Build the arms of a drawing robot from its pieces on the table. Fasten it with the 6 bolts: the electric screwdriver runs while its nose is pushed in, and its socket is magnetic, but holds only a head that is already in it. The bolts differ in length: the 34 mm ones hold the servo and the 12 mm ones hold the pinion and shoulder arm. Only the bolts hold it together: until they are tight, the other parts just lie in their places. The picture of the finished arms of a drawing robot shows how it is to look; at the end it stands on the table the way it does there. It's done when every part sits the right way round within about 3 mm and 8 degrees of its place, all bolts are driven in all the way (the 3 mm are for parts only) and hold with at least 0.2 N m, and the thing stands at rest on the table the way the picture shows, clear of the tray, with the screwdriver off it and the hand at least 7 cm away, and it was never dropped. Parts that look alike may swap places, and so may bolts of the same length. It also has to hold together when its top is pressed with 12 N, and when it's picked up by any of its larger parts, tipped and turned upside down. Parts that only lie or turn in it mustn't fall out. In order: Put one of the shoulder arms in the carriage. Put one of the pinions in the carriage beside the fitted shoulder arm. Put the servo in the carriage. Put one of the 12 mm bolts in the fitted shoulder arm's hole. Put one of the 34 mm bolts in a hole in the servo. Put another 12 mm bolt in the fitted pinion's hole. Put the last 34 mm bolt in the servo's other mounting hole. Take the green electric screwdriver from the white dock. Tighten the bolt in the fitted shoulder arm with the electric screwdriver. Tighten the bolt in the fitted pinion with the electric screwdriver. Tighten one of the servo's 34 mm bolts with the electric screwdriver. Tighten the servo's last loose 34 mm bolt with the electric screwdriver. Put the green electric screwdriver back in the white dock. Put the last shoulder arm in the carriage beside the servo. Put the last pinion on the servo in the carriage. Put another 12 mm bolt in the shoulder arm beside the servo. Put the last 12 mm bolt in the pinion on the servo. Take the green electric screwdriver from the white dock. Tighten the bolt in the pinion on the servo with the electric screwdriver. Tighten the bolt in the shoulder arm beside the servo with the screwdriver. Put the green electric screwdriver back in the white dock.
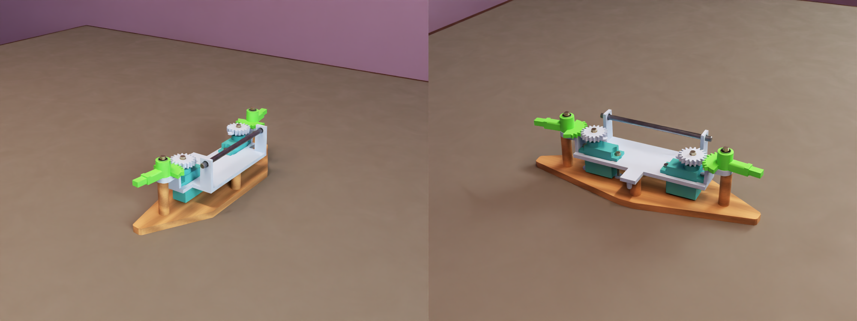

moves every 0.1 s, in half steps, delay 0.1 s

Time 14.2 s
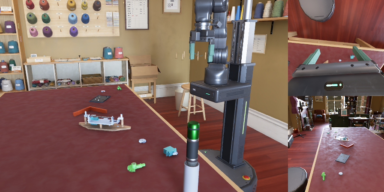C515 R567533514500600500547500412110e608433586

R500498502
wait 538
B501499500
B508495500
B520489500
B533482501
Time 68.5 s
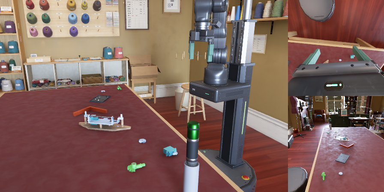C515 R564532515500600500547500412110e603433587

B543476501
R496502501 B550472501
B554471500
B554471501
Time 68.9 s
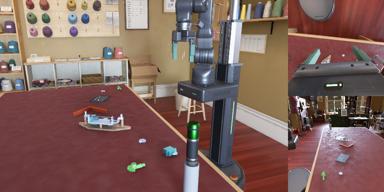C515 R540533515500600500547500412110e580433587

B550472501
B543476501
B533481500
B521488500
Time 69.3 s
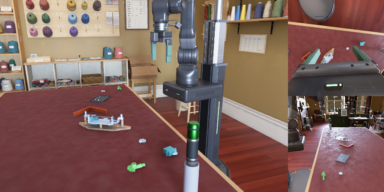C515 R518533515500600500548500412110e559433588

B509495500
hold
hold
hold
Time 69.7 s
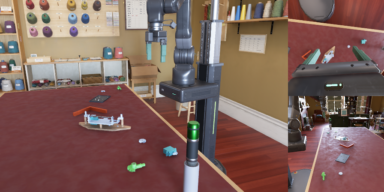C515 R517533515500600500548500412110e557433588

hold
hold
hold
hold
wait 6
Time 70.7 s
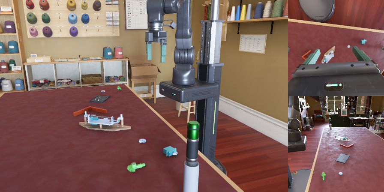C515 R516533515500600500548500412110e557433588

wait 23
R498502510
R493504521502498500492
R486508542504496499500
R479510563509494498484
R474516584511494498500
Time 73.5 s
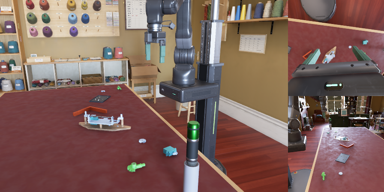C515 R514534521500600502549502413105e556432590

R469520595511494498491
R466522601511494496500
R465522603511494496492
R467522603512496495500
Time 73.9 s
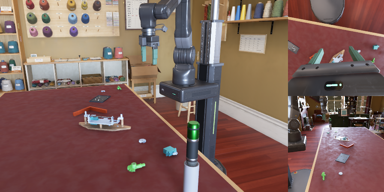C515 R507539541502599510553507416078e555431597

R470522600512498495496
R469526597510500492500
R465526597510502492500
R465528597510504492500
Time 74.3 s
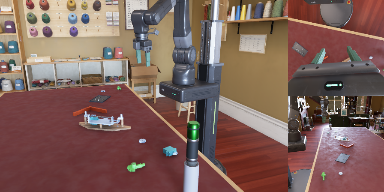C515 R500544562508598517555510417073e552431600

R467528597511504490500
R469526597509506488500
R469524597507506487503
R469524597507508489500
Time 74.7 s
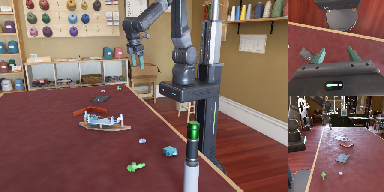C515 R493550582516596522552511416073e544432600

R469526595505508489500
R468530593503508486500
R466532591503508488503
R466532593501510488496
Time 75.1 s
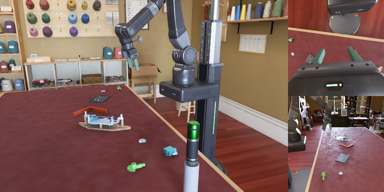C515 R487556602527594523548508413076e532435602

R468532593500510490500
R468534593498508489500
R470532592498506491500
R470532592496506493500
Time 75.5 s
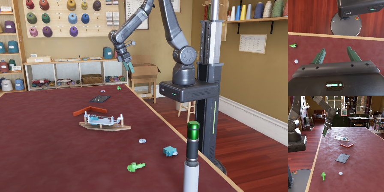C515 R480562620535592520543503410072e521439606

R468532591496506493500
R468534593495504495500
R468536591495504497500
R466536591494502499500
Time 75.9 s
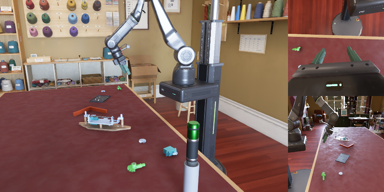C515 R473570642541590514539496408072e505448619

R465536588494500499500
R465538588494500501500
R467540587496500501500
R467542587495498503500
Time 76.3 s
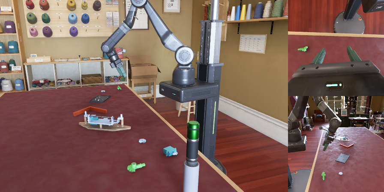C515 R465578661542590509538491408072e494457631

R465542586495496503500
R467542587495494503500
R469540587497494505500
R469538587497492505500
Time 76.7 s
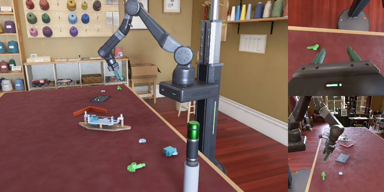C515 R458588679541591506541488410072e487468644

R469538587497492505500
R471538579499492506500
R474534568501494506500
R482524549501494506500
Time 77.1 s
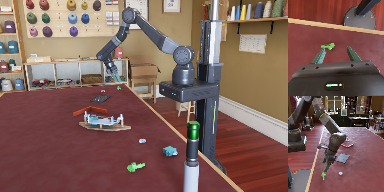C515 R451596697537593506547487412072e482479654

R491514531
R496504516500498502500
hold
hold
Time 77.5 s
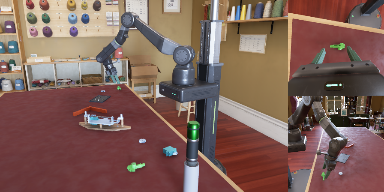C515 R449599704535593507549488414072e482482657

R502498499
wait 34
R502500499
R505504497
R507508497
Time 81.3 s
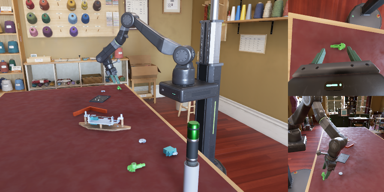C515 R449599703535593507549488414072e482482657

R511516496
R513524497
R515528497
R515526499
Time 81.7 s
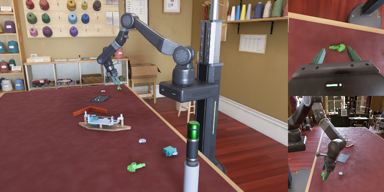C515 R451604703535593507549488414072e481484658

R515522499
R511516498
R506510499
R504506501
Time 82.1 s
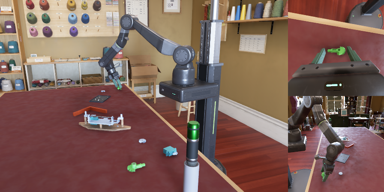C515 R453608703535593507549488414072e480486658

R504502501
hold
R502498499502500500494
hold
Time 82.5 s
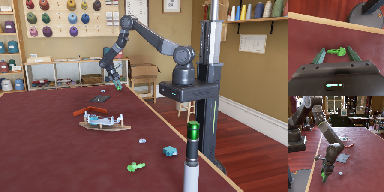C515 R453609703535593507549488414072e480486658

hold
hold
R502498499500500502494
hold
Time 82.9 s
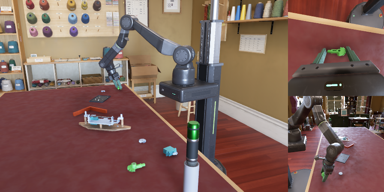C515 R453609703535593508549489413062e480485658

R502498500500500500494
hold
hold
hold
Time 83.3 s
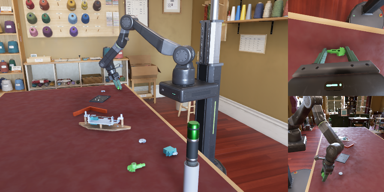C515 R453609703535593508549489413061e480486658

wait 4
R502496499
R502492499
R502484499
R500472498498500501500
R501462496493498503500
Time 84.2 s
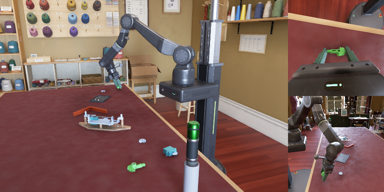C515 R453606703534594507549489414061e481483658

R502464499486496505500
R502472499477496509500
R501486496468494515500
R497496493460492521500
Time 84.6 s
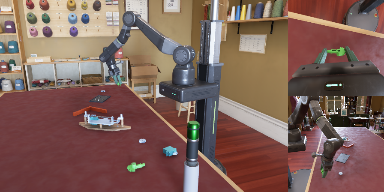C515 R453600702528596493553479418061e485479661

R497500493459490527500
R497502495460488532500
R497502493461488534500
R497504493463490536500
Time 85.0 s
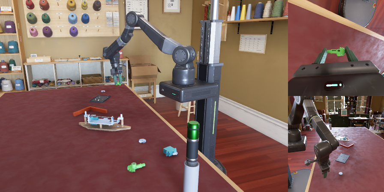C515 R452601701509594467565469431061e490480670

R495502495466490539500
R497502495468490542500
R495502497471492546500
R495502497474496547500
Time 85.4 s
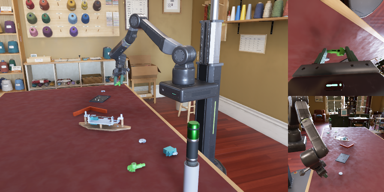C515 R451602700485582445579476443061e496484681

R497500497479498546500
R497502497482498543500
R498506500487500538500
R498512500491502529500
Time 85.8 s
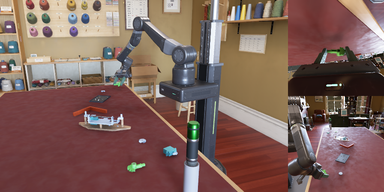C515 R450603700463566435584495446061e501488689

R500516498494502517500
R500516498
R500512498500500502500
R500508498
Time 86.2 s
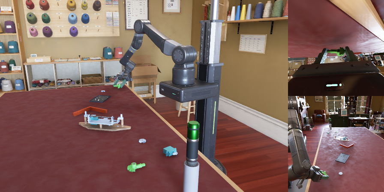C515 R449606700457561434584500446061e502492692

R500504498
hold
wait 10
R502502499
R502506499
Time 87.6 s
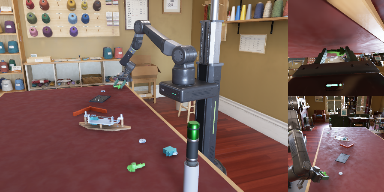C515 R449607700457561434584500446061e501493692

R502508499
R502506499502500499500
R504506501512500493500
R503504505522500487500
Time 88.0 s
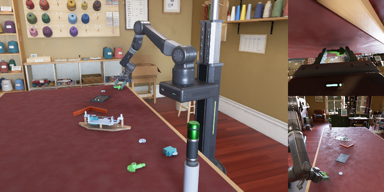C515 R450608700457562434584500446061e501494693

R503502505526500484500
R505502505529500482500
R505502505527500482500
R505502505526498484500
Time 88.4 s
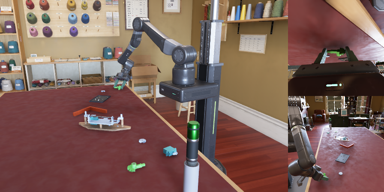C515 R451609701466578448584500445061e499485685

R503502503526498484500
R503502503526500484500
R501502502526500484500
R503502503526500484500
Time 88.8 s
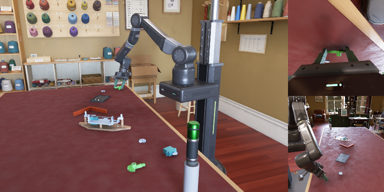C515 R451610703476590464584500446061e496480677

R502504500524500485500
R502504500524500485500
R502504500522500487500
R502504499522500487500
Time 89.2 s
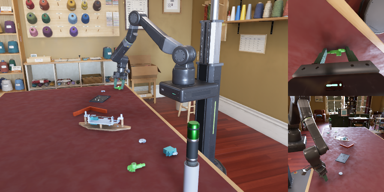C515 R451610703487597480584500446061e492478670

R502502499522500487500
R502502499519500488500
R502502499517500490500
R504504499514502491514
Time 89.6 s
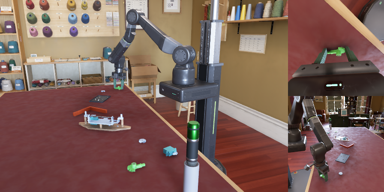C515 R452611704496600495584501446061e489477665

R502502499510502494509
hold
hold
hold
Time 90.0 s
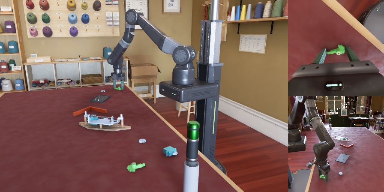C515 R452611704500600500584501446075e488477663

hold
hold
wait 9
R502494500
R502488500500500500503
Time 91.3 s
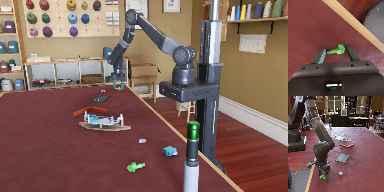C515 R452611704500600500584501446070e488477663

R502482500500506500500
R502476499500514500494
R505474497500528500500
R505472495500544500500
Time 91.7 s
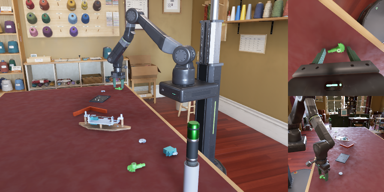C515 R452607704500600500580501440073e490474662

R505476495500560500494
R505482497500572500494
R505486497500576500494
R505484497500578500494
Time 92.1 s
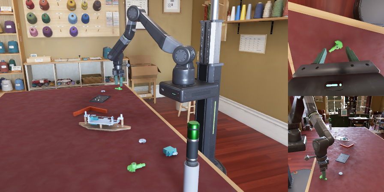C515 R453603703500600500544500410067e492471661

R505484495500580500500
R505486497500578500494
R503488497500572500500
R503488497500562500500
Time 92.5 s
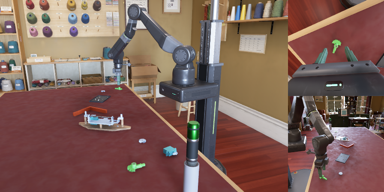C515 R453600703500600500495500400059e493469660

R502490499500546500494
R502492499500530502500
R502496500500516502494
R502498499500506500494
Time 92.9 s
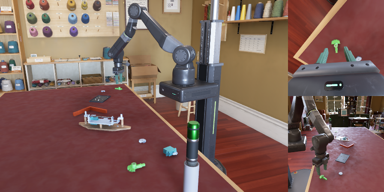C515 R454598702499600500459500409054e494468660

hold
hold
R500498500500498500494
hold
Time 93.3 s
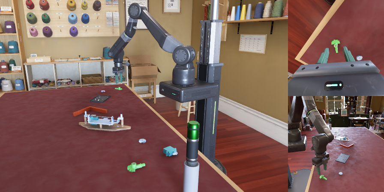C515 R454598702500600500458500409048e494468660

hold
R502498499500500500494
R502498499500500500494
hold
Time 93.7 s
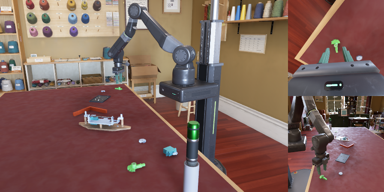C515 R453598702500600500459500409037e494468660

R502498499500500500494
hold
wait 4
R500500498500500500503
hold
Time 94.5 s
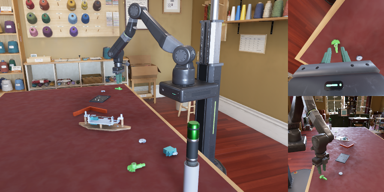C515 R454598702500600500459500409031e494468660

hold
R502498500501500502497
hold
R502498499500500500500
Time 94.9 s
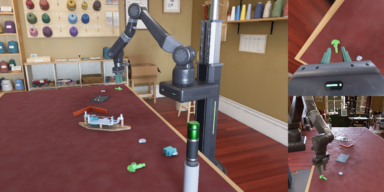C515 R453599702499600500459500409034e494468660

R502498499500500500506
R500498498500500500500
hold
hold
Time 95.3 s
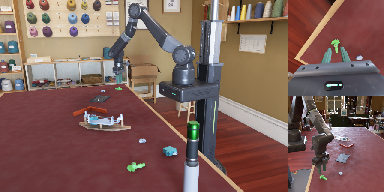C515 R453598702500600500459500409030e494468659

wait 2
R502500500
R502504500
R502510500500498500500
R502518499500496500500
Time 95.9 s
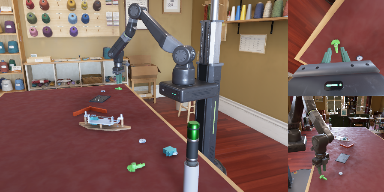C515 R453600702500600500459500409030e494469660

R502526499500496500500
R502532500500496500500
R500532500500496500500
R500526500
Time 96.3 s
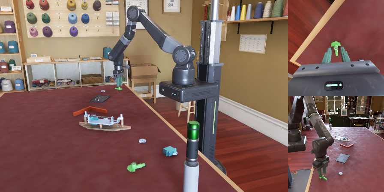C515 R453606703500600500462500407030e491473662

R502520499500498500500
R502512499
R502506499
hold
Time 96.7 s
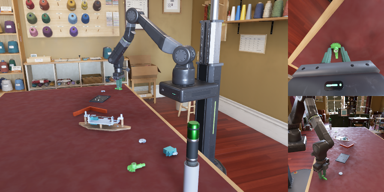C515 R453609702500600500463500407030e489475662

hold
R500498498500500502494
hold
hold
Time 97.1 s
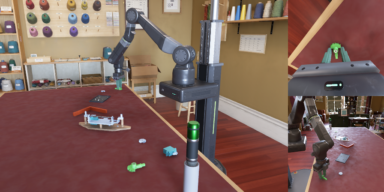C515 R453609702499600500463499407029e490475662

hold
R502498499502500500494
hold
R502498499500500500494
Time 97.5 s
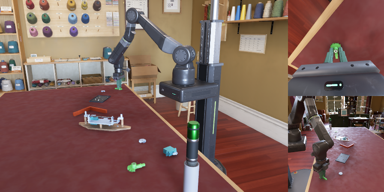C515 R453609702499600501463500407018e490475662

hold
R502500500500500500495
hold
R500500498500500500495
R500500498500500500504
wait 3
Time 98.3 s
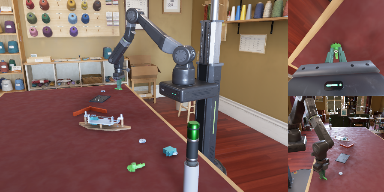C515 R453609702499600500463500407015e489475662

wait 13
R502498500
R502492500
R502484499
R501470494
R499456487500500498500
R497450470499500498500
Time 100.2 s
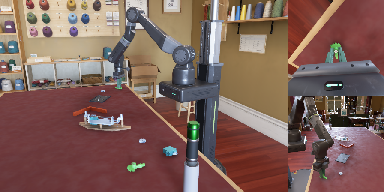C515 R454606702499600500463500407015e491473661

R493452449497500495500
R492460428497500493500
R492468410497500493500
R493476400497498493500
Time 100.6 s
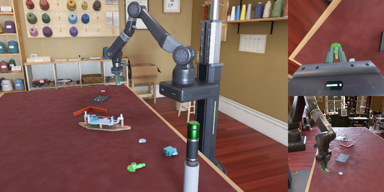C515 R452596690503600499463500407015e493464650

R490480395497498493500
R488482394497496493500
R490482393499496494500
R492482393499496494500
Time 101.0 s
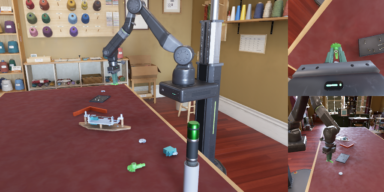C515 R449592668508600498465501406015e492460636

R490482395501496496500
R491484397501496496500
R491486397501496496500
R491490397501496496500
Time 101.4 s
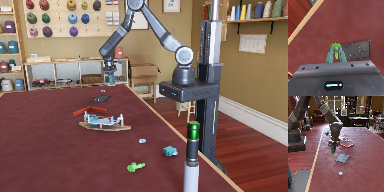C515 R447589645512599500468503405015e493457623

R491494399500496498500
R489492399502496499500
R487490398502496500500
R486492396502496500500
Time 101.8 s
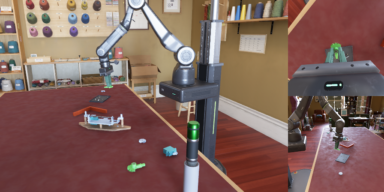C515 R444587624514599502471506405015e493457609

R486494396502496500500
R486496394502496500500
R488496394501498502500
R489498397501498502500
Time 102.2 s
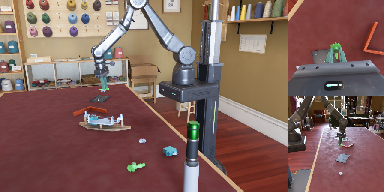C515 R441586604513599504473508404015e494458600

R489498397501498504500
R490496395
R490494395499500504500
R489494397499502506500
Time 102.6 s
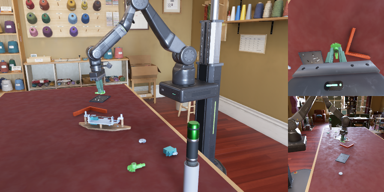C515 R438586579511599506474508404015e496462585

R489496397499502506500
R487498398499504506500
R485502398499504506500
R486504396499504506500
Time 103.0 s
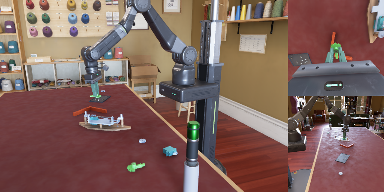C515 R435585557507600505471507404015e497466574

R486506392497504505500
R486506394494506507500
R484508395494506507500
R485508408494506507500
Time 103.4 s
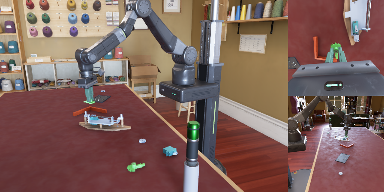C515 R432587534503600503468504405015e497474562

R491508426497506505500
R495506452497504505500
R498506473497502503500
R498504491
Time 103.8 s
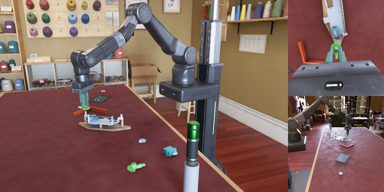C515 R430589519500600501465501406015e498479557

hold
hold
hold
R502498500
hold
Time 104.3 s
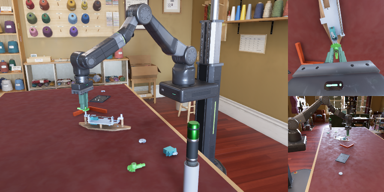C515 R430590519499600500464500407015e498480557

hold
R501498502
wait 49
R503500503
R505504503
R506506501500498500500
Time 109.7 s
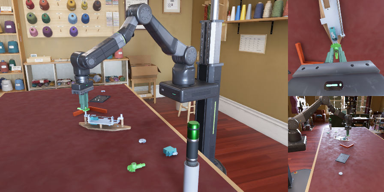C515 R430590519499600500464500407015e498480557

R504506499
hold
R501500502
hold
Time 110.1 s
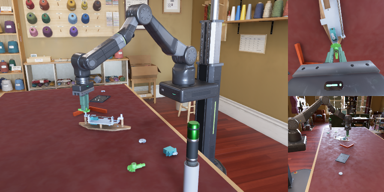C515 R431591519499600500465500406015e498480556

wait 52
R502500500
R502502500500500502500
hold
R500500500
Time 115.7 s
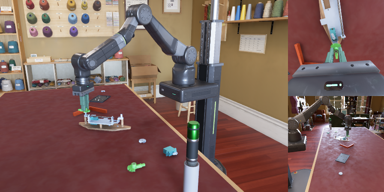C515 R431592519499600500465500406015e498480556

R500500500
R501500502
hold
hold
R501500502
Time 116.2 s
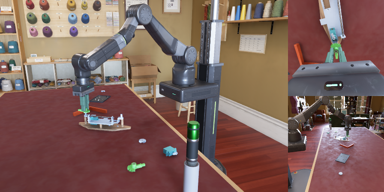C515 R431592519499600500465500406015e498480556

R501502502
hold
R502502500
R502504500
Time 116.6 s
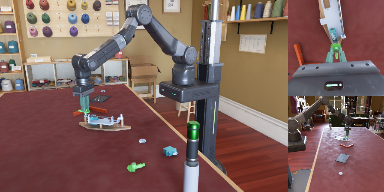C515 R431592519499600500465500406015e498481556

R501506502
R501508502
R500510502
R500510502
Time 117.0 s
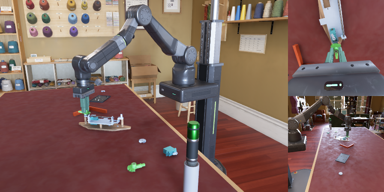C515 R431595519499600500465500406015e497482555

R500508502
R501506502
hold
hold
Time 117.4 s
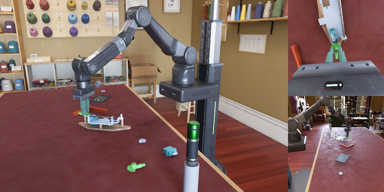C515 R431596519499600500465500406015e497483555

hold
hold
R501500502500500500515
R501500502500500500508
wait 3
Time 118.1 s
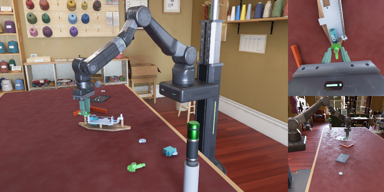C515 R431596519499600500465500406029e497483555

R500496500
hold
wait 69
R501496502
R501488502
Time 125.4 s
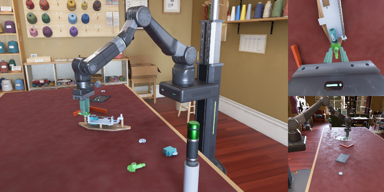C515 R431596519499600500465500406023e497483555

R501478502
R501466504
R500458516502500499506
R502458533
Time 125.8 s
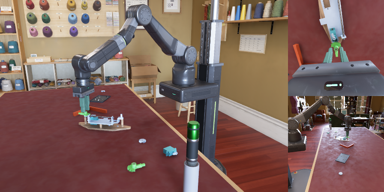C515 R431591519499600500465500406023e498479557

R501466556503502497507
R500478578503504497500
R498488594503504495505
R497490600503504495500
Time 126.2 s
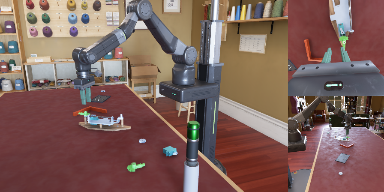C515 R431585532501600503464503407035e498472565

R497492602503504495504
R498492604501506494500
R500496605501506494503
R500496603503506497500
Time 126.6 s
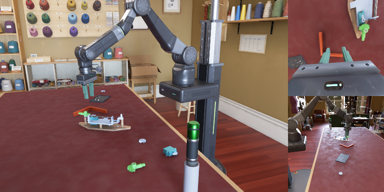C515 R430584554505600504460506408042e495467576

R500498603503508497500
R498498602501508496500
R498500604500508498500
R498502602500508498500
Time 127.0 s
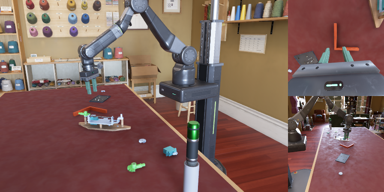C515 R429583573508600504456507410042e493464584

R499502600500510498500
R499502600500510498500
R498504602500510500500
R497506602498510500500
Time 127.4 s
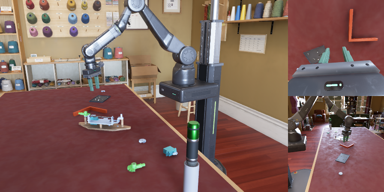C515 R429584597510599503450508414042e490462599

R497508600498510500500
R499510600500510500500
R501512601500510500500
R499512600500510502500
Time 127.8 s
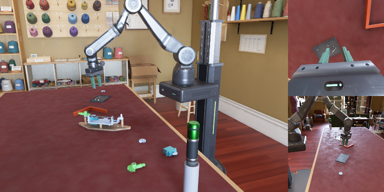C515 R428587619510599501443507418042e487464611

R495514600499510504500
R495514598501510504500
R497516598501510502500
R498518596499510504500
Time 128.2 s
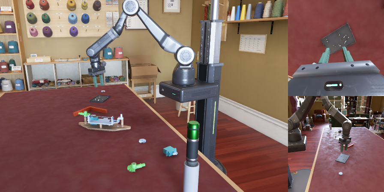C515 R426590641508600500437505422042e484467623

R498520596499510504500
R496518596501510504500
R495518598503508507500
R495520598503508507500
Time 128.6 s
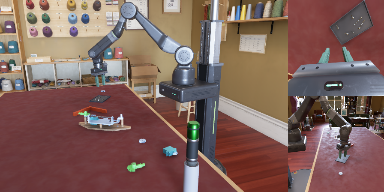C515 R425594661505600499432503427042e482471635

R496520594501508506500
R499518584501506506500
R500512568503504507500
R500508545503504505500
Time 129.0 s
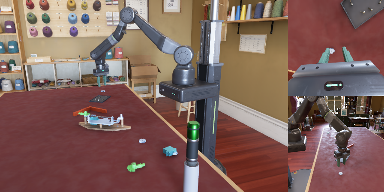C515 R424599681501600499428500431042e481477646

R500504525
hold
hold
R502498499
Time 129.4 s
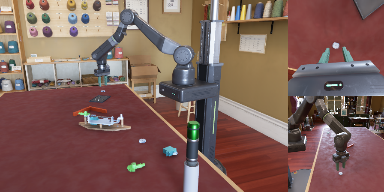C515 R424600685500600500427500432042e481478648

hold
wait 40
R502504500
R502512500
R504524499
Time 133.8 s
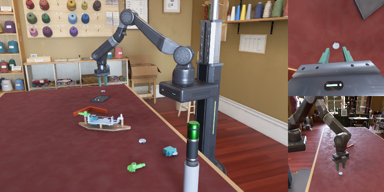C515 R424601686500600500427500431042e480479648

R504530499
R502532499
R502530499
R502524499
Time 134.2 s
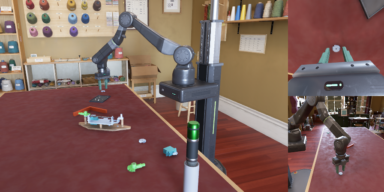C515 R424608685500600500427500432042e478483649

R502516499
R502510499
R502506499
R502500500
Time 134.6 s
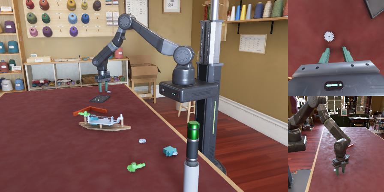C515 R424611685500600500427500432042e477485649

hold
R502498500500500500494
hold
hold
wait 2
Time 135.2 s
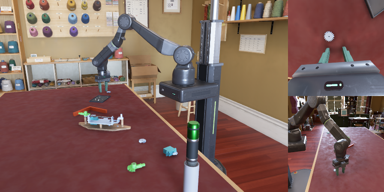C515 R424611685500600500427500431036e477485649

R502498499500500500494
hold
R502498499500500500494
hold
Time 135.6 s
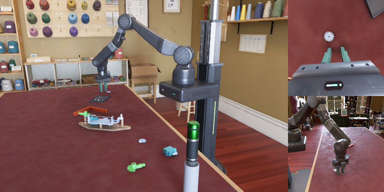C515 R424611685500600500427500431024e477485649

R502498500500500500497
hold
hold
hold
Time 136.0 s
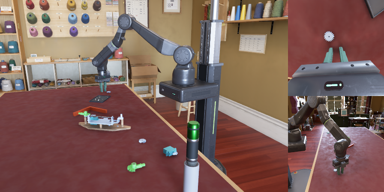C515 R424611685500600500427500432021e477485649

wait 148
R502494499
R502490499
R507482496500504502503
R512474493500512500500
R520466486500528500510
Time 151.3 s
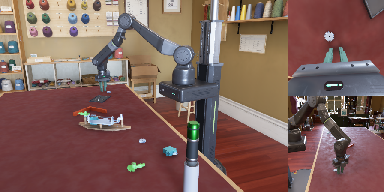C515 R425609685500600500426499433021e478482649

R530462478500546500500
R538464476500556500508
R540472477500560500500
R534480479500552500503
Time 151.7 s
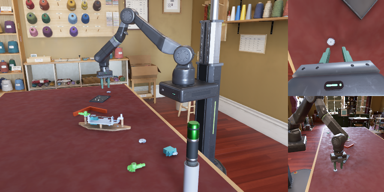C515 R431602681500600500408500462039e483473646

R524486485500538500500
R514492491500522500500
hold
R504498499
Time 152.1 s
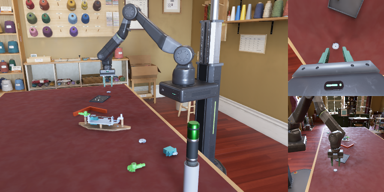C515 R435600678500600500401500486042e485470644

hold
hold
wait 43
R502502499
R502510499
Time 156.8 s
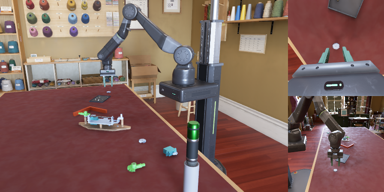C515 R436600678500600500401500485042e485470644

R502520499
R504526501
R504530501
R504532501
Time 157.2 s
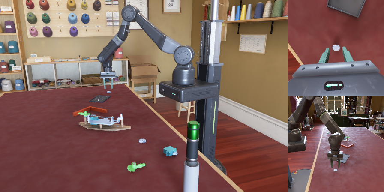C515 R436606678500600500401500485042e483474645

R502526500
R502520500
R502512500
R502506500
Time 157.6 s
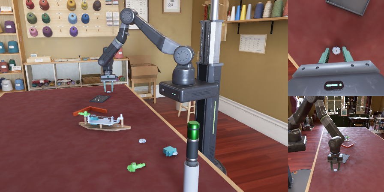C515 R436611678500600500401500485042e481477646

hold
hold
R502498499500500500494
hold
hold
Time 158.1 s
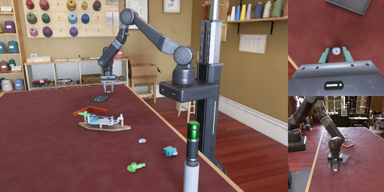C515 R436611678500600500401500485042e480477646

R502498500500500500494
hold
R502500499502500500494
hold
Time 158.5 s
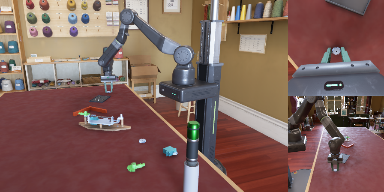C515 R436611679500600500401500485029e480477646

R502498499500500500494
hold
hold
hold
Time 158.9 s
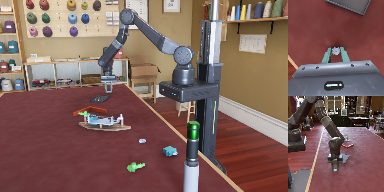C515 R436611678500600500401500485028e480477646

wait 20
R502494499
R500486500
R501472496500498500500
R502458492500494500500
R499448477500486500500
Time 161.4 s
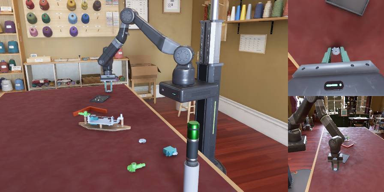C515 R436607678500600500401500484028e483474645

R497446460500476500500
R492450438500462500500
R490460420500450500500
R488468405500442500500
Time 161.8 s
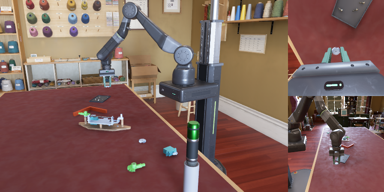C515 R434597668500600500407500463028e486466636

R487472398500438500500
R487476398498436500500
R487484398498436500500
R487490398500436500500
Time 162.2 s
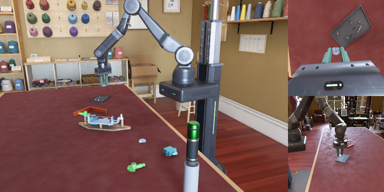C515 R431592647500600500433500425028e488463623

R489494399500436500500
R491500399498436500500
R491506399498438501500
R491508406500442502500
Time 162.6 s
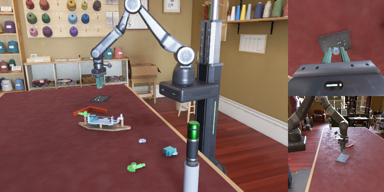C515 R428591625500600500475500403028e488463611

R493508416500448500500
R494508437498460500500
R496506458498474500500
R499502477500488500500
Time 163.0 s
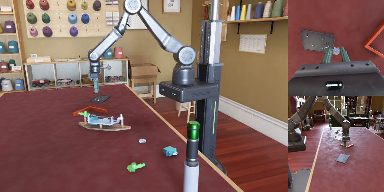C515 R426593610500600500509500400028e487465603

R500500492500496502500
hold
hold
hold
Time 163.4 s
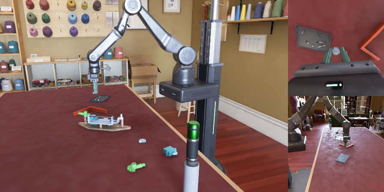C515 R426594608499600500513500401028e487465603

B500502500
B502510500
B504522500
B507535500
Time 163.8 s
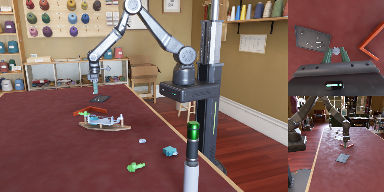C515 R427594604499600499512499401028e488465598

B509545500
B511554500
B512560500
B513563500
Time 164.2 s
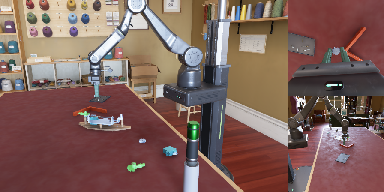C515 R434594582499600500513500401028e494465577

B512563500
B512560500
B511554501
B509546501
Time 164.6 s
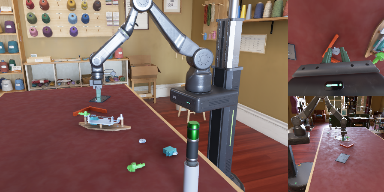C515 R441594557499600500513500401028e502465552

B507536500
B504523500
B502510500
hold
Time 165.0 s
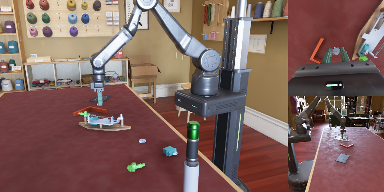C515 R444594546499600500513500401028e505465541

hold
hold
hold
hold
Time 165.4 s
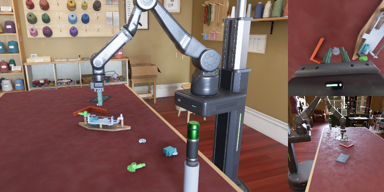C515 R444594547499600500513500401028e505465542

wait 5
R503498497
R501494488
R498490473
R495486452
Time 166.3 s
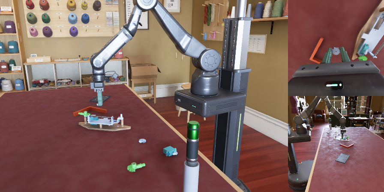C515 R444593545499600500513500401028e505465540

R493484433
R492486414
R491492407
R493502418
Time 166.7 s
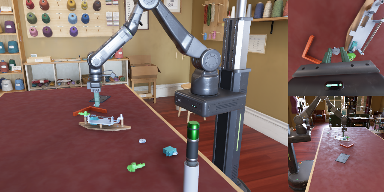C515 R442591530499600500513500401028e507466531

R492508437
R495508460
R497506477
hold
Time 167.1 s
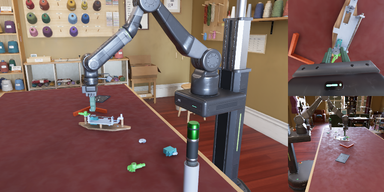C515 R440592518499600500513500401028e506469526

hold
R502498500
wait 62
R502500500
R504504499500500498500
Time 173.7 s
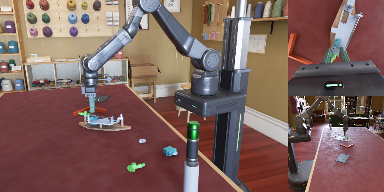C515 R440593517499600500513500401028e506469526

R505508497
R505514497
R503516497498500500500
R502512499
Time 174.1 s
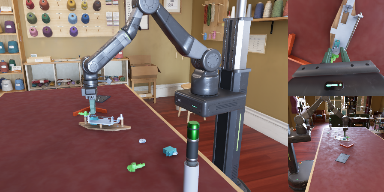C515 R441596516501600499513499401028e505471525

R501506502
hold
hold
hold
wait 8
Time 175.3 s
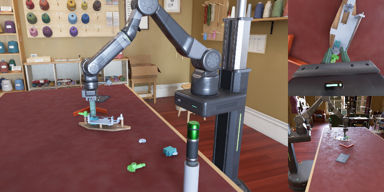C515 R441597517501600499513499401028e504471525

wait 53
R500498500
R498500500
hold
R500500502
hold
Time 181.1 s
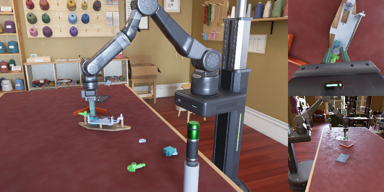C515 R440597517501600499513499401028e504472525

R502502500
hold
hold
hold
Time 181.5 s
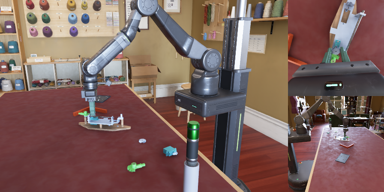C515 R440597517501600499513499401028e504472525

hold
R504500501
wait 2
R502502500
hold
R502502500
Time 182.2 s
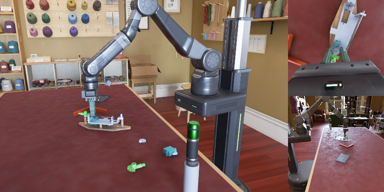C515 R440597517500600499513499401028e504472525

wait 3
R502498500500500500515
R502498500500500500506
hold
hold
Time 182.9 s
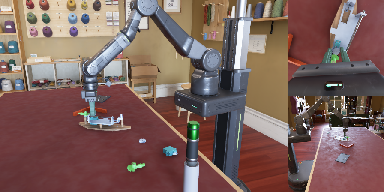C515 R440598517501600499513499401038e504472525

R502498499500500500494
hold
hold
R502498500500500500496
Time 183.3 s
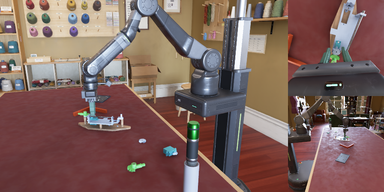C515 R440598517501600499513499401037e504472525

hold
hold
R500500500500500500506
hold
hold
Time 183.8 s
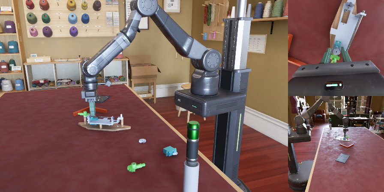C515 R440598516501600499513499401033e504472525

hold
hold
hold
hold
hold
hold
hold
R502498500
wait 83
R502494500
R502486500500500502504
R504474499
R505462497500498500506
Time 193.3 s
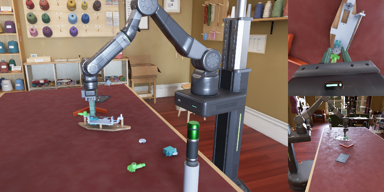C515 R440596517500600499513499401033e504471525

R515456489503492497500
R528458478505484495511
R546466463510474494500
R563478451512466493510
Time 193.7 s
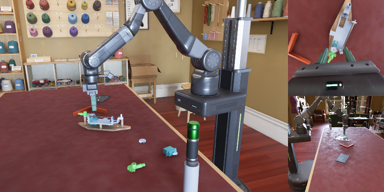C515 R446587512503600503524502403050e511465523

R573488443512458491500
R578492440513454489505
R578494440515454489500
R578498440515452489500
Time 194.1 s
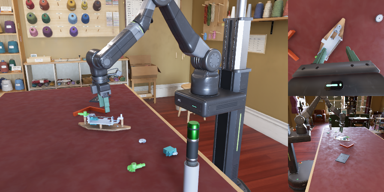C515 R461585499507599515554509416065e519462513

R576500440515452489500
R578500438517450490500
R579504436516450492500
R576510438514450491500
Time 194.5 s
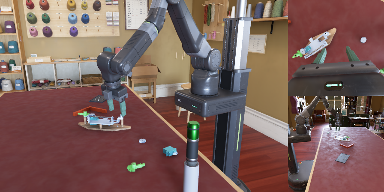C515 R476585488507596528578512439065e526462504

R574512439514452491500
R574510437516452492500
R576510438518450492500
R576512440518450492500
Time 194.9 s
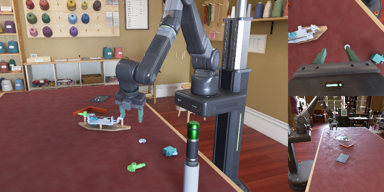C515 R494588472499591542597512477065e540466488

R574516439516452493500
R574520439516454493500
R572522439515454495500
R570522440515454495500
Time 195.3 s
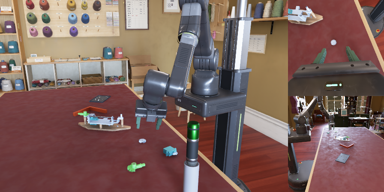C515 R509592459486585551599508514065e553472476

R568524440515454497500
R570526440515456497500
R566524446515462497500
R557520452513466499500
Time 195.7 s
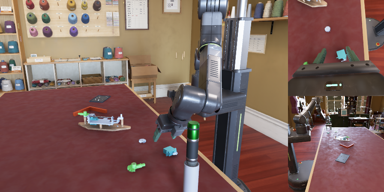C515 R522597447472580553591503542065e563478468

R541516465508474500500
R528512478504484499500
R515504489502492500500
R507500497500496500500
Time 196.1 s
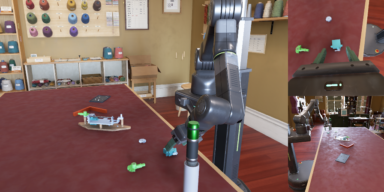C515 R530601440463577553582500557065e573484463

hold
hold
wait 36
R500500502
R499504506
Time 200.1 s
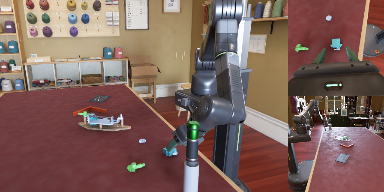C515 R531601440463577552582500557065e573484463

R496510509
R492518515
R492524519
R491524522
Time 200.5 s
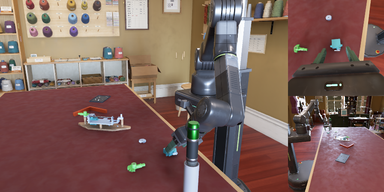C515 R529604442463577552582500557065e572486462

R491522520
R492518517
R493512511
R496506507
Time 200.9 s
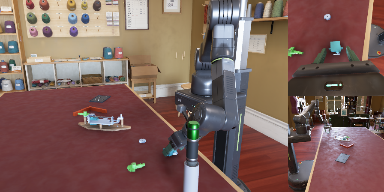C515 R527609445463577552582500557065e570488461

R497502503
R500500502
hold
R501498502500500500494
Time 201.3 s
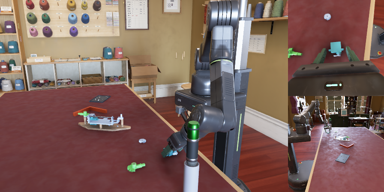C515 R527609446463577552582500557065e570488461

hold
hold
hold
R500498502500500500494
hold
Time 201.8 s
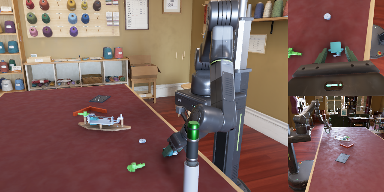C515 R527609446463577552582500557053e570488461

R501498502500500500494
R501498502
R501498502500500500494
hold
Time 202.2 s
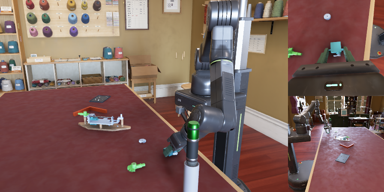C515 R527609446463577553582500557048e570488461

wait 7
R500492502
R500484502
R498472501498500500500
R495464503499502498500
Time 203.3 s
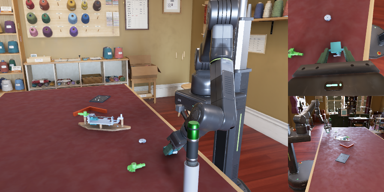C515 R527606445463577552582500557048e570486462

R487460503496506491500
R475462502492510482500
R460470503488516473500
R450478503483520467500
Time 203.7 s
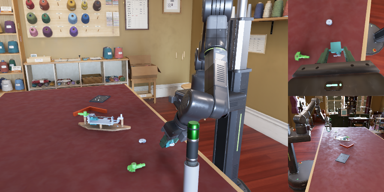C515 R522599446477583550585492552048e563479468

R442484501478520464500
R441486498474518463500
R439488498469516464500
R437490497467516467500
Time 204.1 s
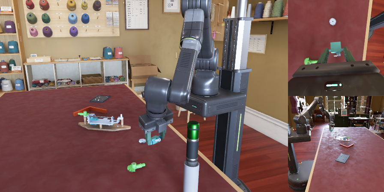C515 R509596445507594535588478543048e546476475

R435490497464514469500
R435492495462512470500
R433496495459510474500
R429500496458510478500
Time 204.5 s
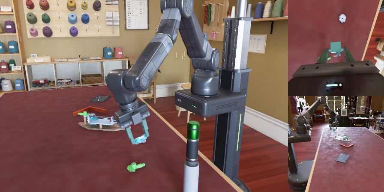C515 R495595444529595507586470542048e530477484

R427500497455510481500
R427500497452508485500
R425502495451508489500
R423508494450508492500
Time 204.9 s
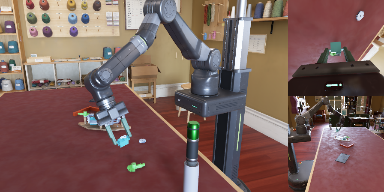C515 R479596442540588474585475546048e516482494

R421512496449508496500
R418510497451508501500
R427508497456508504500
R439510498462508503500
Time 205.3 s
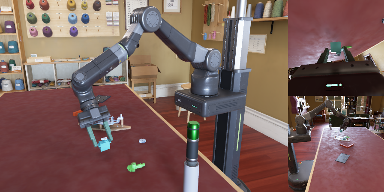C515 R462598441538573443587491548048e503491503

R457508498472506504500
R473504500483504504500
R488498499491502502500
hold
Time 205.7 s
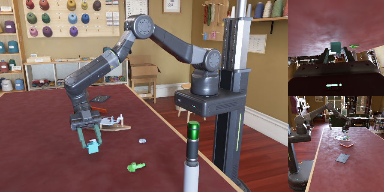C515 R455599441535564432589500546048e498496507

hold
hold
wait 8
R500502500
R500506500
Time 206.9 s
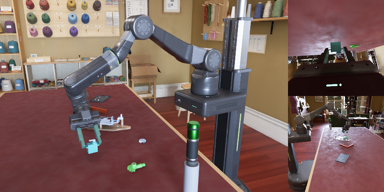C515 R455600441535564432589500546048e498496507

R502512500
R502514500
R502516500
R501514502
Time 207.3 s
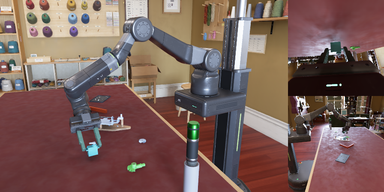C515 R455603441535564432589500546048e497499506

R500512502
R500508502
R502504500
R502502500500500502514
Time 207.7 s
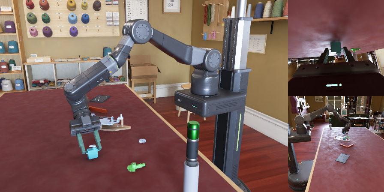C515 R454605441535564432589500546048e496500506

R502500500500500502511
hold
hold
hold
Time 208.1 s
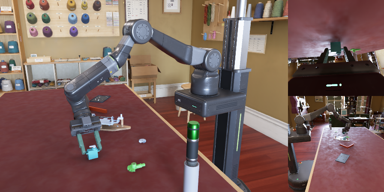C515 R455605441535564432589501546063e496500506

hold
hold
hold
hold
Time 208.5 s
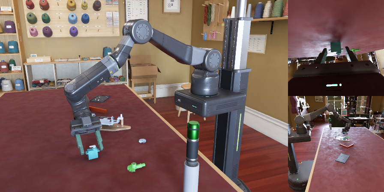C515 R455605441534565432589501546059e496500506

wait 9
R501496504
R499492506
R495480513
R493470519
R493460521500498502500
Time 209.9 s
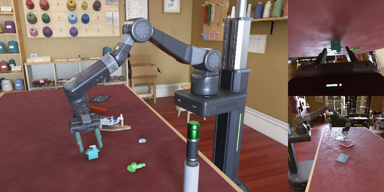C515 R454603443534565432589501545059e496499507

R493454519501494506497
R494458515505484515507
R498468508507474524504
R503482497509464533500
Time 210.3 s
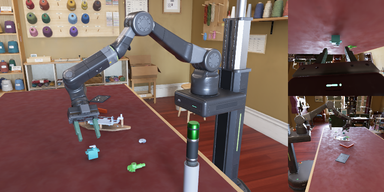C515 R452594446534570437583508555056e499491509

R504494493511456540504
R504500491514450544500
R506502491514446544494
R506500491515444542500
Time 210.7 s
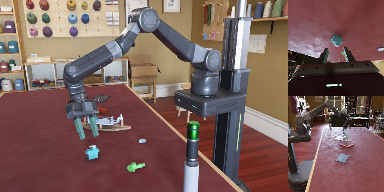C515 R453593444530585456553524581044e505489502

R504500491516444539496
R502500490516444537500
R502500490516442535496
R504498491517440533500
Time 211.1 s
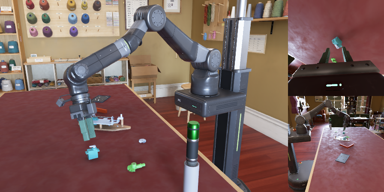C515 R453594442519595477508522597036e511488494

R504498491517440531497
R502500492518446529500
R499498494517452525500
R499498496512464517500
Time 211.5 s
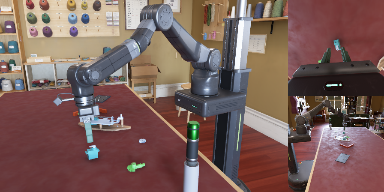C515 R453594440505600495465506594033e517488488

R500498498510476511500
R500498502505488505500
R501498502501496502503
hold
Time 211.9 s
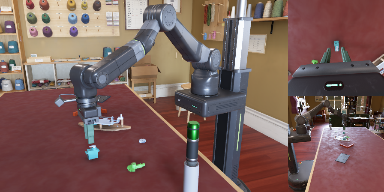C515 R453594440500600500454500589033e519488486

hold
hold
R500498502500500500503
R500498502500500500496
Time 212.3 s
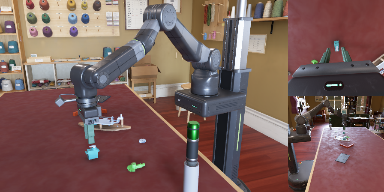C515 R453594440500600500454500589036e519488486

hold
hold
R501498502500500500506
hold
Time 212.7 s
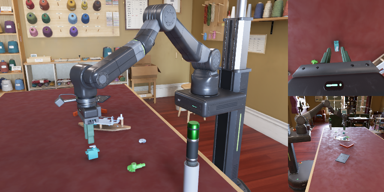C515 R453594440500600500454500589032e519488486

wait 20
R501504502
R501512502
R501522502
R501528504
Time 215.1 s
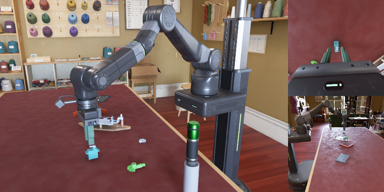C515 R453596440500600500454500589032e518489486

R501530504
R501530504
R500524502
R500518502
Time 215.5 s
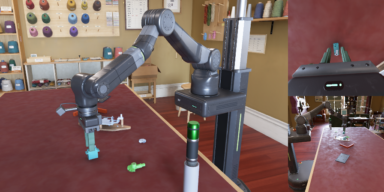C515 R453603440500600500454500589032e517493484

R500512502
R501506502
hold
hold
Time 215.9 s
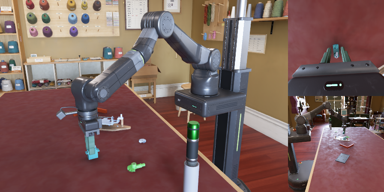C515 R453605440500600500454500589032e517494484

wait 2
R500498500498500500494
hold
R501498502500500500500
hold
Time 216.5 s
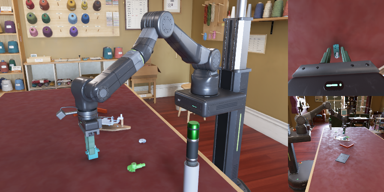C515 R453605440500600499454501589026e516494484

R501498502500500500494
hold
R500498502500500500494
hold
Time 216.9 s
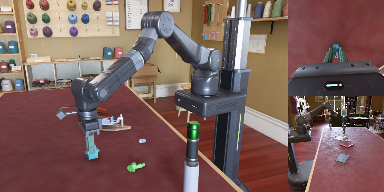C515 R453605440500600500454500589017e516494484

R501498502500500500494
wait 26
R500490502
R501480502
R503464507
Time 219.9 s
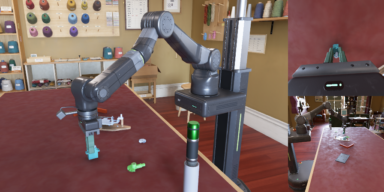C515 R453604440500600500454500589017e517493485

R503456515500504500500
R505448530500508500500
R507448547500510498500
R511452566500516498500
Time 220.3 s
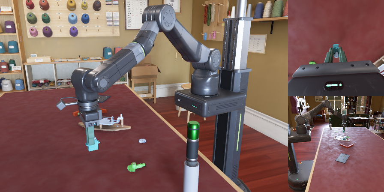C515 R454594444500600500458501591017e519484489

R514460581502520499500
R518466589502522500500
R519472595500524500500
R518478599500526500500
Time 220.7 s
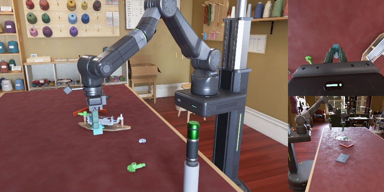C515 R457587461501600500472500596017e521470500

R515482600500528500500
R514486598500528500500
R516490598500528500500
R515494600500528500500
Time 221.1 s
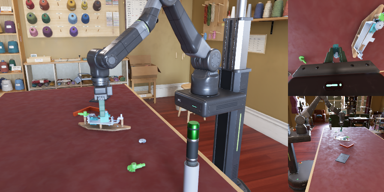C515 R460583482501600499492501600017e522461511

R514500598502528500500
R513506592502528500500
R512514581500526500500
R510522564500520500500
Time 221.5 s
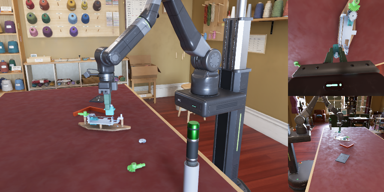C515 R463584502500600499513501599017e522456520

R506530545500514500500
R505532524
R504530511502502500500
R501520504
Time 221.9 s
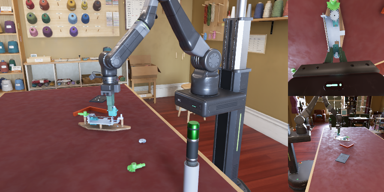C515 R464591510500600499521501598017e518459521

R500512500
hold
hold
hold
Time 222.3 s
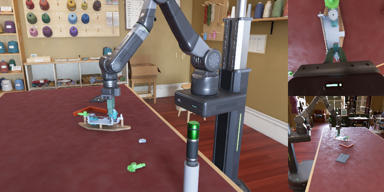C515 R463593510500600500521500598017e517460521

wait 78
R501502502498502500500
R501506502496502501500
R501510502
R502512500498500501500
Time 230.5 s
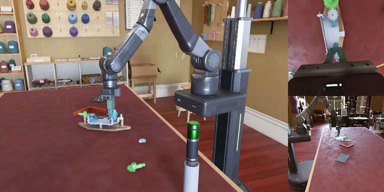C515 R463594510500600498522502598017e516460521

R502510500
R502504500
hold
hold
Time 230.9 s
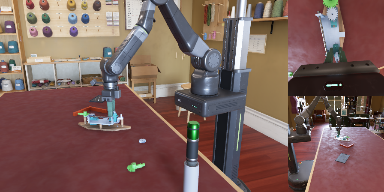C515 R464596510500600497522503597017e516461521

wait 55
R500502500
R500504500
R500502500
hold
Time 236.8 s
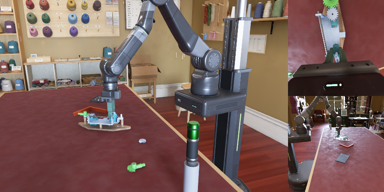C515 R463597510500600497522503597017e515462521

R504500501
hold
R503500503
R501500502
R502502500
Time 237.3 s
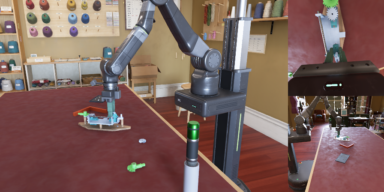C515 R463597511499600497522503597017e515462521

R500502500
R500502500
R502504500
R502506500
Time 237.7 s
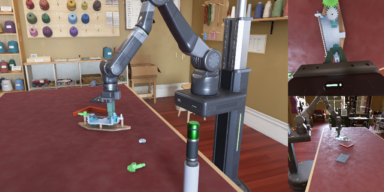C515 R463598510500600497522503597017e515462520

R502510500
R502510500
R502510500
R502508500
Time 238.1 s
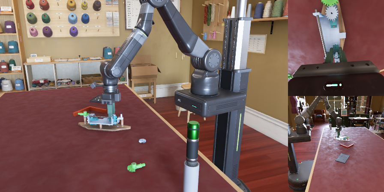C515 R463600510500600497522503597017e514464520

R500508500
R500508500
R502508500
hold
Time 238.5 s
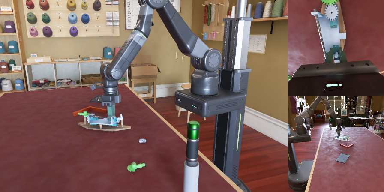C515 R463602510500600497522503597017e513465519

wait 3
R502498500500500500515
R502498500500500500508
hold
hold
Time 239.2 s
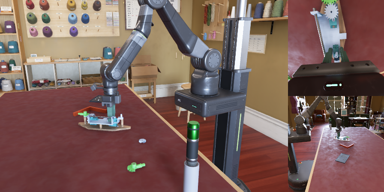C515 R463602510500600497522503597032e512465519

hold
hold
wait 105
R502494500
R502488500
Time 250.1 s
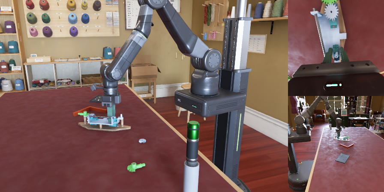C515 R463602510500600497522503597025e513465519

R501474502
R501462504500504500503
R501454513500516500500
R499452520500530500496
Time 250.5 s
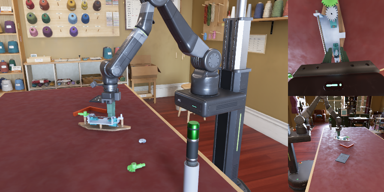C515 R463596511500600497525503597025e516460522

R494458534500546500500
R491468547500564498494
R489474557499576498494
R486476560499580498500
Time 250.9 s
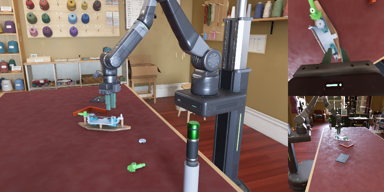C515 R462588519499600497559503580019e518456529

R488478561500582498496
R488480561500582498500
R488478561500582500494
R486478560500584500494
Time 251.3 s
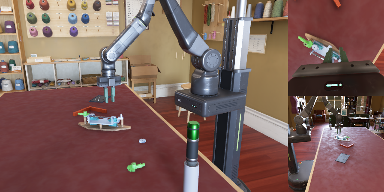C515 R459584532499600497595502532022e518453536

R488480559500584500500
R490482559500582498500
R492484562500582498500
R490488561500582498495
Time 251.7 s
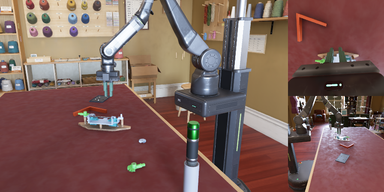C515 R456580543498600497598501479016e519452542

R488492561500584498500
R488496561500584498500
R490496561500582500505
R490494559500582500500
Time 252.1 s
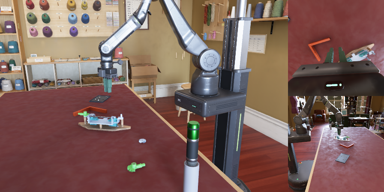C515 R453579558498600498562500421011e517453550

R490494559500582498500
R489496557500584498500
R489496557500584500500
R490498559500582500500
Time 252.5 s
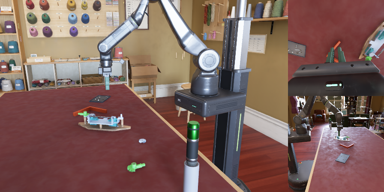C515 R450578570499600499505499400011e515454556

R490498559500582500500
R488498559500582500500
R488498559500584500500
R488498561500584500500
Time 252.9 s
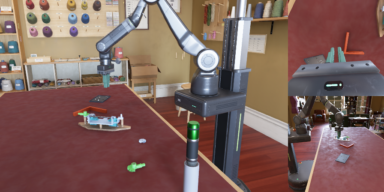C515 R448578583499600499447499415011e512456563

R490500561500582500500
R490504561500582502500
R488504561500584502500
R490502561500584502500
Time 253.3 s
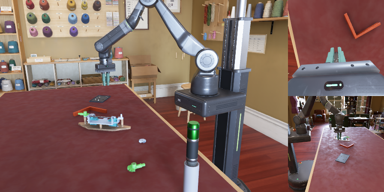C515 R445579596498600500408498461011e510460570

R490504561500582500500
R488508561500582500500
R485518562498582500500
R489528563498582500500
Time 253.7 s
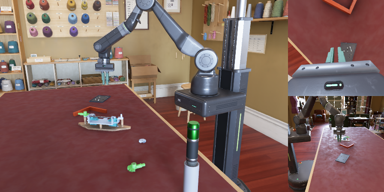C515 R442580610498600500402498521011e506465578

R489536563500584498500
R490542559500584498500
R490546559500582498500
R490548561500582500500
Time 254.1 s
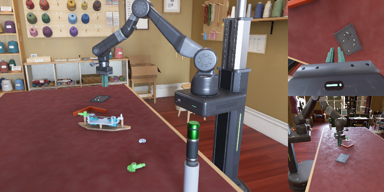C515 R439588622500600500427500569011e502472584

R489548563500582500500
R488548561500582500500
R487542556502576500500
R490536549502568500500
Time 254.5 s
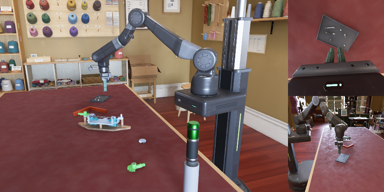C515 R436600636501600499486501599011e496487595

R493526537502550500500
R496516526501532502500
R499506512501516502500
hold
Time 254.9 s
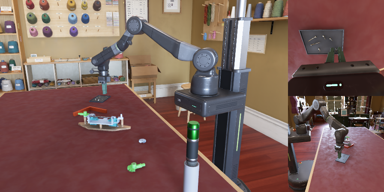C515 R434605644500600499519501598011e495492598

R502498499500502500500
hold
hold
hold
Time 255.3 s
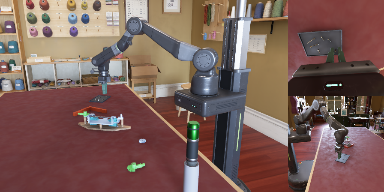C515 R434605644500600500521501598011e495493598

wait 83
R502502499
R502508499500498500500
R503516497
R503518497
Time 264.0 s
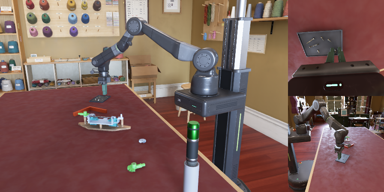C515 R434607644500600499520501598011e494494598

R503516497
R502512499
R502510499
R502508499
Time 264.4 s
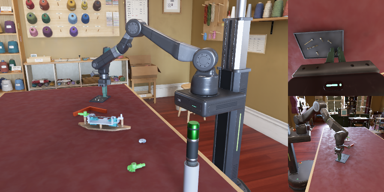C515 R434610643500600499520501598011e493496598

R502504499
R502502499500498500495
hold
hold
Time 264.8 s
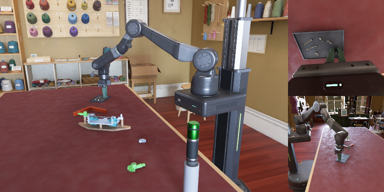C515 R434611643500600500519500598011e493496598

hold
R502502499500500500497
hold
hold
hold
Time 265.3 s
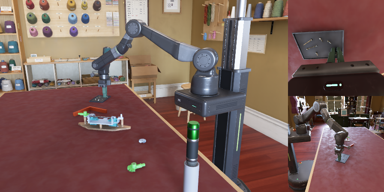C515 R434611643500600500519500598006e493496598

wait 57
R500498498
R502490499
R501476496
R502462492498498501500
R501454478493490503500
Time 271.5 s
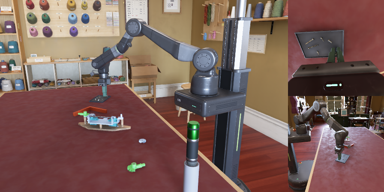C515 R434607643500600499519501598006e494493598

R501452459487482503500
R499454434482474508500
R500462412475464511500
R500466397472458514500
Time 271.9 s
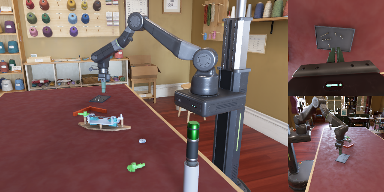C515 R434598630496599486500514599006e497484594

R499468391469456517500
R499468389469456519500
R499470391468458523500
R499472391469458526500
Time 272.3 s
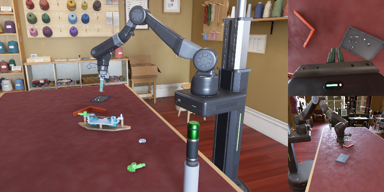C515 R433592607491593463466532589006e500478589

R499476391469458528500
R499478391470460530500
R499478389470462532500
R499480389469462534500
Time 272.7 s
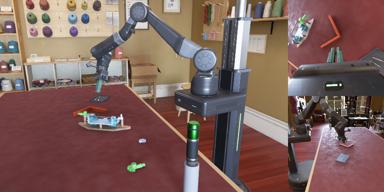C515 R432587584486580442435537566006e500475585

R499484391469464536500
R497486390470468538500
R498488388470472538500
R499490389472474541500
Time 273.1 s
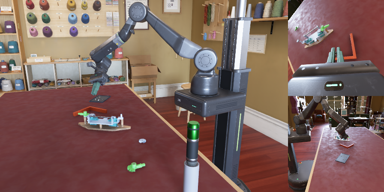C515 R432584560483562423413528541006e498476580

R499492391471476543500
R501496393473478543500
R501500393473482543500
R500502397473486543500
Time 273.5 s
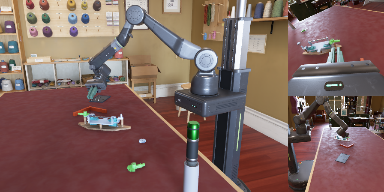C515 R431583538481540410403505523006e493481575

R499504401476488542500
R500506414481492537500
R502508433485496529500
R504510458489498520500
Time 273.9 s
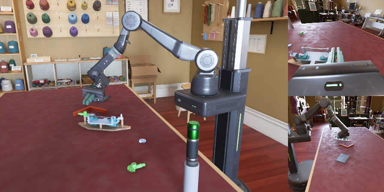C515 R430585520479522405403482518006e488489568

R503508478495498511500
R504504491
R503500497
hold
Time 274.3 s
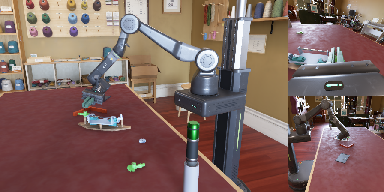C515 R431586517478519404404478517006e487491567

hold
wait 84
R502502499498500501500
R502506499
R502508500
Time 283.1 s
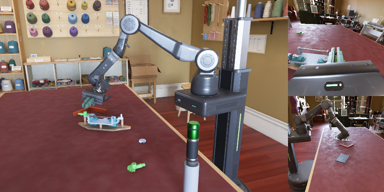C515 R431587517478518404404478517006e486492567

R502506500
hold
hold
hold
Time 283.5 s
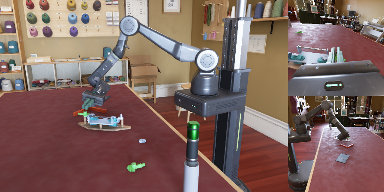C515 R431588517478518404404478517006e486493568

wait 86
R504502499
R502502499500498502500
hold
hold
R502500499
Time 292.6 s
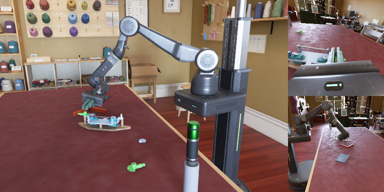C515 R431588517479517404404477517006e486494568

hold
R502500500
hold
R502500500
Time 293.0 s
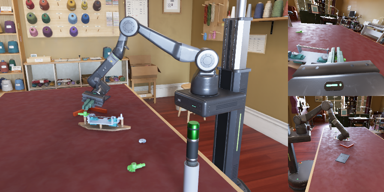C515 R431589517479517404404477517006e486494568

hold
R502502500
R502502500
R502506500
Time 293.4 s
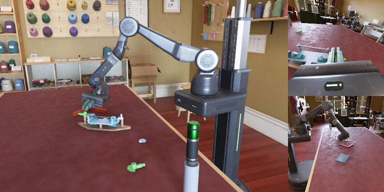C515 R431589517479517404404477517006e485495568

R502504500500502500500
hold
hold
hold
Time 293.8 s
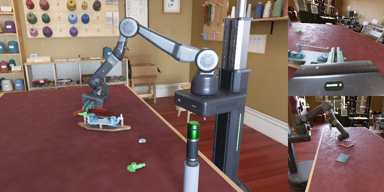C515 R431590517479517404404477517006e485495568

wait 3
R502500500500500500505
hold
hold
R502500499
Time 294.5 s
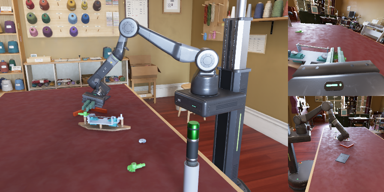C515 R431590517479517404404477517011e485496568

hold
hold
hold
hold
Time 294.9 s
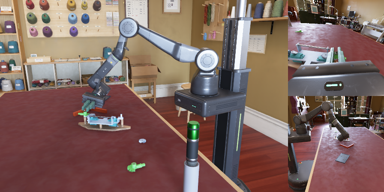C515 R431590517479517404404477517011e485495568

hold
hold
hold
hold
hold
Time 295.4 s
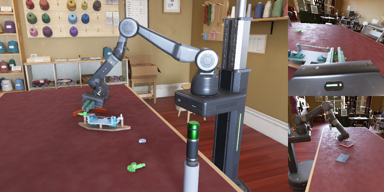C515 R431590517479517404404477517011e485495568

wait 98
R502498500
R503498503
R504494507
R507484514
R506474520501498502500
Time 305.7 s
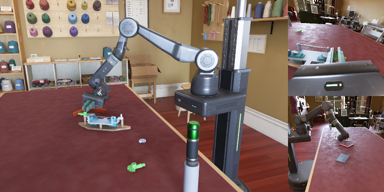C515 R431590518478517404404477517011e486494569

R505464524504498507500
R503464531511496515500
R501468541518492529500
R498478553525486541500
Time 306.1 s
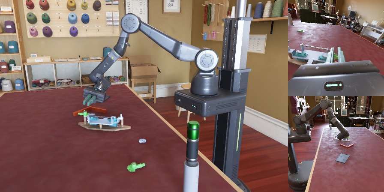C515 R431583524479520404406469514011e489487572

R496490563533480553500
R494498568538476558500
R494502570539472561500
R493504572540470559500
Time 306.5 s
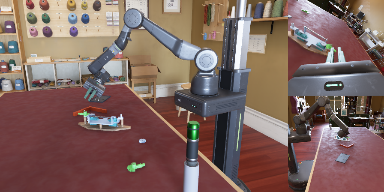C515 R430581538483536408425435489011e493482576

R493506574540466559500
R495508575540464557500
R495512575539462552500
R497514575539460550500
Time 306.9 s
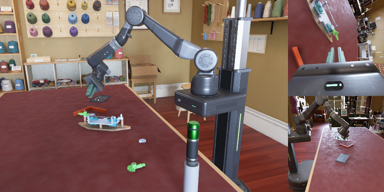C515 R428583554485555418465419453011e495480580

R497516575540456548500
R497516575538454546500
R494516577539450544500
R494518579537448542500
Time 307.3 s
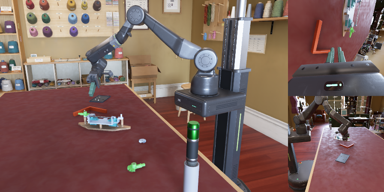C515 R427587571488572431512432427011e496480582

R492518576538446538500
R495520575537444533500
R492522576538442532500
R494524579536440529500
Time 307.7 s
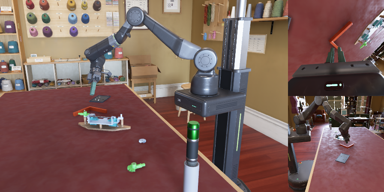C515 R425591587492585449558462428011e495482584

R493524583535438525500
R493526583536438521500
R494530579535436517500
R494530577534434514500
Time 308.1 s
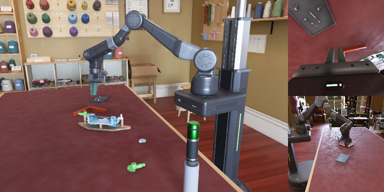C515 R423597605495595469589491456011e492488586

R496532579533432510500
R496530579531434507500
R498528571528440504500
R499524557522452501500
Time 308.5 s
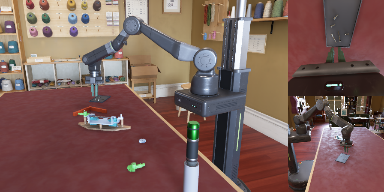C515 R421603622498599490600502503011e490495588

R499516539516466500500
R501508523510480500500
hold
R501498502502498500500
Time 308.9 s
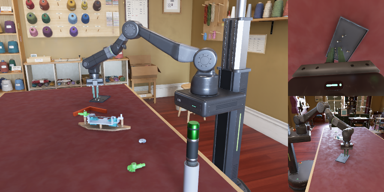C515 R421607629500600500597500525011e489498589

hold
hold
hold
hold
R502498499
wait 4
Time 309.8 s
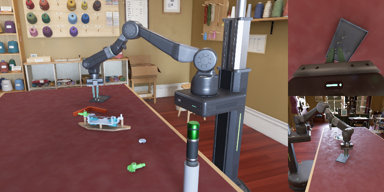C515 R421607629500600500597500526011e489498589

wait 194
R502500499
R502504499
R500510498
R500514498500502500500
R500514498
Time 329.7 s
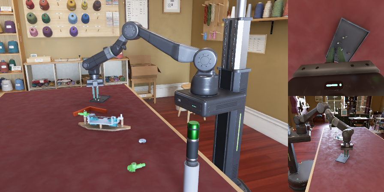C515 R421609629500600500597500525011e488500589

R502510500
R502504500
hold
hold
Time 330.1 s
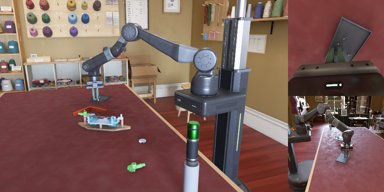C515 R420611629500600500597500525011e488501589

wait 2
R500498500
R500500500
R500502500
R500502498500500500495
hold
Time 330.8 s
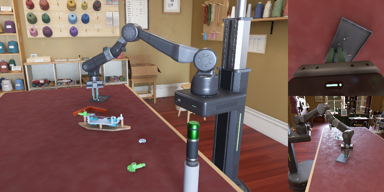C515 R420611629500600500597500525011e487502589

hold
hold
R502502499500500500497
hold
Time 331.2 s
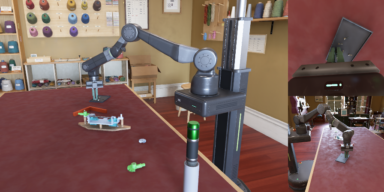C515 R420611629500600500597500525006e487502589

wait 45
R502500499
R502494499
R502482499
R505466495498502501500
R507456487496508501500
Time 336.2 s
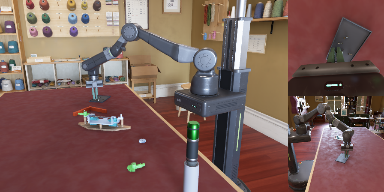C515 R420607629500600499597500524006e488499589

R511456472490520500500
R513458454484534498500
R521464437476546496500
R526468424473554494500
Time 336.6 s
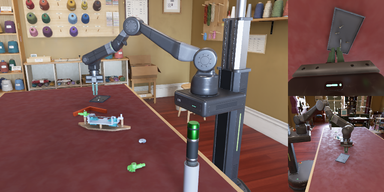C515 R423599620499599488600501501006e491491587

R530472417470560489500
R530474415466562486500
R528476414467560484500
R528476414466560480500
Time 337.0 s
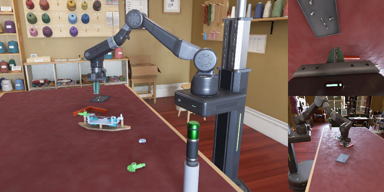C515 R428594602498594467590487459006e495483585

R530478415467558476500
R532480417465556473500
R531480419466554469500
R531482421465554465500
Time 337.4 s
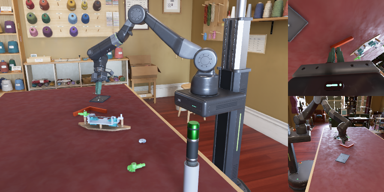C515 R435590585497584446562459433006e498477583

R529482421466552463500
R529482421466550461500
R529482421466546459500
R527486420465544457500
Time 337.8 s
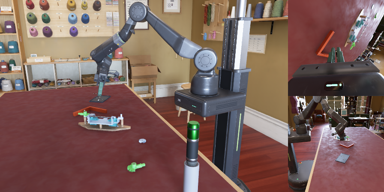C515 R440587568495570428520430431006e499475582

R527490422464544452500
R526492424464542451500
R528490426465538449500
R530490427465536447500
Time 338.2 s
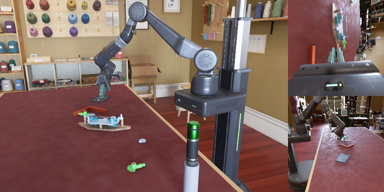C515 R445585552493552415473416452006e498476580

R530490427466534445500
R530492427466532443500
R530496425467528441500
R528498424467526441500
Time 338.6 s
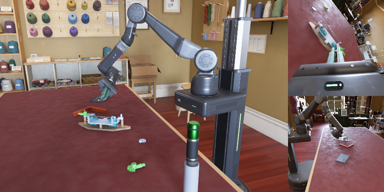C515 R450583538489535407436426479006e497477578

R526498426467526439500
R527498428466524436500
R527500430466520436500
R526504434469518441500
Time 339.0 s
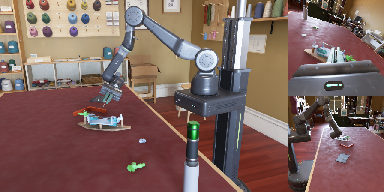C515 R456583521483516403406467511006e492483572

R522510443475514449500
R516516457481510460500
R510522474487506476500
R507522487495504488500
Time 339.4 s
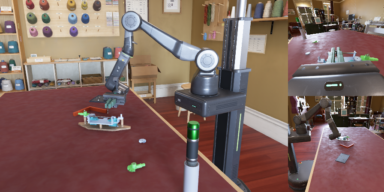C515 R460587511479507402402499521006e488489568

R503516495
R502510499
R502504499500500500500
hold
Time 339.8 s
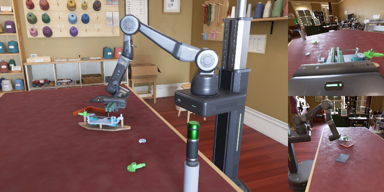C515 R460590511478507403402501522006e486492567

hold
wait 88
R502502500
R502506499499500498500
R503510497
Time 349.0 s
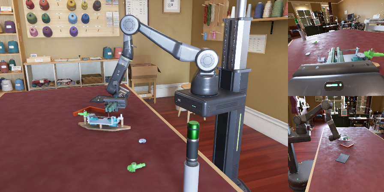C515 R460590511478507403402501522006e486492567

R503512497499500498500
R504510499499500498500
hold
R502500499
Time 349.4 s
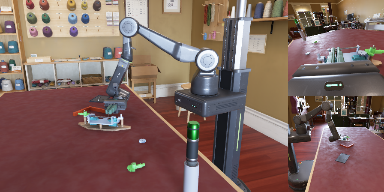C515 R460592510478506403403504522006e485495567

hold
hold
R502498500
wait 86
R502500499
R502502500500500502500
R502502500
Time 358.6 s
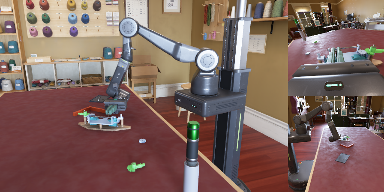C515 R460593510478506403402503522006e485496567

R502500500500500502500
R502500499
hold
R504500499
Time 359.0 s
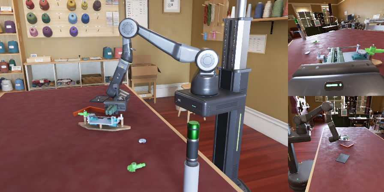C515 R460593510478505403402503522006e485496567

hold
R502498500
R502500500
R502502499
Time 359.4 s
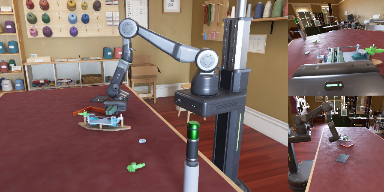C515 R460593511478505403402503522006e485496568

R502504499
R502504499
R502506500
R502504499500500500505
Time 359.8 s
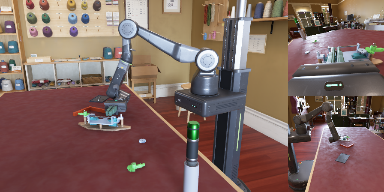C515 R460594511478505403402503522006e484497568

hold
R502498499
hold
hold
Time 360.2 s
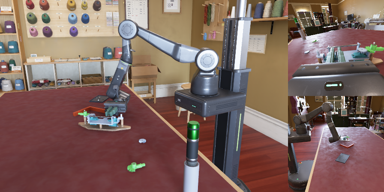C515 R460595510478505403402503522011e484498568

hold
hold
hold
hold
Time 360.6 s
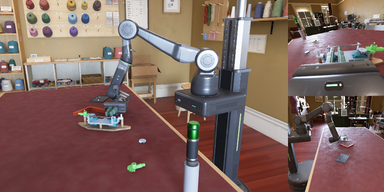C515 R460595510478505403402503522011e484498568

hold
hold
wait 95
R503498503
R503498507
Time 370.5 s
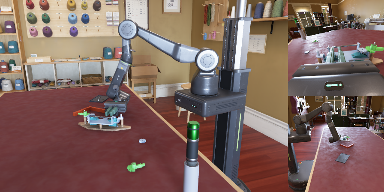C515 R460595510478505403402503522011e484498568

R505492512
R507482514
R505472522502500499500
R503464531503498495500
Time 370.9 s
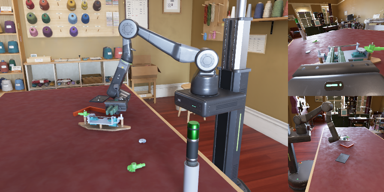C515 R461593513478505403402503522011e486494570

R497466549509496488500
R490472561513494480500
R480484577521494472500
R475496591529496464500
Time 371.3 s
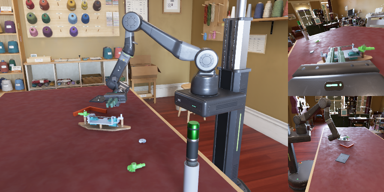C515 R459587523481513403403510520011e490487575

R473502598534500461500
R470504602536504461500
R469508604540508460500
R469512604542512461500
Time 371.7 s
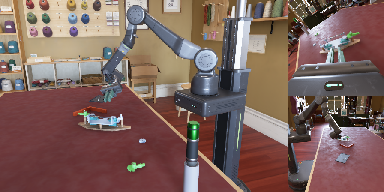C515 R452587546490542410410534526011e498477582

R471516604544518463500
R471518606544522463500
R473520605543526465500
R472522602545530467500
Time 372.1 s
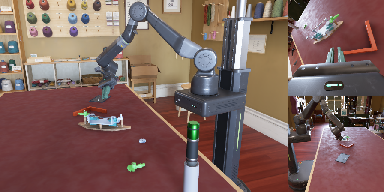C515 R446590569495569428426546550011e500475584

R471524604544534469500
R472526609544536471500
R474528609545538476500
R473528605544538480500
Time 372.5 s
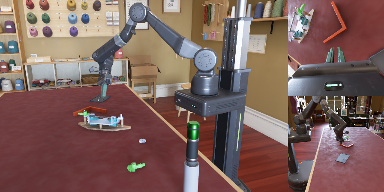C515 R440596592497589454452540579011e498478585

R474530603543540483500
R472536602542542485500
R475534597539540491500
R477532587534534494500
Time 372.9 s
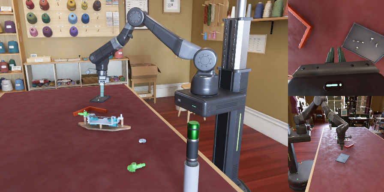C515 R433602614500598483483517597011e494485587

R484524568527526498500
R492516543518518500500
R499506520
R503502507
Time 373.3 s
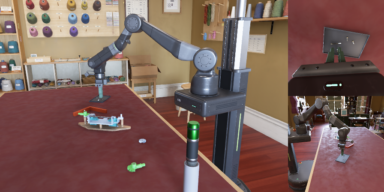C515 R430606626500600499500501600011e492490589

R502500500502500500500
hold
hold
hold
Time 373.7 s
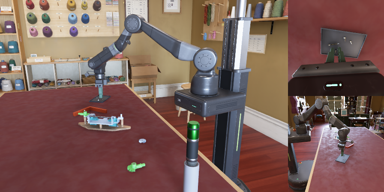C515 R430607627500600500500500600011e492490588

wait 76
R502502499
R502506499500502500500
R502510499
R502512499
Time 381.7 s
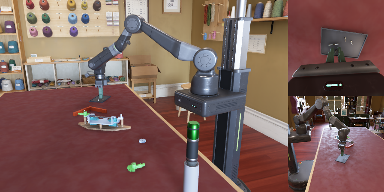C515 R430608627500600500501500600011e492491589

R500512498
R500510498
R502506499
hold
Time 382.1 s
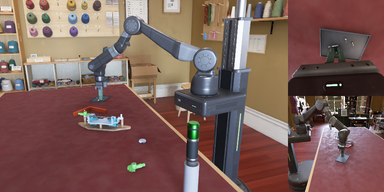C515 R430611627500600500501500600011e491493589

hold
R502502499500500500495
hold
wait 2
R504502501500500500497
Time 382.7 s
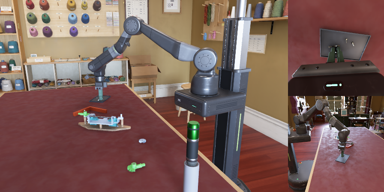C515 R430611627500600500501500600006e491493589

hold
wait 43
R504500499
R504494499
R502484499
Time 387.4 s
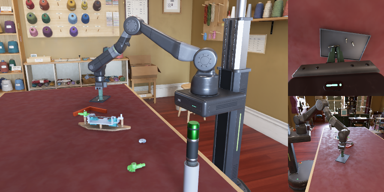C515 R430611626500600500501500600006e491492589

R501468496498498500500
R503458486496496501500
R503452470491488502500
R506454448483478504500
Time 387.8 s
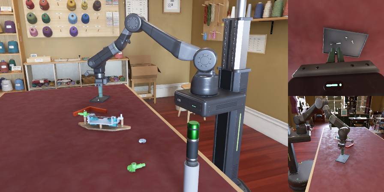C515 R430603623499600497497503600006e493487587

R507458426475468509500
R509464410471462512500
R510470398466458515500
R511474394463456518500
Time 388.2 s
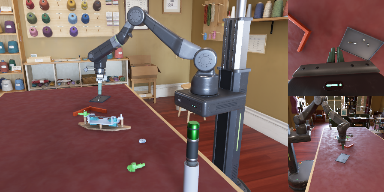C515 R432596605495597476470522593006e497479584

R511474394464456520500
R511474394463458524500
R511478392463458528500
R511482392462460530500
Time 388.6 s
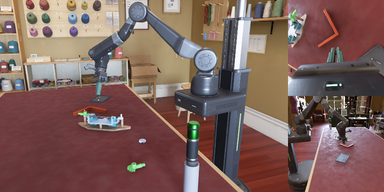C515 R434591583491586450439535571006e499475581

R511482392464462533500
R511482392465466535500
R511484392465468537500
R509488391464470539500
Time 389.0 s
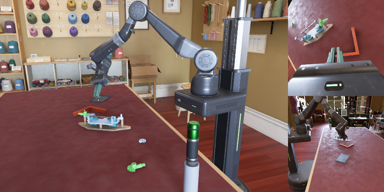C515 R435587560488568428415531543006e498475578

R509492391464474541500
R511496394466478541500
R512496396468482542500
R512500396470486542500
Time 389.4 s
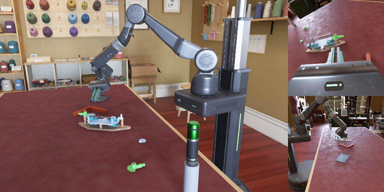C515 R437586538485544412403511523006e494480574

R511502400471490543500
R511508408474494539500
R509510426480498532500
R507510446486500523500
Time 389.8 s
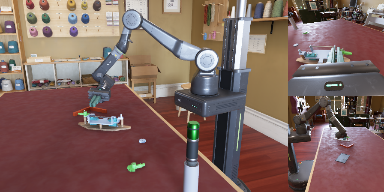C515 R439588519480523405402487518006e489487568

R505508468492500515500
R503506486496500507500
R503504497
hold
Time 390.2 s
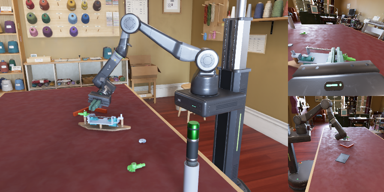C515 R439589515478518404403481518006e487491567

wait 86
R502500499
R502504499498500500500
R502508499
R502508500
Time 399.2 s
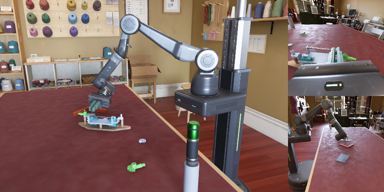C515 R439590515478518404403482519006e487491567

hold
hold
R502500499
hold
hold
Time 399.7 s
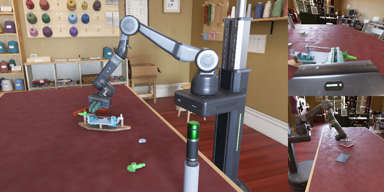C515 R439591515478518404403482519006e486493567

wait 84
R502502500500500498500
hold
R500500500
R502498499
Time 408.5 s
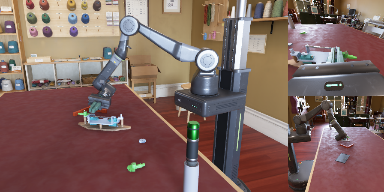C515 R439592515478518404403483519006e486493567

hold
hold
R502498500
R501500502
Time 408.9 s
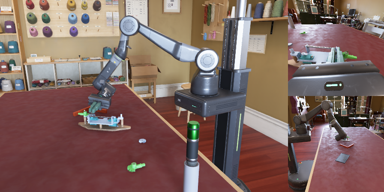C515 R439592515478518404403483519006e486493567

R502502500
R502504499
R502504499
R502502500
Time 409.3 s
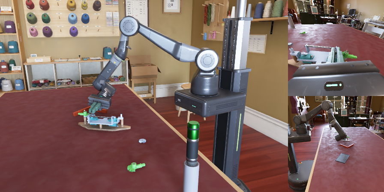C515 R439593515478518404403483519006e486494567

R502502500500500500505
hold
hold
hold
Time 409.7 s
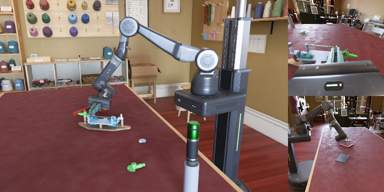C515 R439593515478518404403483519011e485494567

R502498499
hold
hold
hold
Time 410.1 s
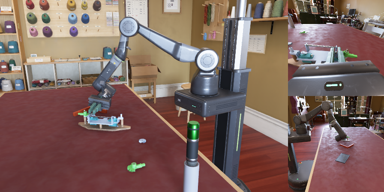C515 R439593515478518404403483519011e485494567

hold
hold
hold
hold
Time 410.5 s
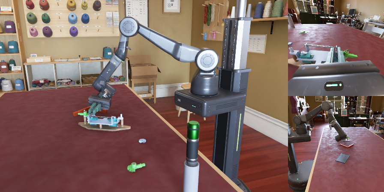C515 R439593515478518404403483519011e485494567

hold
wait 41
R504498501
R505496505
R505490512
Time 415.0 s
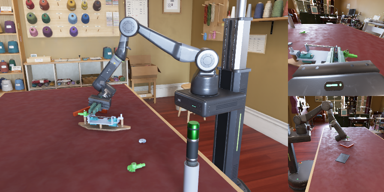C515 R439593515478518404403483519011e485494568

R505482515
R506472520502500500500
R504464526504498501500
R501464541513496499500
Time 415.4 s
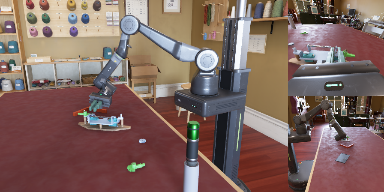C515 R440590518478518404403483519011e487491569

R496472561519494498500
R494482579530494497500
R493496593538494497500
R493504601542494496500
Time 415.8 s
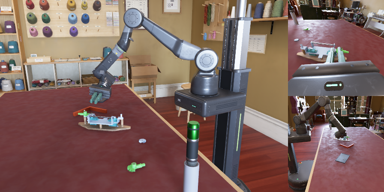C515 R438584533483535408402482512011e494480575

R489510606545494494500
R485512607545496492500
R483516607547498493500
R484520609547500493500
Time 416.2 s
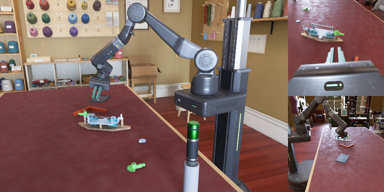C515 R436587556488562423401485503011e497476578

R489524608547500493500
R489528608545500492500
R486530610545502492500
R485534607545504492500
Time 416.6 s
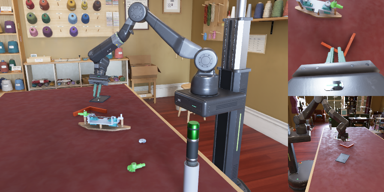C515 R432592579492584447400490499011e497477581

R483536605545504492500
R484538603545502492500
R486538604543502494500
R488538594538502495500
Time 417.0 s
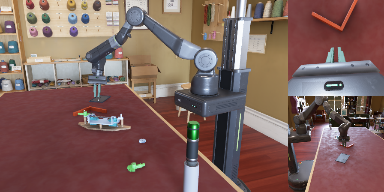C515 R429599602497597476400497499011e493484582

R491534582534502496500
R492526560527502498500
R497518540519500498500
R499508520
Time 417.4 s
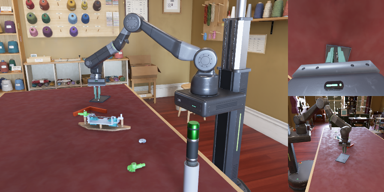C515 R426606618499600497400499500011e490490584

hold
hold
R502498499
hold
hold
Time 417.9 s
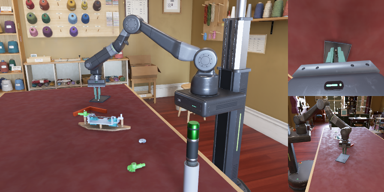C515 R426607620500600499400500499011e490491584

hold
hold
hold
hold
hold
hold
R502498500
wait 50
R502500499
R504506499
R504510499502498500500
R502514500
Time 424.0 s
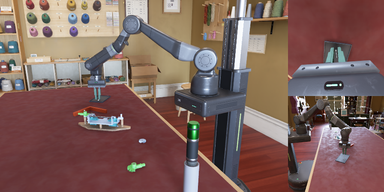C515 R426608620500600500400500499011e490492584

R502514500
R502512499
R504506499
hold
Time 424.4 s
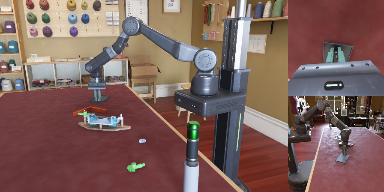C515 R426611620500600500400500499011e489493584

hold
R502502499500500500496
hold
R502502499500500500495
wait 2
R502502499500500500497
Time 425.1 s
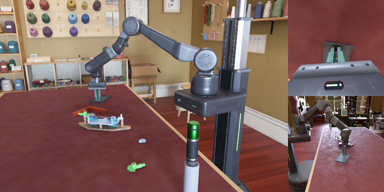C515 R426611620500600500400500499006e489493584

hold
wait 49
R502496499
R502490499
R505476497
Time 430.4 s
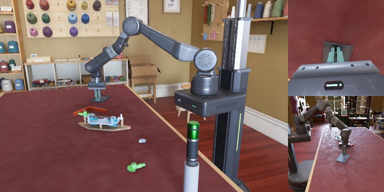C515 R426610620500600500400500498006e489493584

R508460492498500500500
R511452478492498498500
R518450459486498499500
R527454437478496497500
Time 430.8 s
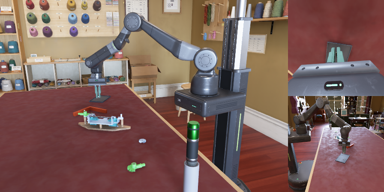C515 R429601615501600495400500498006e493486583

R534458418472496496500
R539464406466496494500
R539466402464494496500
R540468401462494495500
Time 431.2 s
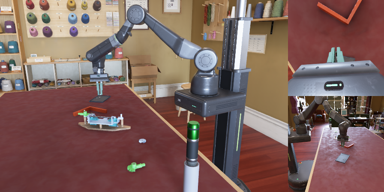C515 R435594599504597476400503495006e496479580

R540470399462494495500
R541472397460494497500
R541474395460494497500
R541476395460494497500
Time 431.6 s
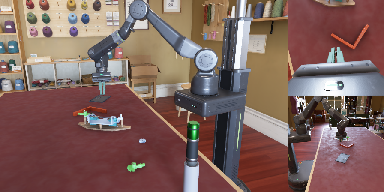C515 R444588575508585448401503489006e500472577

R543478395458494494500
R543478395456494494500
R544480393456494496500
R543482395456496496500
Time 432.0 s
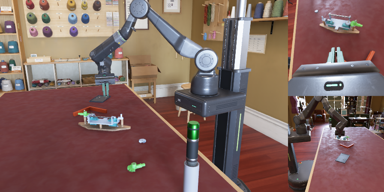C515 R453584553514565426401502484006e499472574

R543484397456496494500
R542488399456498494500
R540492399456498494500
R540494401457500492500
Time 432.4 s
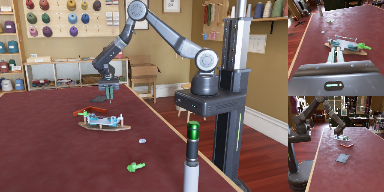C515 R461581531517539410402501481006e495476569

R540496401459500490500
R538500410463502491500
R530508425468502495500
R523516448478502497500
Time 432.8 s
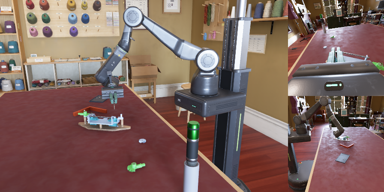C515 R468581512518513403402501482006e490485563

R516522469488500497500
R511520486494500499500
R505516495
R504510499
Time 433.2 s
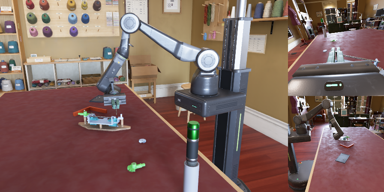C515 R470586508518507402402502482006e486491561

hold
hold
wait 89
R502504500
R502508500499500498500
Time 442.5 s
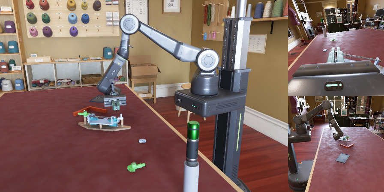C515 R470586508518507402402502482006e486492561

R504516501499500496500
R504520499499502496500
R504518499
R502512499500500498500
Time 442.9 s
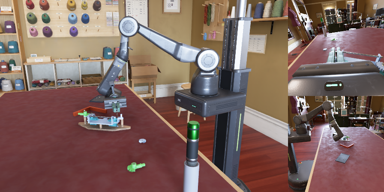C515 R470590508517506402402504483006e484496561

hold
hold
hold
hold
hold
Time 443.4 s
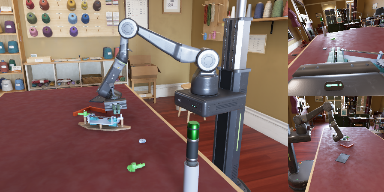C515 R470591508518506402402505482006e484496561

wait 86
R500500500500500502500
R500504500499500504500
R500504498499500504500
R500502498
hold
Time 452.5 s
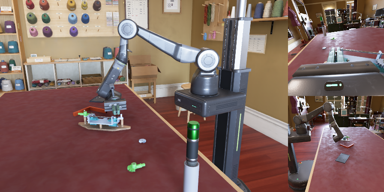C515 R470592508518506402402503482006e484497561

hold
R504498499
R504498501
R502500500
R500502500
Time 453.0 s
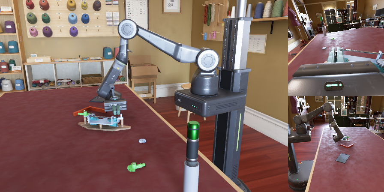C515 R470592508518506402402503482006e484497561

R500502498
R500502498
R500504500
R502506500
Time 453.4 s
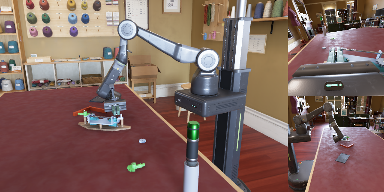C515 R470593508518506402402503482006e483498561

R502506500
R502506499502500500505
hold
hold
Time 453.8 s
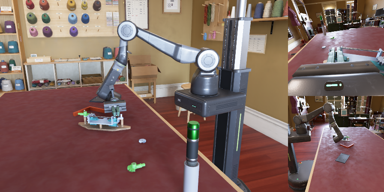C515 R470595508518506402402503482006e483499561

hold
hold
hold
hold
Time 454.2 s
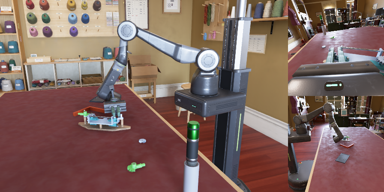C515 R470595508518506402402503482011e483499561

hold
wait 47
R501498502
R501498504
R500494510
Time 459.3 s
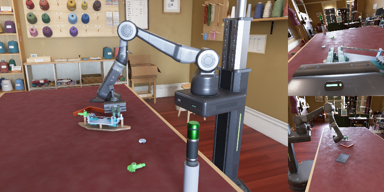C515 R470594509518506402402503482011e483499561

R499486514
R501474513500498500505
R509462506502494500500
R517454490506486499508
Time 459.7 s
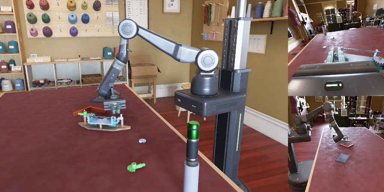C515 R469591511519506402402503481011e484497563

R528450468511478496500
R540454444517468496513
R548458429523460499500
R552462420525458500509
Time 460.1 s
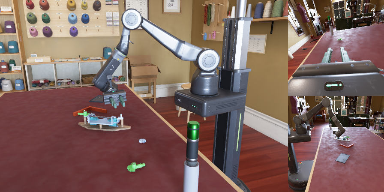C515 R477580501540518410409509461029e491483550

R555462416526458502500
R555464416527458506506
R553462416528460511500
R549466415528462511500
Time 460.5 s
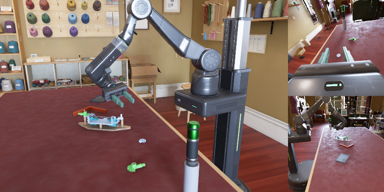C515 R488572483564536432424516437044e502472530

R547470414528462513500
R543474416527464517500
R540474417526468521500
R540472417526470522504
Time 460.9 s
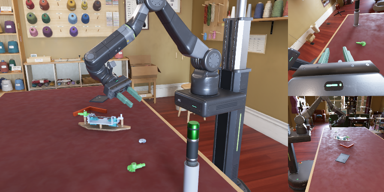C515 R497567465573555459440522423044e515466513

R541474415524472522500
R541476415521476523500
R543478416520478527500
R542476417518480529500
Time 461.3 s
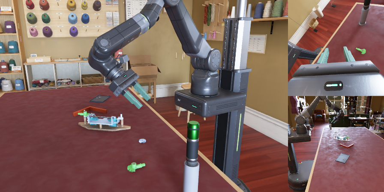C515 R505562446567573484451526417048e528464500

R540476417518484529500
R538478417515488530500
R539478415511488531500
R539478413509490531503
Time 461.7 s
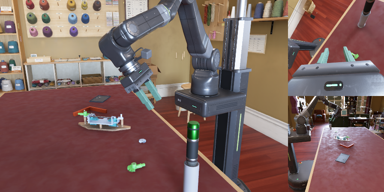C515 R513558430552585498454526415048e538463492

R537480412507494532500
R537484412505496532500
R539484413503498531494
R540486409500500533500
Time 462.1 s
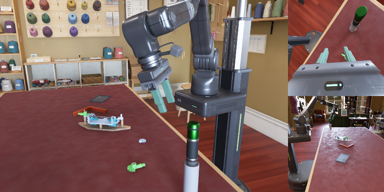C515 R522553409528596505452519414051e553467480

R539488406497502532500
R536488410495504530504
R533490420494504527500
R527490439493504521500
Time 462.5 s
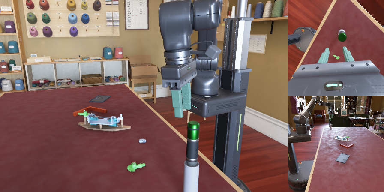C515 R529551389507600503447506415045e563475471

R520492459495504513500
R509496480496502507500
R504498493497500503500
hold
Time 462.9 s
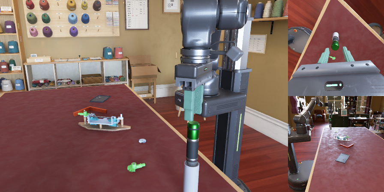C515 R532551383500600500446500416045e566478468

hold
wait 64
R501500502
R503506503
R503518505
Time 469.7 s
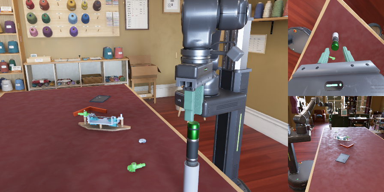C515 R532551383500600500446500416045e566478468

R505528505
R503540505
R503552505
R501558504
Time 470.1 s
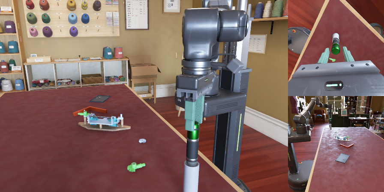C515 R533560383500600500446500416045e566479467

R501558504
R499552504
R500544502
R500532502
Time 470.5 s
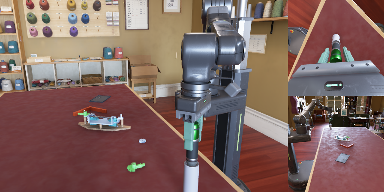C515 R533572383500600500446500416045e566483465

R501522502
R501514502
R501508502
hold
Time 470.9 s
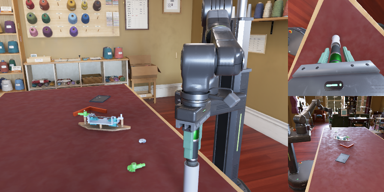C515 R533576383500600500446500416045e565485464

hold
R501498502500500500460
R501498502500500500460
R501498502500500500460
hold
R501498502500500500469
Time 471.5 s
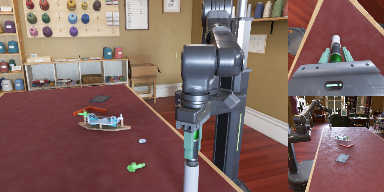C515 R533576383500600500446500416029e565485464

R500498502
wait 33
R500496502
R500488502
R499476504
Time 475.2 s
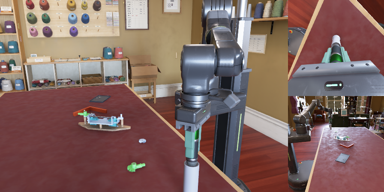C515 R533576383501600500446501416029e565485464

R499454504
R501434502
R501416502
R501406504
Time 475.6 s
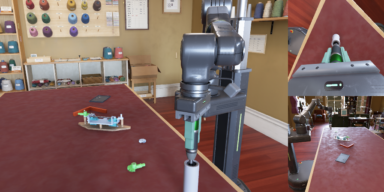C515 R532568383500600500446500416029e566481466

R499406506
R494410509
R487424522502504500500
R477438538502506499500
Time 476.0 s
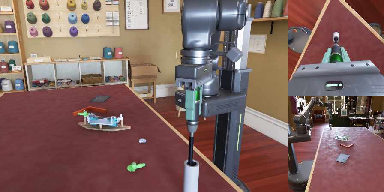C515 R531547385500600500446500416029e566474470

R462458557504508499500
R450474572506512499500
R441486583507514497500
R439490586507514497500
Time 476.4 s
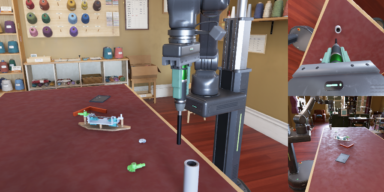C515 R524540395501600503441503420029e563468476

R437490584504516499500
R439490582504516501500
R439490582504516499500
R438492582504516499500
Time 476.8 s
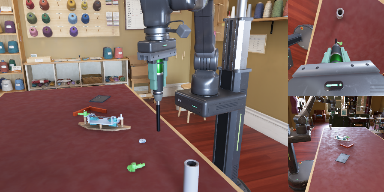C515 R509538414503600507431507428029e555459488

R437494584502518499500
R439496586502518500500
R439496586502518500500
R439498582502518500500
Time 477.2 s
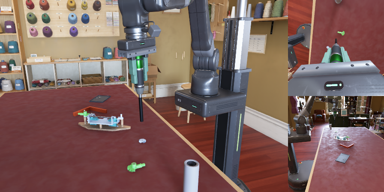C515 R497538429505600508423509437029e551455495

R438500580500518500500
R440502580500520500500
R439502582500520500500
R439502582500520500500
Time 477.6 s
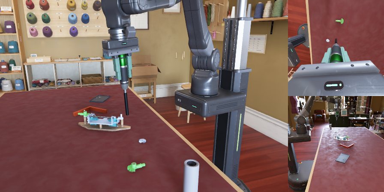C515 R482539449506600507414509450029e543451504

R438504582500520502500
R438508582500520502500
R438508580500520502500
R438510580500520502500
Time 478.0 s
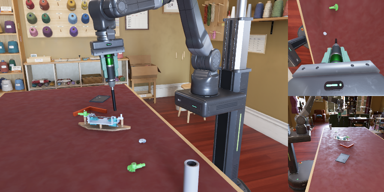C515 R471540463507600506408508461029e538451510

R436508581500520502500
R435508583499520504500
R435510583497520503500
R437512584497520503500
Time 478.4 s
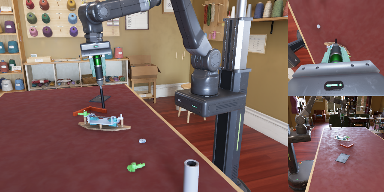C515 R456543480506600504403507475029e531452516

R438514582499520504500
R438518580499520504500
R438518580499520506500
R440516580499518506500
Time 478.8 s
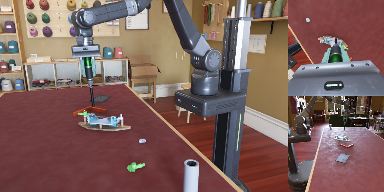C515 R441547500504600502400504492029e520455525

R448514572499516506500
R455512559499514506500
R468508542499510504500
R479504526500506502500
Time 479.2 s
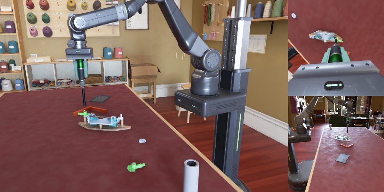C515 R430551514500600500400500503029e514459530

R491498512
R499498504
hold
hold
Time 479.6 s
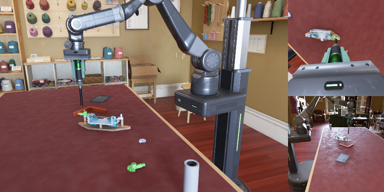C515 R428551517500600500400500505029e513459531

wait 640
R502498500
R502504500
R501512502
R501518504498500500500
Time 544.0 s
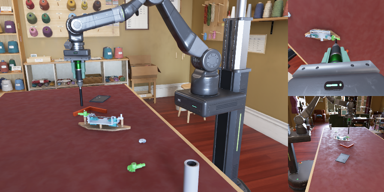C515 R428553517500600500400500505029e513460530

R499520504
R501518502
R502512500
R502506500
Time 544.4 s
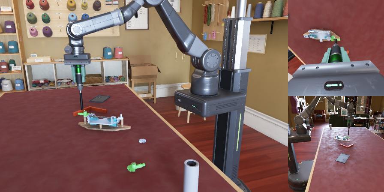C515 R427557517500600499400500505029e511461530

R502504500
hold
hold
hold
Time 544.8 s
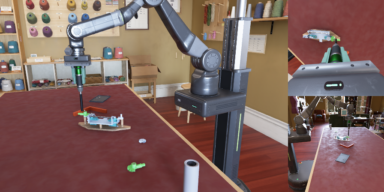C515 R427558517500600499400500505029e511462530

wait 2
R504496499
R506496499
R506496501
hold
R506496501
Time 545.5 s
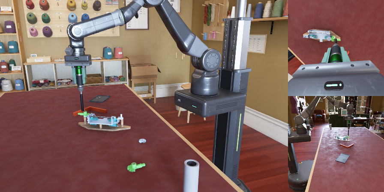C515 R428558517500600499400500505029e511461530

hold
R506496501
hold
hold
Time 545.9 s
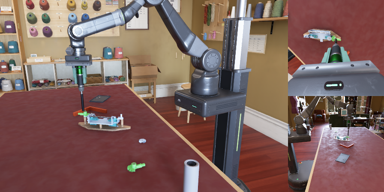C515 R428558517500600499400500505029e512461531

hold
hold
R499496498
R499488498
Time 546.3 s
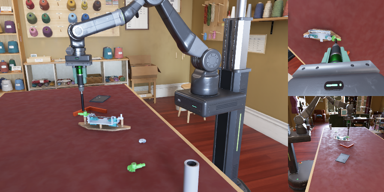C515 R428558517500600499400500505029e512461531

R498482500
R502484500
R502492500
hold
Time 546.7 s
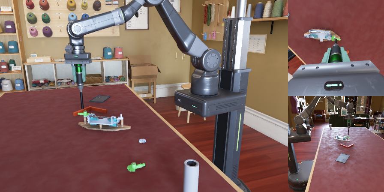C515 R428556517500600499400500505029e512461531

hold
hold
hold
hold
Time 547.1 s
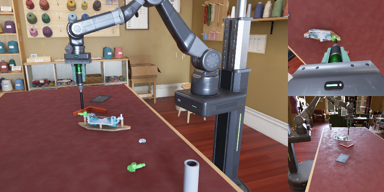C515 R428556517500600499400500505029e512461531

hold
hold
hold
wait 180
R506496499
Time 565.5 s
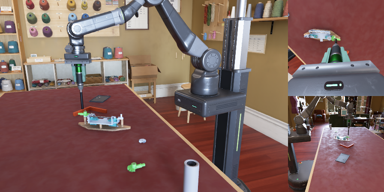C515 R428556517500600499400500505029e512461531

R513496497
R522496495
R528498496
R523502497
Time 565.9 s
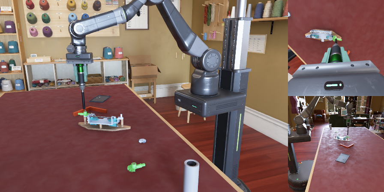C515 R431556516500600499400500505029e514458531

R515506497
R507508497
R504506499
hold
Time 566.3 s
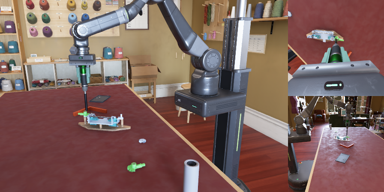C515 R433558516500600499400500505029e515458530

hold
hold
hold
hold
hold
R502498500
hold
hold
hold
hold
R502496500
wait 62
R501496502
R501496504
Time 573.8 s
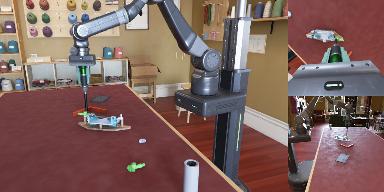C515 R433558516500600499400500505029e515458530

hold
R500498502
R500498502
hold
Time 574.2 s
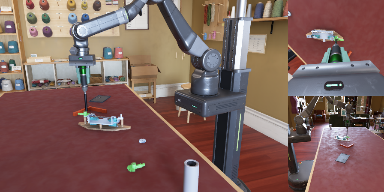C515 R432558517500600499400500505029e514458531

hold
R500496500
hold
R502498500
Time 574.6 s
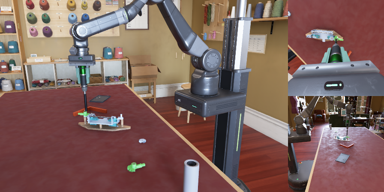C515 R432558517500600499400500505029e514458531

hold
hold
hold
hold
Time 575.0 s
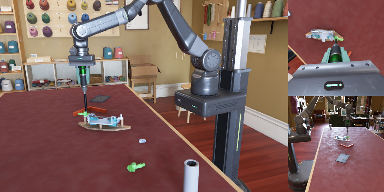C515 R432558517500600499400500505029e514458531

hold
hold
hold
hold
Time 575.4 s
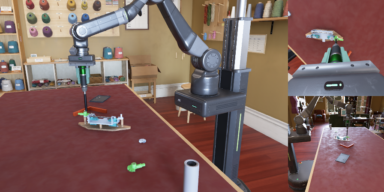C515 R432558517500600499400500505029e514458531

hold
hold
hold
hold
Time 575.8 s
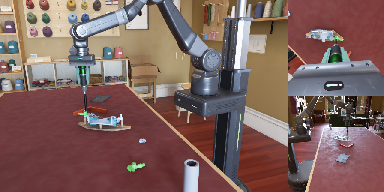C515 R432558517500600499400500505029e514458531

hold
hold
hold
hold
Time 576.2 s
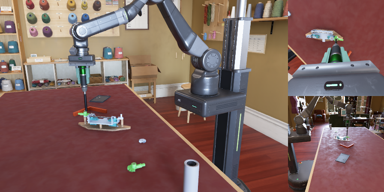C515 R432558517500600499400500505029e514458531

hold
hold
hold
hold
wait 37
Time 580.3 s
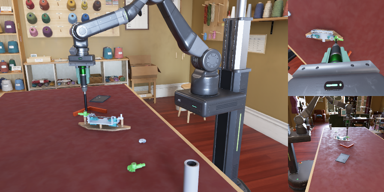C515 R432558517500600499400500505029e514458531

hold
hold
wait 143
R504494499
R504492499
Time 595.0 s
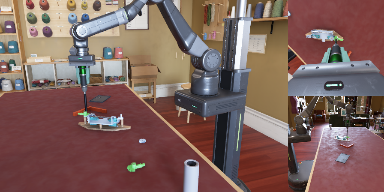C515 R432558517500600499400500505029e514458531

R504488499
R498488501
R493490504
R492496506
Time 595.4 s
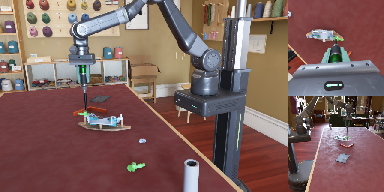C515 R432556517500600499400500505029e514458531

R492498506500500502500
hold
R500498502
hold
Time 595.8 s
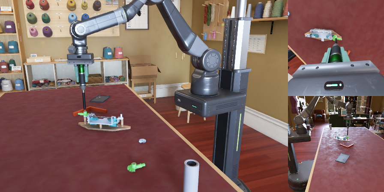C515 R430557518500600499400500505029e514459531

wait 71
R502504500
R502512500
R502518500
R502520500
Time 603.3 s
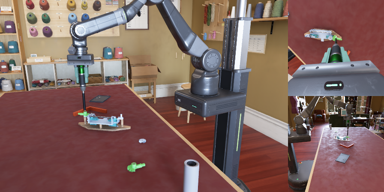C515 R430558518500600499400500505029e513459531

hold
R504512499
R502510499
hold
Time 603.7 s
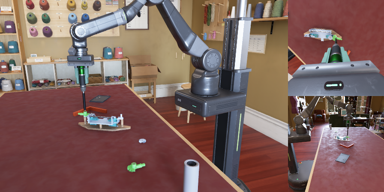C515 R431558518500600500400500505029e513460531

R500510500500502502500
R502508500
hold
hold
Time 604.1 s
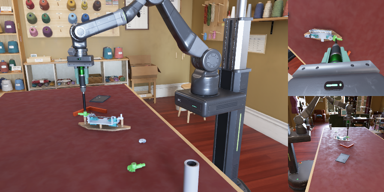C515 R430559518500600499400500505029e513460531

hold
hold
hold
hold
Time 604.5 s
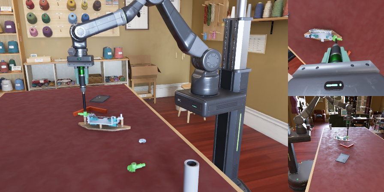C515 R430559518500600499400500505029e513460531

R502508500
hold
R502510500
hold
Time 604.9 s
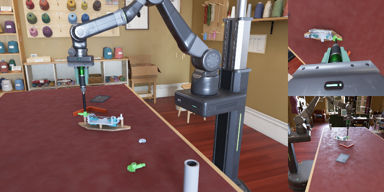C515 R430559518500600499400500505029e513460531

hold
R502508500
R502510500
hold
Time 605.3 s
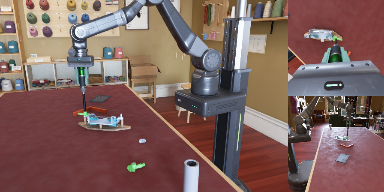C515 R430559518500600499400500505029e513460531

hold
hold
R502510500
hold
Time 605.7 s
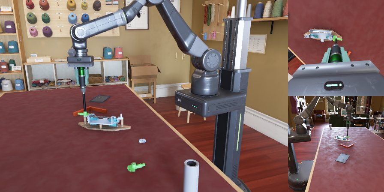C515 R430560518500600499400500505029e513460531

hold
hold
R502510500
hold
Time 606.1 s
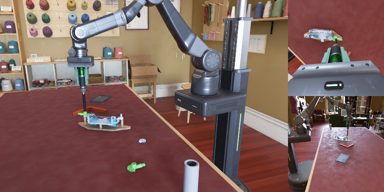C515 R430560518500600499400500505029e512460531

hold
R502510500
hold
hold
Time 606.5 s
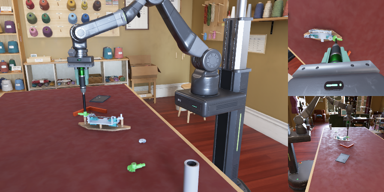C515 R431560518500600499400500505029e512460531

R501510502
hold
R502510500
hold
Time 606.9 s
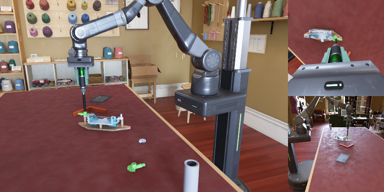C515 R430560518500600499400500505029e512460531

R502510500
hold
R502510500500500500500
hold
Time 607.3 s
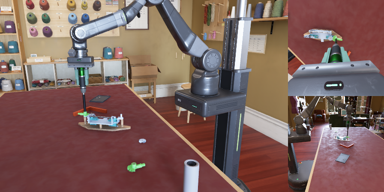C515 R430560518500600499400500505029e512460531

R502512500
R502510500
hold
hold
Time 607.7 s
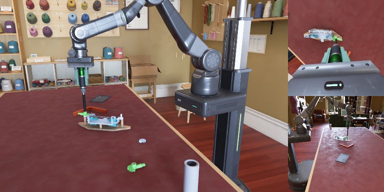C515 R430560518500600499400500505029e512460531

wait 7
R502508500
hold
hold
hold
hold
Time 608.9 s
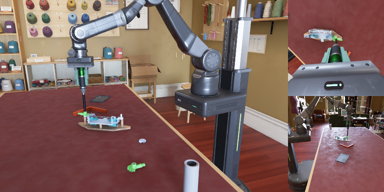C515 R430560518500600499400500505029e512460531

hold
R506506501501500504500
R513502499502500509500
R523502497504500517500
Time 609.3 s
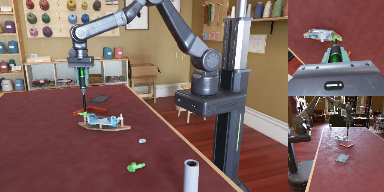C515 R431560517498600500400498505029e514459531

R534504494506500526500
R541506493507500532500
R545510492508500535500
R543514494509500533500
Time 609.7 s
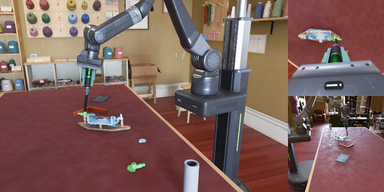C515 R439560516474596505404474504029e526450529

R541514493507500530500
R534508494504500519500
R526496494501500506500
R517478496500500500500
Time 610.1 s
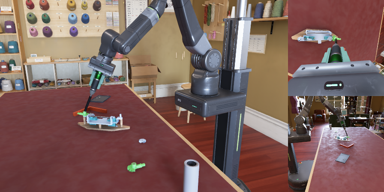C515 R445562514459591509409459503029e533446528

R517464498
R515470499
R508486500
hold
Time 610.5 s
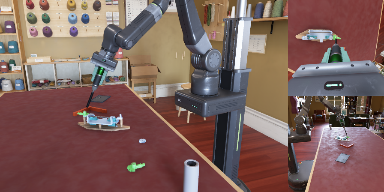C515 R448557514459591509409459503029e537443530

hold
hold
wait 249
R501496502
R497494503501502496500
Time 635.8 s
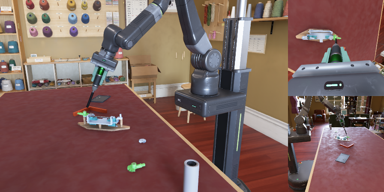C515 R448557514459591509409459503029e537443530

R491494504502504490500
R480494508503506480500
R473492510499506469500
R471494510493502461500
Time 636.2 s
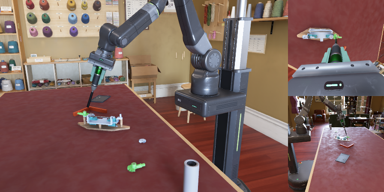C515 R444556515470595511405469506029e531446529

R473496508487498460500
R478500505483496467500
R485504503485496476500
R494510501491498488500
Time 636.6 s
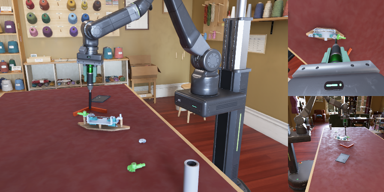C515 R439557516495600502400495506029e520453531

R498514500
R502510500500500500500
R502506500
R502502500500500500500
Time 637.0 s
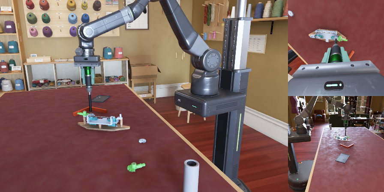C515 R438559516499600499400499505029e518455531

hold
hold
R502496500
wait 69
R502498500
R502506499
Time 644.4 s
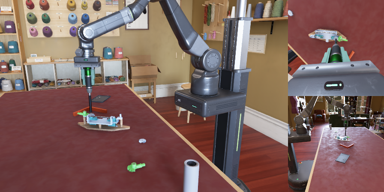C515 R438560516499600499400499505029e518455531

R500514498
R500518498
R502518500
R502514500498500500500
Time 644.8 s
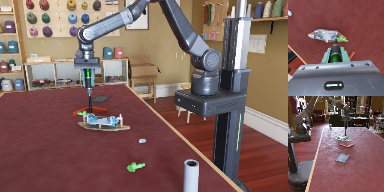C515 R438562516499600499400500505029e517456530

R502510500
hold
hold
R502508500
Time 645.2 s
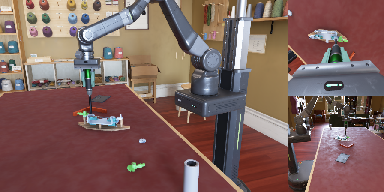C515 R438562516500600499400500505029e516457530

hold
hold
hold
hold
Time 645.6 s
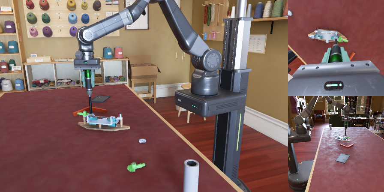C515 R438562516500600499400500505029e516457530

hold
hold
hold
R502508500
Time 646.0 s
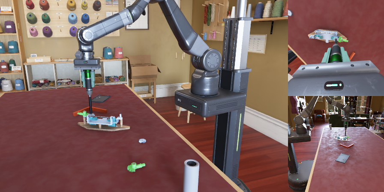C515 R438562516500600499400500505029e516457530

R502510500
hold
hold
hold
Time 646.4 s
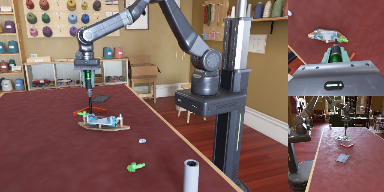C515 R438563516500600499400500505029e516457530

hold
R502510500
hold
hold
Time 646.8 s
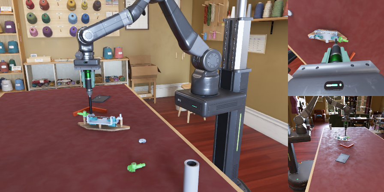C515 R438563516500600499400500505029e516457530

hold
R502510500
hold
hold
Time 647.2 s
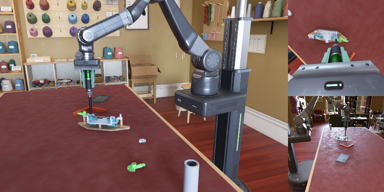C515 R438563516500600499400500505029e516457530

hold
R502510500
hold
hold
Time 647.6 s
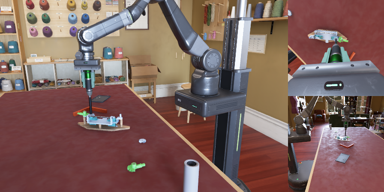C515 R438563516500600499400500505029e516457530

R502510500
hold
hold
R502510500
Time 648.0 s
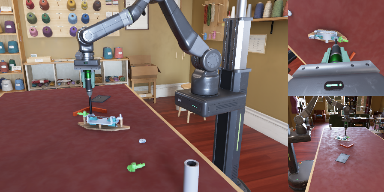C515 R438563516500600499400500505029e516457530

hold
hold
R502510500
hold
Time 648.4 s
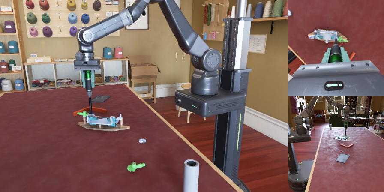C515 R438563516500600499400500505029e516457530

hold
R502510500
hold
hold
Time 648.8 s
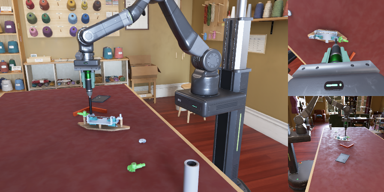C515 R438563516500600499400500505029e516457530

hold
R502512500
hold
R502510500
hold
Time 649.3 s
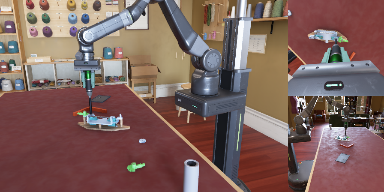C515 R438563516500600499400500505029e516457530

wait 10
R504510499500500502500
R509506498501500506500
R515504495503500513500
R528504494505500522500
R539506493507500530500
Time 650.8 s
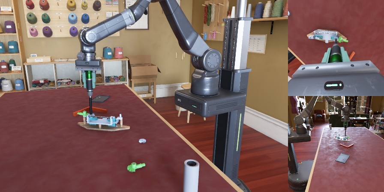C515 R440563516494600501400494505029e521453529

R543510494508500535500
R543514494509500533500
R540516495507500530500
R537512492504500526500
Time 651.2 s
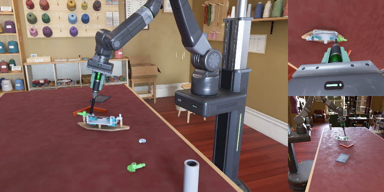C515 R448565514468594507406467504029e533446528

R529502492503500513500
R522490495
R519472498
R518464500
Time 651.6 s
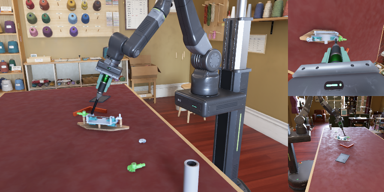C515 R453564512460591509409459503029e537444528

R512476501500498502500
hold
hold
hold
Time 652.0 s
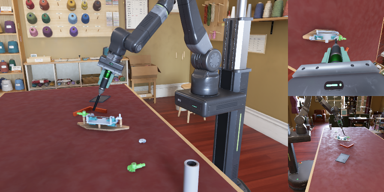C515 R455561512459591508409459503029e540442529

hold
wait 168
R502496500
R502496500500502498500
R502494500503502495500
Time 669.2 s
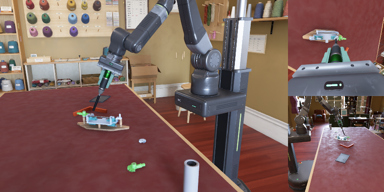C515 R455560512460591509409459503029e540442529

R504494501503502486500
R508492502501504480500
R510492500497504470500
R513490499494502464500
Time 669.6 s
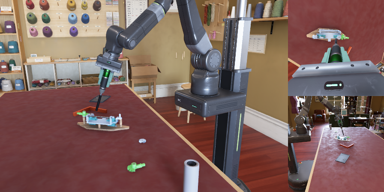C515 R456559512473596510404473505029e538443529

R512490495488500462500
R511490496485498468500
R509492498487498476500
R506494499491498486500
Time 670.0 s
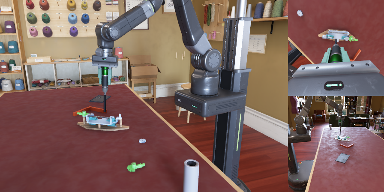C515 R458558512496600501400496506029e533445530

R502496499496498493500
R502496500
R502496500
hold
hold
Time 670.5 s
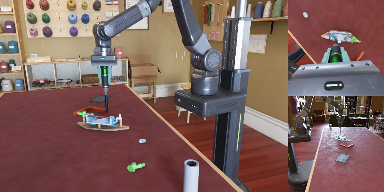C515 R458558511500600499400500505029e532446530

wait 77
R502504500
R502514500
R502522500
R502526500499500498500
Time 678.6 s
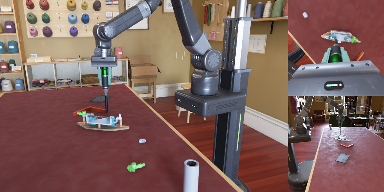C515 R458560511500600499400500505029e531447530

R502522500
R502514500500500500500
R504506501
hold
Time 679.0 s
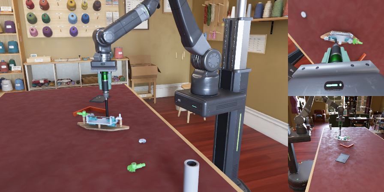C515 R458565511500600499400500505029e529448529

hold
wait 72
R502502500
R502506500
R500510500
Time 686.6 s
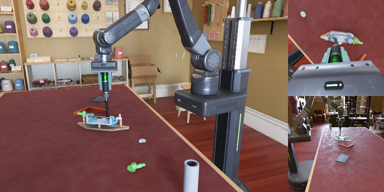C515 R458565511500600499400500505029e528449529

R500512500
hold
R502504500
R504496501
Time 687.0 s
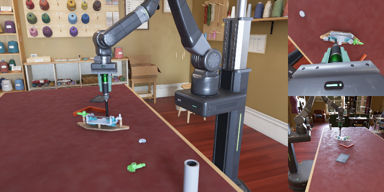C515 R458567511500600499400500505029e527449528

R504492501
hold
R502496500
hold
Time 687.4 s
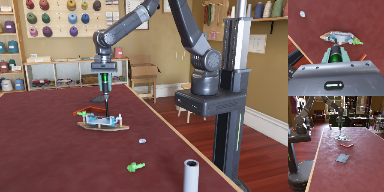C515 R458566511500600499400500505029e528449529

hold
hold
R502504500
R502510500
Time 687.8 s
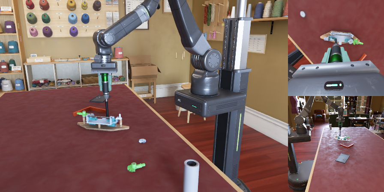C515 R458566511500600499400500505029e528449529

R502516500
R502516500
hold
R502510500
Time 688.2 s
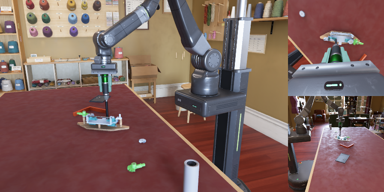C515 R458567511500600499400500505029e527449528

R502508500500502500500
hold
hold
hold
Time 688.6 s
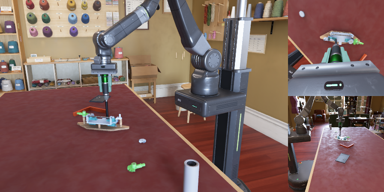C515 R458567511500600499400500505029e527449528

hold
hold
hold
hold
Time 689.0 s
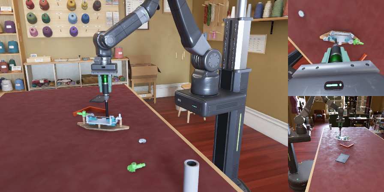C515 R458567511500600500400500505029e527449528

hold
R504506501
hold
R504508499
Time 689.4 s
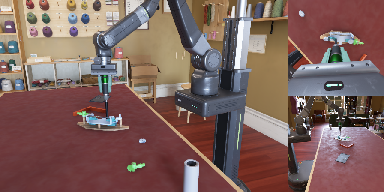C515 R458568511500600499400500505029e527449528

hold
hold
R502508500
hold
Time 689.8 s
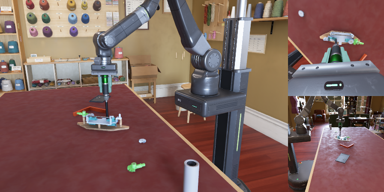C515 R458568511500600500400500505029e527450528

hold
hold
R504508501
hold
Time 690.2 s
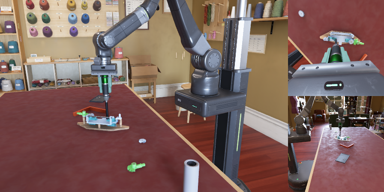C515 R458568511500600499400500505029e527450528

hold
R502508499
hold
hold
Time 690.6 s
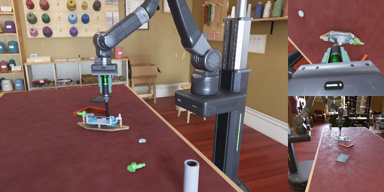C515 R458568511500600499400500505029e527450528

R502508500
hold
hold
hold
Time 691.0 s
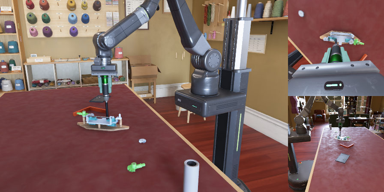C515 R458568511500600500400500505029e527450528

R504508501
hold
R502508500
hold
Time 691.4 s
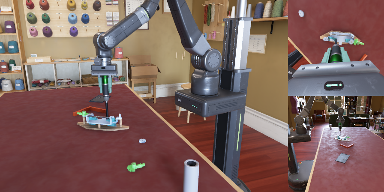C515 R458568511500600499400500505029e527450528

R502508500
hold
hold
hold
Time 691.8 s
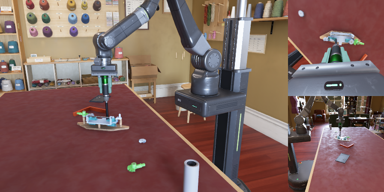C515 R458569511500600499400500505029e527450528

R502508499
hold
R502508500
hold
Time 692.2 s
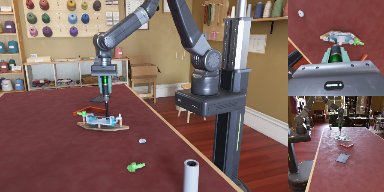C515 R458569511500600500400500505029e526450528

hold
hold
R502508500
hold
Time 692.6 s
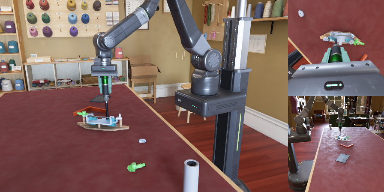C515 R458569511500600499400500505029e526450528

R504510501
hold
R502508499
hold
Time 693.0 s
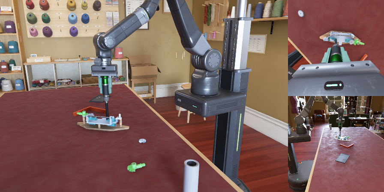C515 R458569511500600499400500505029e526450528

R502508500
hold
hold
hold
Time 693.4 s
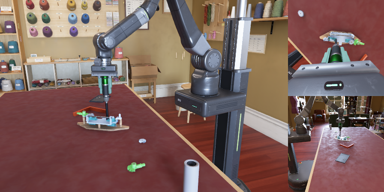C515 R458569511500600499400500505029e526450528

hold
hold
R502506500
R498502501497500495500
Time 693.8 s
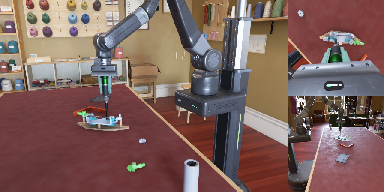C515 R458569511500600499400500505029e526450528

R487500503496500489500
R475504509495500478500
R465506510492500471500
R460512513491500467500
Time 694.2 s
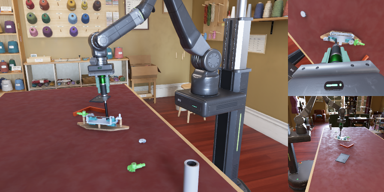C515 R454568512513599496401513505029e518456529

R458514511491500467500
R463518510493500470500
R470514507495500476500
R478502505497500487500
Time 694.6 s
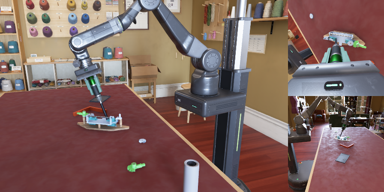C515 R445571514538592490408539503029e502472530

R485488503
R487470503
R489464504
R493478503
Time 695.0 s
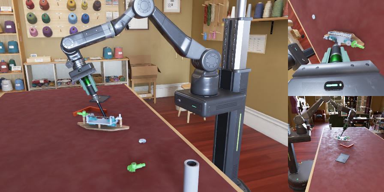C515 R442567515541591489409541503029e501473531

hold
hold
hold
hold
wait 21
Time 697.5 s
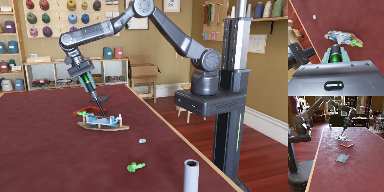C515 R441566515541591489409541503029e501473531

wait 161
R502490499
R504484499
R511470498501502504500
R517456496502502509500
R529442492505502515500
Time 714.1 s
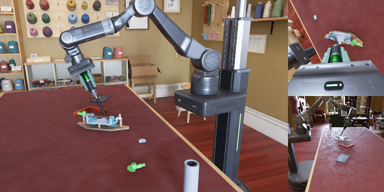C515 R442562515539592489408539504029e505468531

R537436490505504522500
R548442487506504528500
R559458485507502530500
R567486485507500530500
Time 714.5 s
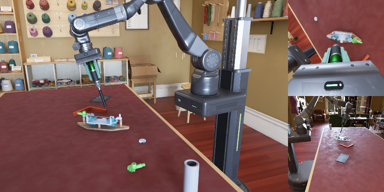C515 R450551513522597492403523507029e523451532

R572510484508500529500
R565524487507498522500
R554528488505496515500
R539526493502496509500
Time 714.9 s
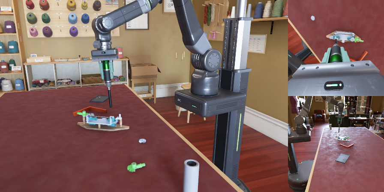C515 R464553509503600497400504507029e537443531

R526520496501498504500
R513508499501500502500
R506500501
hold
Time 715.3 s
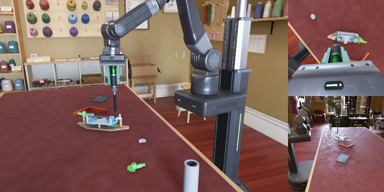C515 R468557508500600499400500506029e539442531

hold
hold
hold
R502498500
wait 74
R502502500
R502508500
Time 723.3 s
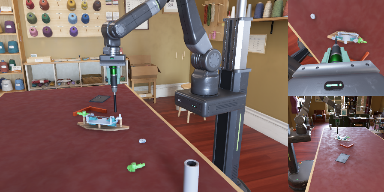C515 R469558509500600499400500506029e539442531

R502518500
R504524501
R501520502
R501512502
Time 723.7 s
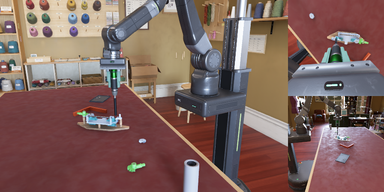C515 R469562509500600499400500506029e536444529

hold
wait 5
R502498500
hold
hold
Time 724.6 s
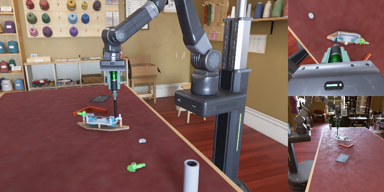C515 R469563509500600499400500506029e536444529

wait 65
R500498500
R500500502500498500500
R500502502
R502504500
R502504500
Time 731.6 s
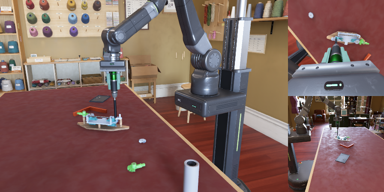C515 R468564509500600499400500505029e535444529

R502504500
R502504500
R502506500
R500512500
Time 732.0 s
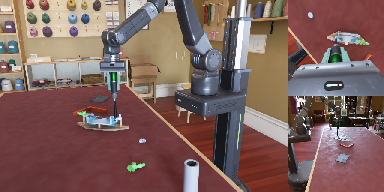C515 R468565509500600499400500505029e535445528

R500518500
R502516500
hold
R502498500
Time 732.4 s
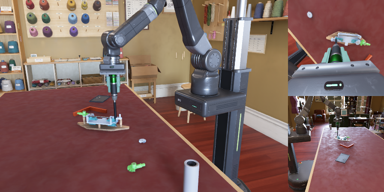C515 R468567509500600499400500505029e533446528

R501490502
R502490500
hold
hold
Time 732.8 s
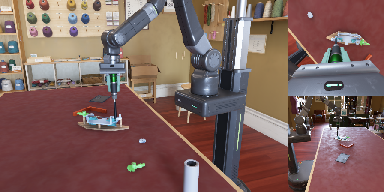C515 R468566509501600499400501505029e534445528

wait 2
R501500502
R501508502
R502514500
R502516500
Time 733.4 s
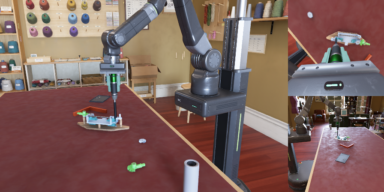C515 R468567509500600499400500505029e534445528

R502516500
R502510500
hold
R502508500
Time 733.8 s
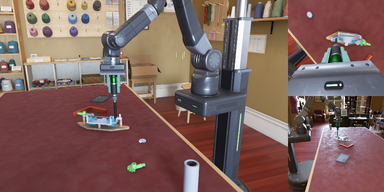C515 R468567509500600499400500505029e533446528

hold
hold
hold
hold
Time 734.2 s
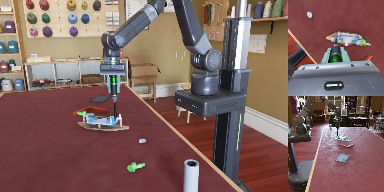C515 R468568509500600499400500505029e533446528

hold
hold
hold
hold
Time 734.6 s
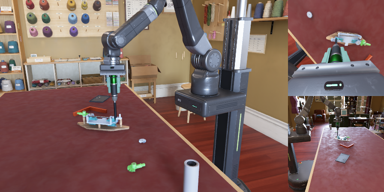C515 R468568509500600499400500505029e533446528

R502508500
hold
R501508502
hold
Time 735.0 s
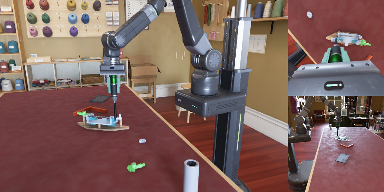C515 R468568509500600499400500505029e533446527

R502510500
hold
hold
R502508500
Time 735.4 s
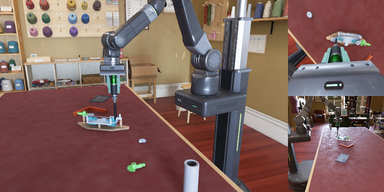C515 R468568509500600499400500505029e533446527

hold
hold
R502510500
hold
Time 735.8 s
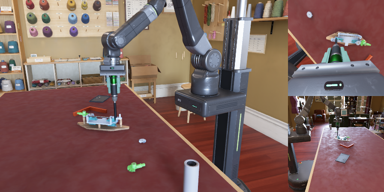C515 R468568509501600499400501505029e533446527

hold
hold
hold
hold
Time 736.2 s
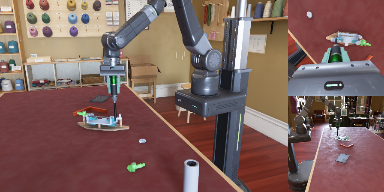C515 R468568509500600499400500505029e533446527

hold
hold
R502510500
hold
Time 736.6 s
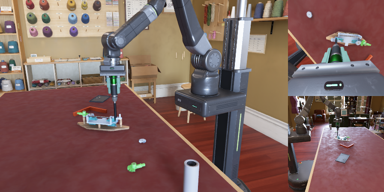C515 R468568509500600499400500505029e533446527

hold
hold
hold
hold
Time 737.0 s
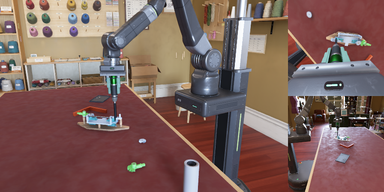C515 R468568509500600499400501505029e533446527

R502510500
hold
hold
hold
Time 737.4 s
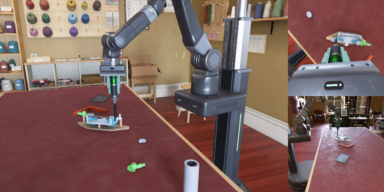C515 R468569509500600499400500505029e533446527

hold
R502510500
hold
hold
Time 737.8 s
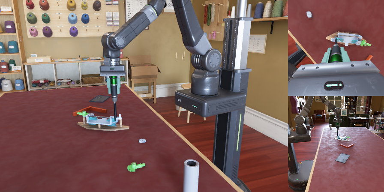C515 R468569509500600499400500505029e532446527

hold
hold
R502510500
hold
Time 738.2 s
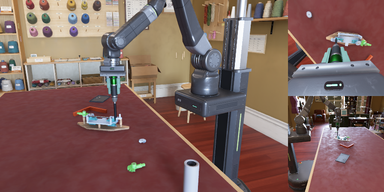C515 R468569509500600499400501505029e532446527

hold
hold
hold
hold
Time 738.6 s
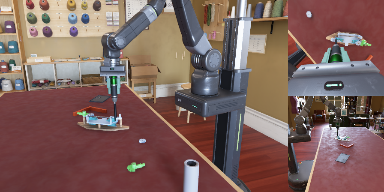C515 R468569509501600499400501504029e532447527

hold
hold
hold
hold
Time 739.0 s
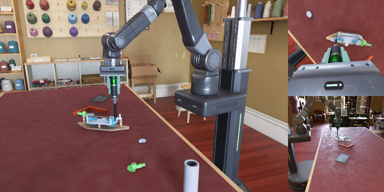C515 R468569509500600499400501505029e532447527

hold
R502514500
R502518500
R502520500
R502522500
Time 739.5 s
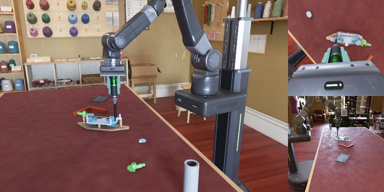C515 R468569509500600499400500505029e532447527

hold
R502524500
hold
hold
hold
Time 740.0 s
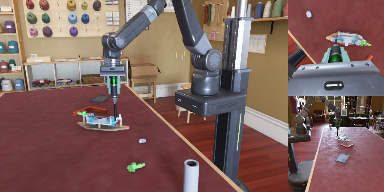C515 R468569509500600499400500505029e532447527

hold
hold
R502526500500498502500
R502530500500492502500
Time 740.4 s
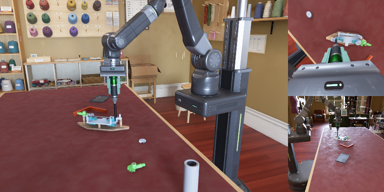C515 R468569509500600499400500505029e532447527

R502532500500492500500
R500532500
hold
hold
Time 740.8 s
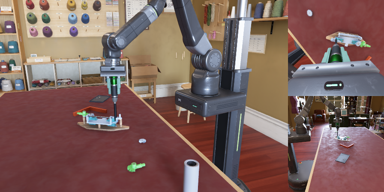C515 R468569509500600499400500500029e532447527

hold
R502462500
R504338499
R508270500
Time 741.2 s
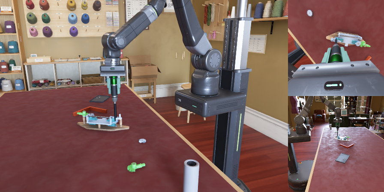C515 R468563508501600500400501501029e539442531

R511342505
R505450503
hold
hold
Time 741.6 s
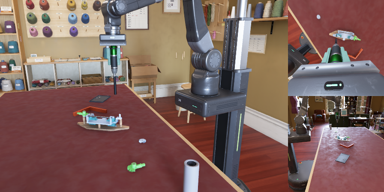C515 R469536509500600499400500501029e548437536

hold
hold
hold
hold
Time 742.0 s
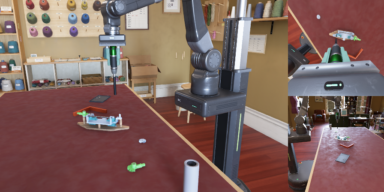C515 R469536509500600499400500501029e548437536

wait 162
R503496497
R507494487500498500500
R515492473500494500500
R526490453500492498500
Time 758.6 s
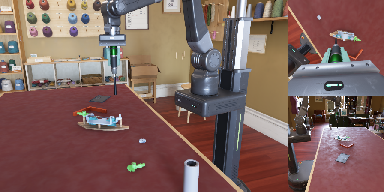C515 R470536506500600499400500499029e549437535

R534488434500488498500
R542488419500486498500
R547488414502486499500
R549488413503484497500
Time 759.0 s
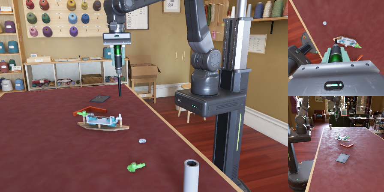C515 R477534492502600500400502491029e551437531

R549490413500484498500
R549492413500486498500
R550492411500486498500
R548496411500486498500
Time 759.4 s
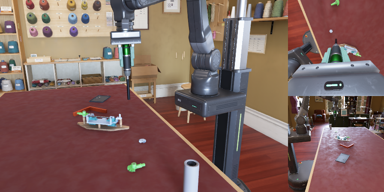C515 R489532470503600503402503478029e554439522

R545500412500488498500
R545500412502488499500
R547500413502488499500
R548502411500490500500
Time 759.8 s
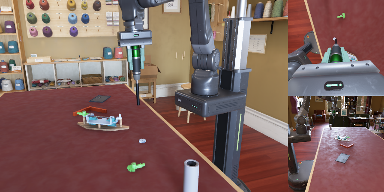C515 R498533451504600505405505470029e556442512

R550502411500490500500
R547504413500490500500
R547506413500492500500
R545508412498492500500
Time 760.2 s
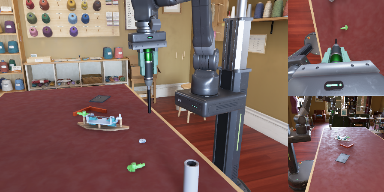C515 R509534431503600506407505463029e558448500

R543508412498492500500
R541510411498494501500
R543512412498494501500
R545516412496494501500
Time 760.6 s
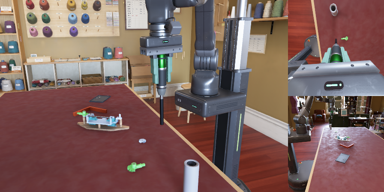C515 R518537412502600505409504458029e561457488

R545516414496496501500
R545516414496496501500
R544516418493496503500
R540516425493498503500
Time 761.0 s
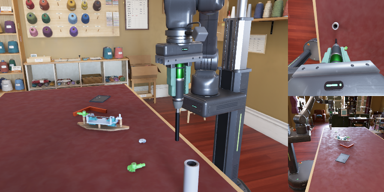C515 R527542393501600502411502455029e564468475

R532510442494498501500
R523506462
R515502481496500499500
hold
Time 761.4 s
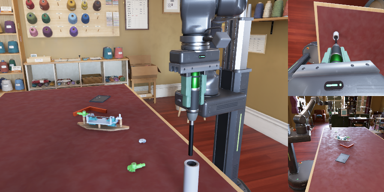C515 R533544383501600499411501455029e566475470

hold
hold
hold
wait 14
R501500502
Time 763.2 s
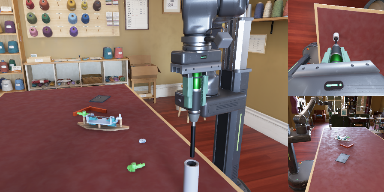C515 R533544383501600499411501455029e566475470

R501504504
R501514504
R501524504500500502500
R501540504
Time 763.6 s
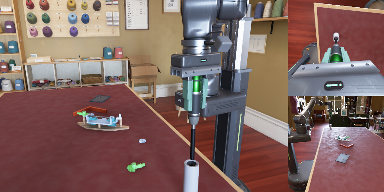C515 R533548383501600499411500455029e566475469

R501550502
R501556502
R501560502
R501562504
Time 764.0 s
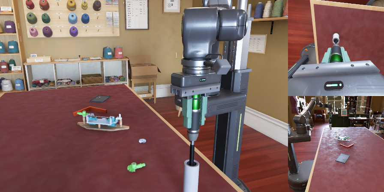C515 R533560383500600499411500455029e566478467

R501560502
R501552502
R501544502
R500534502
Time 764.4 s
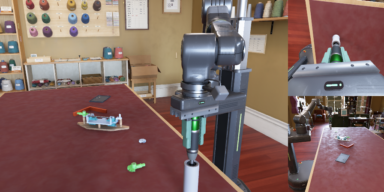C515 R533572383500600499411500455029e566483465

R500522502
R499510504
R501504504500498500514
R499502504
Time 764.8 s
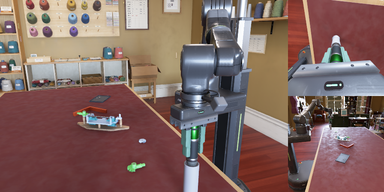C515 R533576383501600499411500455029e565484464

hold
hold
hold
hold
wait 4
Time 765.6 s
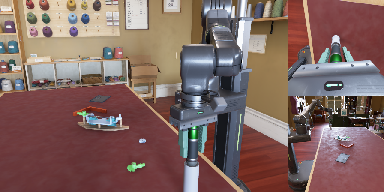C515 R533576383501600499411500454043e565484464

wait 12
R501496502
R501486502
R501466502
R501446502
R501430502
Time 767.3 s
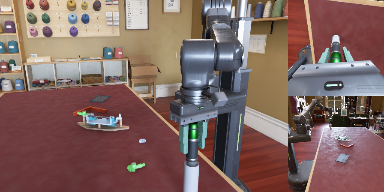C515 R533570383500600499411500454043e566482465

R500418502500498500503
R497418505500488500500
R493428511498474501495
R490442516496456501500
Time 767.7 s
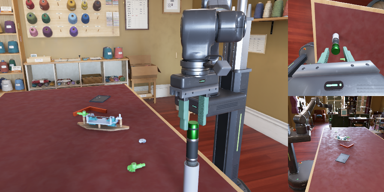C515 R532554384500600498416499446046e566476469

R483454521495440503489
R478466522495426503500
R476472523495420505500
R476474525494416507496
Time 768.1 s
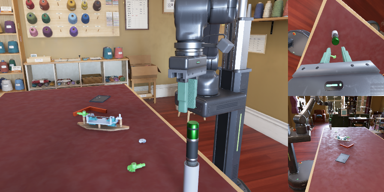C515 R527546388500600494453495412035e564469474

R477476527494416509495
R475480527496416509500
R473486527498416510500
R474490525498416510500
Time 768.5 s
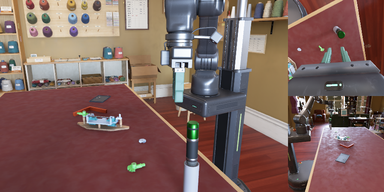C515 R522542393498599490514491401030e563463480

R478490526498416510500
R477490527497416512500
R477494527499416514500
R477496527499416514500
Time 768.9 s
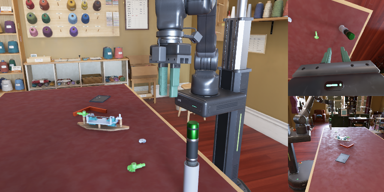C515 R517541398496599487569493428030e561459485

R478498526501416515500
R474496525501416515500
R474498525501416515500
R473500527500416516500
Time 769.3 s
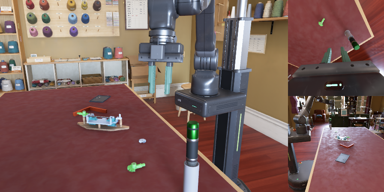C515 R511541403495599484598502482030e559457489

R473500527500418516500
R473498527502418517500
R475502527502418519500
R477512527504420517500
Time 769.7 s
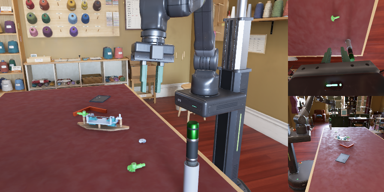C515 R506541407493598482593513534030e558455491

R479526526507422516500
R480548524509428512500
R478568526512434509500
R479586526513438507500
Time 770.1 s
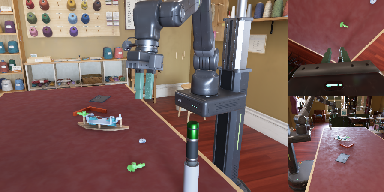C515 R501549412493598483560518578030e555455492

R484596523513438505500
R486600523514440503500
R486600523514440501500
R486600523512440501500
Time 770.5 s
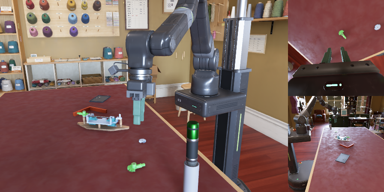C515 R497570417496600491519510598030e550463486

R486600523510442500500
R485592521509446498500
R485582519507450497500
R489564514504462499500
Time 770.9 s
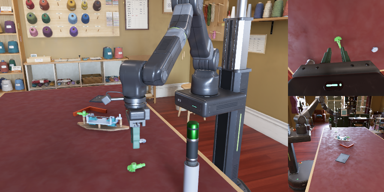C515 R494593421500600498473502596030e542477477

R496542509502476500500
R499520506502486500500
hold
hold
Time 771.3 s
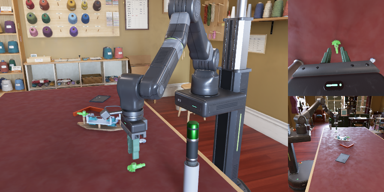C515 R493599422500600500461500592030e540481475

hold
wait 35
R501502502
R501506502
R501514502
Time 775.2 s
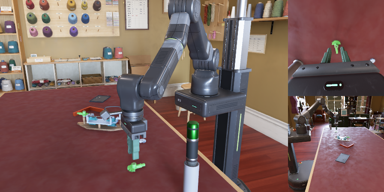C515 R493600422500600500461500592030e540481475

R501522502
R501528502
R501530502
R501528502
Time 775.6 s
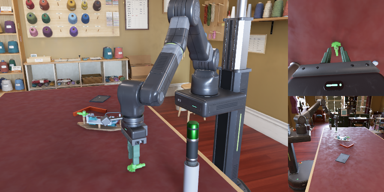C515 R493605422500600500461500592030e540484474

R501522502
R501514502
R501508502
R501504502
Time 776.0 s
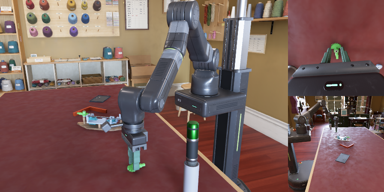C515 R493610422500600500461500592030e539487472

hold
hold
R500496502498500500494
hold
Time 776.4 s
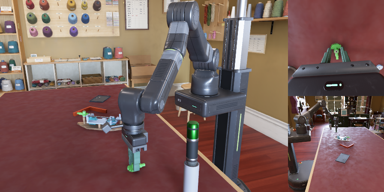C515 R493610422500600500461500592030e539487472

R501498502500500500500
hold
hold
R500498502500500500494
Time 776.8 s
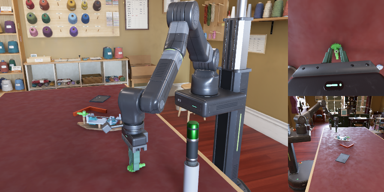C515 R493610422500600500461500592024e539487472

hold
R500498502500500500494
hold
R501498502500500500495
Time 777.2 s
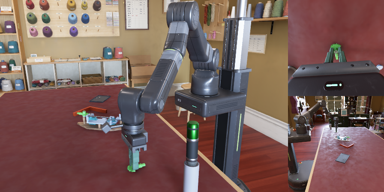C515 R493610422500600500461500592015e539487472

hold
R501498502500500500495
R501498502498500500504
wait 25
R500492502
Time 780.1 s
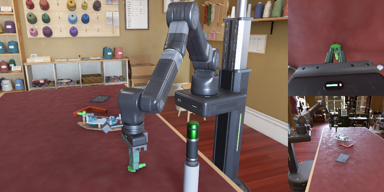C515 R493610422500600499461501592015e539487472

R500484502
R501470506
R500458510
R497448522502502500500
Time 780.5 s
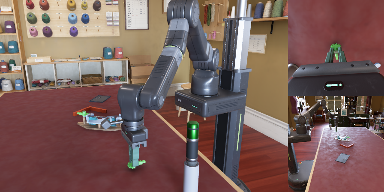C515 R493605423500600499461501592015e539483474

R495446540502504500500
R488448561500508500500
R481456580500510498500
R481464590500512498500
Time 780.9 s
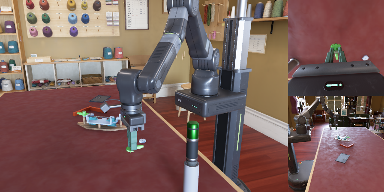C515 R491595435500600500466500594015e539473483

R481468596502514500500
R481472598502514500500
R481478596500514500500
R479482598500516500500
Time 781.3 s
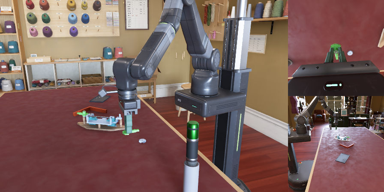C515 R487589452501600500475500597015e537465491

R479484600500516500500
R478488602500518500500
R479492600500518500500
R479498600500518500500
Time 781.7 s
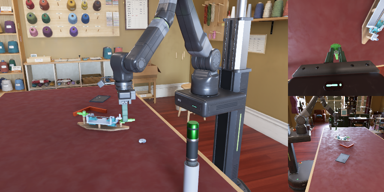C515 R481587476501600499489501599015e533457505

R481502598502520500500
R481506596502520500500
R481510596500520500500
R481512588500518500500
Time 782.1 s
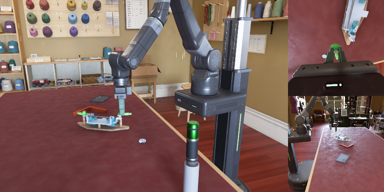C515 R477588496501600499503501600015e528454515

R485512572501516502500
R489510549501512502500
R494508527
R497504512500502500500
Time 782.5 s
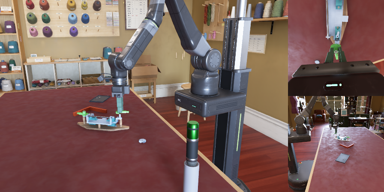C515 R474591508500600499512501599015e524455520

hold
hold
hold
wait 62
R500502500500502500500
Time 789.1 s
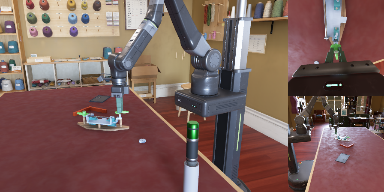C515 R474591508500600499512500599015e524455520

R500504500
R500506500500502500500
R500504500
R502502500
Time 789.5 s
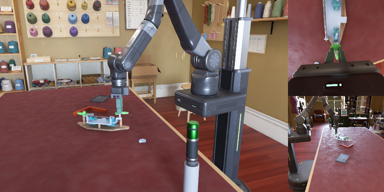C515 R474592508500600500514500599015e523456519

hold
hold
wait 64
R500500502
R500502502
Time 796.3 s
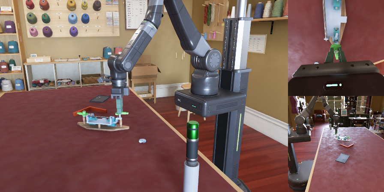C515 R474592508500600500514500599015e523456519

R500502500
hold
R500500500
R502500500
R501500502
hold
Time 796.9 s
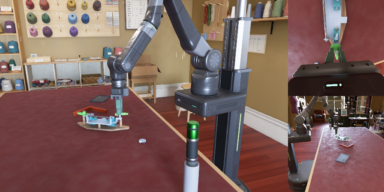C515 R473593508500600500514500599015e522456519

R501500502
R500502500
hold
R502502500
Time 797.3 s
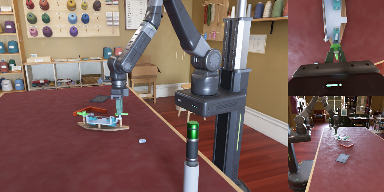C515 R473593508500600500514500599015e522457519

R501504502
R501508502
R502510500
R502510500
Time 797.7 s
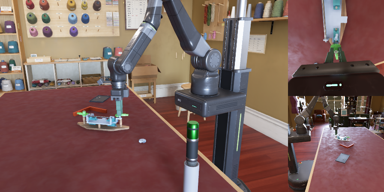C515 R474595508500600500514500599015e521458518

R500508500
R500508500
R500506500
hold
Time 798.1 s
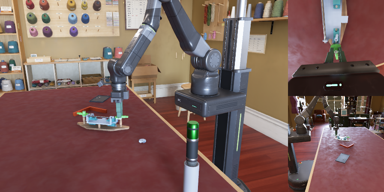C515 R473597508500600500514500599015e520459518

R502498500
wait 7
R500500500
hold
hold
hold
hold
hold
R500500500500500500514
R500500500500500500508
hold
hold
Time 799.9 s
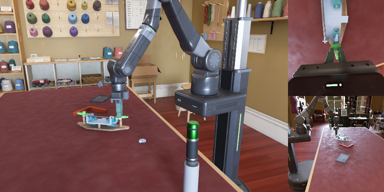C515 R473597508500600500514500599025e520459517

hold
hold
hold
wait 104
R501492502
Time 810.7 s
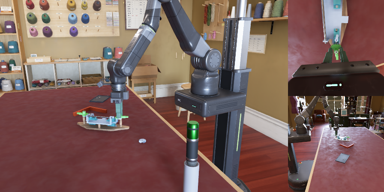C515 R473597508500600500514500599023e520459517

R502482500500500500503
R502468500
R501456502500500500512
R501446504
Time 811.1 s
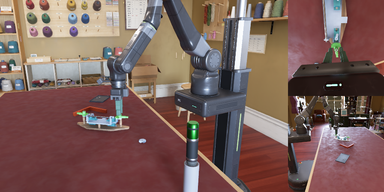C515 R473591508501600500514500599023e523455520

R501444502500500500519
R502454500
R502468500
R500484500
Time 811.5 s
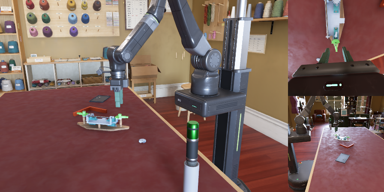C515 R473581508500600500514500599042e529450523

R502494500
hold
hold
hold
B499497500
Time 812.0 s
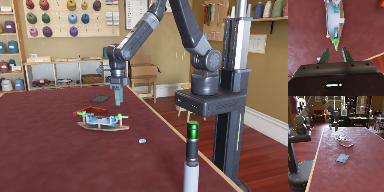C515 R474581508501600500514500599042e529450523

B498489500
B496477500
B494465500
B491455500
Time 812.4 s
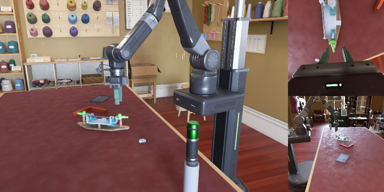C515 R471581516501600500514500599042e527450532

B490447500
B489441500
B488437500
B487435500
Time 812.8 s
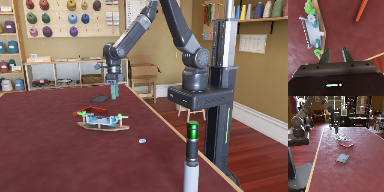C515 R464581540501600500514500599042e519450555

B487435500
B488436500
B489441500
B490447500
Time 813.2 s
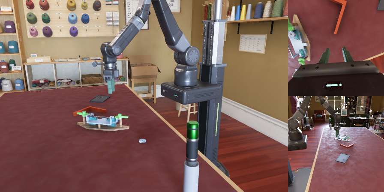C515 R456581567501600500514500599042e511450581

B491455500
B493465501
B495476500
B498488500
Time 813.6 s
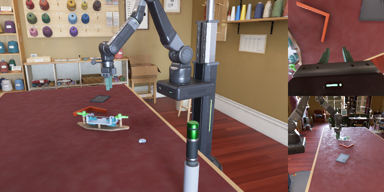C515 R451581582501600500514500599042e507450597

hold
hold
hold
hold
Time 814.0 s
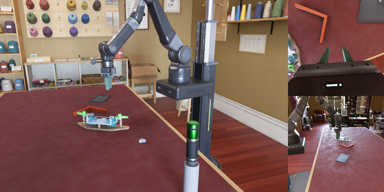C515 R451581582501600500514500599042e507450597

hold
hold
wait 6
R504496493500498500500
R508490481500494500500
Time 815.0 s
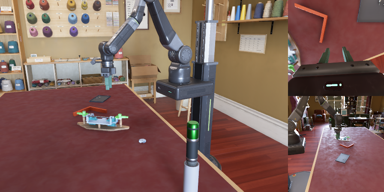C515 R451581582501600500514500599042e507450597

R517482463500486502500
R525474444498480501500
R535468428497474503500
R540464417497470503500
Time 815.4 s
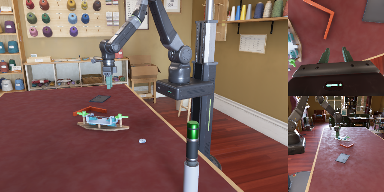C515 R455577573500600499502501600042e513448594

R542464409497468503500
R540466407497468503500
R542474407498470501500
R542480407498470501500
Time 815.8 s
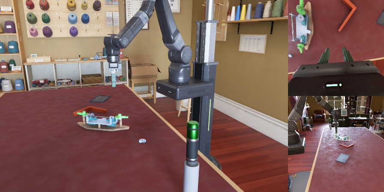C515 R463570553497600497479502598042e522446588

R540488407498470500500
R541490405498468500500
R544494401498470501500
R548496400498472501500
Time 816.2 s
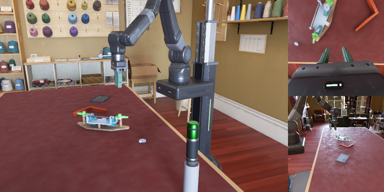C515 R472567533498600496457502590042e527448580

R546500402498472501500
R541506405498472501500
R539512406498474500500
R540516411500476500500
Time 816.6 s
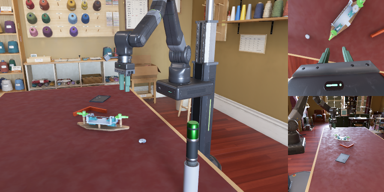C515 R481568511497600495440502580042e531454569

R537528414500478500500
R535540420500480500500
R533556428502482499500
R532566434505484497500
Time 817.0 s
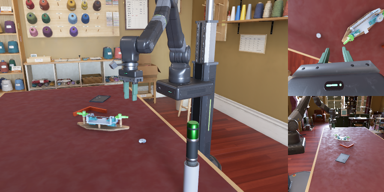C515 R488574495498600496429502570042e532461559

R530572435504484499500
R530572435502484499500
R530566441500486498500
R526558451500488500500
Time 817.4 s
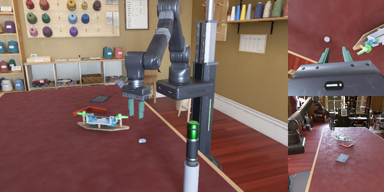C515 R496591479500600500420500560042e534480543

R519542463500490500500
R512528476
R504512491498498500500
hold
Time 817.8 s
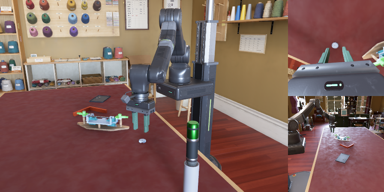C515 R499600471500600500417500556042e535488538

R501496502
hold
hold
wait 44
R501498502500502500500
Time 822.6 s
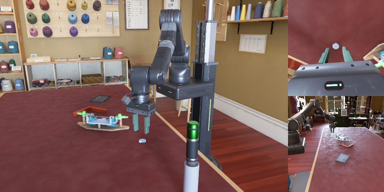C515 R499600471500600500417501555042e535488538

R500498502500510500500
R500498502500522500500
R501498502500538500500
R501498502500556500500
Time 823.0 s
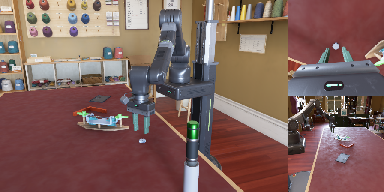C515 R499600471500600500427501568042e535488538

R501496502500570500500
R501496502500580502500
R503498503500584502500
R504498501500584500500
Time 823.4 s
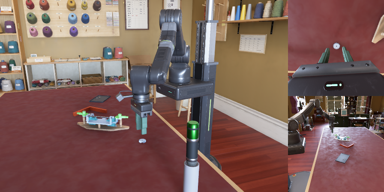C515 R499600471500600500467500594042e535488538

R502498500500584500500
R500498502500584500500
R501498502500584500500
R501498502500584500500
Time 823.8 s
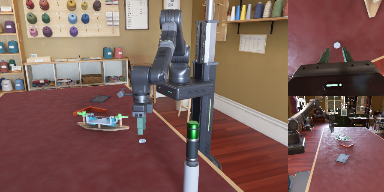C515 R499600471500600500535500594042e535488538

R502498500500584500500
R502498500500584500500
R502498500500584500500
R501498502500584500500
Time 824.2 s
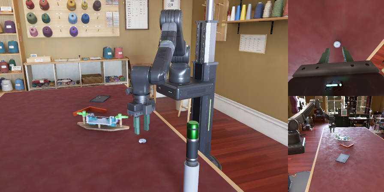C515 R500600471500600500583500556042e535488538

R501498502500584500500
R501498502500582500500
R501498502500574500500
R501498502500562500500
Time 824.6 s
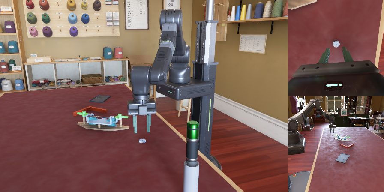C515 R500600471500600500600500500042e536488538

R501498502500544500500
R500498502500526500500
R500498502500512500500
hold
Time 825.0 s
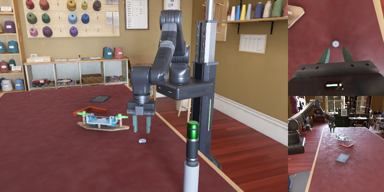C515 R500600471500600500597500477042e535489538

hold
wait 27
R501500502
R502504500
R502512500
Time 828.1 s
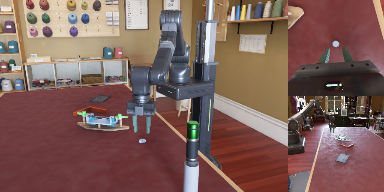C515 R500601471500600500597500477042e535489538

R501520502
R499528504
R500532502
R500530500
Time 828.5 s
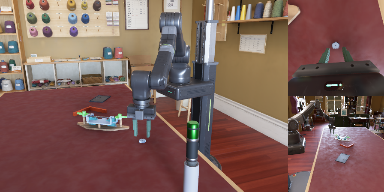C515 R500606471500600500597500477042e535493536

R501524502
R501516502
R501508502
R501504502
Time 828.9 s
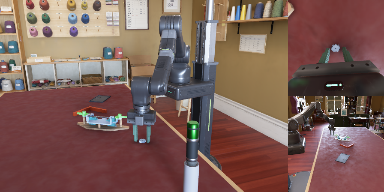C515 R500611471500600500597500477042e535495535

hold
hold
R500498502498500500494
hold
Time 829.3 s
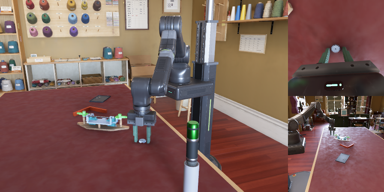C515 R500611471500600500597500477042e535495535

hold
hold
R501498502500500502494
R501498502500500502494
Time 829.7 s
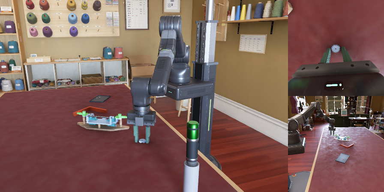C515 R500611471500600500597500477033e535495535

R501498502500500500494
R500498502500500500494
hold
R501498502500500500500
R501498502500500500494
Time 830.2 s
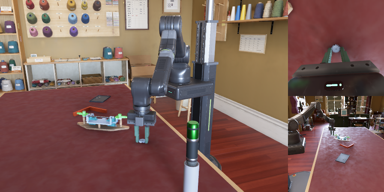C515 R500611471500600500597500477028e535495535

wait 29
R501492502
R501484502
R501470504500502500500
R499458506500504500500
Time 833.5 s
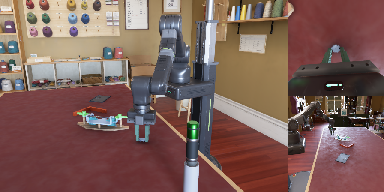C515 R500608471500600500597500477028e535493536

R494448517500510500500
R486442532502520499500
R475442552502534499500
R465448570502544500500
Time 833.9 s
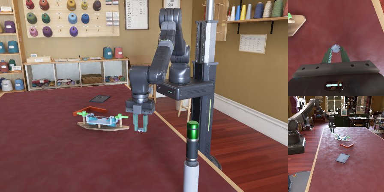C515 R497597477500600501593500463028e534483541

R460456583502552500500
R459462587502556500500
R457468588502556500500
R455470588502558500500
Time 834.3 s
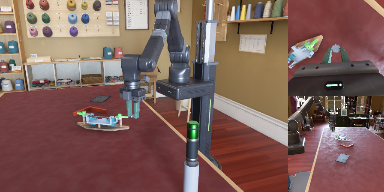C515 R488589495501600501571501430028e529471552

R454472590500560500500
R455474594500560500500
R457478595500560502500
R458482593501562502500
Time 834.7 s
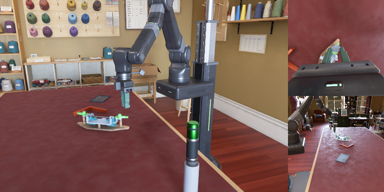C515 R478584514501600501533500406028e524462563

R456486590501564502500
R456490590500564500500
R456494590500566500500
R456496590500566502500
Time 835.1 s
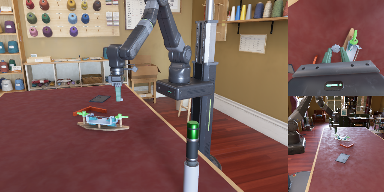C515 R469582533501600500486500401028e518457573

R459500585500560502500
R464502574500554502500
R472502557500542500500
R483502539500528500500
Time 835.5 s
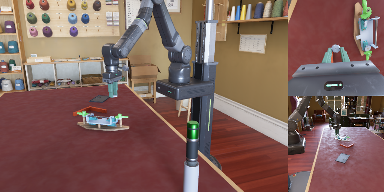C515 R461583547500600500451500413028e514455579

R491500522500514500500
hold
hold
R502498500501500502500
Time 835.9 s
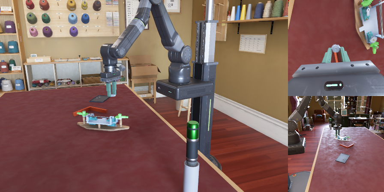C515 R459583551501600499443500418028e512454581

hold
R502498500500500500500
B500502500
B502509500
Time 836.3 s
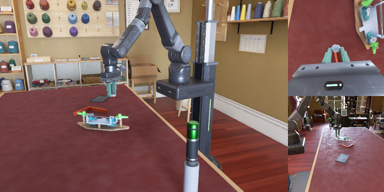C515 R460583551500600500443500418028e512454581

B504521500
R502500499 B507533500
B509543500
B510551500
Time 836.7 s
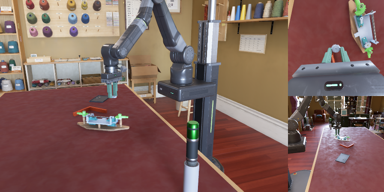C515 R463583538500600500443500418028e516454569

B511557500
B513562500
B513565500
B513566500
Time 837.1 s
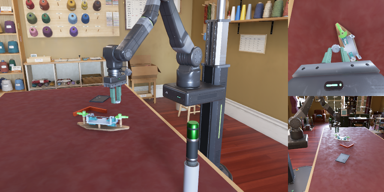C515 R470583513500600500443500418028e523454543

B513564500
B512560500
B511554500
B509546500
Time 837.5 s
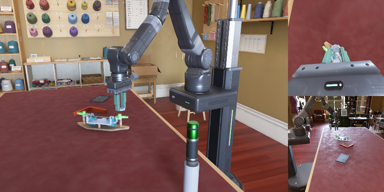C515 R478583488500600500443500418028e531454518

B508537500
B505527500
B503515500
hold
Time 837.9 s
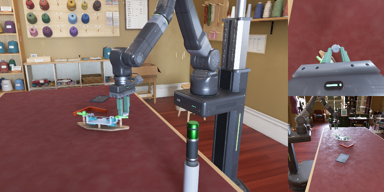C515 R482583476500600500443500418028e534454507

hold
hold
hold
hold
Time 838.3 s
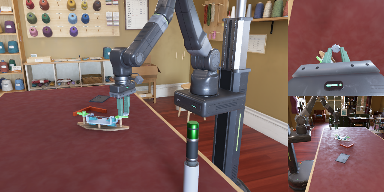C515 R482583476500600500443500418028e534454507

hold
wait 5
R498498508
R494498517
R485498536
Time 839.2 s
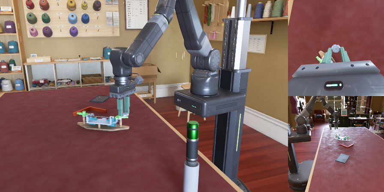C515 R481583477500600500443500418028e534454507

R475502556
R467506572500500502500
R460508583
R456514590
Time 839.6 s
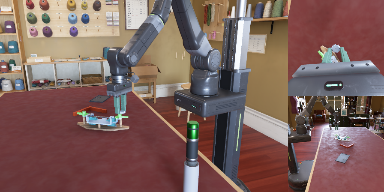C515 R475584489500600500443499418028e529454514

R456524592
R462530583
R472532567
R482526543
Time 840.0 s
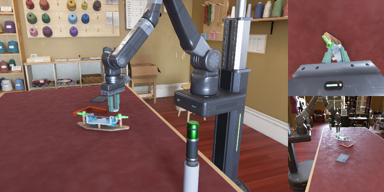C515 R467588506500600500443499418028e522456519

R490518524
R495510511
hold
hold
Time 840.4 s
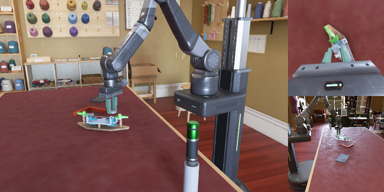C515 R464593512499600500443500418028e517459521

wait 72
R500500500
R499504498
R499508498
R499514496502502499500
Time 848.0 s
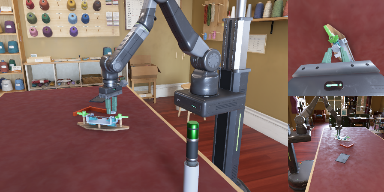C515 R464594512499600500443500418028e517460521

R500516498
R502512499500500500500
R502506500
hold
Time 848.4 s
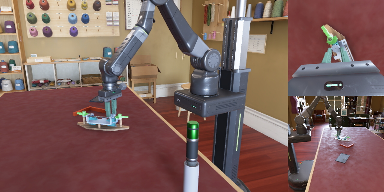C515 R463597511500600501443500418028e515462520

hold
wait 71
R504500501
R506500499
hold
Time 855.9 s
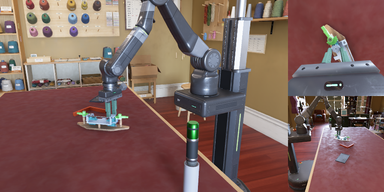C515 R464597511500600501443500418028e515462520

hold
R502500500
hold
R502502500
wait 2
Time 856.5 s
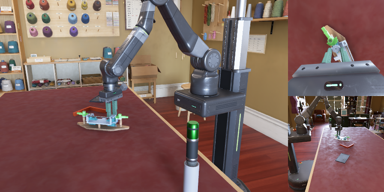C515 R464598511500600501443500418028e515462519

R504498501
R503498503
R501500504
hold
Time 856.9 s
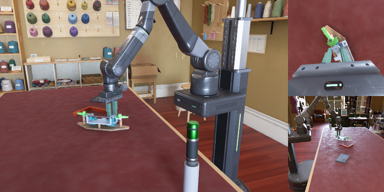C515 R464598511500600501443500418028e515462519

R502502500
hold
hold
hold
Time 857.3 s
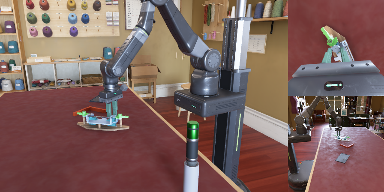C515 R464598511500600501443500418028e515462519

hold
hold
R502498500500500500515
R502498500500500500506
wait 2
R500500500500500500494
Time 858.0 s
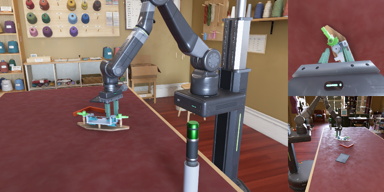C515 R464598511500600501443501418043e515462519

hold
hold
R502498500
R502498500500500500497
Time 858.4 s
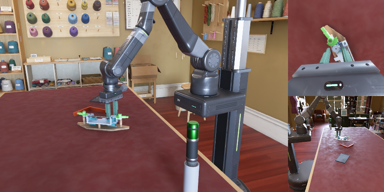C515 R464598511500600501443501418037e515462519

hold
hold
R502498500500500502507
hold
R502498500500500500500
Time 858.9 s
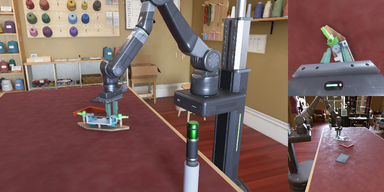C515 R464598511499600501443500418034e515462519

hold
hold
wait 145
R500492500
R500482502
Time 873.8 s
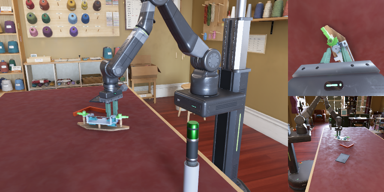C515 R464598511500600501443501418034e515462519

R499470504
R500462508500504500496
R495458521500514498500
R487462538500524498494
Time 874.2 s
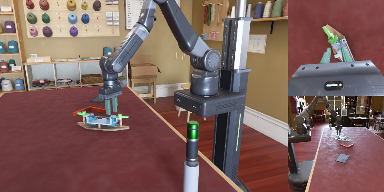C515 R464591512500600501441501419034e518458523

R478472560500536498500
R475484578503546497494
R471494588503552497500
R470500592503556497494
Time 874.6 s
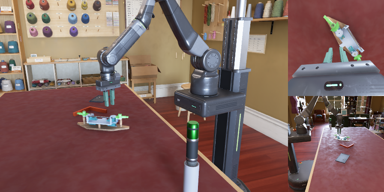C515 R459586526503600501420503439022e515457531

R471502596503558497500
R473502598502558499495
R473502598504556499500
R471502596504556499500
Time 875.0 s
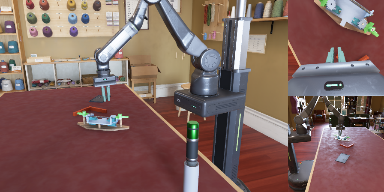C515 R452587546505600501403505478011e509459543

R469506595502556499500
R469510597502556499500
R469510595504554499500
R470510594504552501500
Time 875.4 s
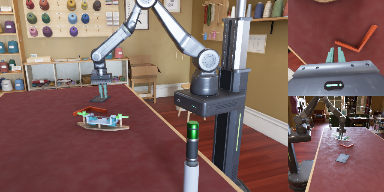C515 R445589567507600500402507519011e503464554

R472512592504552501500
R472514594504552501500
R472516594504552501500
R471518596503550503500
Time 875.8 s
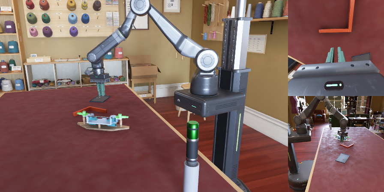C515 R439592587508600500417507555011e498471566

R471520598503550503500
R469522597503550503500
R470526594503548503500
R471528590503546505500
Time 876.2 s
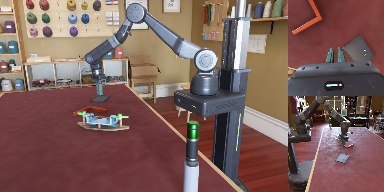C515 R433596605506600499439505579011e494479575

R469530587503546505500
R469530587503546505500
R473528580503540507500
R480522567503534507500
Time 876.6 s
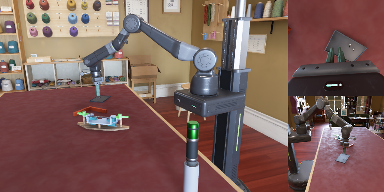C515 R425604627503600499473502596011e489495589

R487512548503524505500
R493506529501514502500
R497502514501506502500
hold
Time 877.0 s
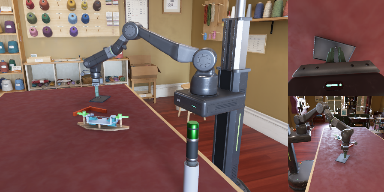C515 R422607636500600499488501599011e489500593

hold
hold
hold
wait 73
R501502496500502500500
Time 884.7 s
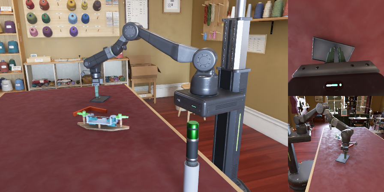C515 R422607636500600500488500599011e489500593

R499508496
R497512493
R499512496
R501508496
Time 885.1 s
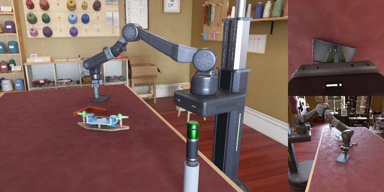C515 R421609635500600500489500599011e488502592

R502506499
hold
hold
hold
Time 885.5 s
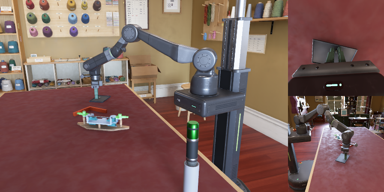C515 R421610635500600500489500599011e488502592

hold
R502498500500500500497
R502498500500500500497
R502498499500500500504
R502498499500500500504
R502498499500500500504
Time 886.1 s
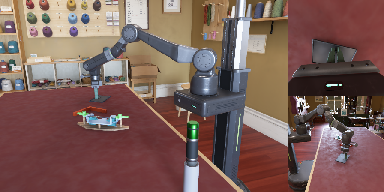C515 R421610635500600500489500599006e488503593

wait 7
R504496499
R507496497
R509498496
R514498495
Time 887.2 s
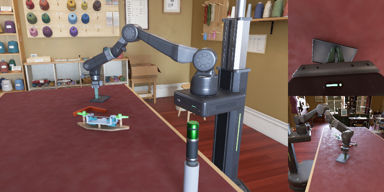C515 R422610635500600500489500599006e488502592

R514498495
R511498496
R507498497500500500514
R504498499500500500505
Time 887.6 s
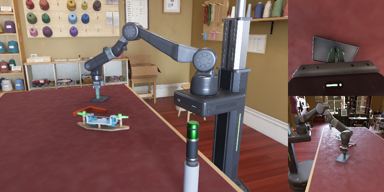C515 R424610634500600500489500599006e488500592

R502498499
hold
hold
hold
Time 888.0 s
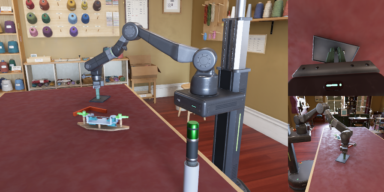C515 R424610634500600500489500599011e488500592

hold
R498498500
R496498499
R494498499
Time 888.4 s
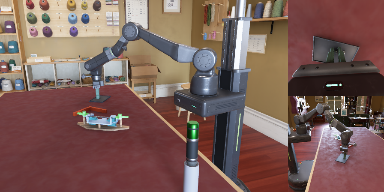C515 R423611634500600500489500599011e488501592

R496496499
hold
hold
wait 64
R502498499500502502500
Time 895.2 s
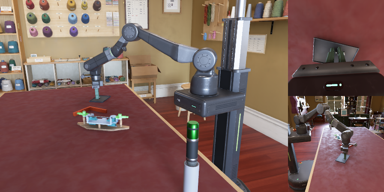C515 R422610634500600500489500599011e488501592

R502500499500504502500
R504502501500506500495
hold
hold
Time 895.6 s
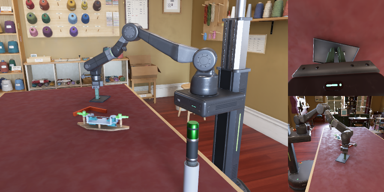C515 R422611634500600500492500600011e488501592

hold
R502500499500500500497
hold
hold
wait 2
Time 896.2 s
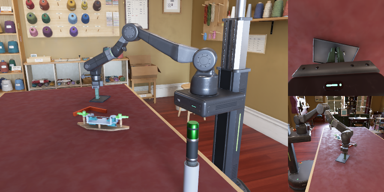C515 R422611634500600500493500600006e488501592

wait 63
R502496499
R502490499
R505478497
R506462493498496501500
R509454480494492501500
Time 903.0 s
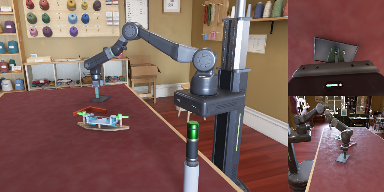C515 R423608634500600500492500600006e488500592

R517452461487486501500
R527456439479478503500
R535462420472470506500
R539468406468466507500
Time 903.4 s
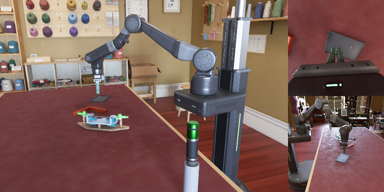C515 R427599624499599488479512597006e492490590

R540470401467464511500
R540472401464464512500
R542472399464466514500
R542476399465466518500
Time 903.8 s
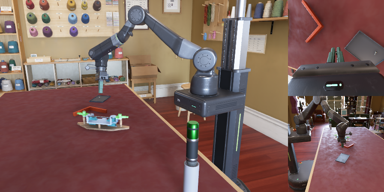C515 R436592601497592461451533581006e498477586

R543478397464468520500
R543480397464470522500
R544480399464474522500
R544480399465476525500
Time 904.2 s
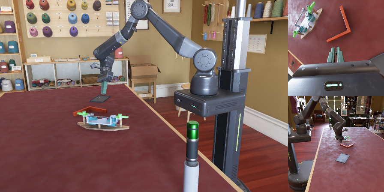C515 R444588579494579439430541559006e502471584

R542480399465478527500
R540484399467480527500
R540488399467482527500
R540490399469486528500
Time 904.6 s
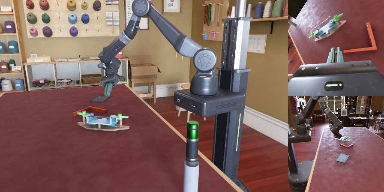C515 R453585558491561421415537538006e503469581

R542490401468488530500
R544492401471492528500
R543494403473494529500
R541498403475496527500
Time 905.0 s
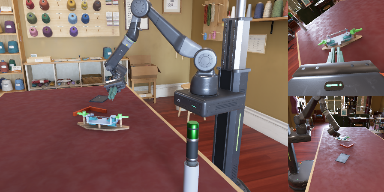C515 R461583538486541410406524526006e500471577

R541500403477498527500
R541502405481500526500
R540504409484500525500
R535506420487500522500
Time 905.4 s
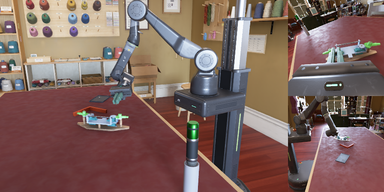C515 R469584518480525405403509523006e495476570

R527510437492502519500
R518510457495502513500
R512508476
R507504489
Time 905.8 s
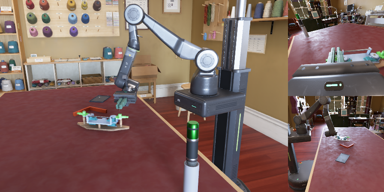C515 R473586508477519405403501524006e492480564

R505502497500500502500
hold
hold
hold
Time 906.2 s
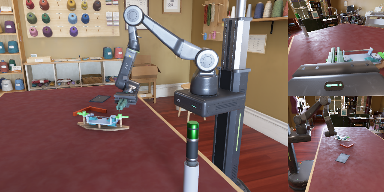C515 R473586508477518405403500524006e491481564

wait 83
R502500499
R503504497
R505506497500498502500
R505506497
R502504499
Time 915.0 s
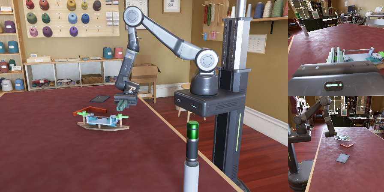C515 R474588507477518404403500523006e490482564

R502502499
hold
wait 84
R502502499499502498500
R502504499499502496500
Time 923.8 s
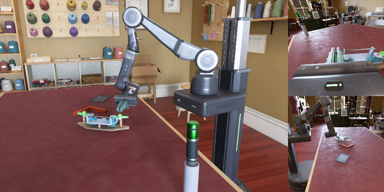C515 R474588507477518404403500523006e490483564

R500504498
hold
R502500499
R504498499
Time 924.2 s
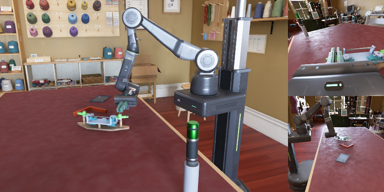C515 R473589507477518404403502524006e490484564

R504498501
hold
R502500500
R502502499
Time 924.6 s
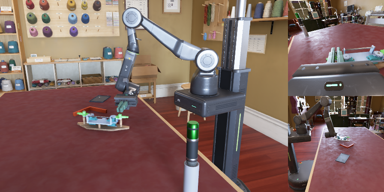C515 R474589507477518404403502524006e490484564

R502504499
R502504499
R502504499
R502504499
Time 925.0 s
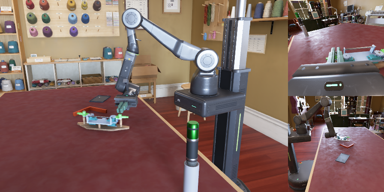C515 R474590507477518404403502524006e489485564

hold
hold
hold
hold
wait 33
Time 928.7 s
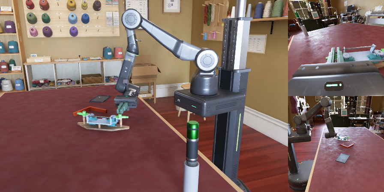C515 R474590507477518404403502524006e489485564

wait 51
R502500499500500500505
hold
hold
hold
hold
hold
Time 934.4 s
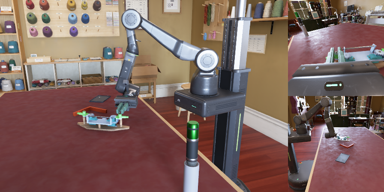C515 R474591507477518404403502524011e489486564

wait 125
R502498500
R503498505
R504494509
R505486514
R506476520
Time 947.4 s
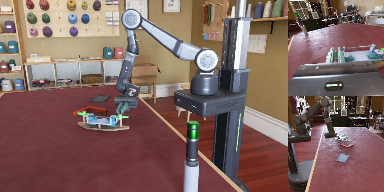C515 R474590508477518404403502524011e490484566

R503464530502498499500
R497460538503498495500
R488468551506498491500
R476480566511498490500
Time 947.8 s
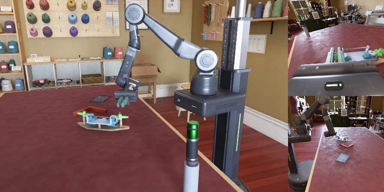C515 R473583515478520404403504523011e495476571

R466490582515496487500
R462498592518496484500
R461502596523498481500
R461506596525500481500
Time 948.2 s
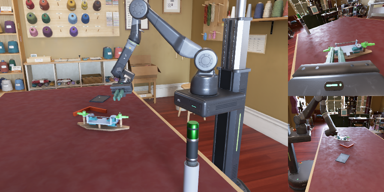C515 R466581533483533407403512522011e501471578

R461508598527500480500
R460514599529502480500
R460516599532506479500
R461518598532508479500
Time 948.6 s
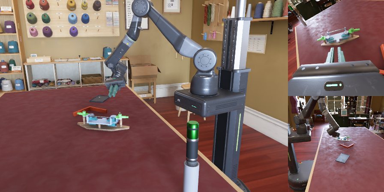C515 R457584555489553416406521526011e503469583

R460518599534510479500
R462522602534512479500
R462524602534514479500
R462528600536516480500
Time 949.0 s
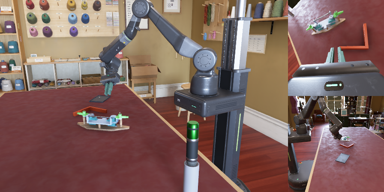C515 R448588576493572431412528539011e502472586

R462528600535518482500
R460528599535520482500
R459530603537520484500
R461532604536522486500
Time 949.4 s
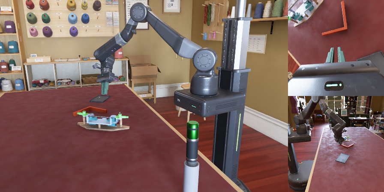C515 R440594598497588452423528557011e498479589

R464532602536524488500
R463532598536526488500
R461534598537526490500
R461534594534526494500
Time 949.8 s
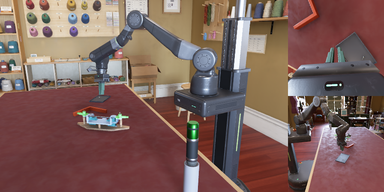C515 R432599617499596473435520573011e495486592

R466530584531524497500
R473522570527520498500
R483516547519514498500
R490510526510508500500
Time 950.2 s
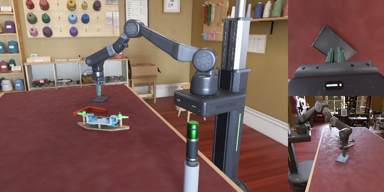C515 R424606637500600496451503587011e490499595

R497504512506504501500
hold
hold
hold
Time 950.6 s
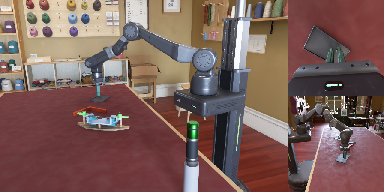C515 R423607639500600500453500588011e489500595

hold
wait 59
R502500500500506500500
R501506502500518500500
R501510504500524500500
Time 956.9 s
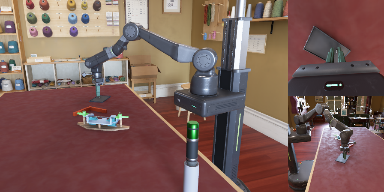C515 R423608639500600500458500591011e489501595

R501512504500524500500
R501512502500516500500
R502512500
R502506499
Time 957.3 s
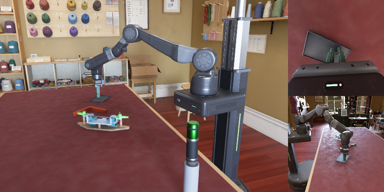C515 R423611640500600500469500595011e489503596

R502500499500500500495
hold
hold
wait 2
R502502499500500502497
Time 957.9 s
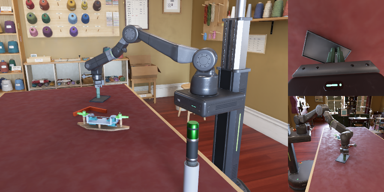C515 R423611640500600500470500595006e488504596

hold
R502502499500500500500
hold
hold
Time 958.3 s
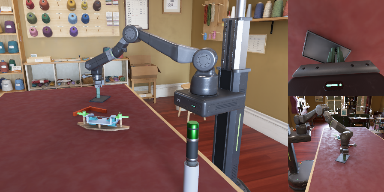C515 R423611640500600500470500595006e488504596

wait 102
R502496499
R502488499
R503472497
R506458491498496501500
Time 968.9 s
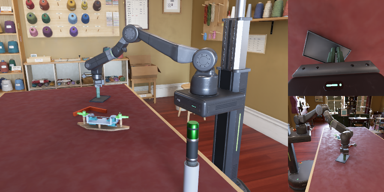C515 R423608640500600500470500595006e489502595

R511454472491490502500
R515454452483486502500
R523458427477478503500
R531464411470472505500
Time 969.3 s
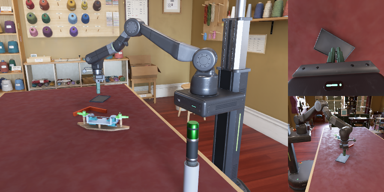C515 R426599631499599489459510591006e492492593

R536470400467470509500
R536474398465470510500
R537478396464470512500
R537480394466470515500
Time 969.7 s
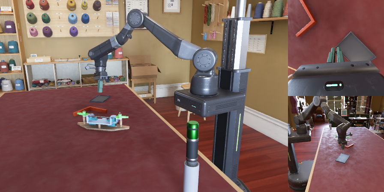C515 R432594612497595468442524578006e496483590

R537480394465472516500
R537480394465474518500
R537480396464476520500
R535480395466478523500
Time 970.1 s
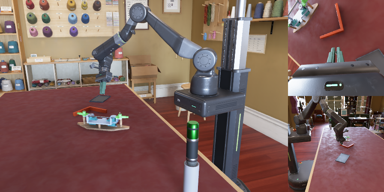C515 R440590587494582442423533555006e500475587

R533482395466480523500
R533484395466482523500
R533488395466484523500
R535490397468486523500
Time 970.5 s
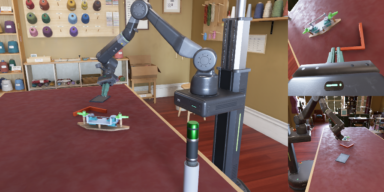C515 R447587565490564424412529536006e501473583

R535492397470490524500
R533492395470492524500
R533494397472494524500
R535498397474494525500
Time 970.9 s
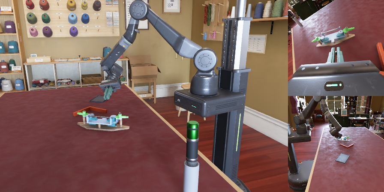C515 R454586543486545412405520525006e499474579

R534502399476496523500
R534504401477500521500
R533506405478502522500
R531508411483502521500
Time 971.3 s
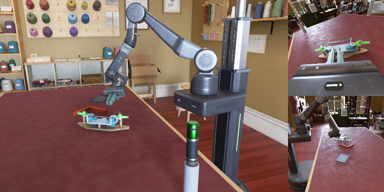C515 R459586525481529406403509522006e495477574

R529512422488502518500
R523512438490502514500
R515512460
R508508481497500503500
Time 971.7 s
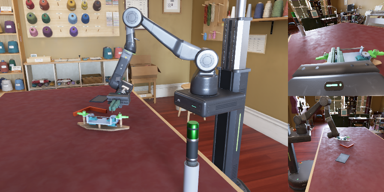C515 R464589510477519404403500523006e490483566

R505504495500500502500
hold
R502500499
hold
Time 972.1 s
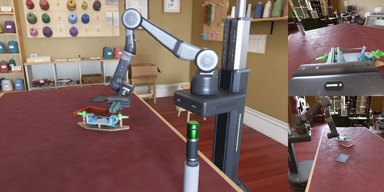C515 R465590509477518404403499523006e489485565

hold
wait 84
R504502501498500500500
R504506501
R504508501499500498500
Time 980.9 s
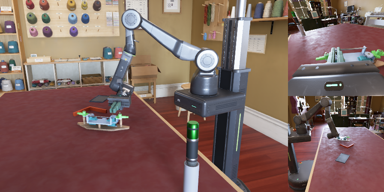C515 R465591509477518404403500523006e488486565

hold
hold
R502500499
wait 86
R504502501
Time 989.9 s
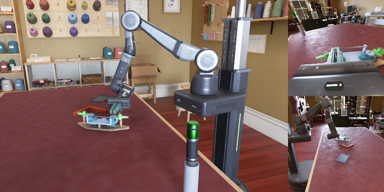C515 R465592509477518404403501523006e488487565

R504504499
hold
R502500499
hold
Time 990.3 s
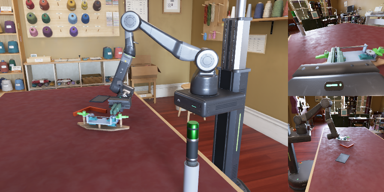C515 R465592509477518404403501523006e488488565

R504500501
hold
R501500502
R502500500
hold
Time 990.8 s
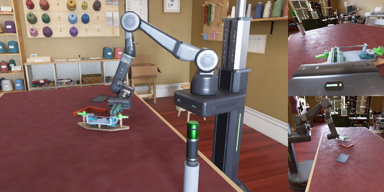C515 R465593509477518404403501523006e487488565

R502502499
hold
R502504499
R502506499500500502505
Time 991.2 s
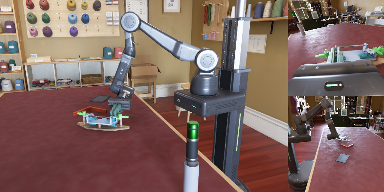C515 R466593509477518404403501523006e487489565

hold
hold
hold
hold
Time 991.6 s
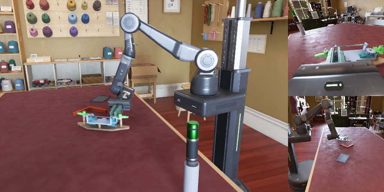C515 R466594509477517404403500523011e487490565

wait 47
R502498500
R503498505
R504492509
R505484514
R507472514500500498505
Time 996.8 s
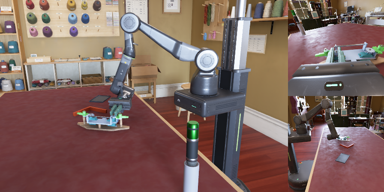C515 R466593510477517404403500523011e488488567

R512460509500496498500
R521450491502488499508
R531448466505476497500
R540450442507466497510
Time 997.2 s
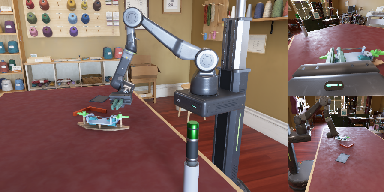C515 R469585510483519403402501517019e493478564

R547456425509458496500
R553462416513452497510
R557464415515450497500
R557462415518450500506
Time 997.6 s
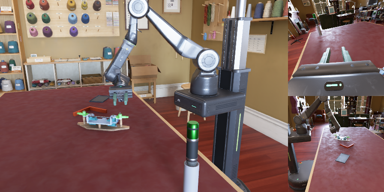C515 R478576494514527405401504486038e500469547

R557464415520452503500
R557466417521452505500
R554470418523454506500
R550470419525456508500
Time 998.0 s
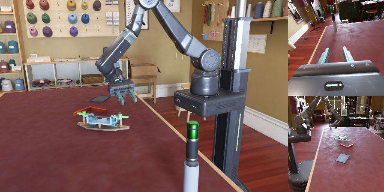C515 R490569477545541421412507453044e511462529

R549470421526458512500
R547472421525460514505
R546476420525464516500
R544478420524468518500
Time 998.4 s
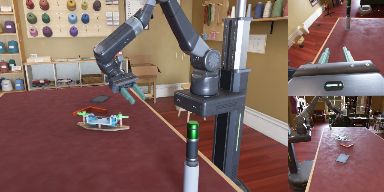C515 R500563459562558447429511430044e523458514

R546478420526470521500
R548480419526472522504
R546482416523476526497
R543482416520480527500
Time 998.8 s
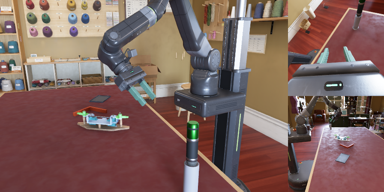C515 R510559442560575473444516419049e535457501

R539480413518482527500
R537480412518486529507
R538480410515488530500
R536484410513492532500
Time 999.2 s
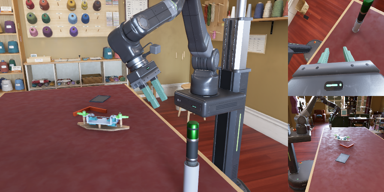C515 R518555422545589492450517415046e547460489

R534490409511494533500
R536492410509498533500
R538492408504500534500
R536490410502502533500
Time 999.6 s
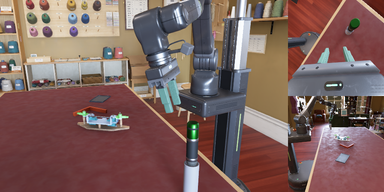C515 R525553402523597501450512414046e558468477

R531488419499504531500
R523490436496504524500
R516492459496504516500
R511496480498502510500
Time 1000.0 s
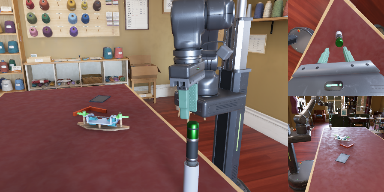C515 R531551386503600500447502415046e565475470

R506498493
hold
hold
hold
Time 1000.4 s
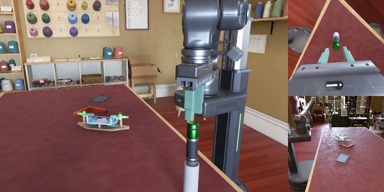C515 R532551384500600500446500416046e566475469

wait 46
R501502502
R501508502
R501522502
R501534502
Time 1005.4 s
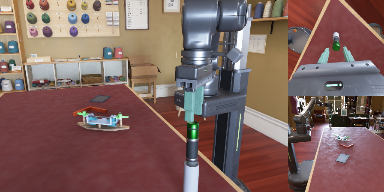C515 R532553384500600500446500416046e566476469

R501546502
R502550500498502500500
R503554503
R503554503
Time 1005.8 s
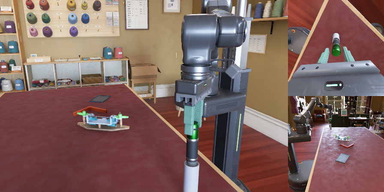C515 R533561384500600499446500416046e566478467

R501550502
R500540502
R500530502
R501520502
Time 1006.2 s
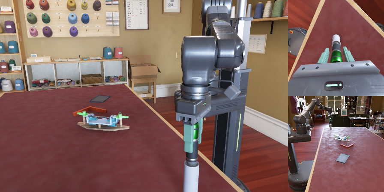C515 R533573384500600499445500416046e565482465

R501512502
R500506502
hold
hold
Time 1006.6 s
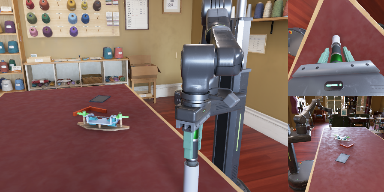C515 R533576384500600499445499416046e565483464

R501498504500500500460
R501498504500500500460
R501498502500500500460
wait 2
R501498502500500500470
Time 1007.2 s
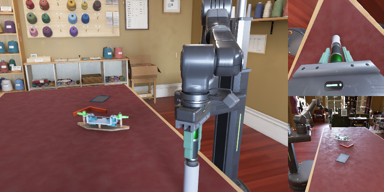C515 R533576384500600499445499416029e565483464

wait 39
R501496504
R501486502
R501468502
R501442502
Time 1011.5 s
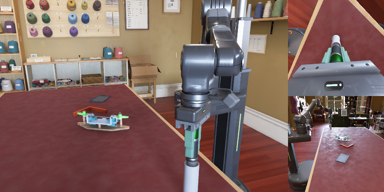C515 R533575384500600500445500416029e565482465

R501422502
R502410500
R500406502
R496404507
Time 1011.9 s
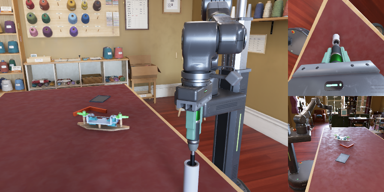C515 R533559383500600499445500416029e566477468

R492412519
R483428535502500499500
R475448554504502499500
R464468574506504499500
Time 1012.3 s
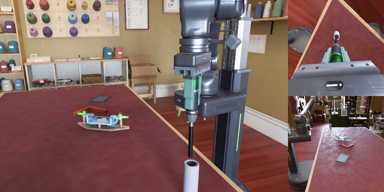C515 R531544387501600500445500416029e565471472

R455480588506504499500
R453488596505506497500
R452490598502506499500
R454492600502506499500
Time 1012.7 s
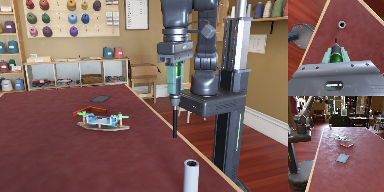C515 R522539404502600503443504418029e562461483

R454494600502508500500
R452498598502508500500
R450498597502508500500
R450500599502510500500
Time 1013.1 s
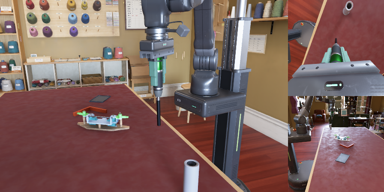C515 R510539427503600505438505422029e557449498

R450500599500510500500
R453500596500510500500
R451502593500512500500
R450504591500512500500
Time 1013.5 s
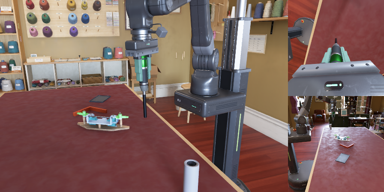C515 R500540447503600504432505427029e554444509

R449506593500512502500
R447508592500514502500
R447512594498514501500
R451514593498514501500
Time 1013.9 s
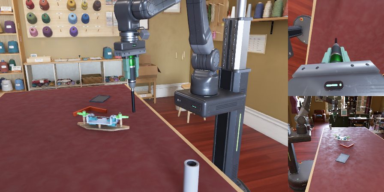C515 R488542466503600503425504434029e550441518

R455516596500516502500
R455518596500516502500
R453520596500516502500
R453520594499516504500
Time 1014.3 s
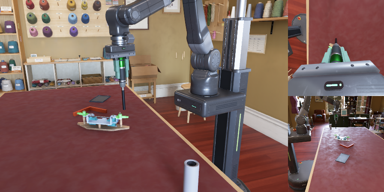C515 R478546486503600501418503443029e545440525

R456518590499516504500
R460518581499514504500
R468516566500512502500
R479510544500508502500
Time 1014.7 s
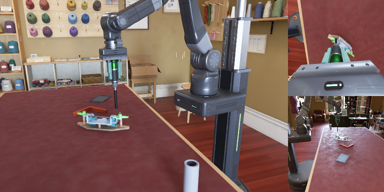C515 R469551505501600500412501452029e540441530

R488504526500504502500
R495500511
hold
R502496500
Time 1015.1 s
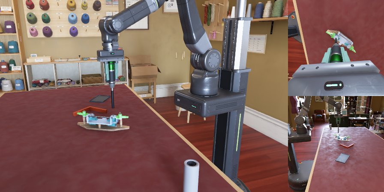C515 R466552509500600500411500454029e539441532

hold
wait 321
R502500500
R502508500
R503518503
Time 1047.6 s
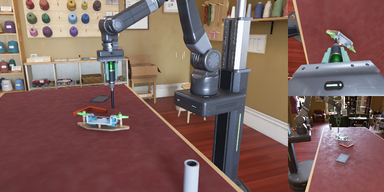C515 R466553509500600500411500454029e539442531

R503524503
R503526503
R501522502
R500514502
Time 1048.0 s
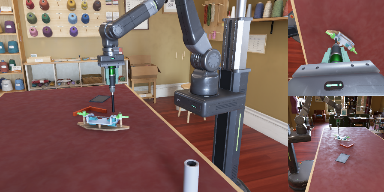C515 R466559510500600500411500454029e536443530

hold
R502500500
hold
hold
hold
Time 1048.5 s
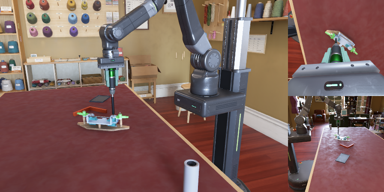C515 R466560510500600500411500454029e536444530

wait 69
R501504502
R500512502
R500518502
R502520500
R502512499500500500500
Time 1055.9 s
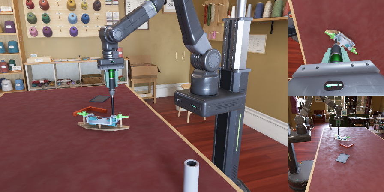C515 R466562510500600500411500454029e534444529

R504510501
hold
R502506500
R502508500
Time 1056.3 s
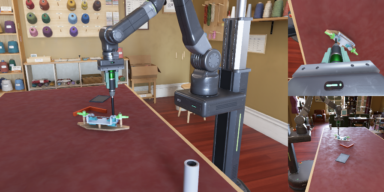C515 R466562510500600500411500454029e534444529

hold
hold
hold
hold
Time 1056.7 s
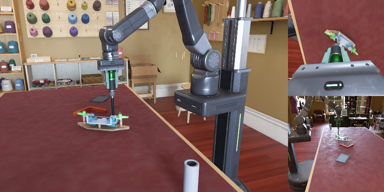C515 R466562510500600501411500454029e534445529

hold
hold
hold
R502508500
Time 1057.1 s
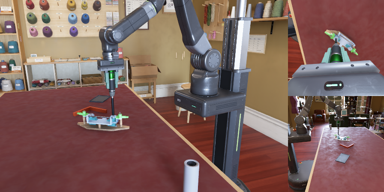C515 R466562510500600501411500454029e534445529

R502510500
hold
hold
R502510500
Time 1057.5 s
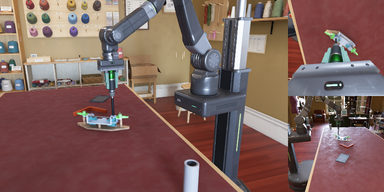C515 R466563510500600501411500454029e534445529

hold
hold
hold
R502510500
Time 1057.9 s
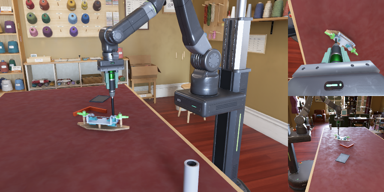C515 R466563510500600501411500454029e534445529

hold
hold
R502510500
hold
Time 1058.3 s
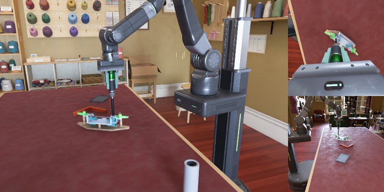C515 R466563510500600501411500454029e534445529

hold
R502510500
hold
R502512500
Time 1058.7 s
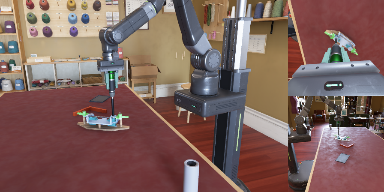C515 R466563510500600501411500454029e534445529

hold
R502510500
hold
hold
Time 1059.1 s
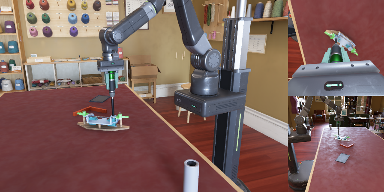C515 R466563510500600501411500454029e534445529

R502510500
hold
R502512500
hold
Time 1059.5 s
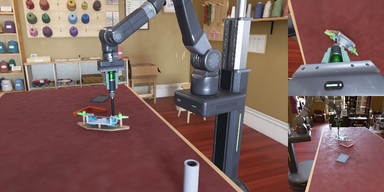C515 R466563510500600501411500454029e533445529

hold
R502510500
hold
hold
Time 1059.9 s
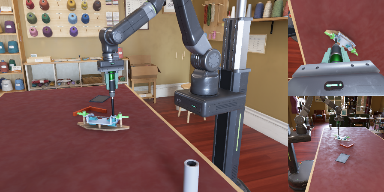C515 R466563510500600501411500454029e533445528

hold
R501512502
hold
R502510500
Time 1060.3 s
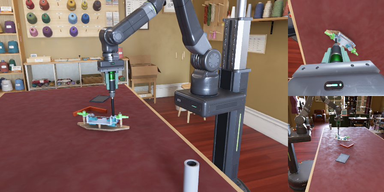C515 R466563510500600500411500454029e533445529

hold
hold
hold
hold
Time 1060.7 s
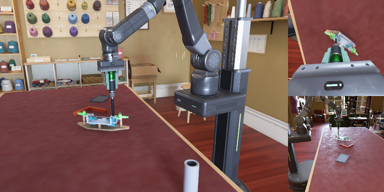C515 R466563510500600501411500454029e533445529

hold
hold
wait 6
R508508500501500504500
R515504499502500509500
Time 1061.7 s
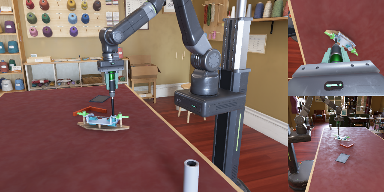C515 R466563510499600501411499454029e534445529

R525504498504502519500
R534504496506502526500
R541508491509500533500
R544512490509500533500
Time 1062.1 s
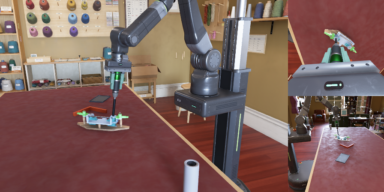C515 R472564509479598506412484455029e544440528

R541514491507500530500
R539514491504500526500
R530506493503498515500
R524496495499498504500
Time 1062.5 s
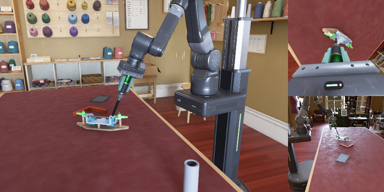C515 R480565507459590511418468453029e550438526

R519478496
R519466498
R513474499
R506490501
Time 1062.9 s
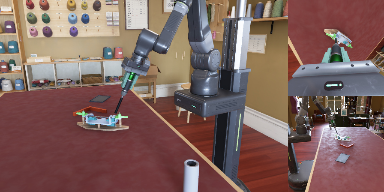C515 R483560506459591510418468453029e555436529

hold
hold
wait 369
R500496502
R495492503503502497500
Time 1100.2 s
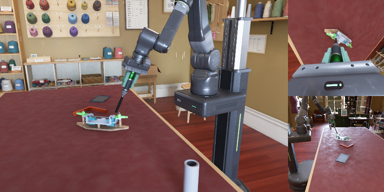C515 R483561506459591510418468453029e555436529

R490488506506504493500
R481482510506504483500
R474476512504504472500
R471474510495504462500
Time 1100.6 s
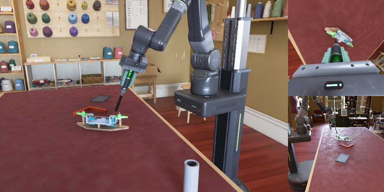C515 R480558507468594514414477454029e553437529

R472474506487502460500
R477482503484500465500
R483492502484498474500
R491504502487498485500
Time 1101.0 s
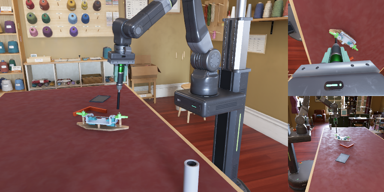C515 R474554508494600505410497456029e545439531

R498508501494498492500
R502508500
R502506500
hold
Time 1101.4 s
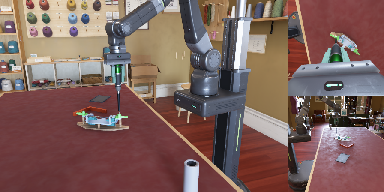C515 R473556508499600501411500455029e542440531

hold
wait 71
R501500502
R501508502
R502514500
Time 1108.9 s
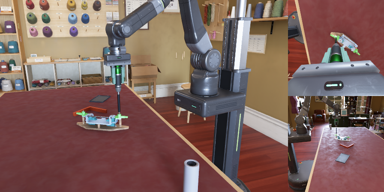C515 R473557508499600501411500455029e542440531

R502518500
R502518500
hold
R500510500
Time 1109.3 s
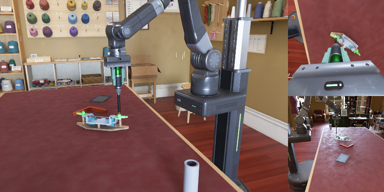C515 R473558508499600501411500455029e541441530

hold
hold
hold
R502508500
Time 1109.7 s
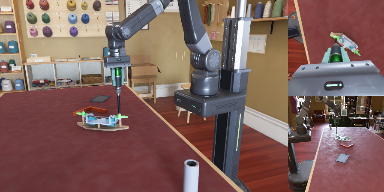C515 R473559508500600501411500455029e541441530

hold
hold
hold
R501506502
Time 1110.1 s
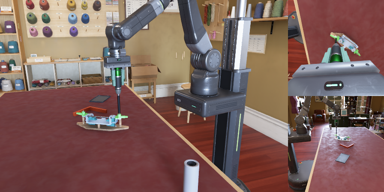C515 R473559508499600501411500455029e540441530

hold
hold
R502508500
hold
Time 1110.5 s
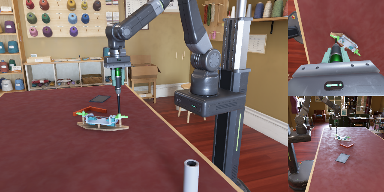C515 R473559508499600501411500455029e540441530

R502508500
R501508502
R501510502
hold
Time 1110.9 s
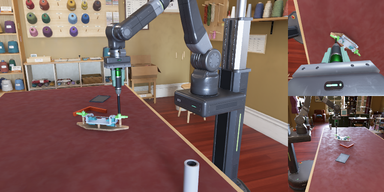C515 R473559508499600501411500455029e540441530

hold
hold
hold
R502510500
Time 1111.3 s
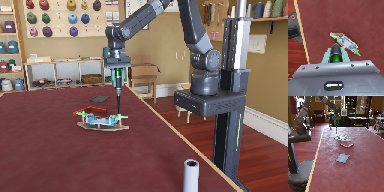C515 R473560508499600501411500455029e540441530

hold
hold
hold
hold
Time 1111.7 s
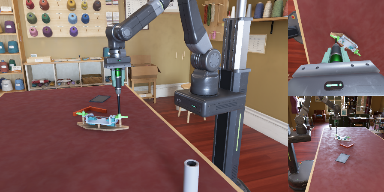C515 R473560508499600501411500455029e540441530

R501510502
hold
hold
hold
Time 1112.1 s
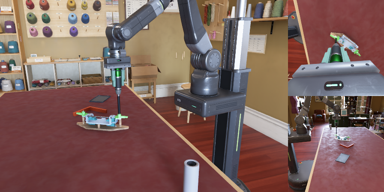C515 R473560508499600501411500455029e540441530

R502510500
hold
hold
R501510502
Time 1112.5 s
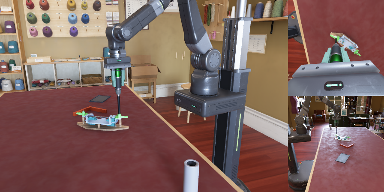C515 R473560508499600501411500455029e540441530

hold
hold
R502510500
hold
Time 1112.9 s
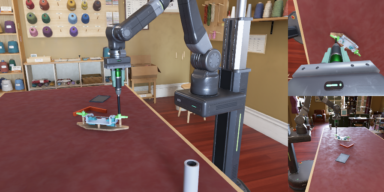C515 R473560508499600501411500455029e540441530

hold
R501510502
hold
hold
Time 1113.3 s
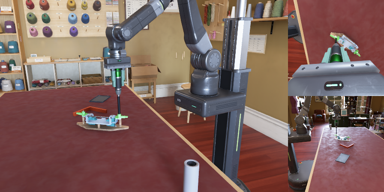C515 R473560508499600501411500454029e540441530

hold
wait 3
R502512500
hold
R502510500
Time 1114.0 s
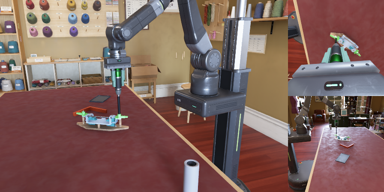C515 R473560508499600501411500455029e540441529

hold
R501510502
hold
hold
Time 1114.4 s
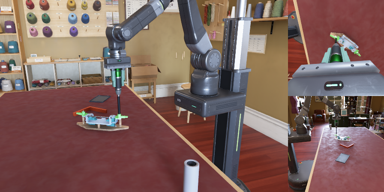C515 R473560508499600501411500455029e540441530

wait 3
R504508501500500502500
R508506500501500504500
R515504497503500513500
R528504496507500522500
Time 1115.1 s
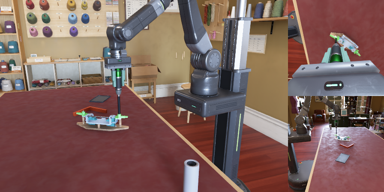C515 R474560508497600501411498454029e543440530

R536506494507500530500
R543510494508502535500
R543512494508500535500
R541512493509500531500
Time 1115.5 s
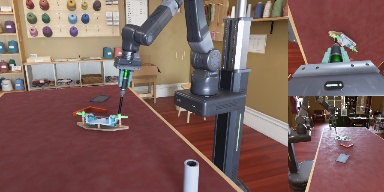C515 R482561507473596507413479455029e554436529

R535510492505500522500
R528502494502500511500
R524486495
R520470494
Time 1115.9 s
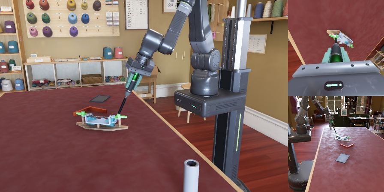C515 R488561505458590511418468453029e558435529

R515468497
R510480500
hold
hold
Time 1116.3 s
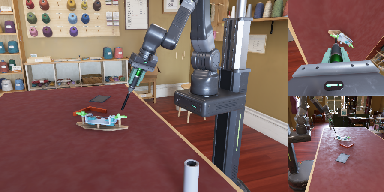C515 R491557504459590511418468453029e562433532

hold
hold
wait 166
R503496497
R505494487500498502500
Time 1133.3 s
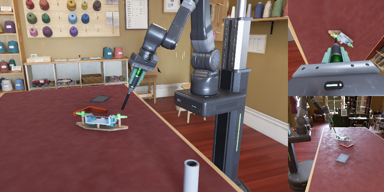C515 R491557504459591511418468453029e562434532

R509490469
R516484450502496500500
R524478434
R529472421500496498500
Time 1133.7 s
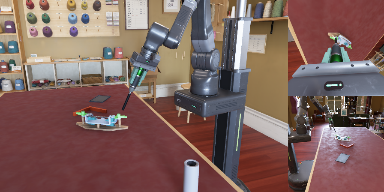C515 R493555496458590511419468451029e564434529

R531470411499496498500
R532470407499496498500
R532474407499498496500
R532476409499500496500
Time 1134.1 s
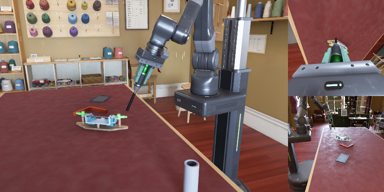C515 R500549477459591509419469449029e567435523

R532480409497502493500
R534482409497502493500
R534484409498502491500
R536484408498502491500
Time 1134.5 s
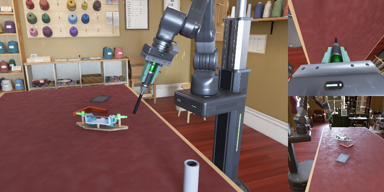C515 R507545457464593509417473451029e568438514

R535484405498504489500
R534486407498504489500
R532488409498504489500
R534488407497504487500
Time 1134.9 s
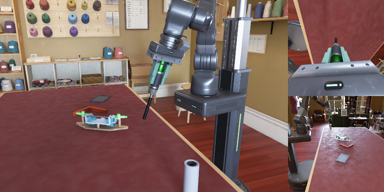C515 R514542437471595510414479453029e568445502

R533492405497502487500
R534496407497502487500
R534498407497502487500
R532500407495502485500
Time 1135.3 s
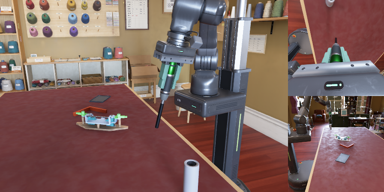C515 R521542416481598509411487455029e568454489

R535504405495500485500
R535504405495500485500
R533504411493498486500
R529502422493498488500
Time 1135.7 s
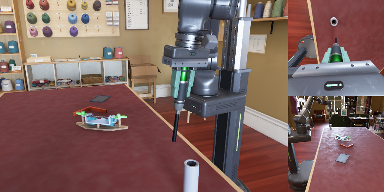C515 R528543395492600506410496456029e567468475

R522498441494498490500
R515498462495498495500
R508498481497500497500
R503496495
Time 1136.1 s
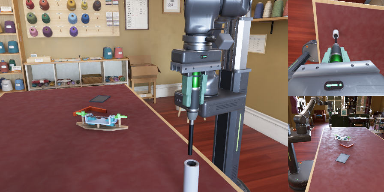C515 R532544384498600503411500454029e567476469

hold
hold
hold
hold
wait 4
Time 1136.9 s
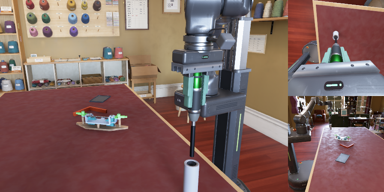C515 R532544383499600502411500455029e567477468

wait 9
R501500504
R501506504
R501514504
R501526504
R501540504
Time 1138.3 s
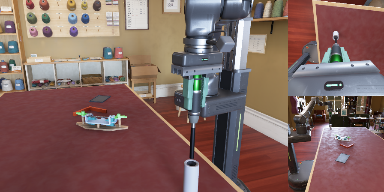C515 R533545383499600502411500455029e566477468

R501550502
R501558504
R503562505
R503562505
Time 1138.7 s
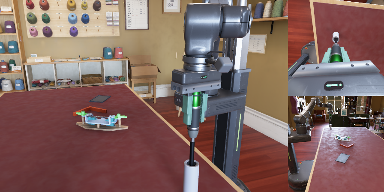C515 R533558384499600503411500455029e566479466

R503560503
R501554502
R501546504
R499530504
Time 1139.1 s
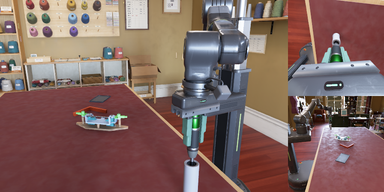C515 R533571384499600503411500455029e566483464

R499520504
R500510502
R500506502500498500515
hold
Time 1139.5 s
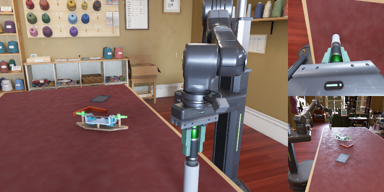C515 R533576384499600502411500455029e566485463

hold
hold
hold
hold
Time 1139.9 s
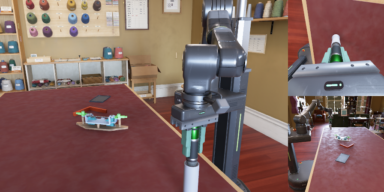C515 R533576384499600502411500454041e565485463

R501500504
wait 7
R501496502
R501488504
R501474504
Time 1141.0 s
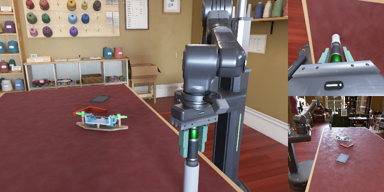C515 R533576384499600502411500454044e566484464

R501456502
R501440502
R501426502
R501422502
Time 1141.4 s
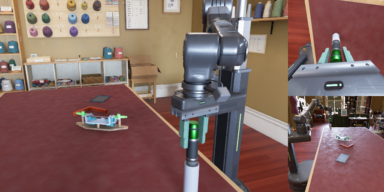C515 R533566384499600502411500454044e566480466

R501432502
R501446502
R501464502
R500478502
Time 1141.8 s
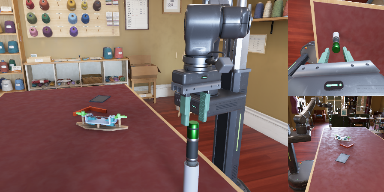C515 R533553384499600502411500454044e567477468

hold
hold
R501498504
hold
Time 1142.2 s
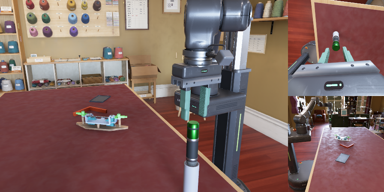C515 R533551384499600502411500454044e566477468

hold
hold
hold
hold
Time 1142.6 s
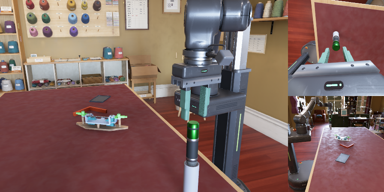C515 R533551384499600502411500454044e566477468

hold
hold
hold
hold
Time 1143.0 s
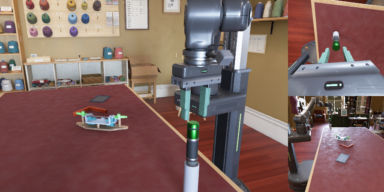C515 R533551384499600502411500454044e566477468

done
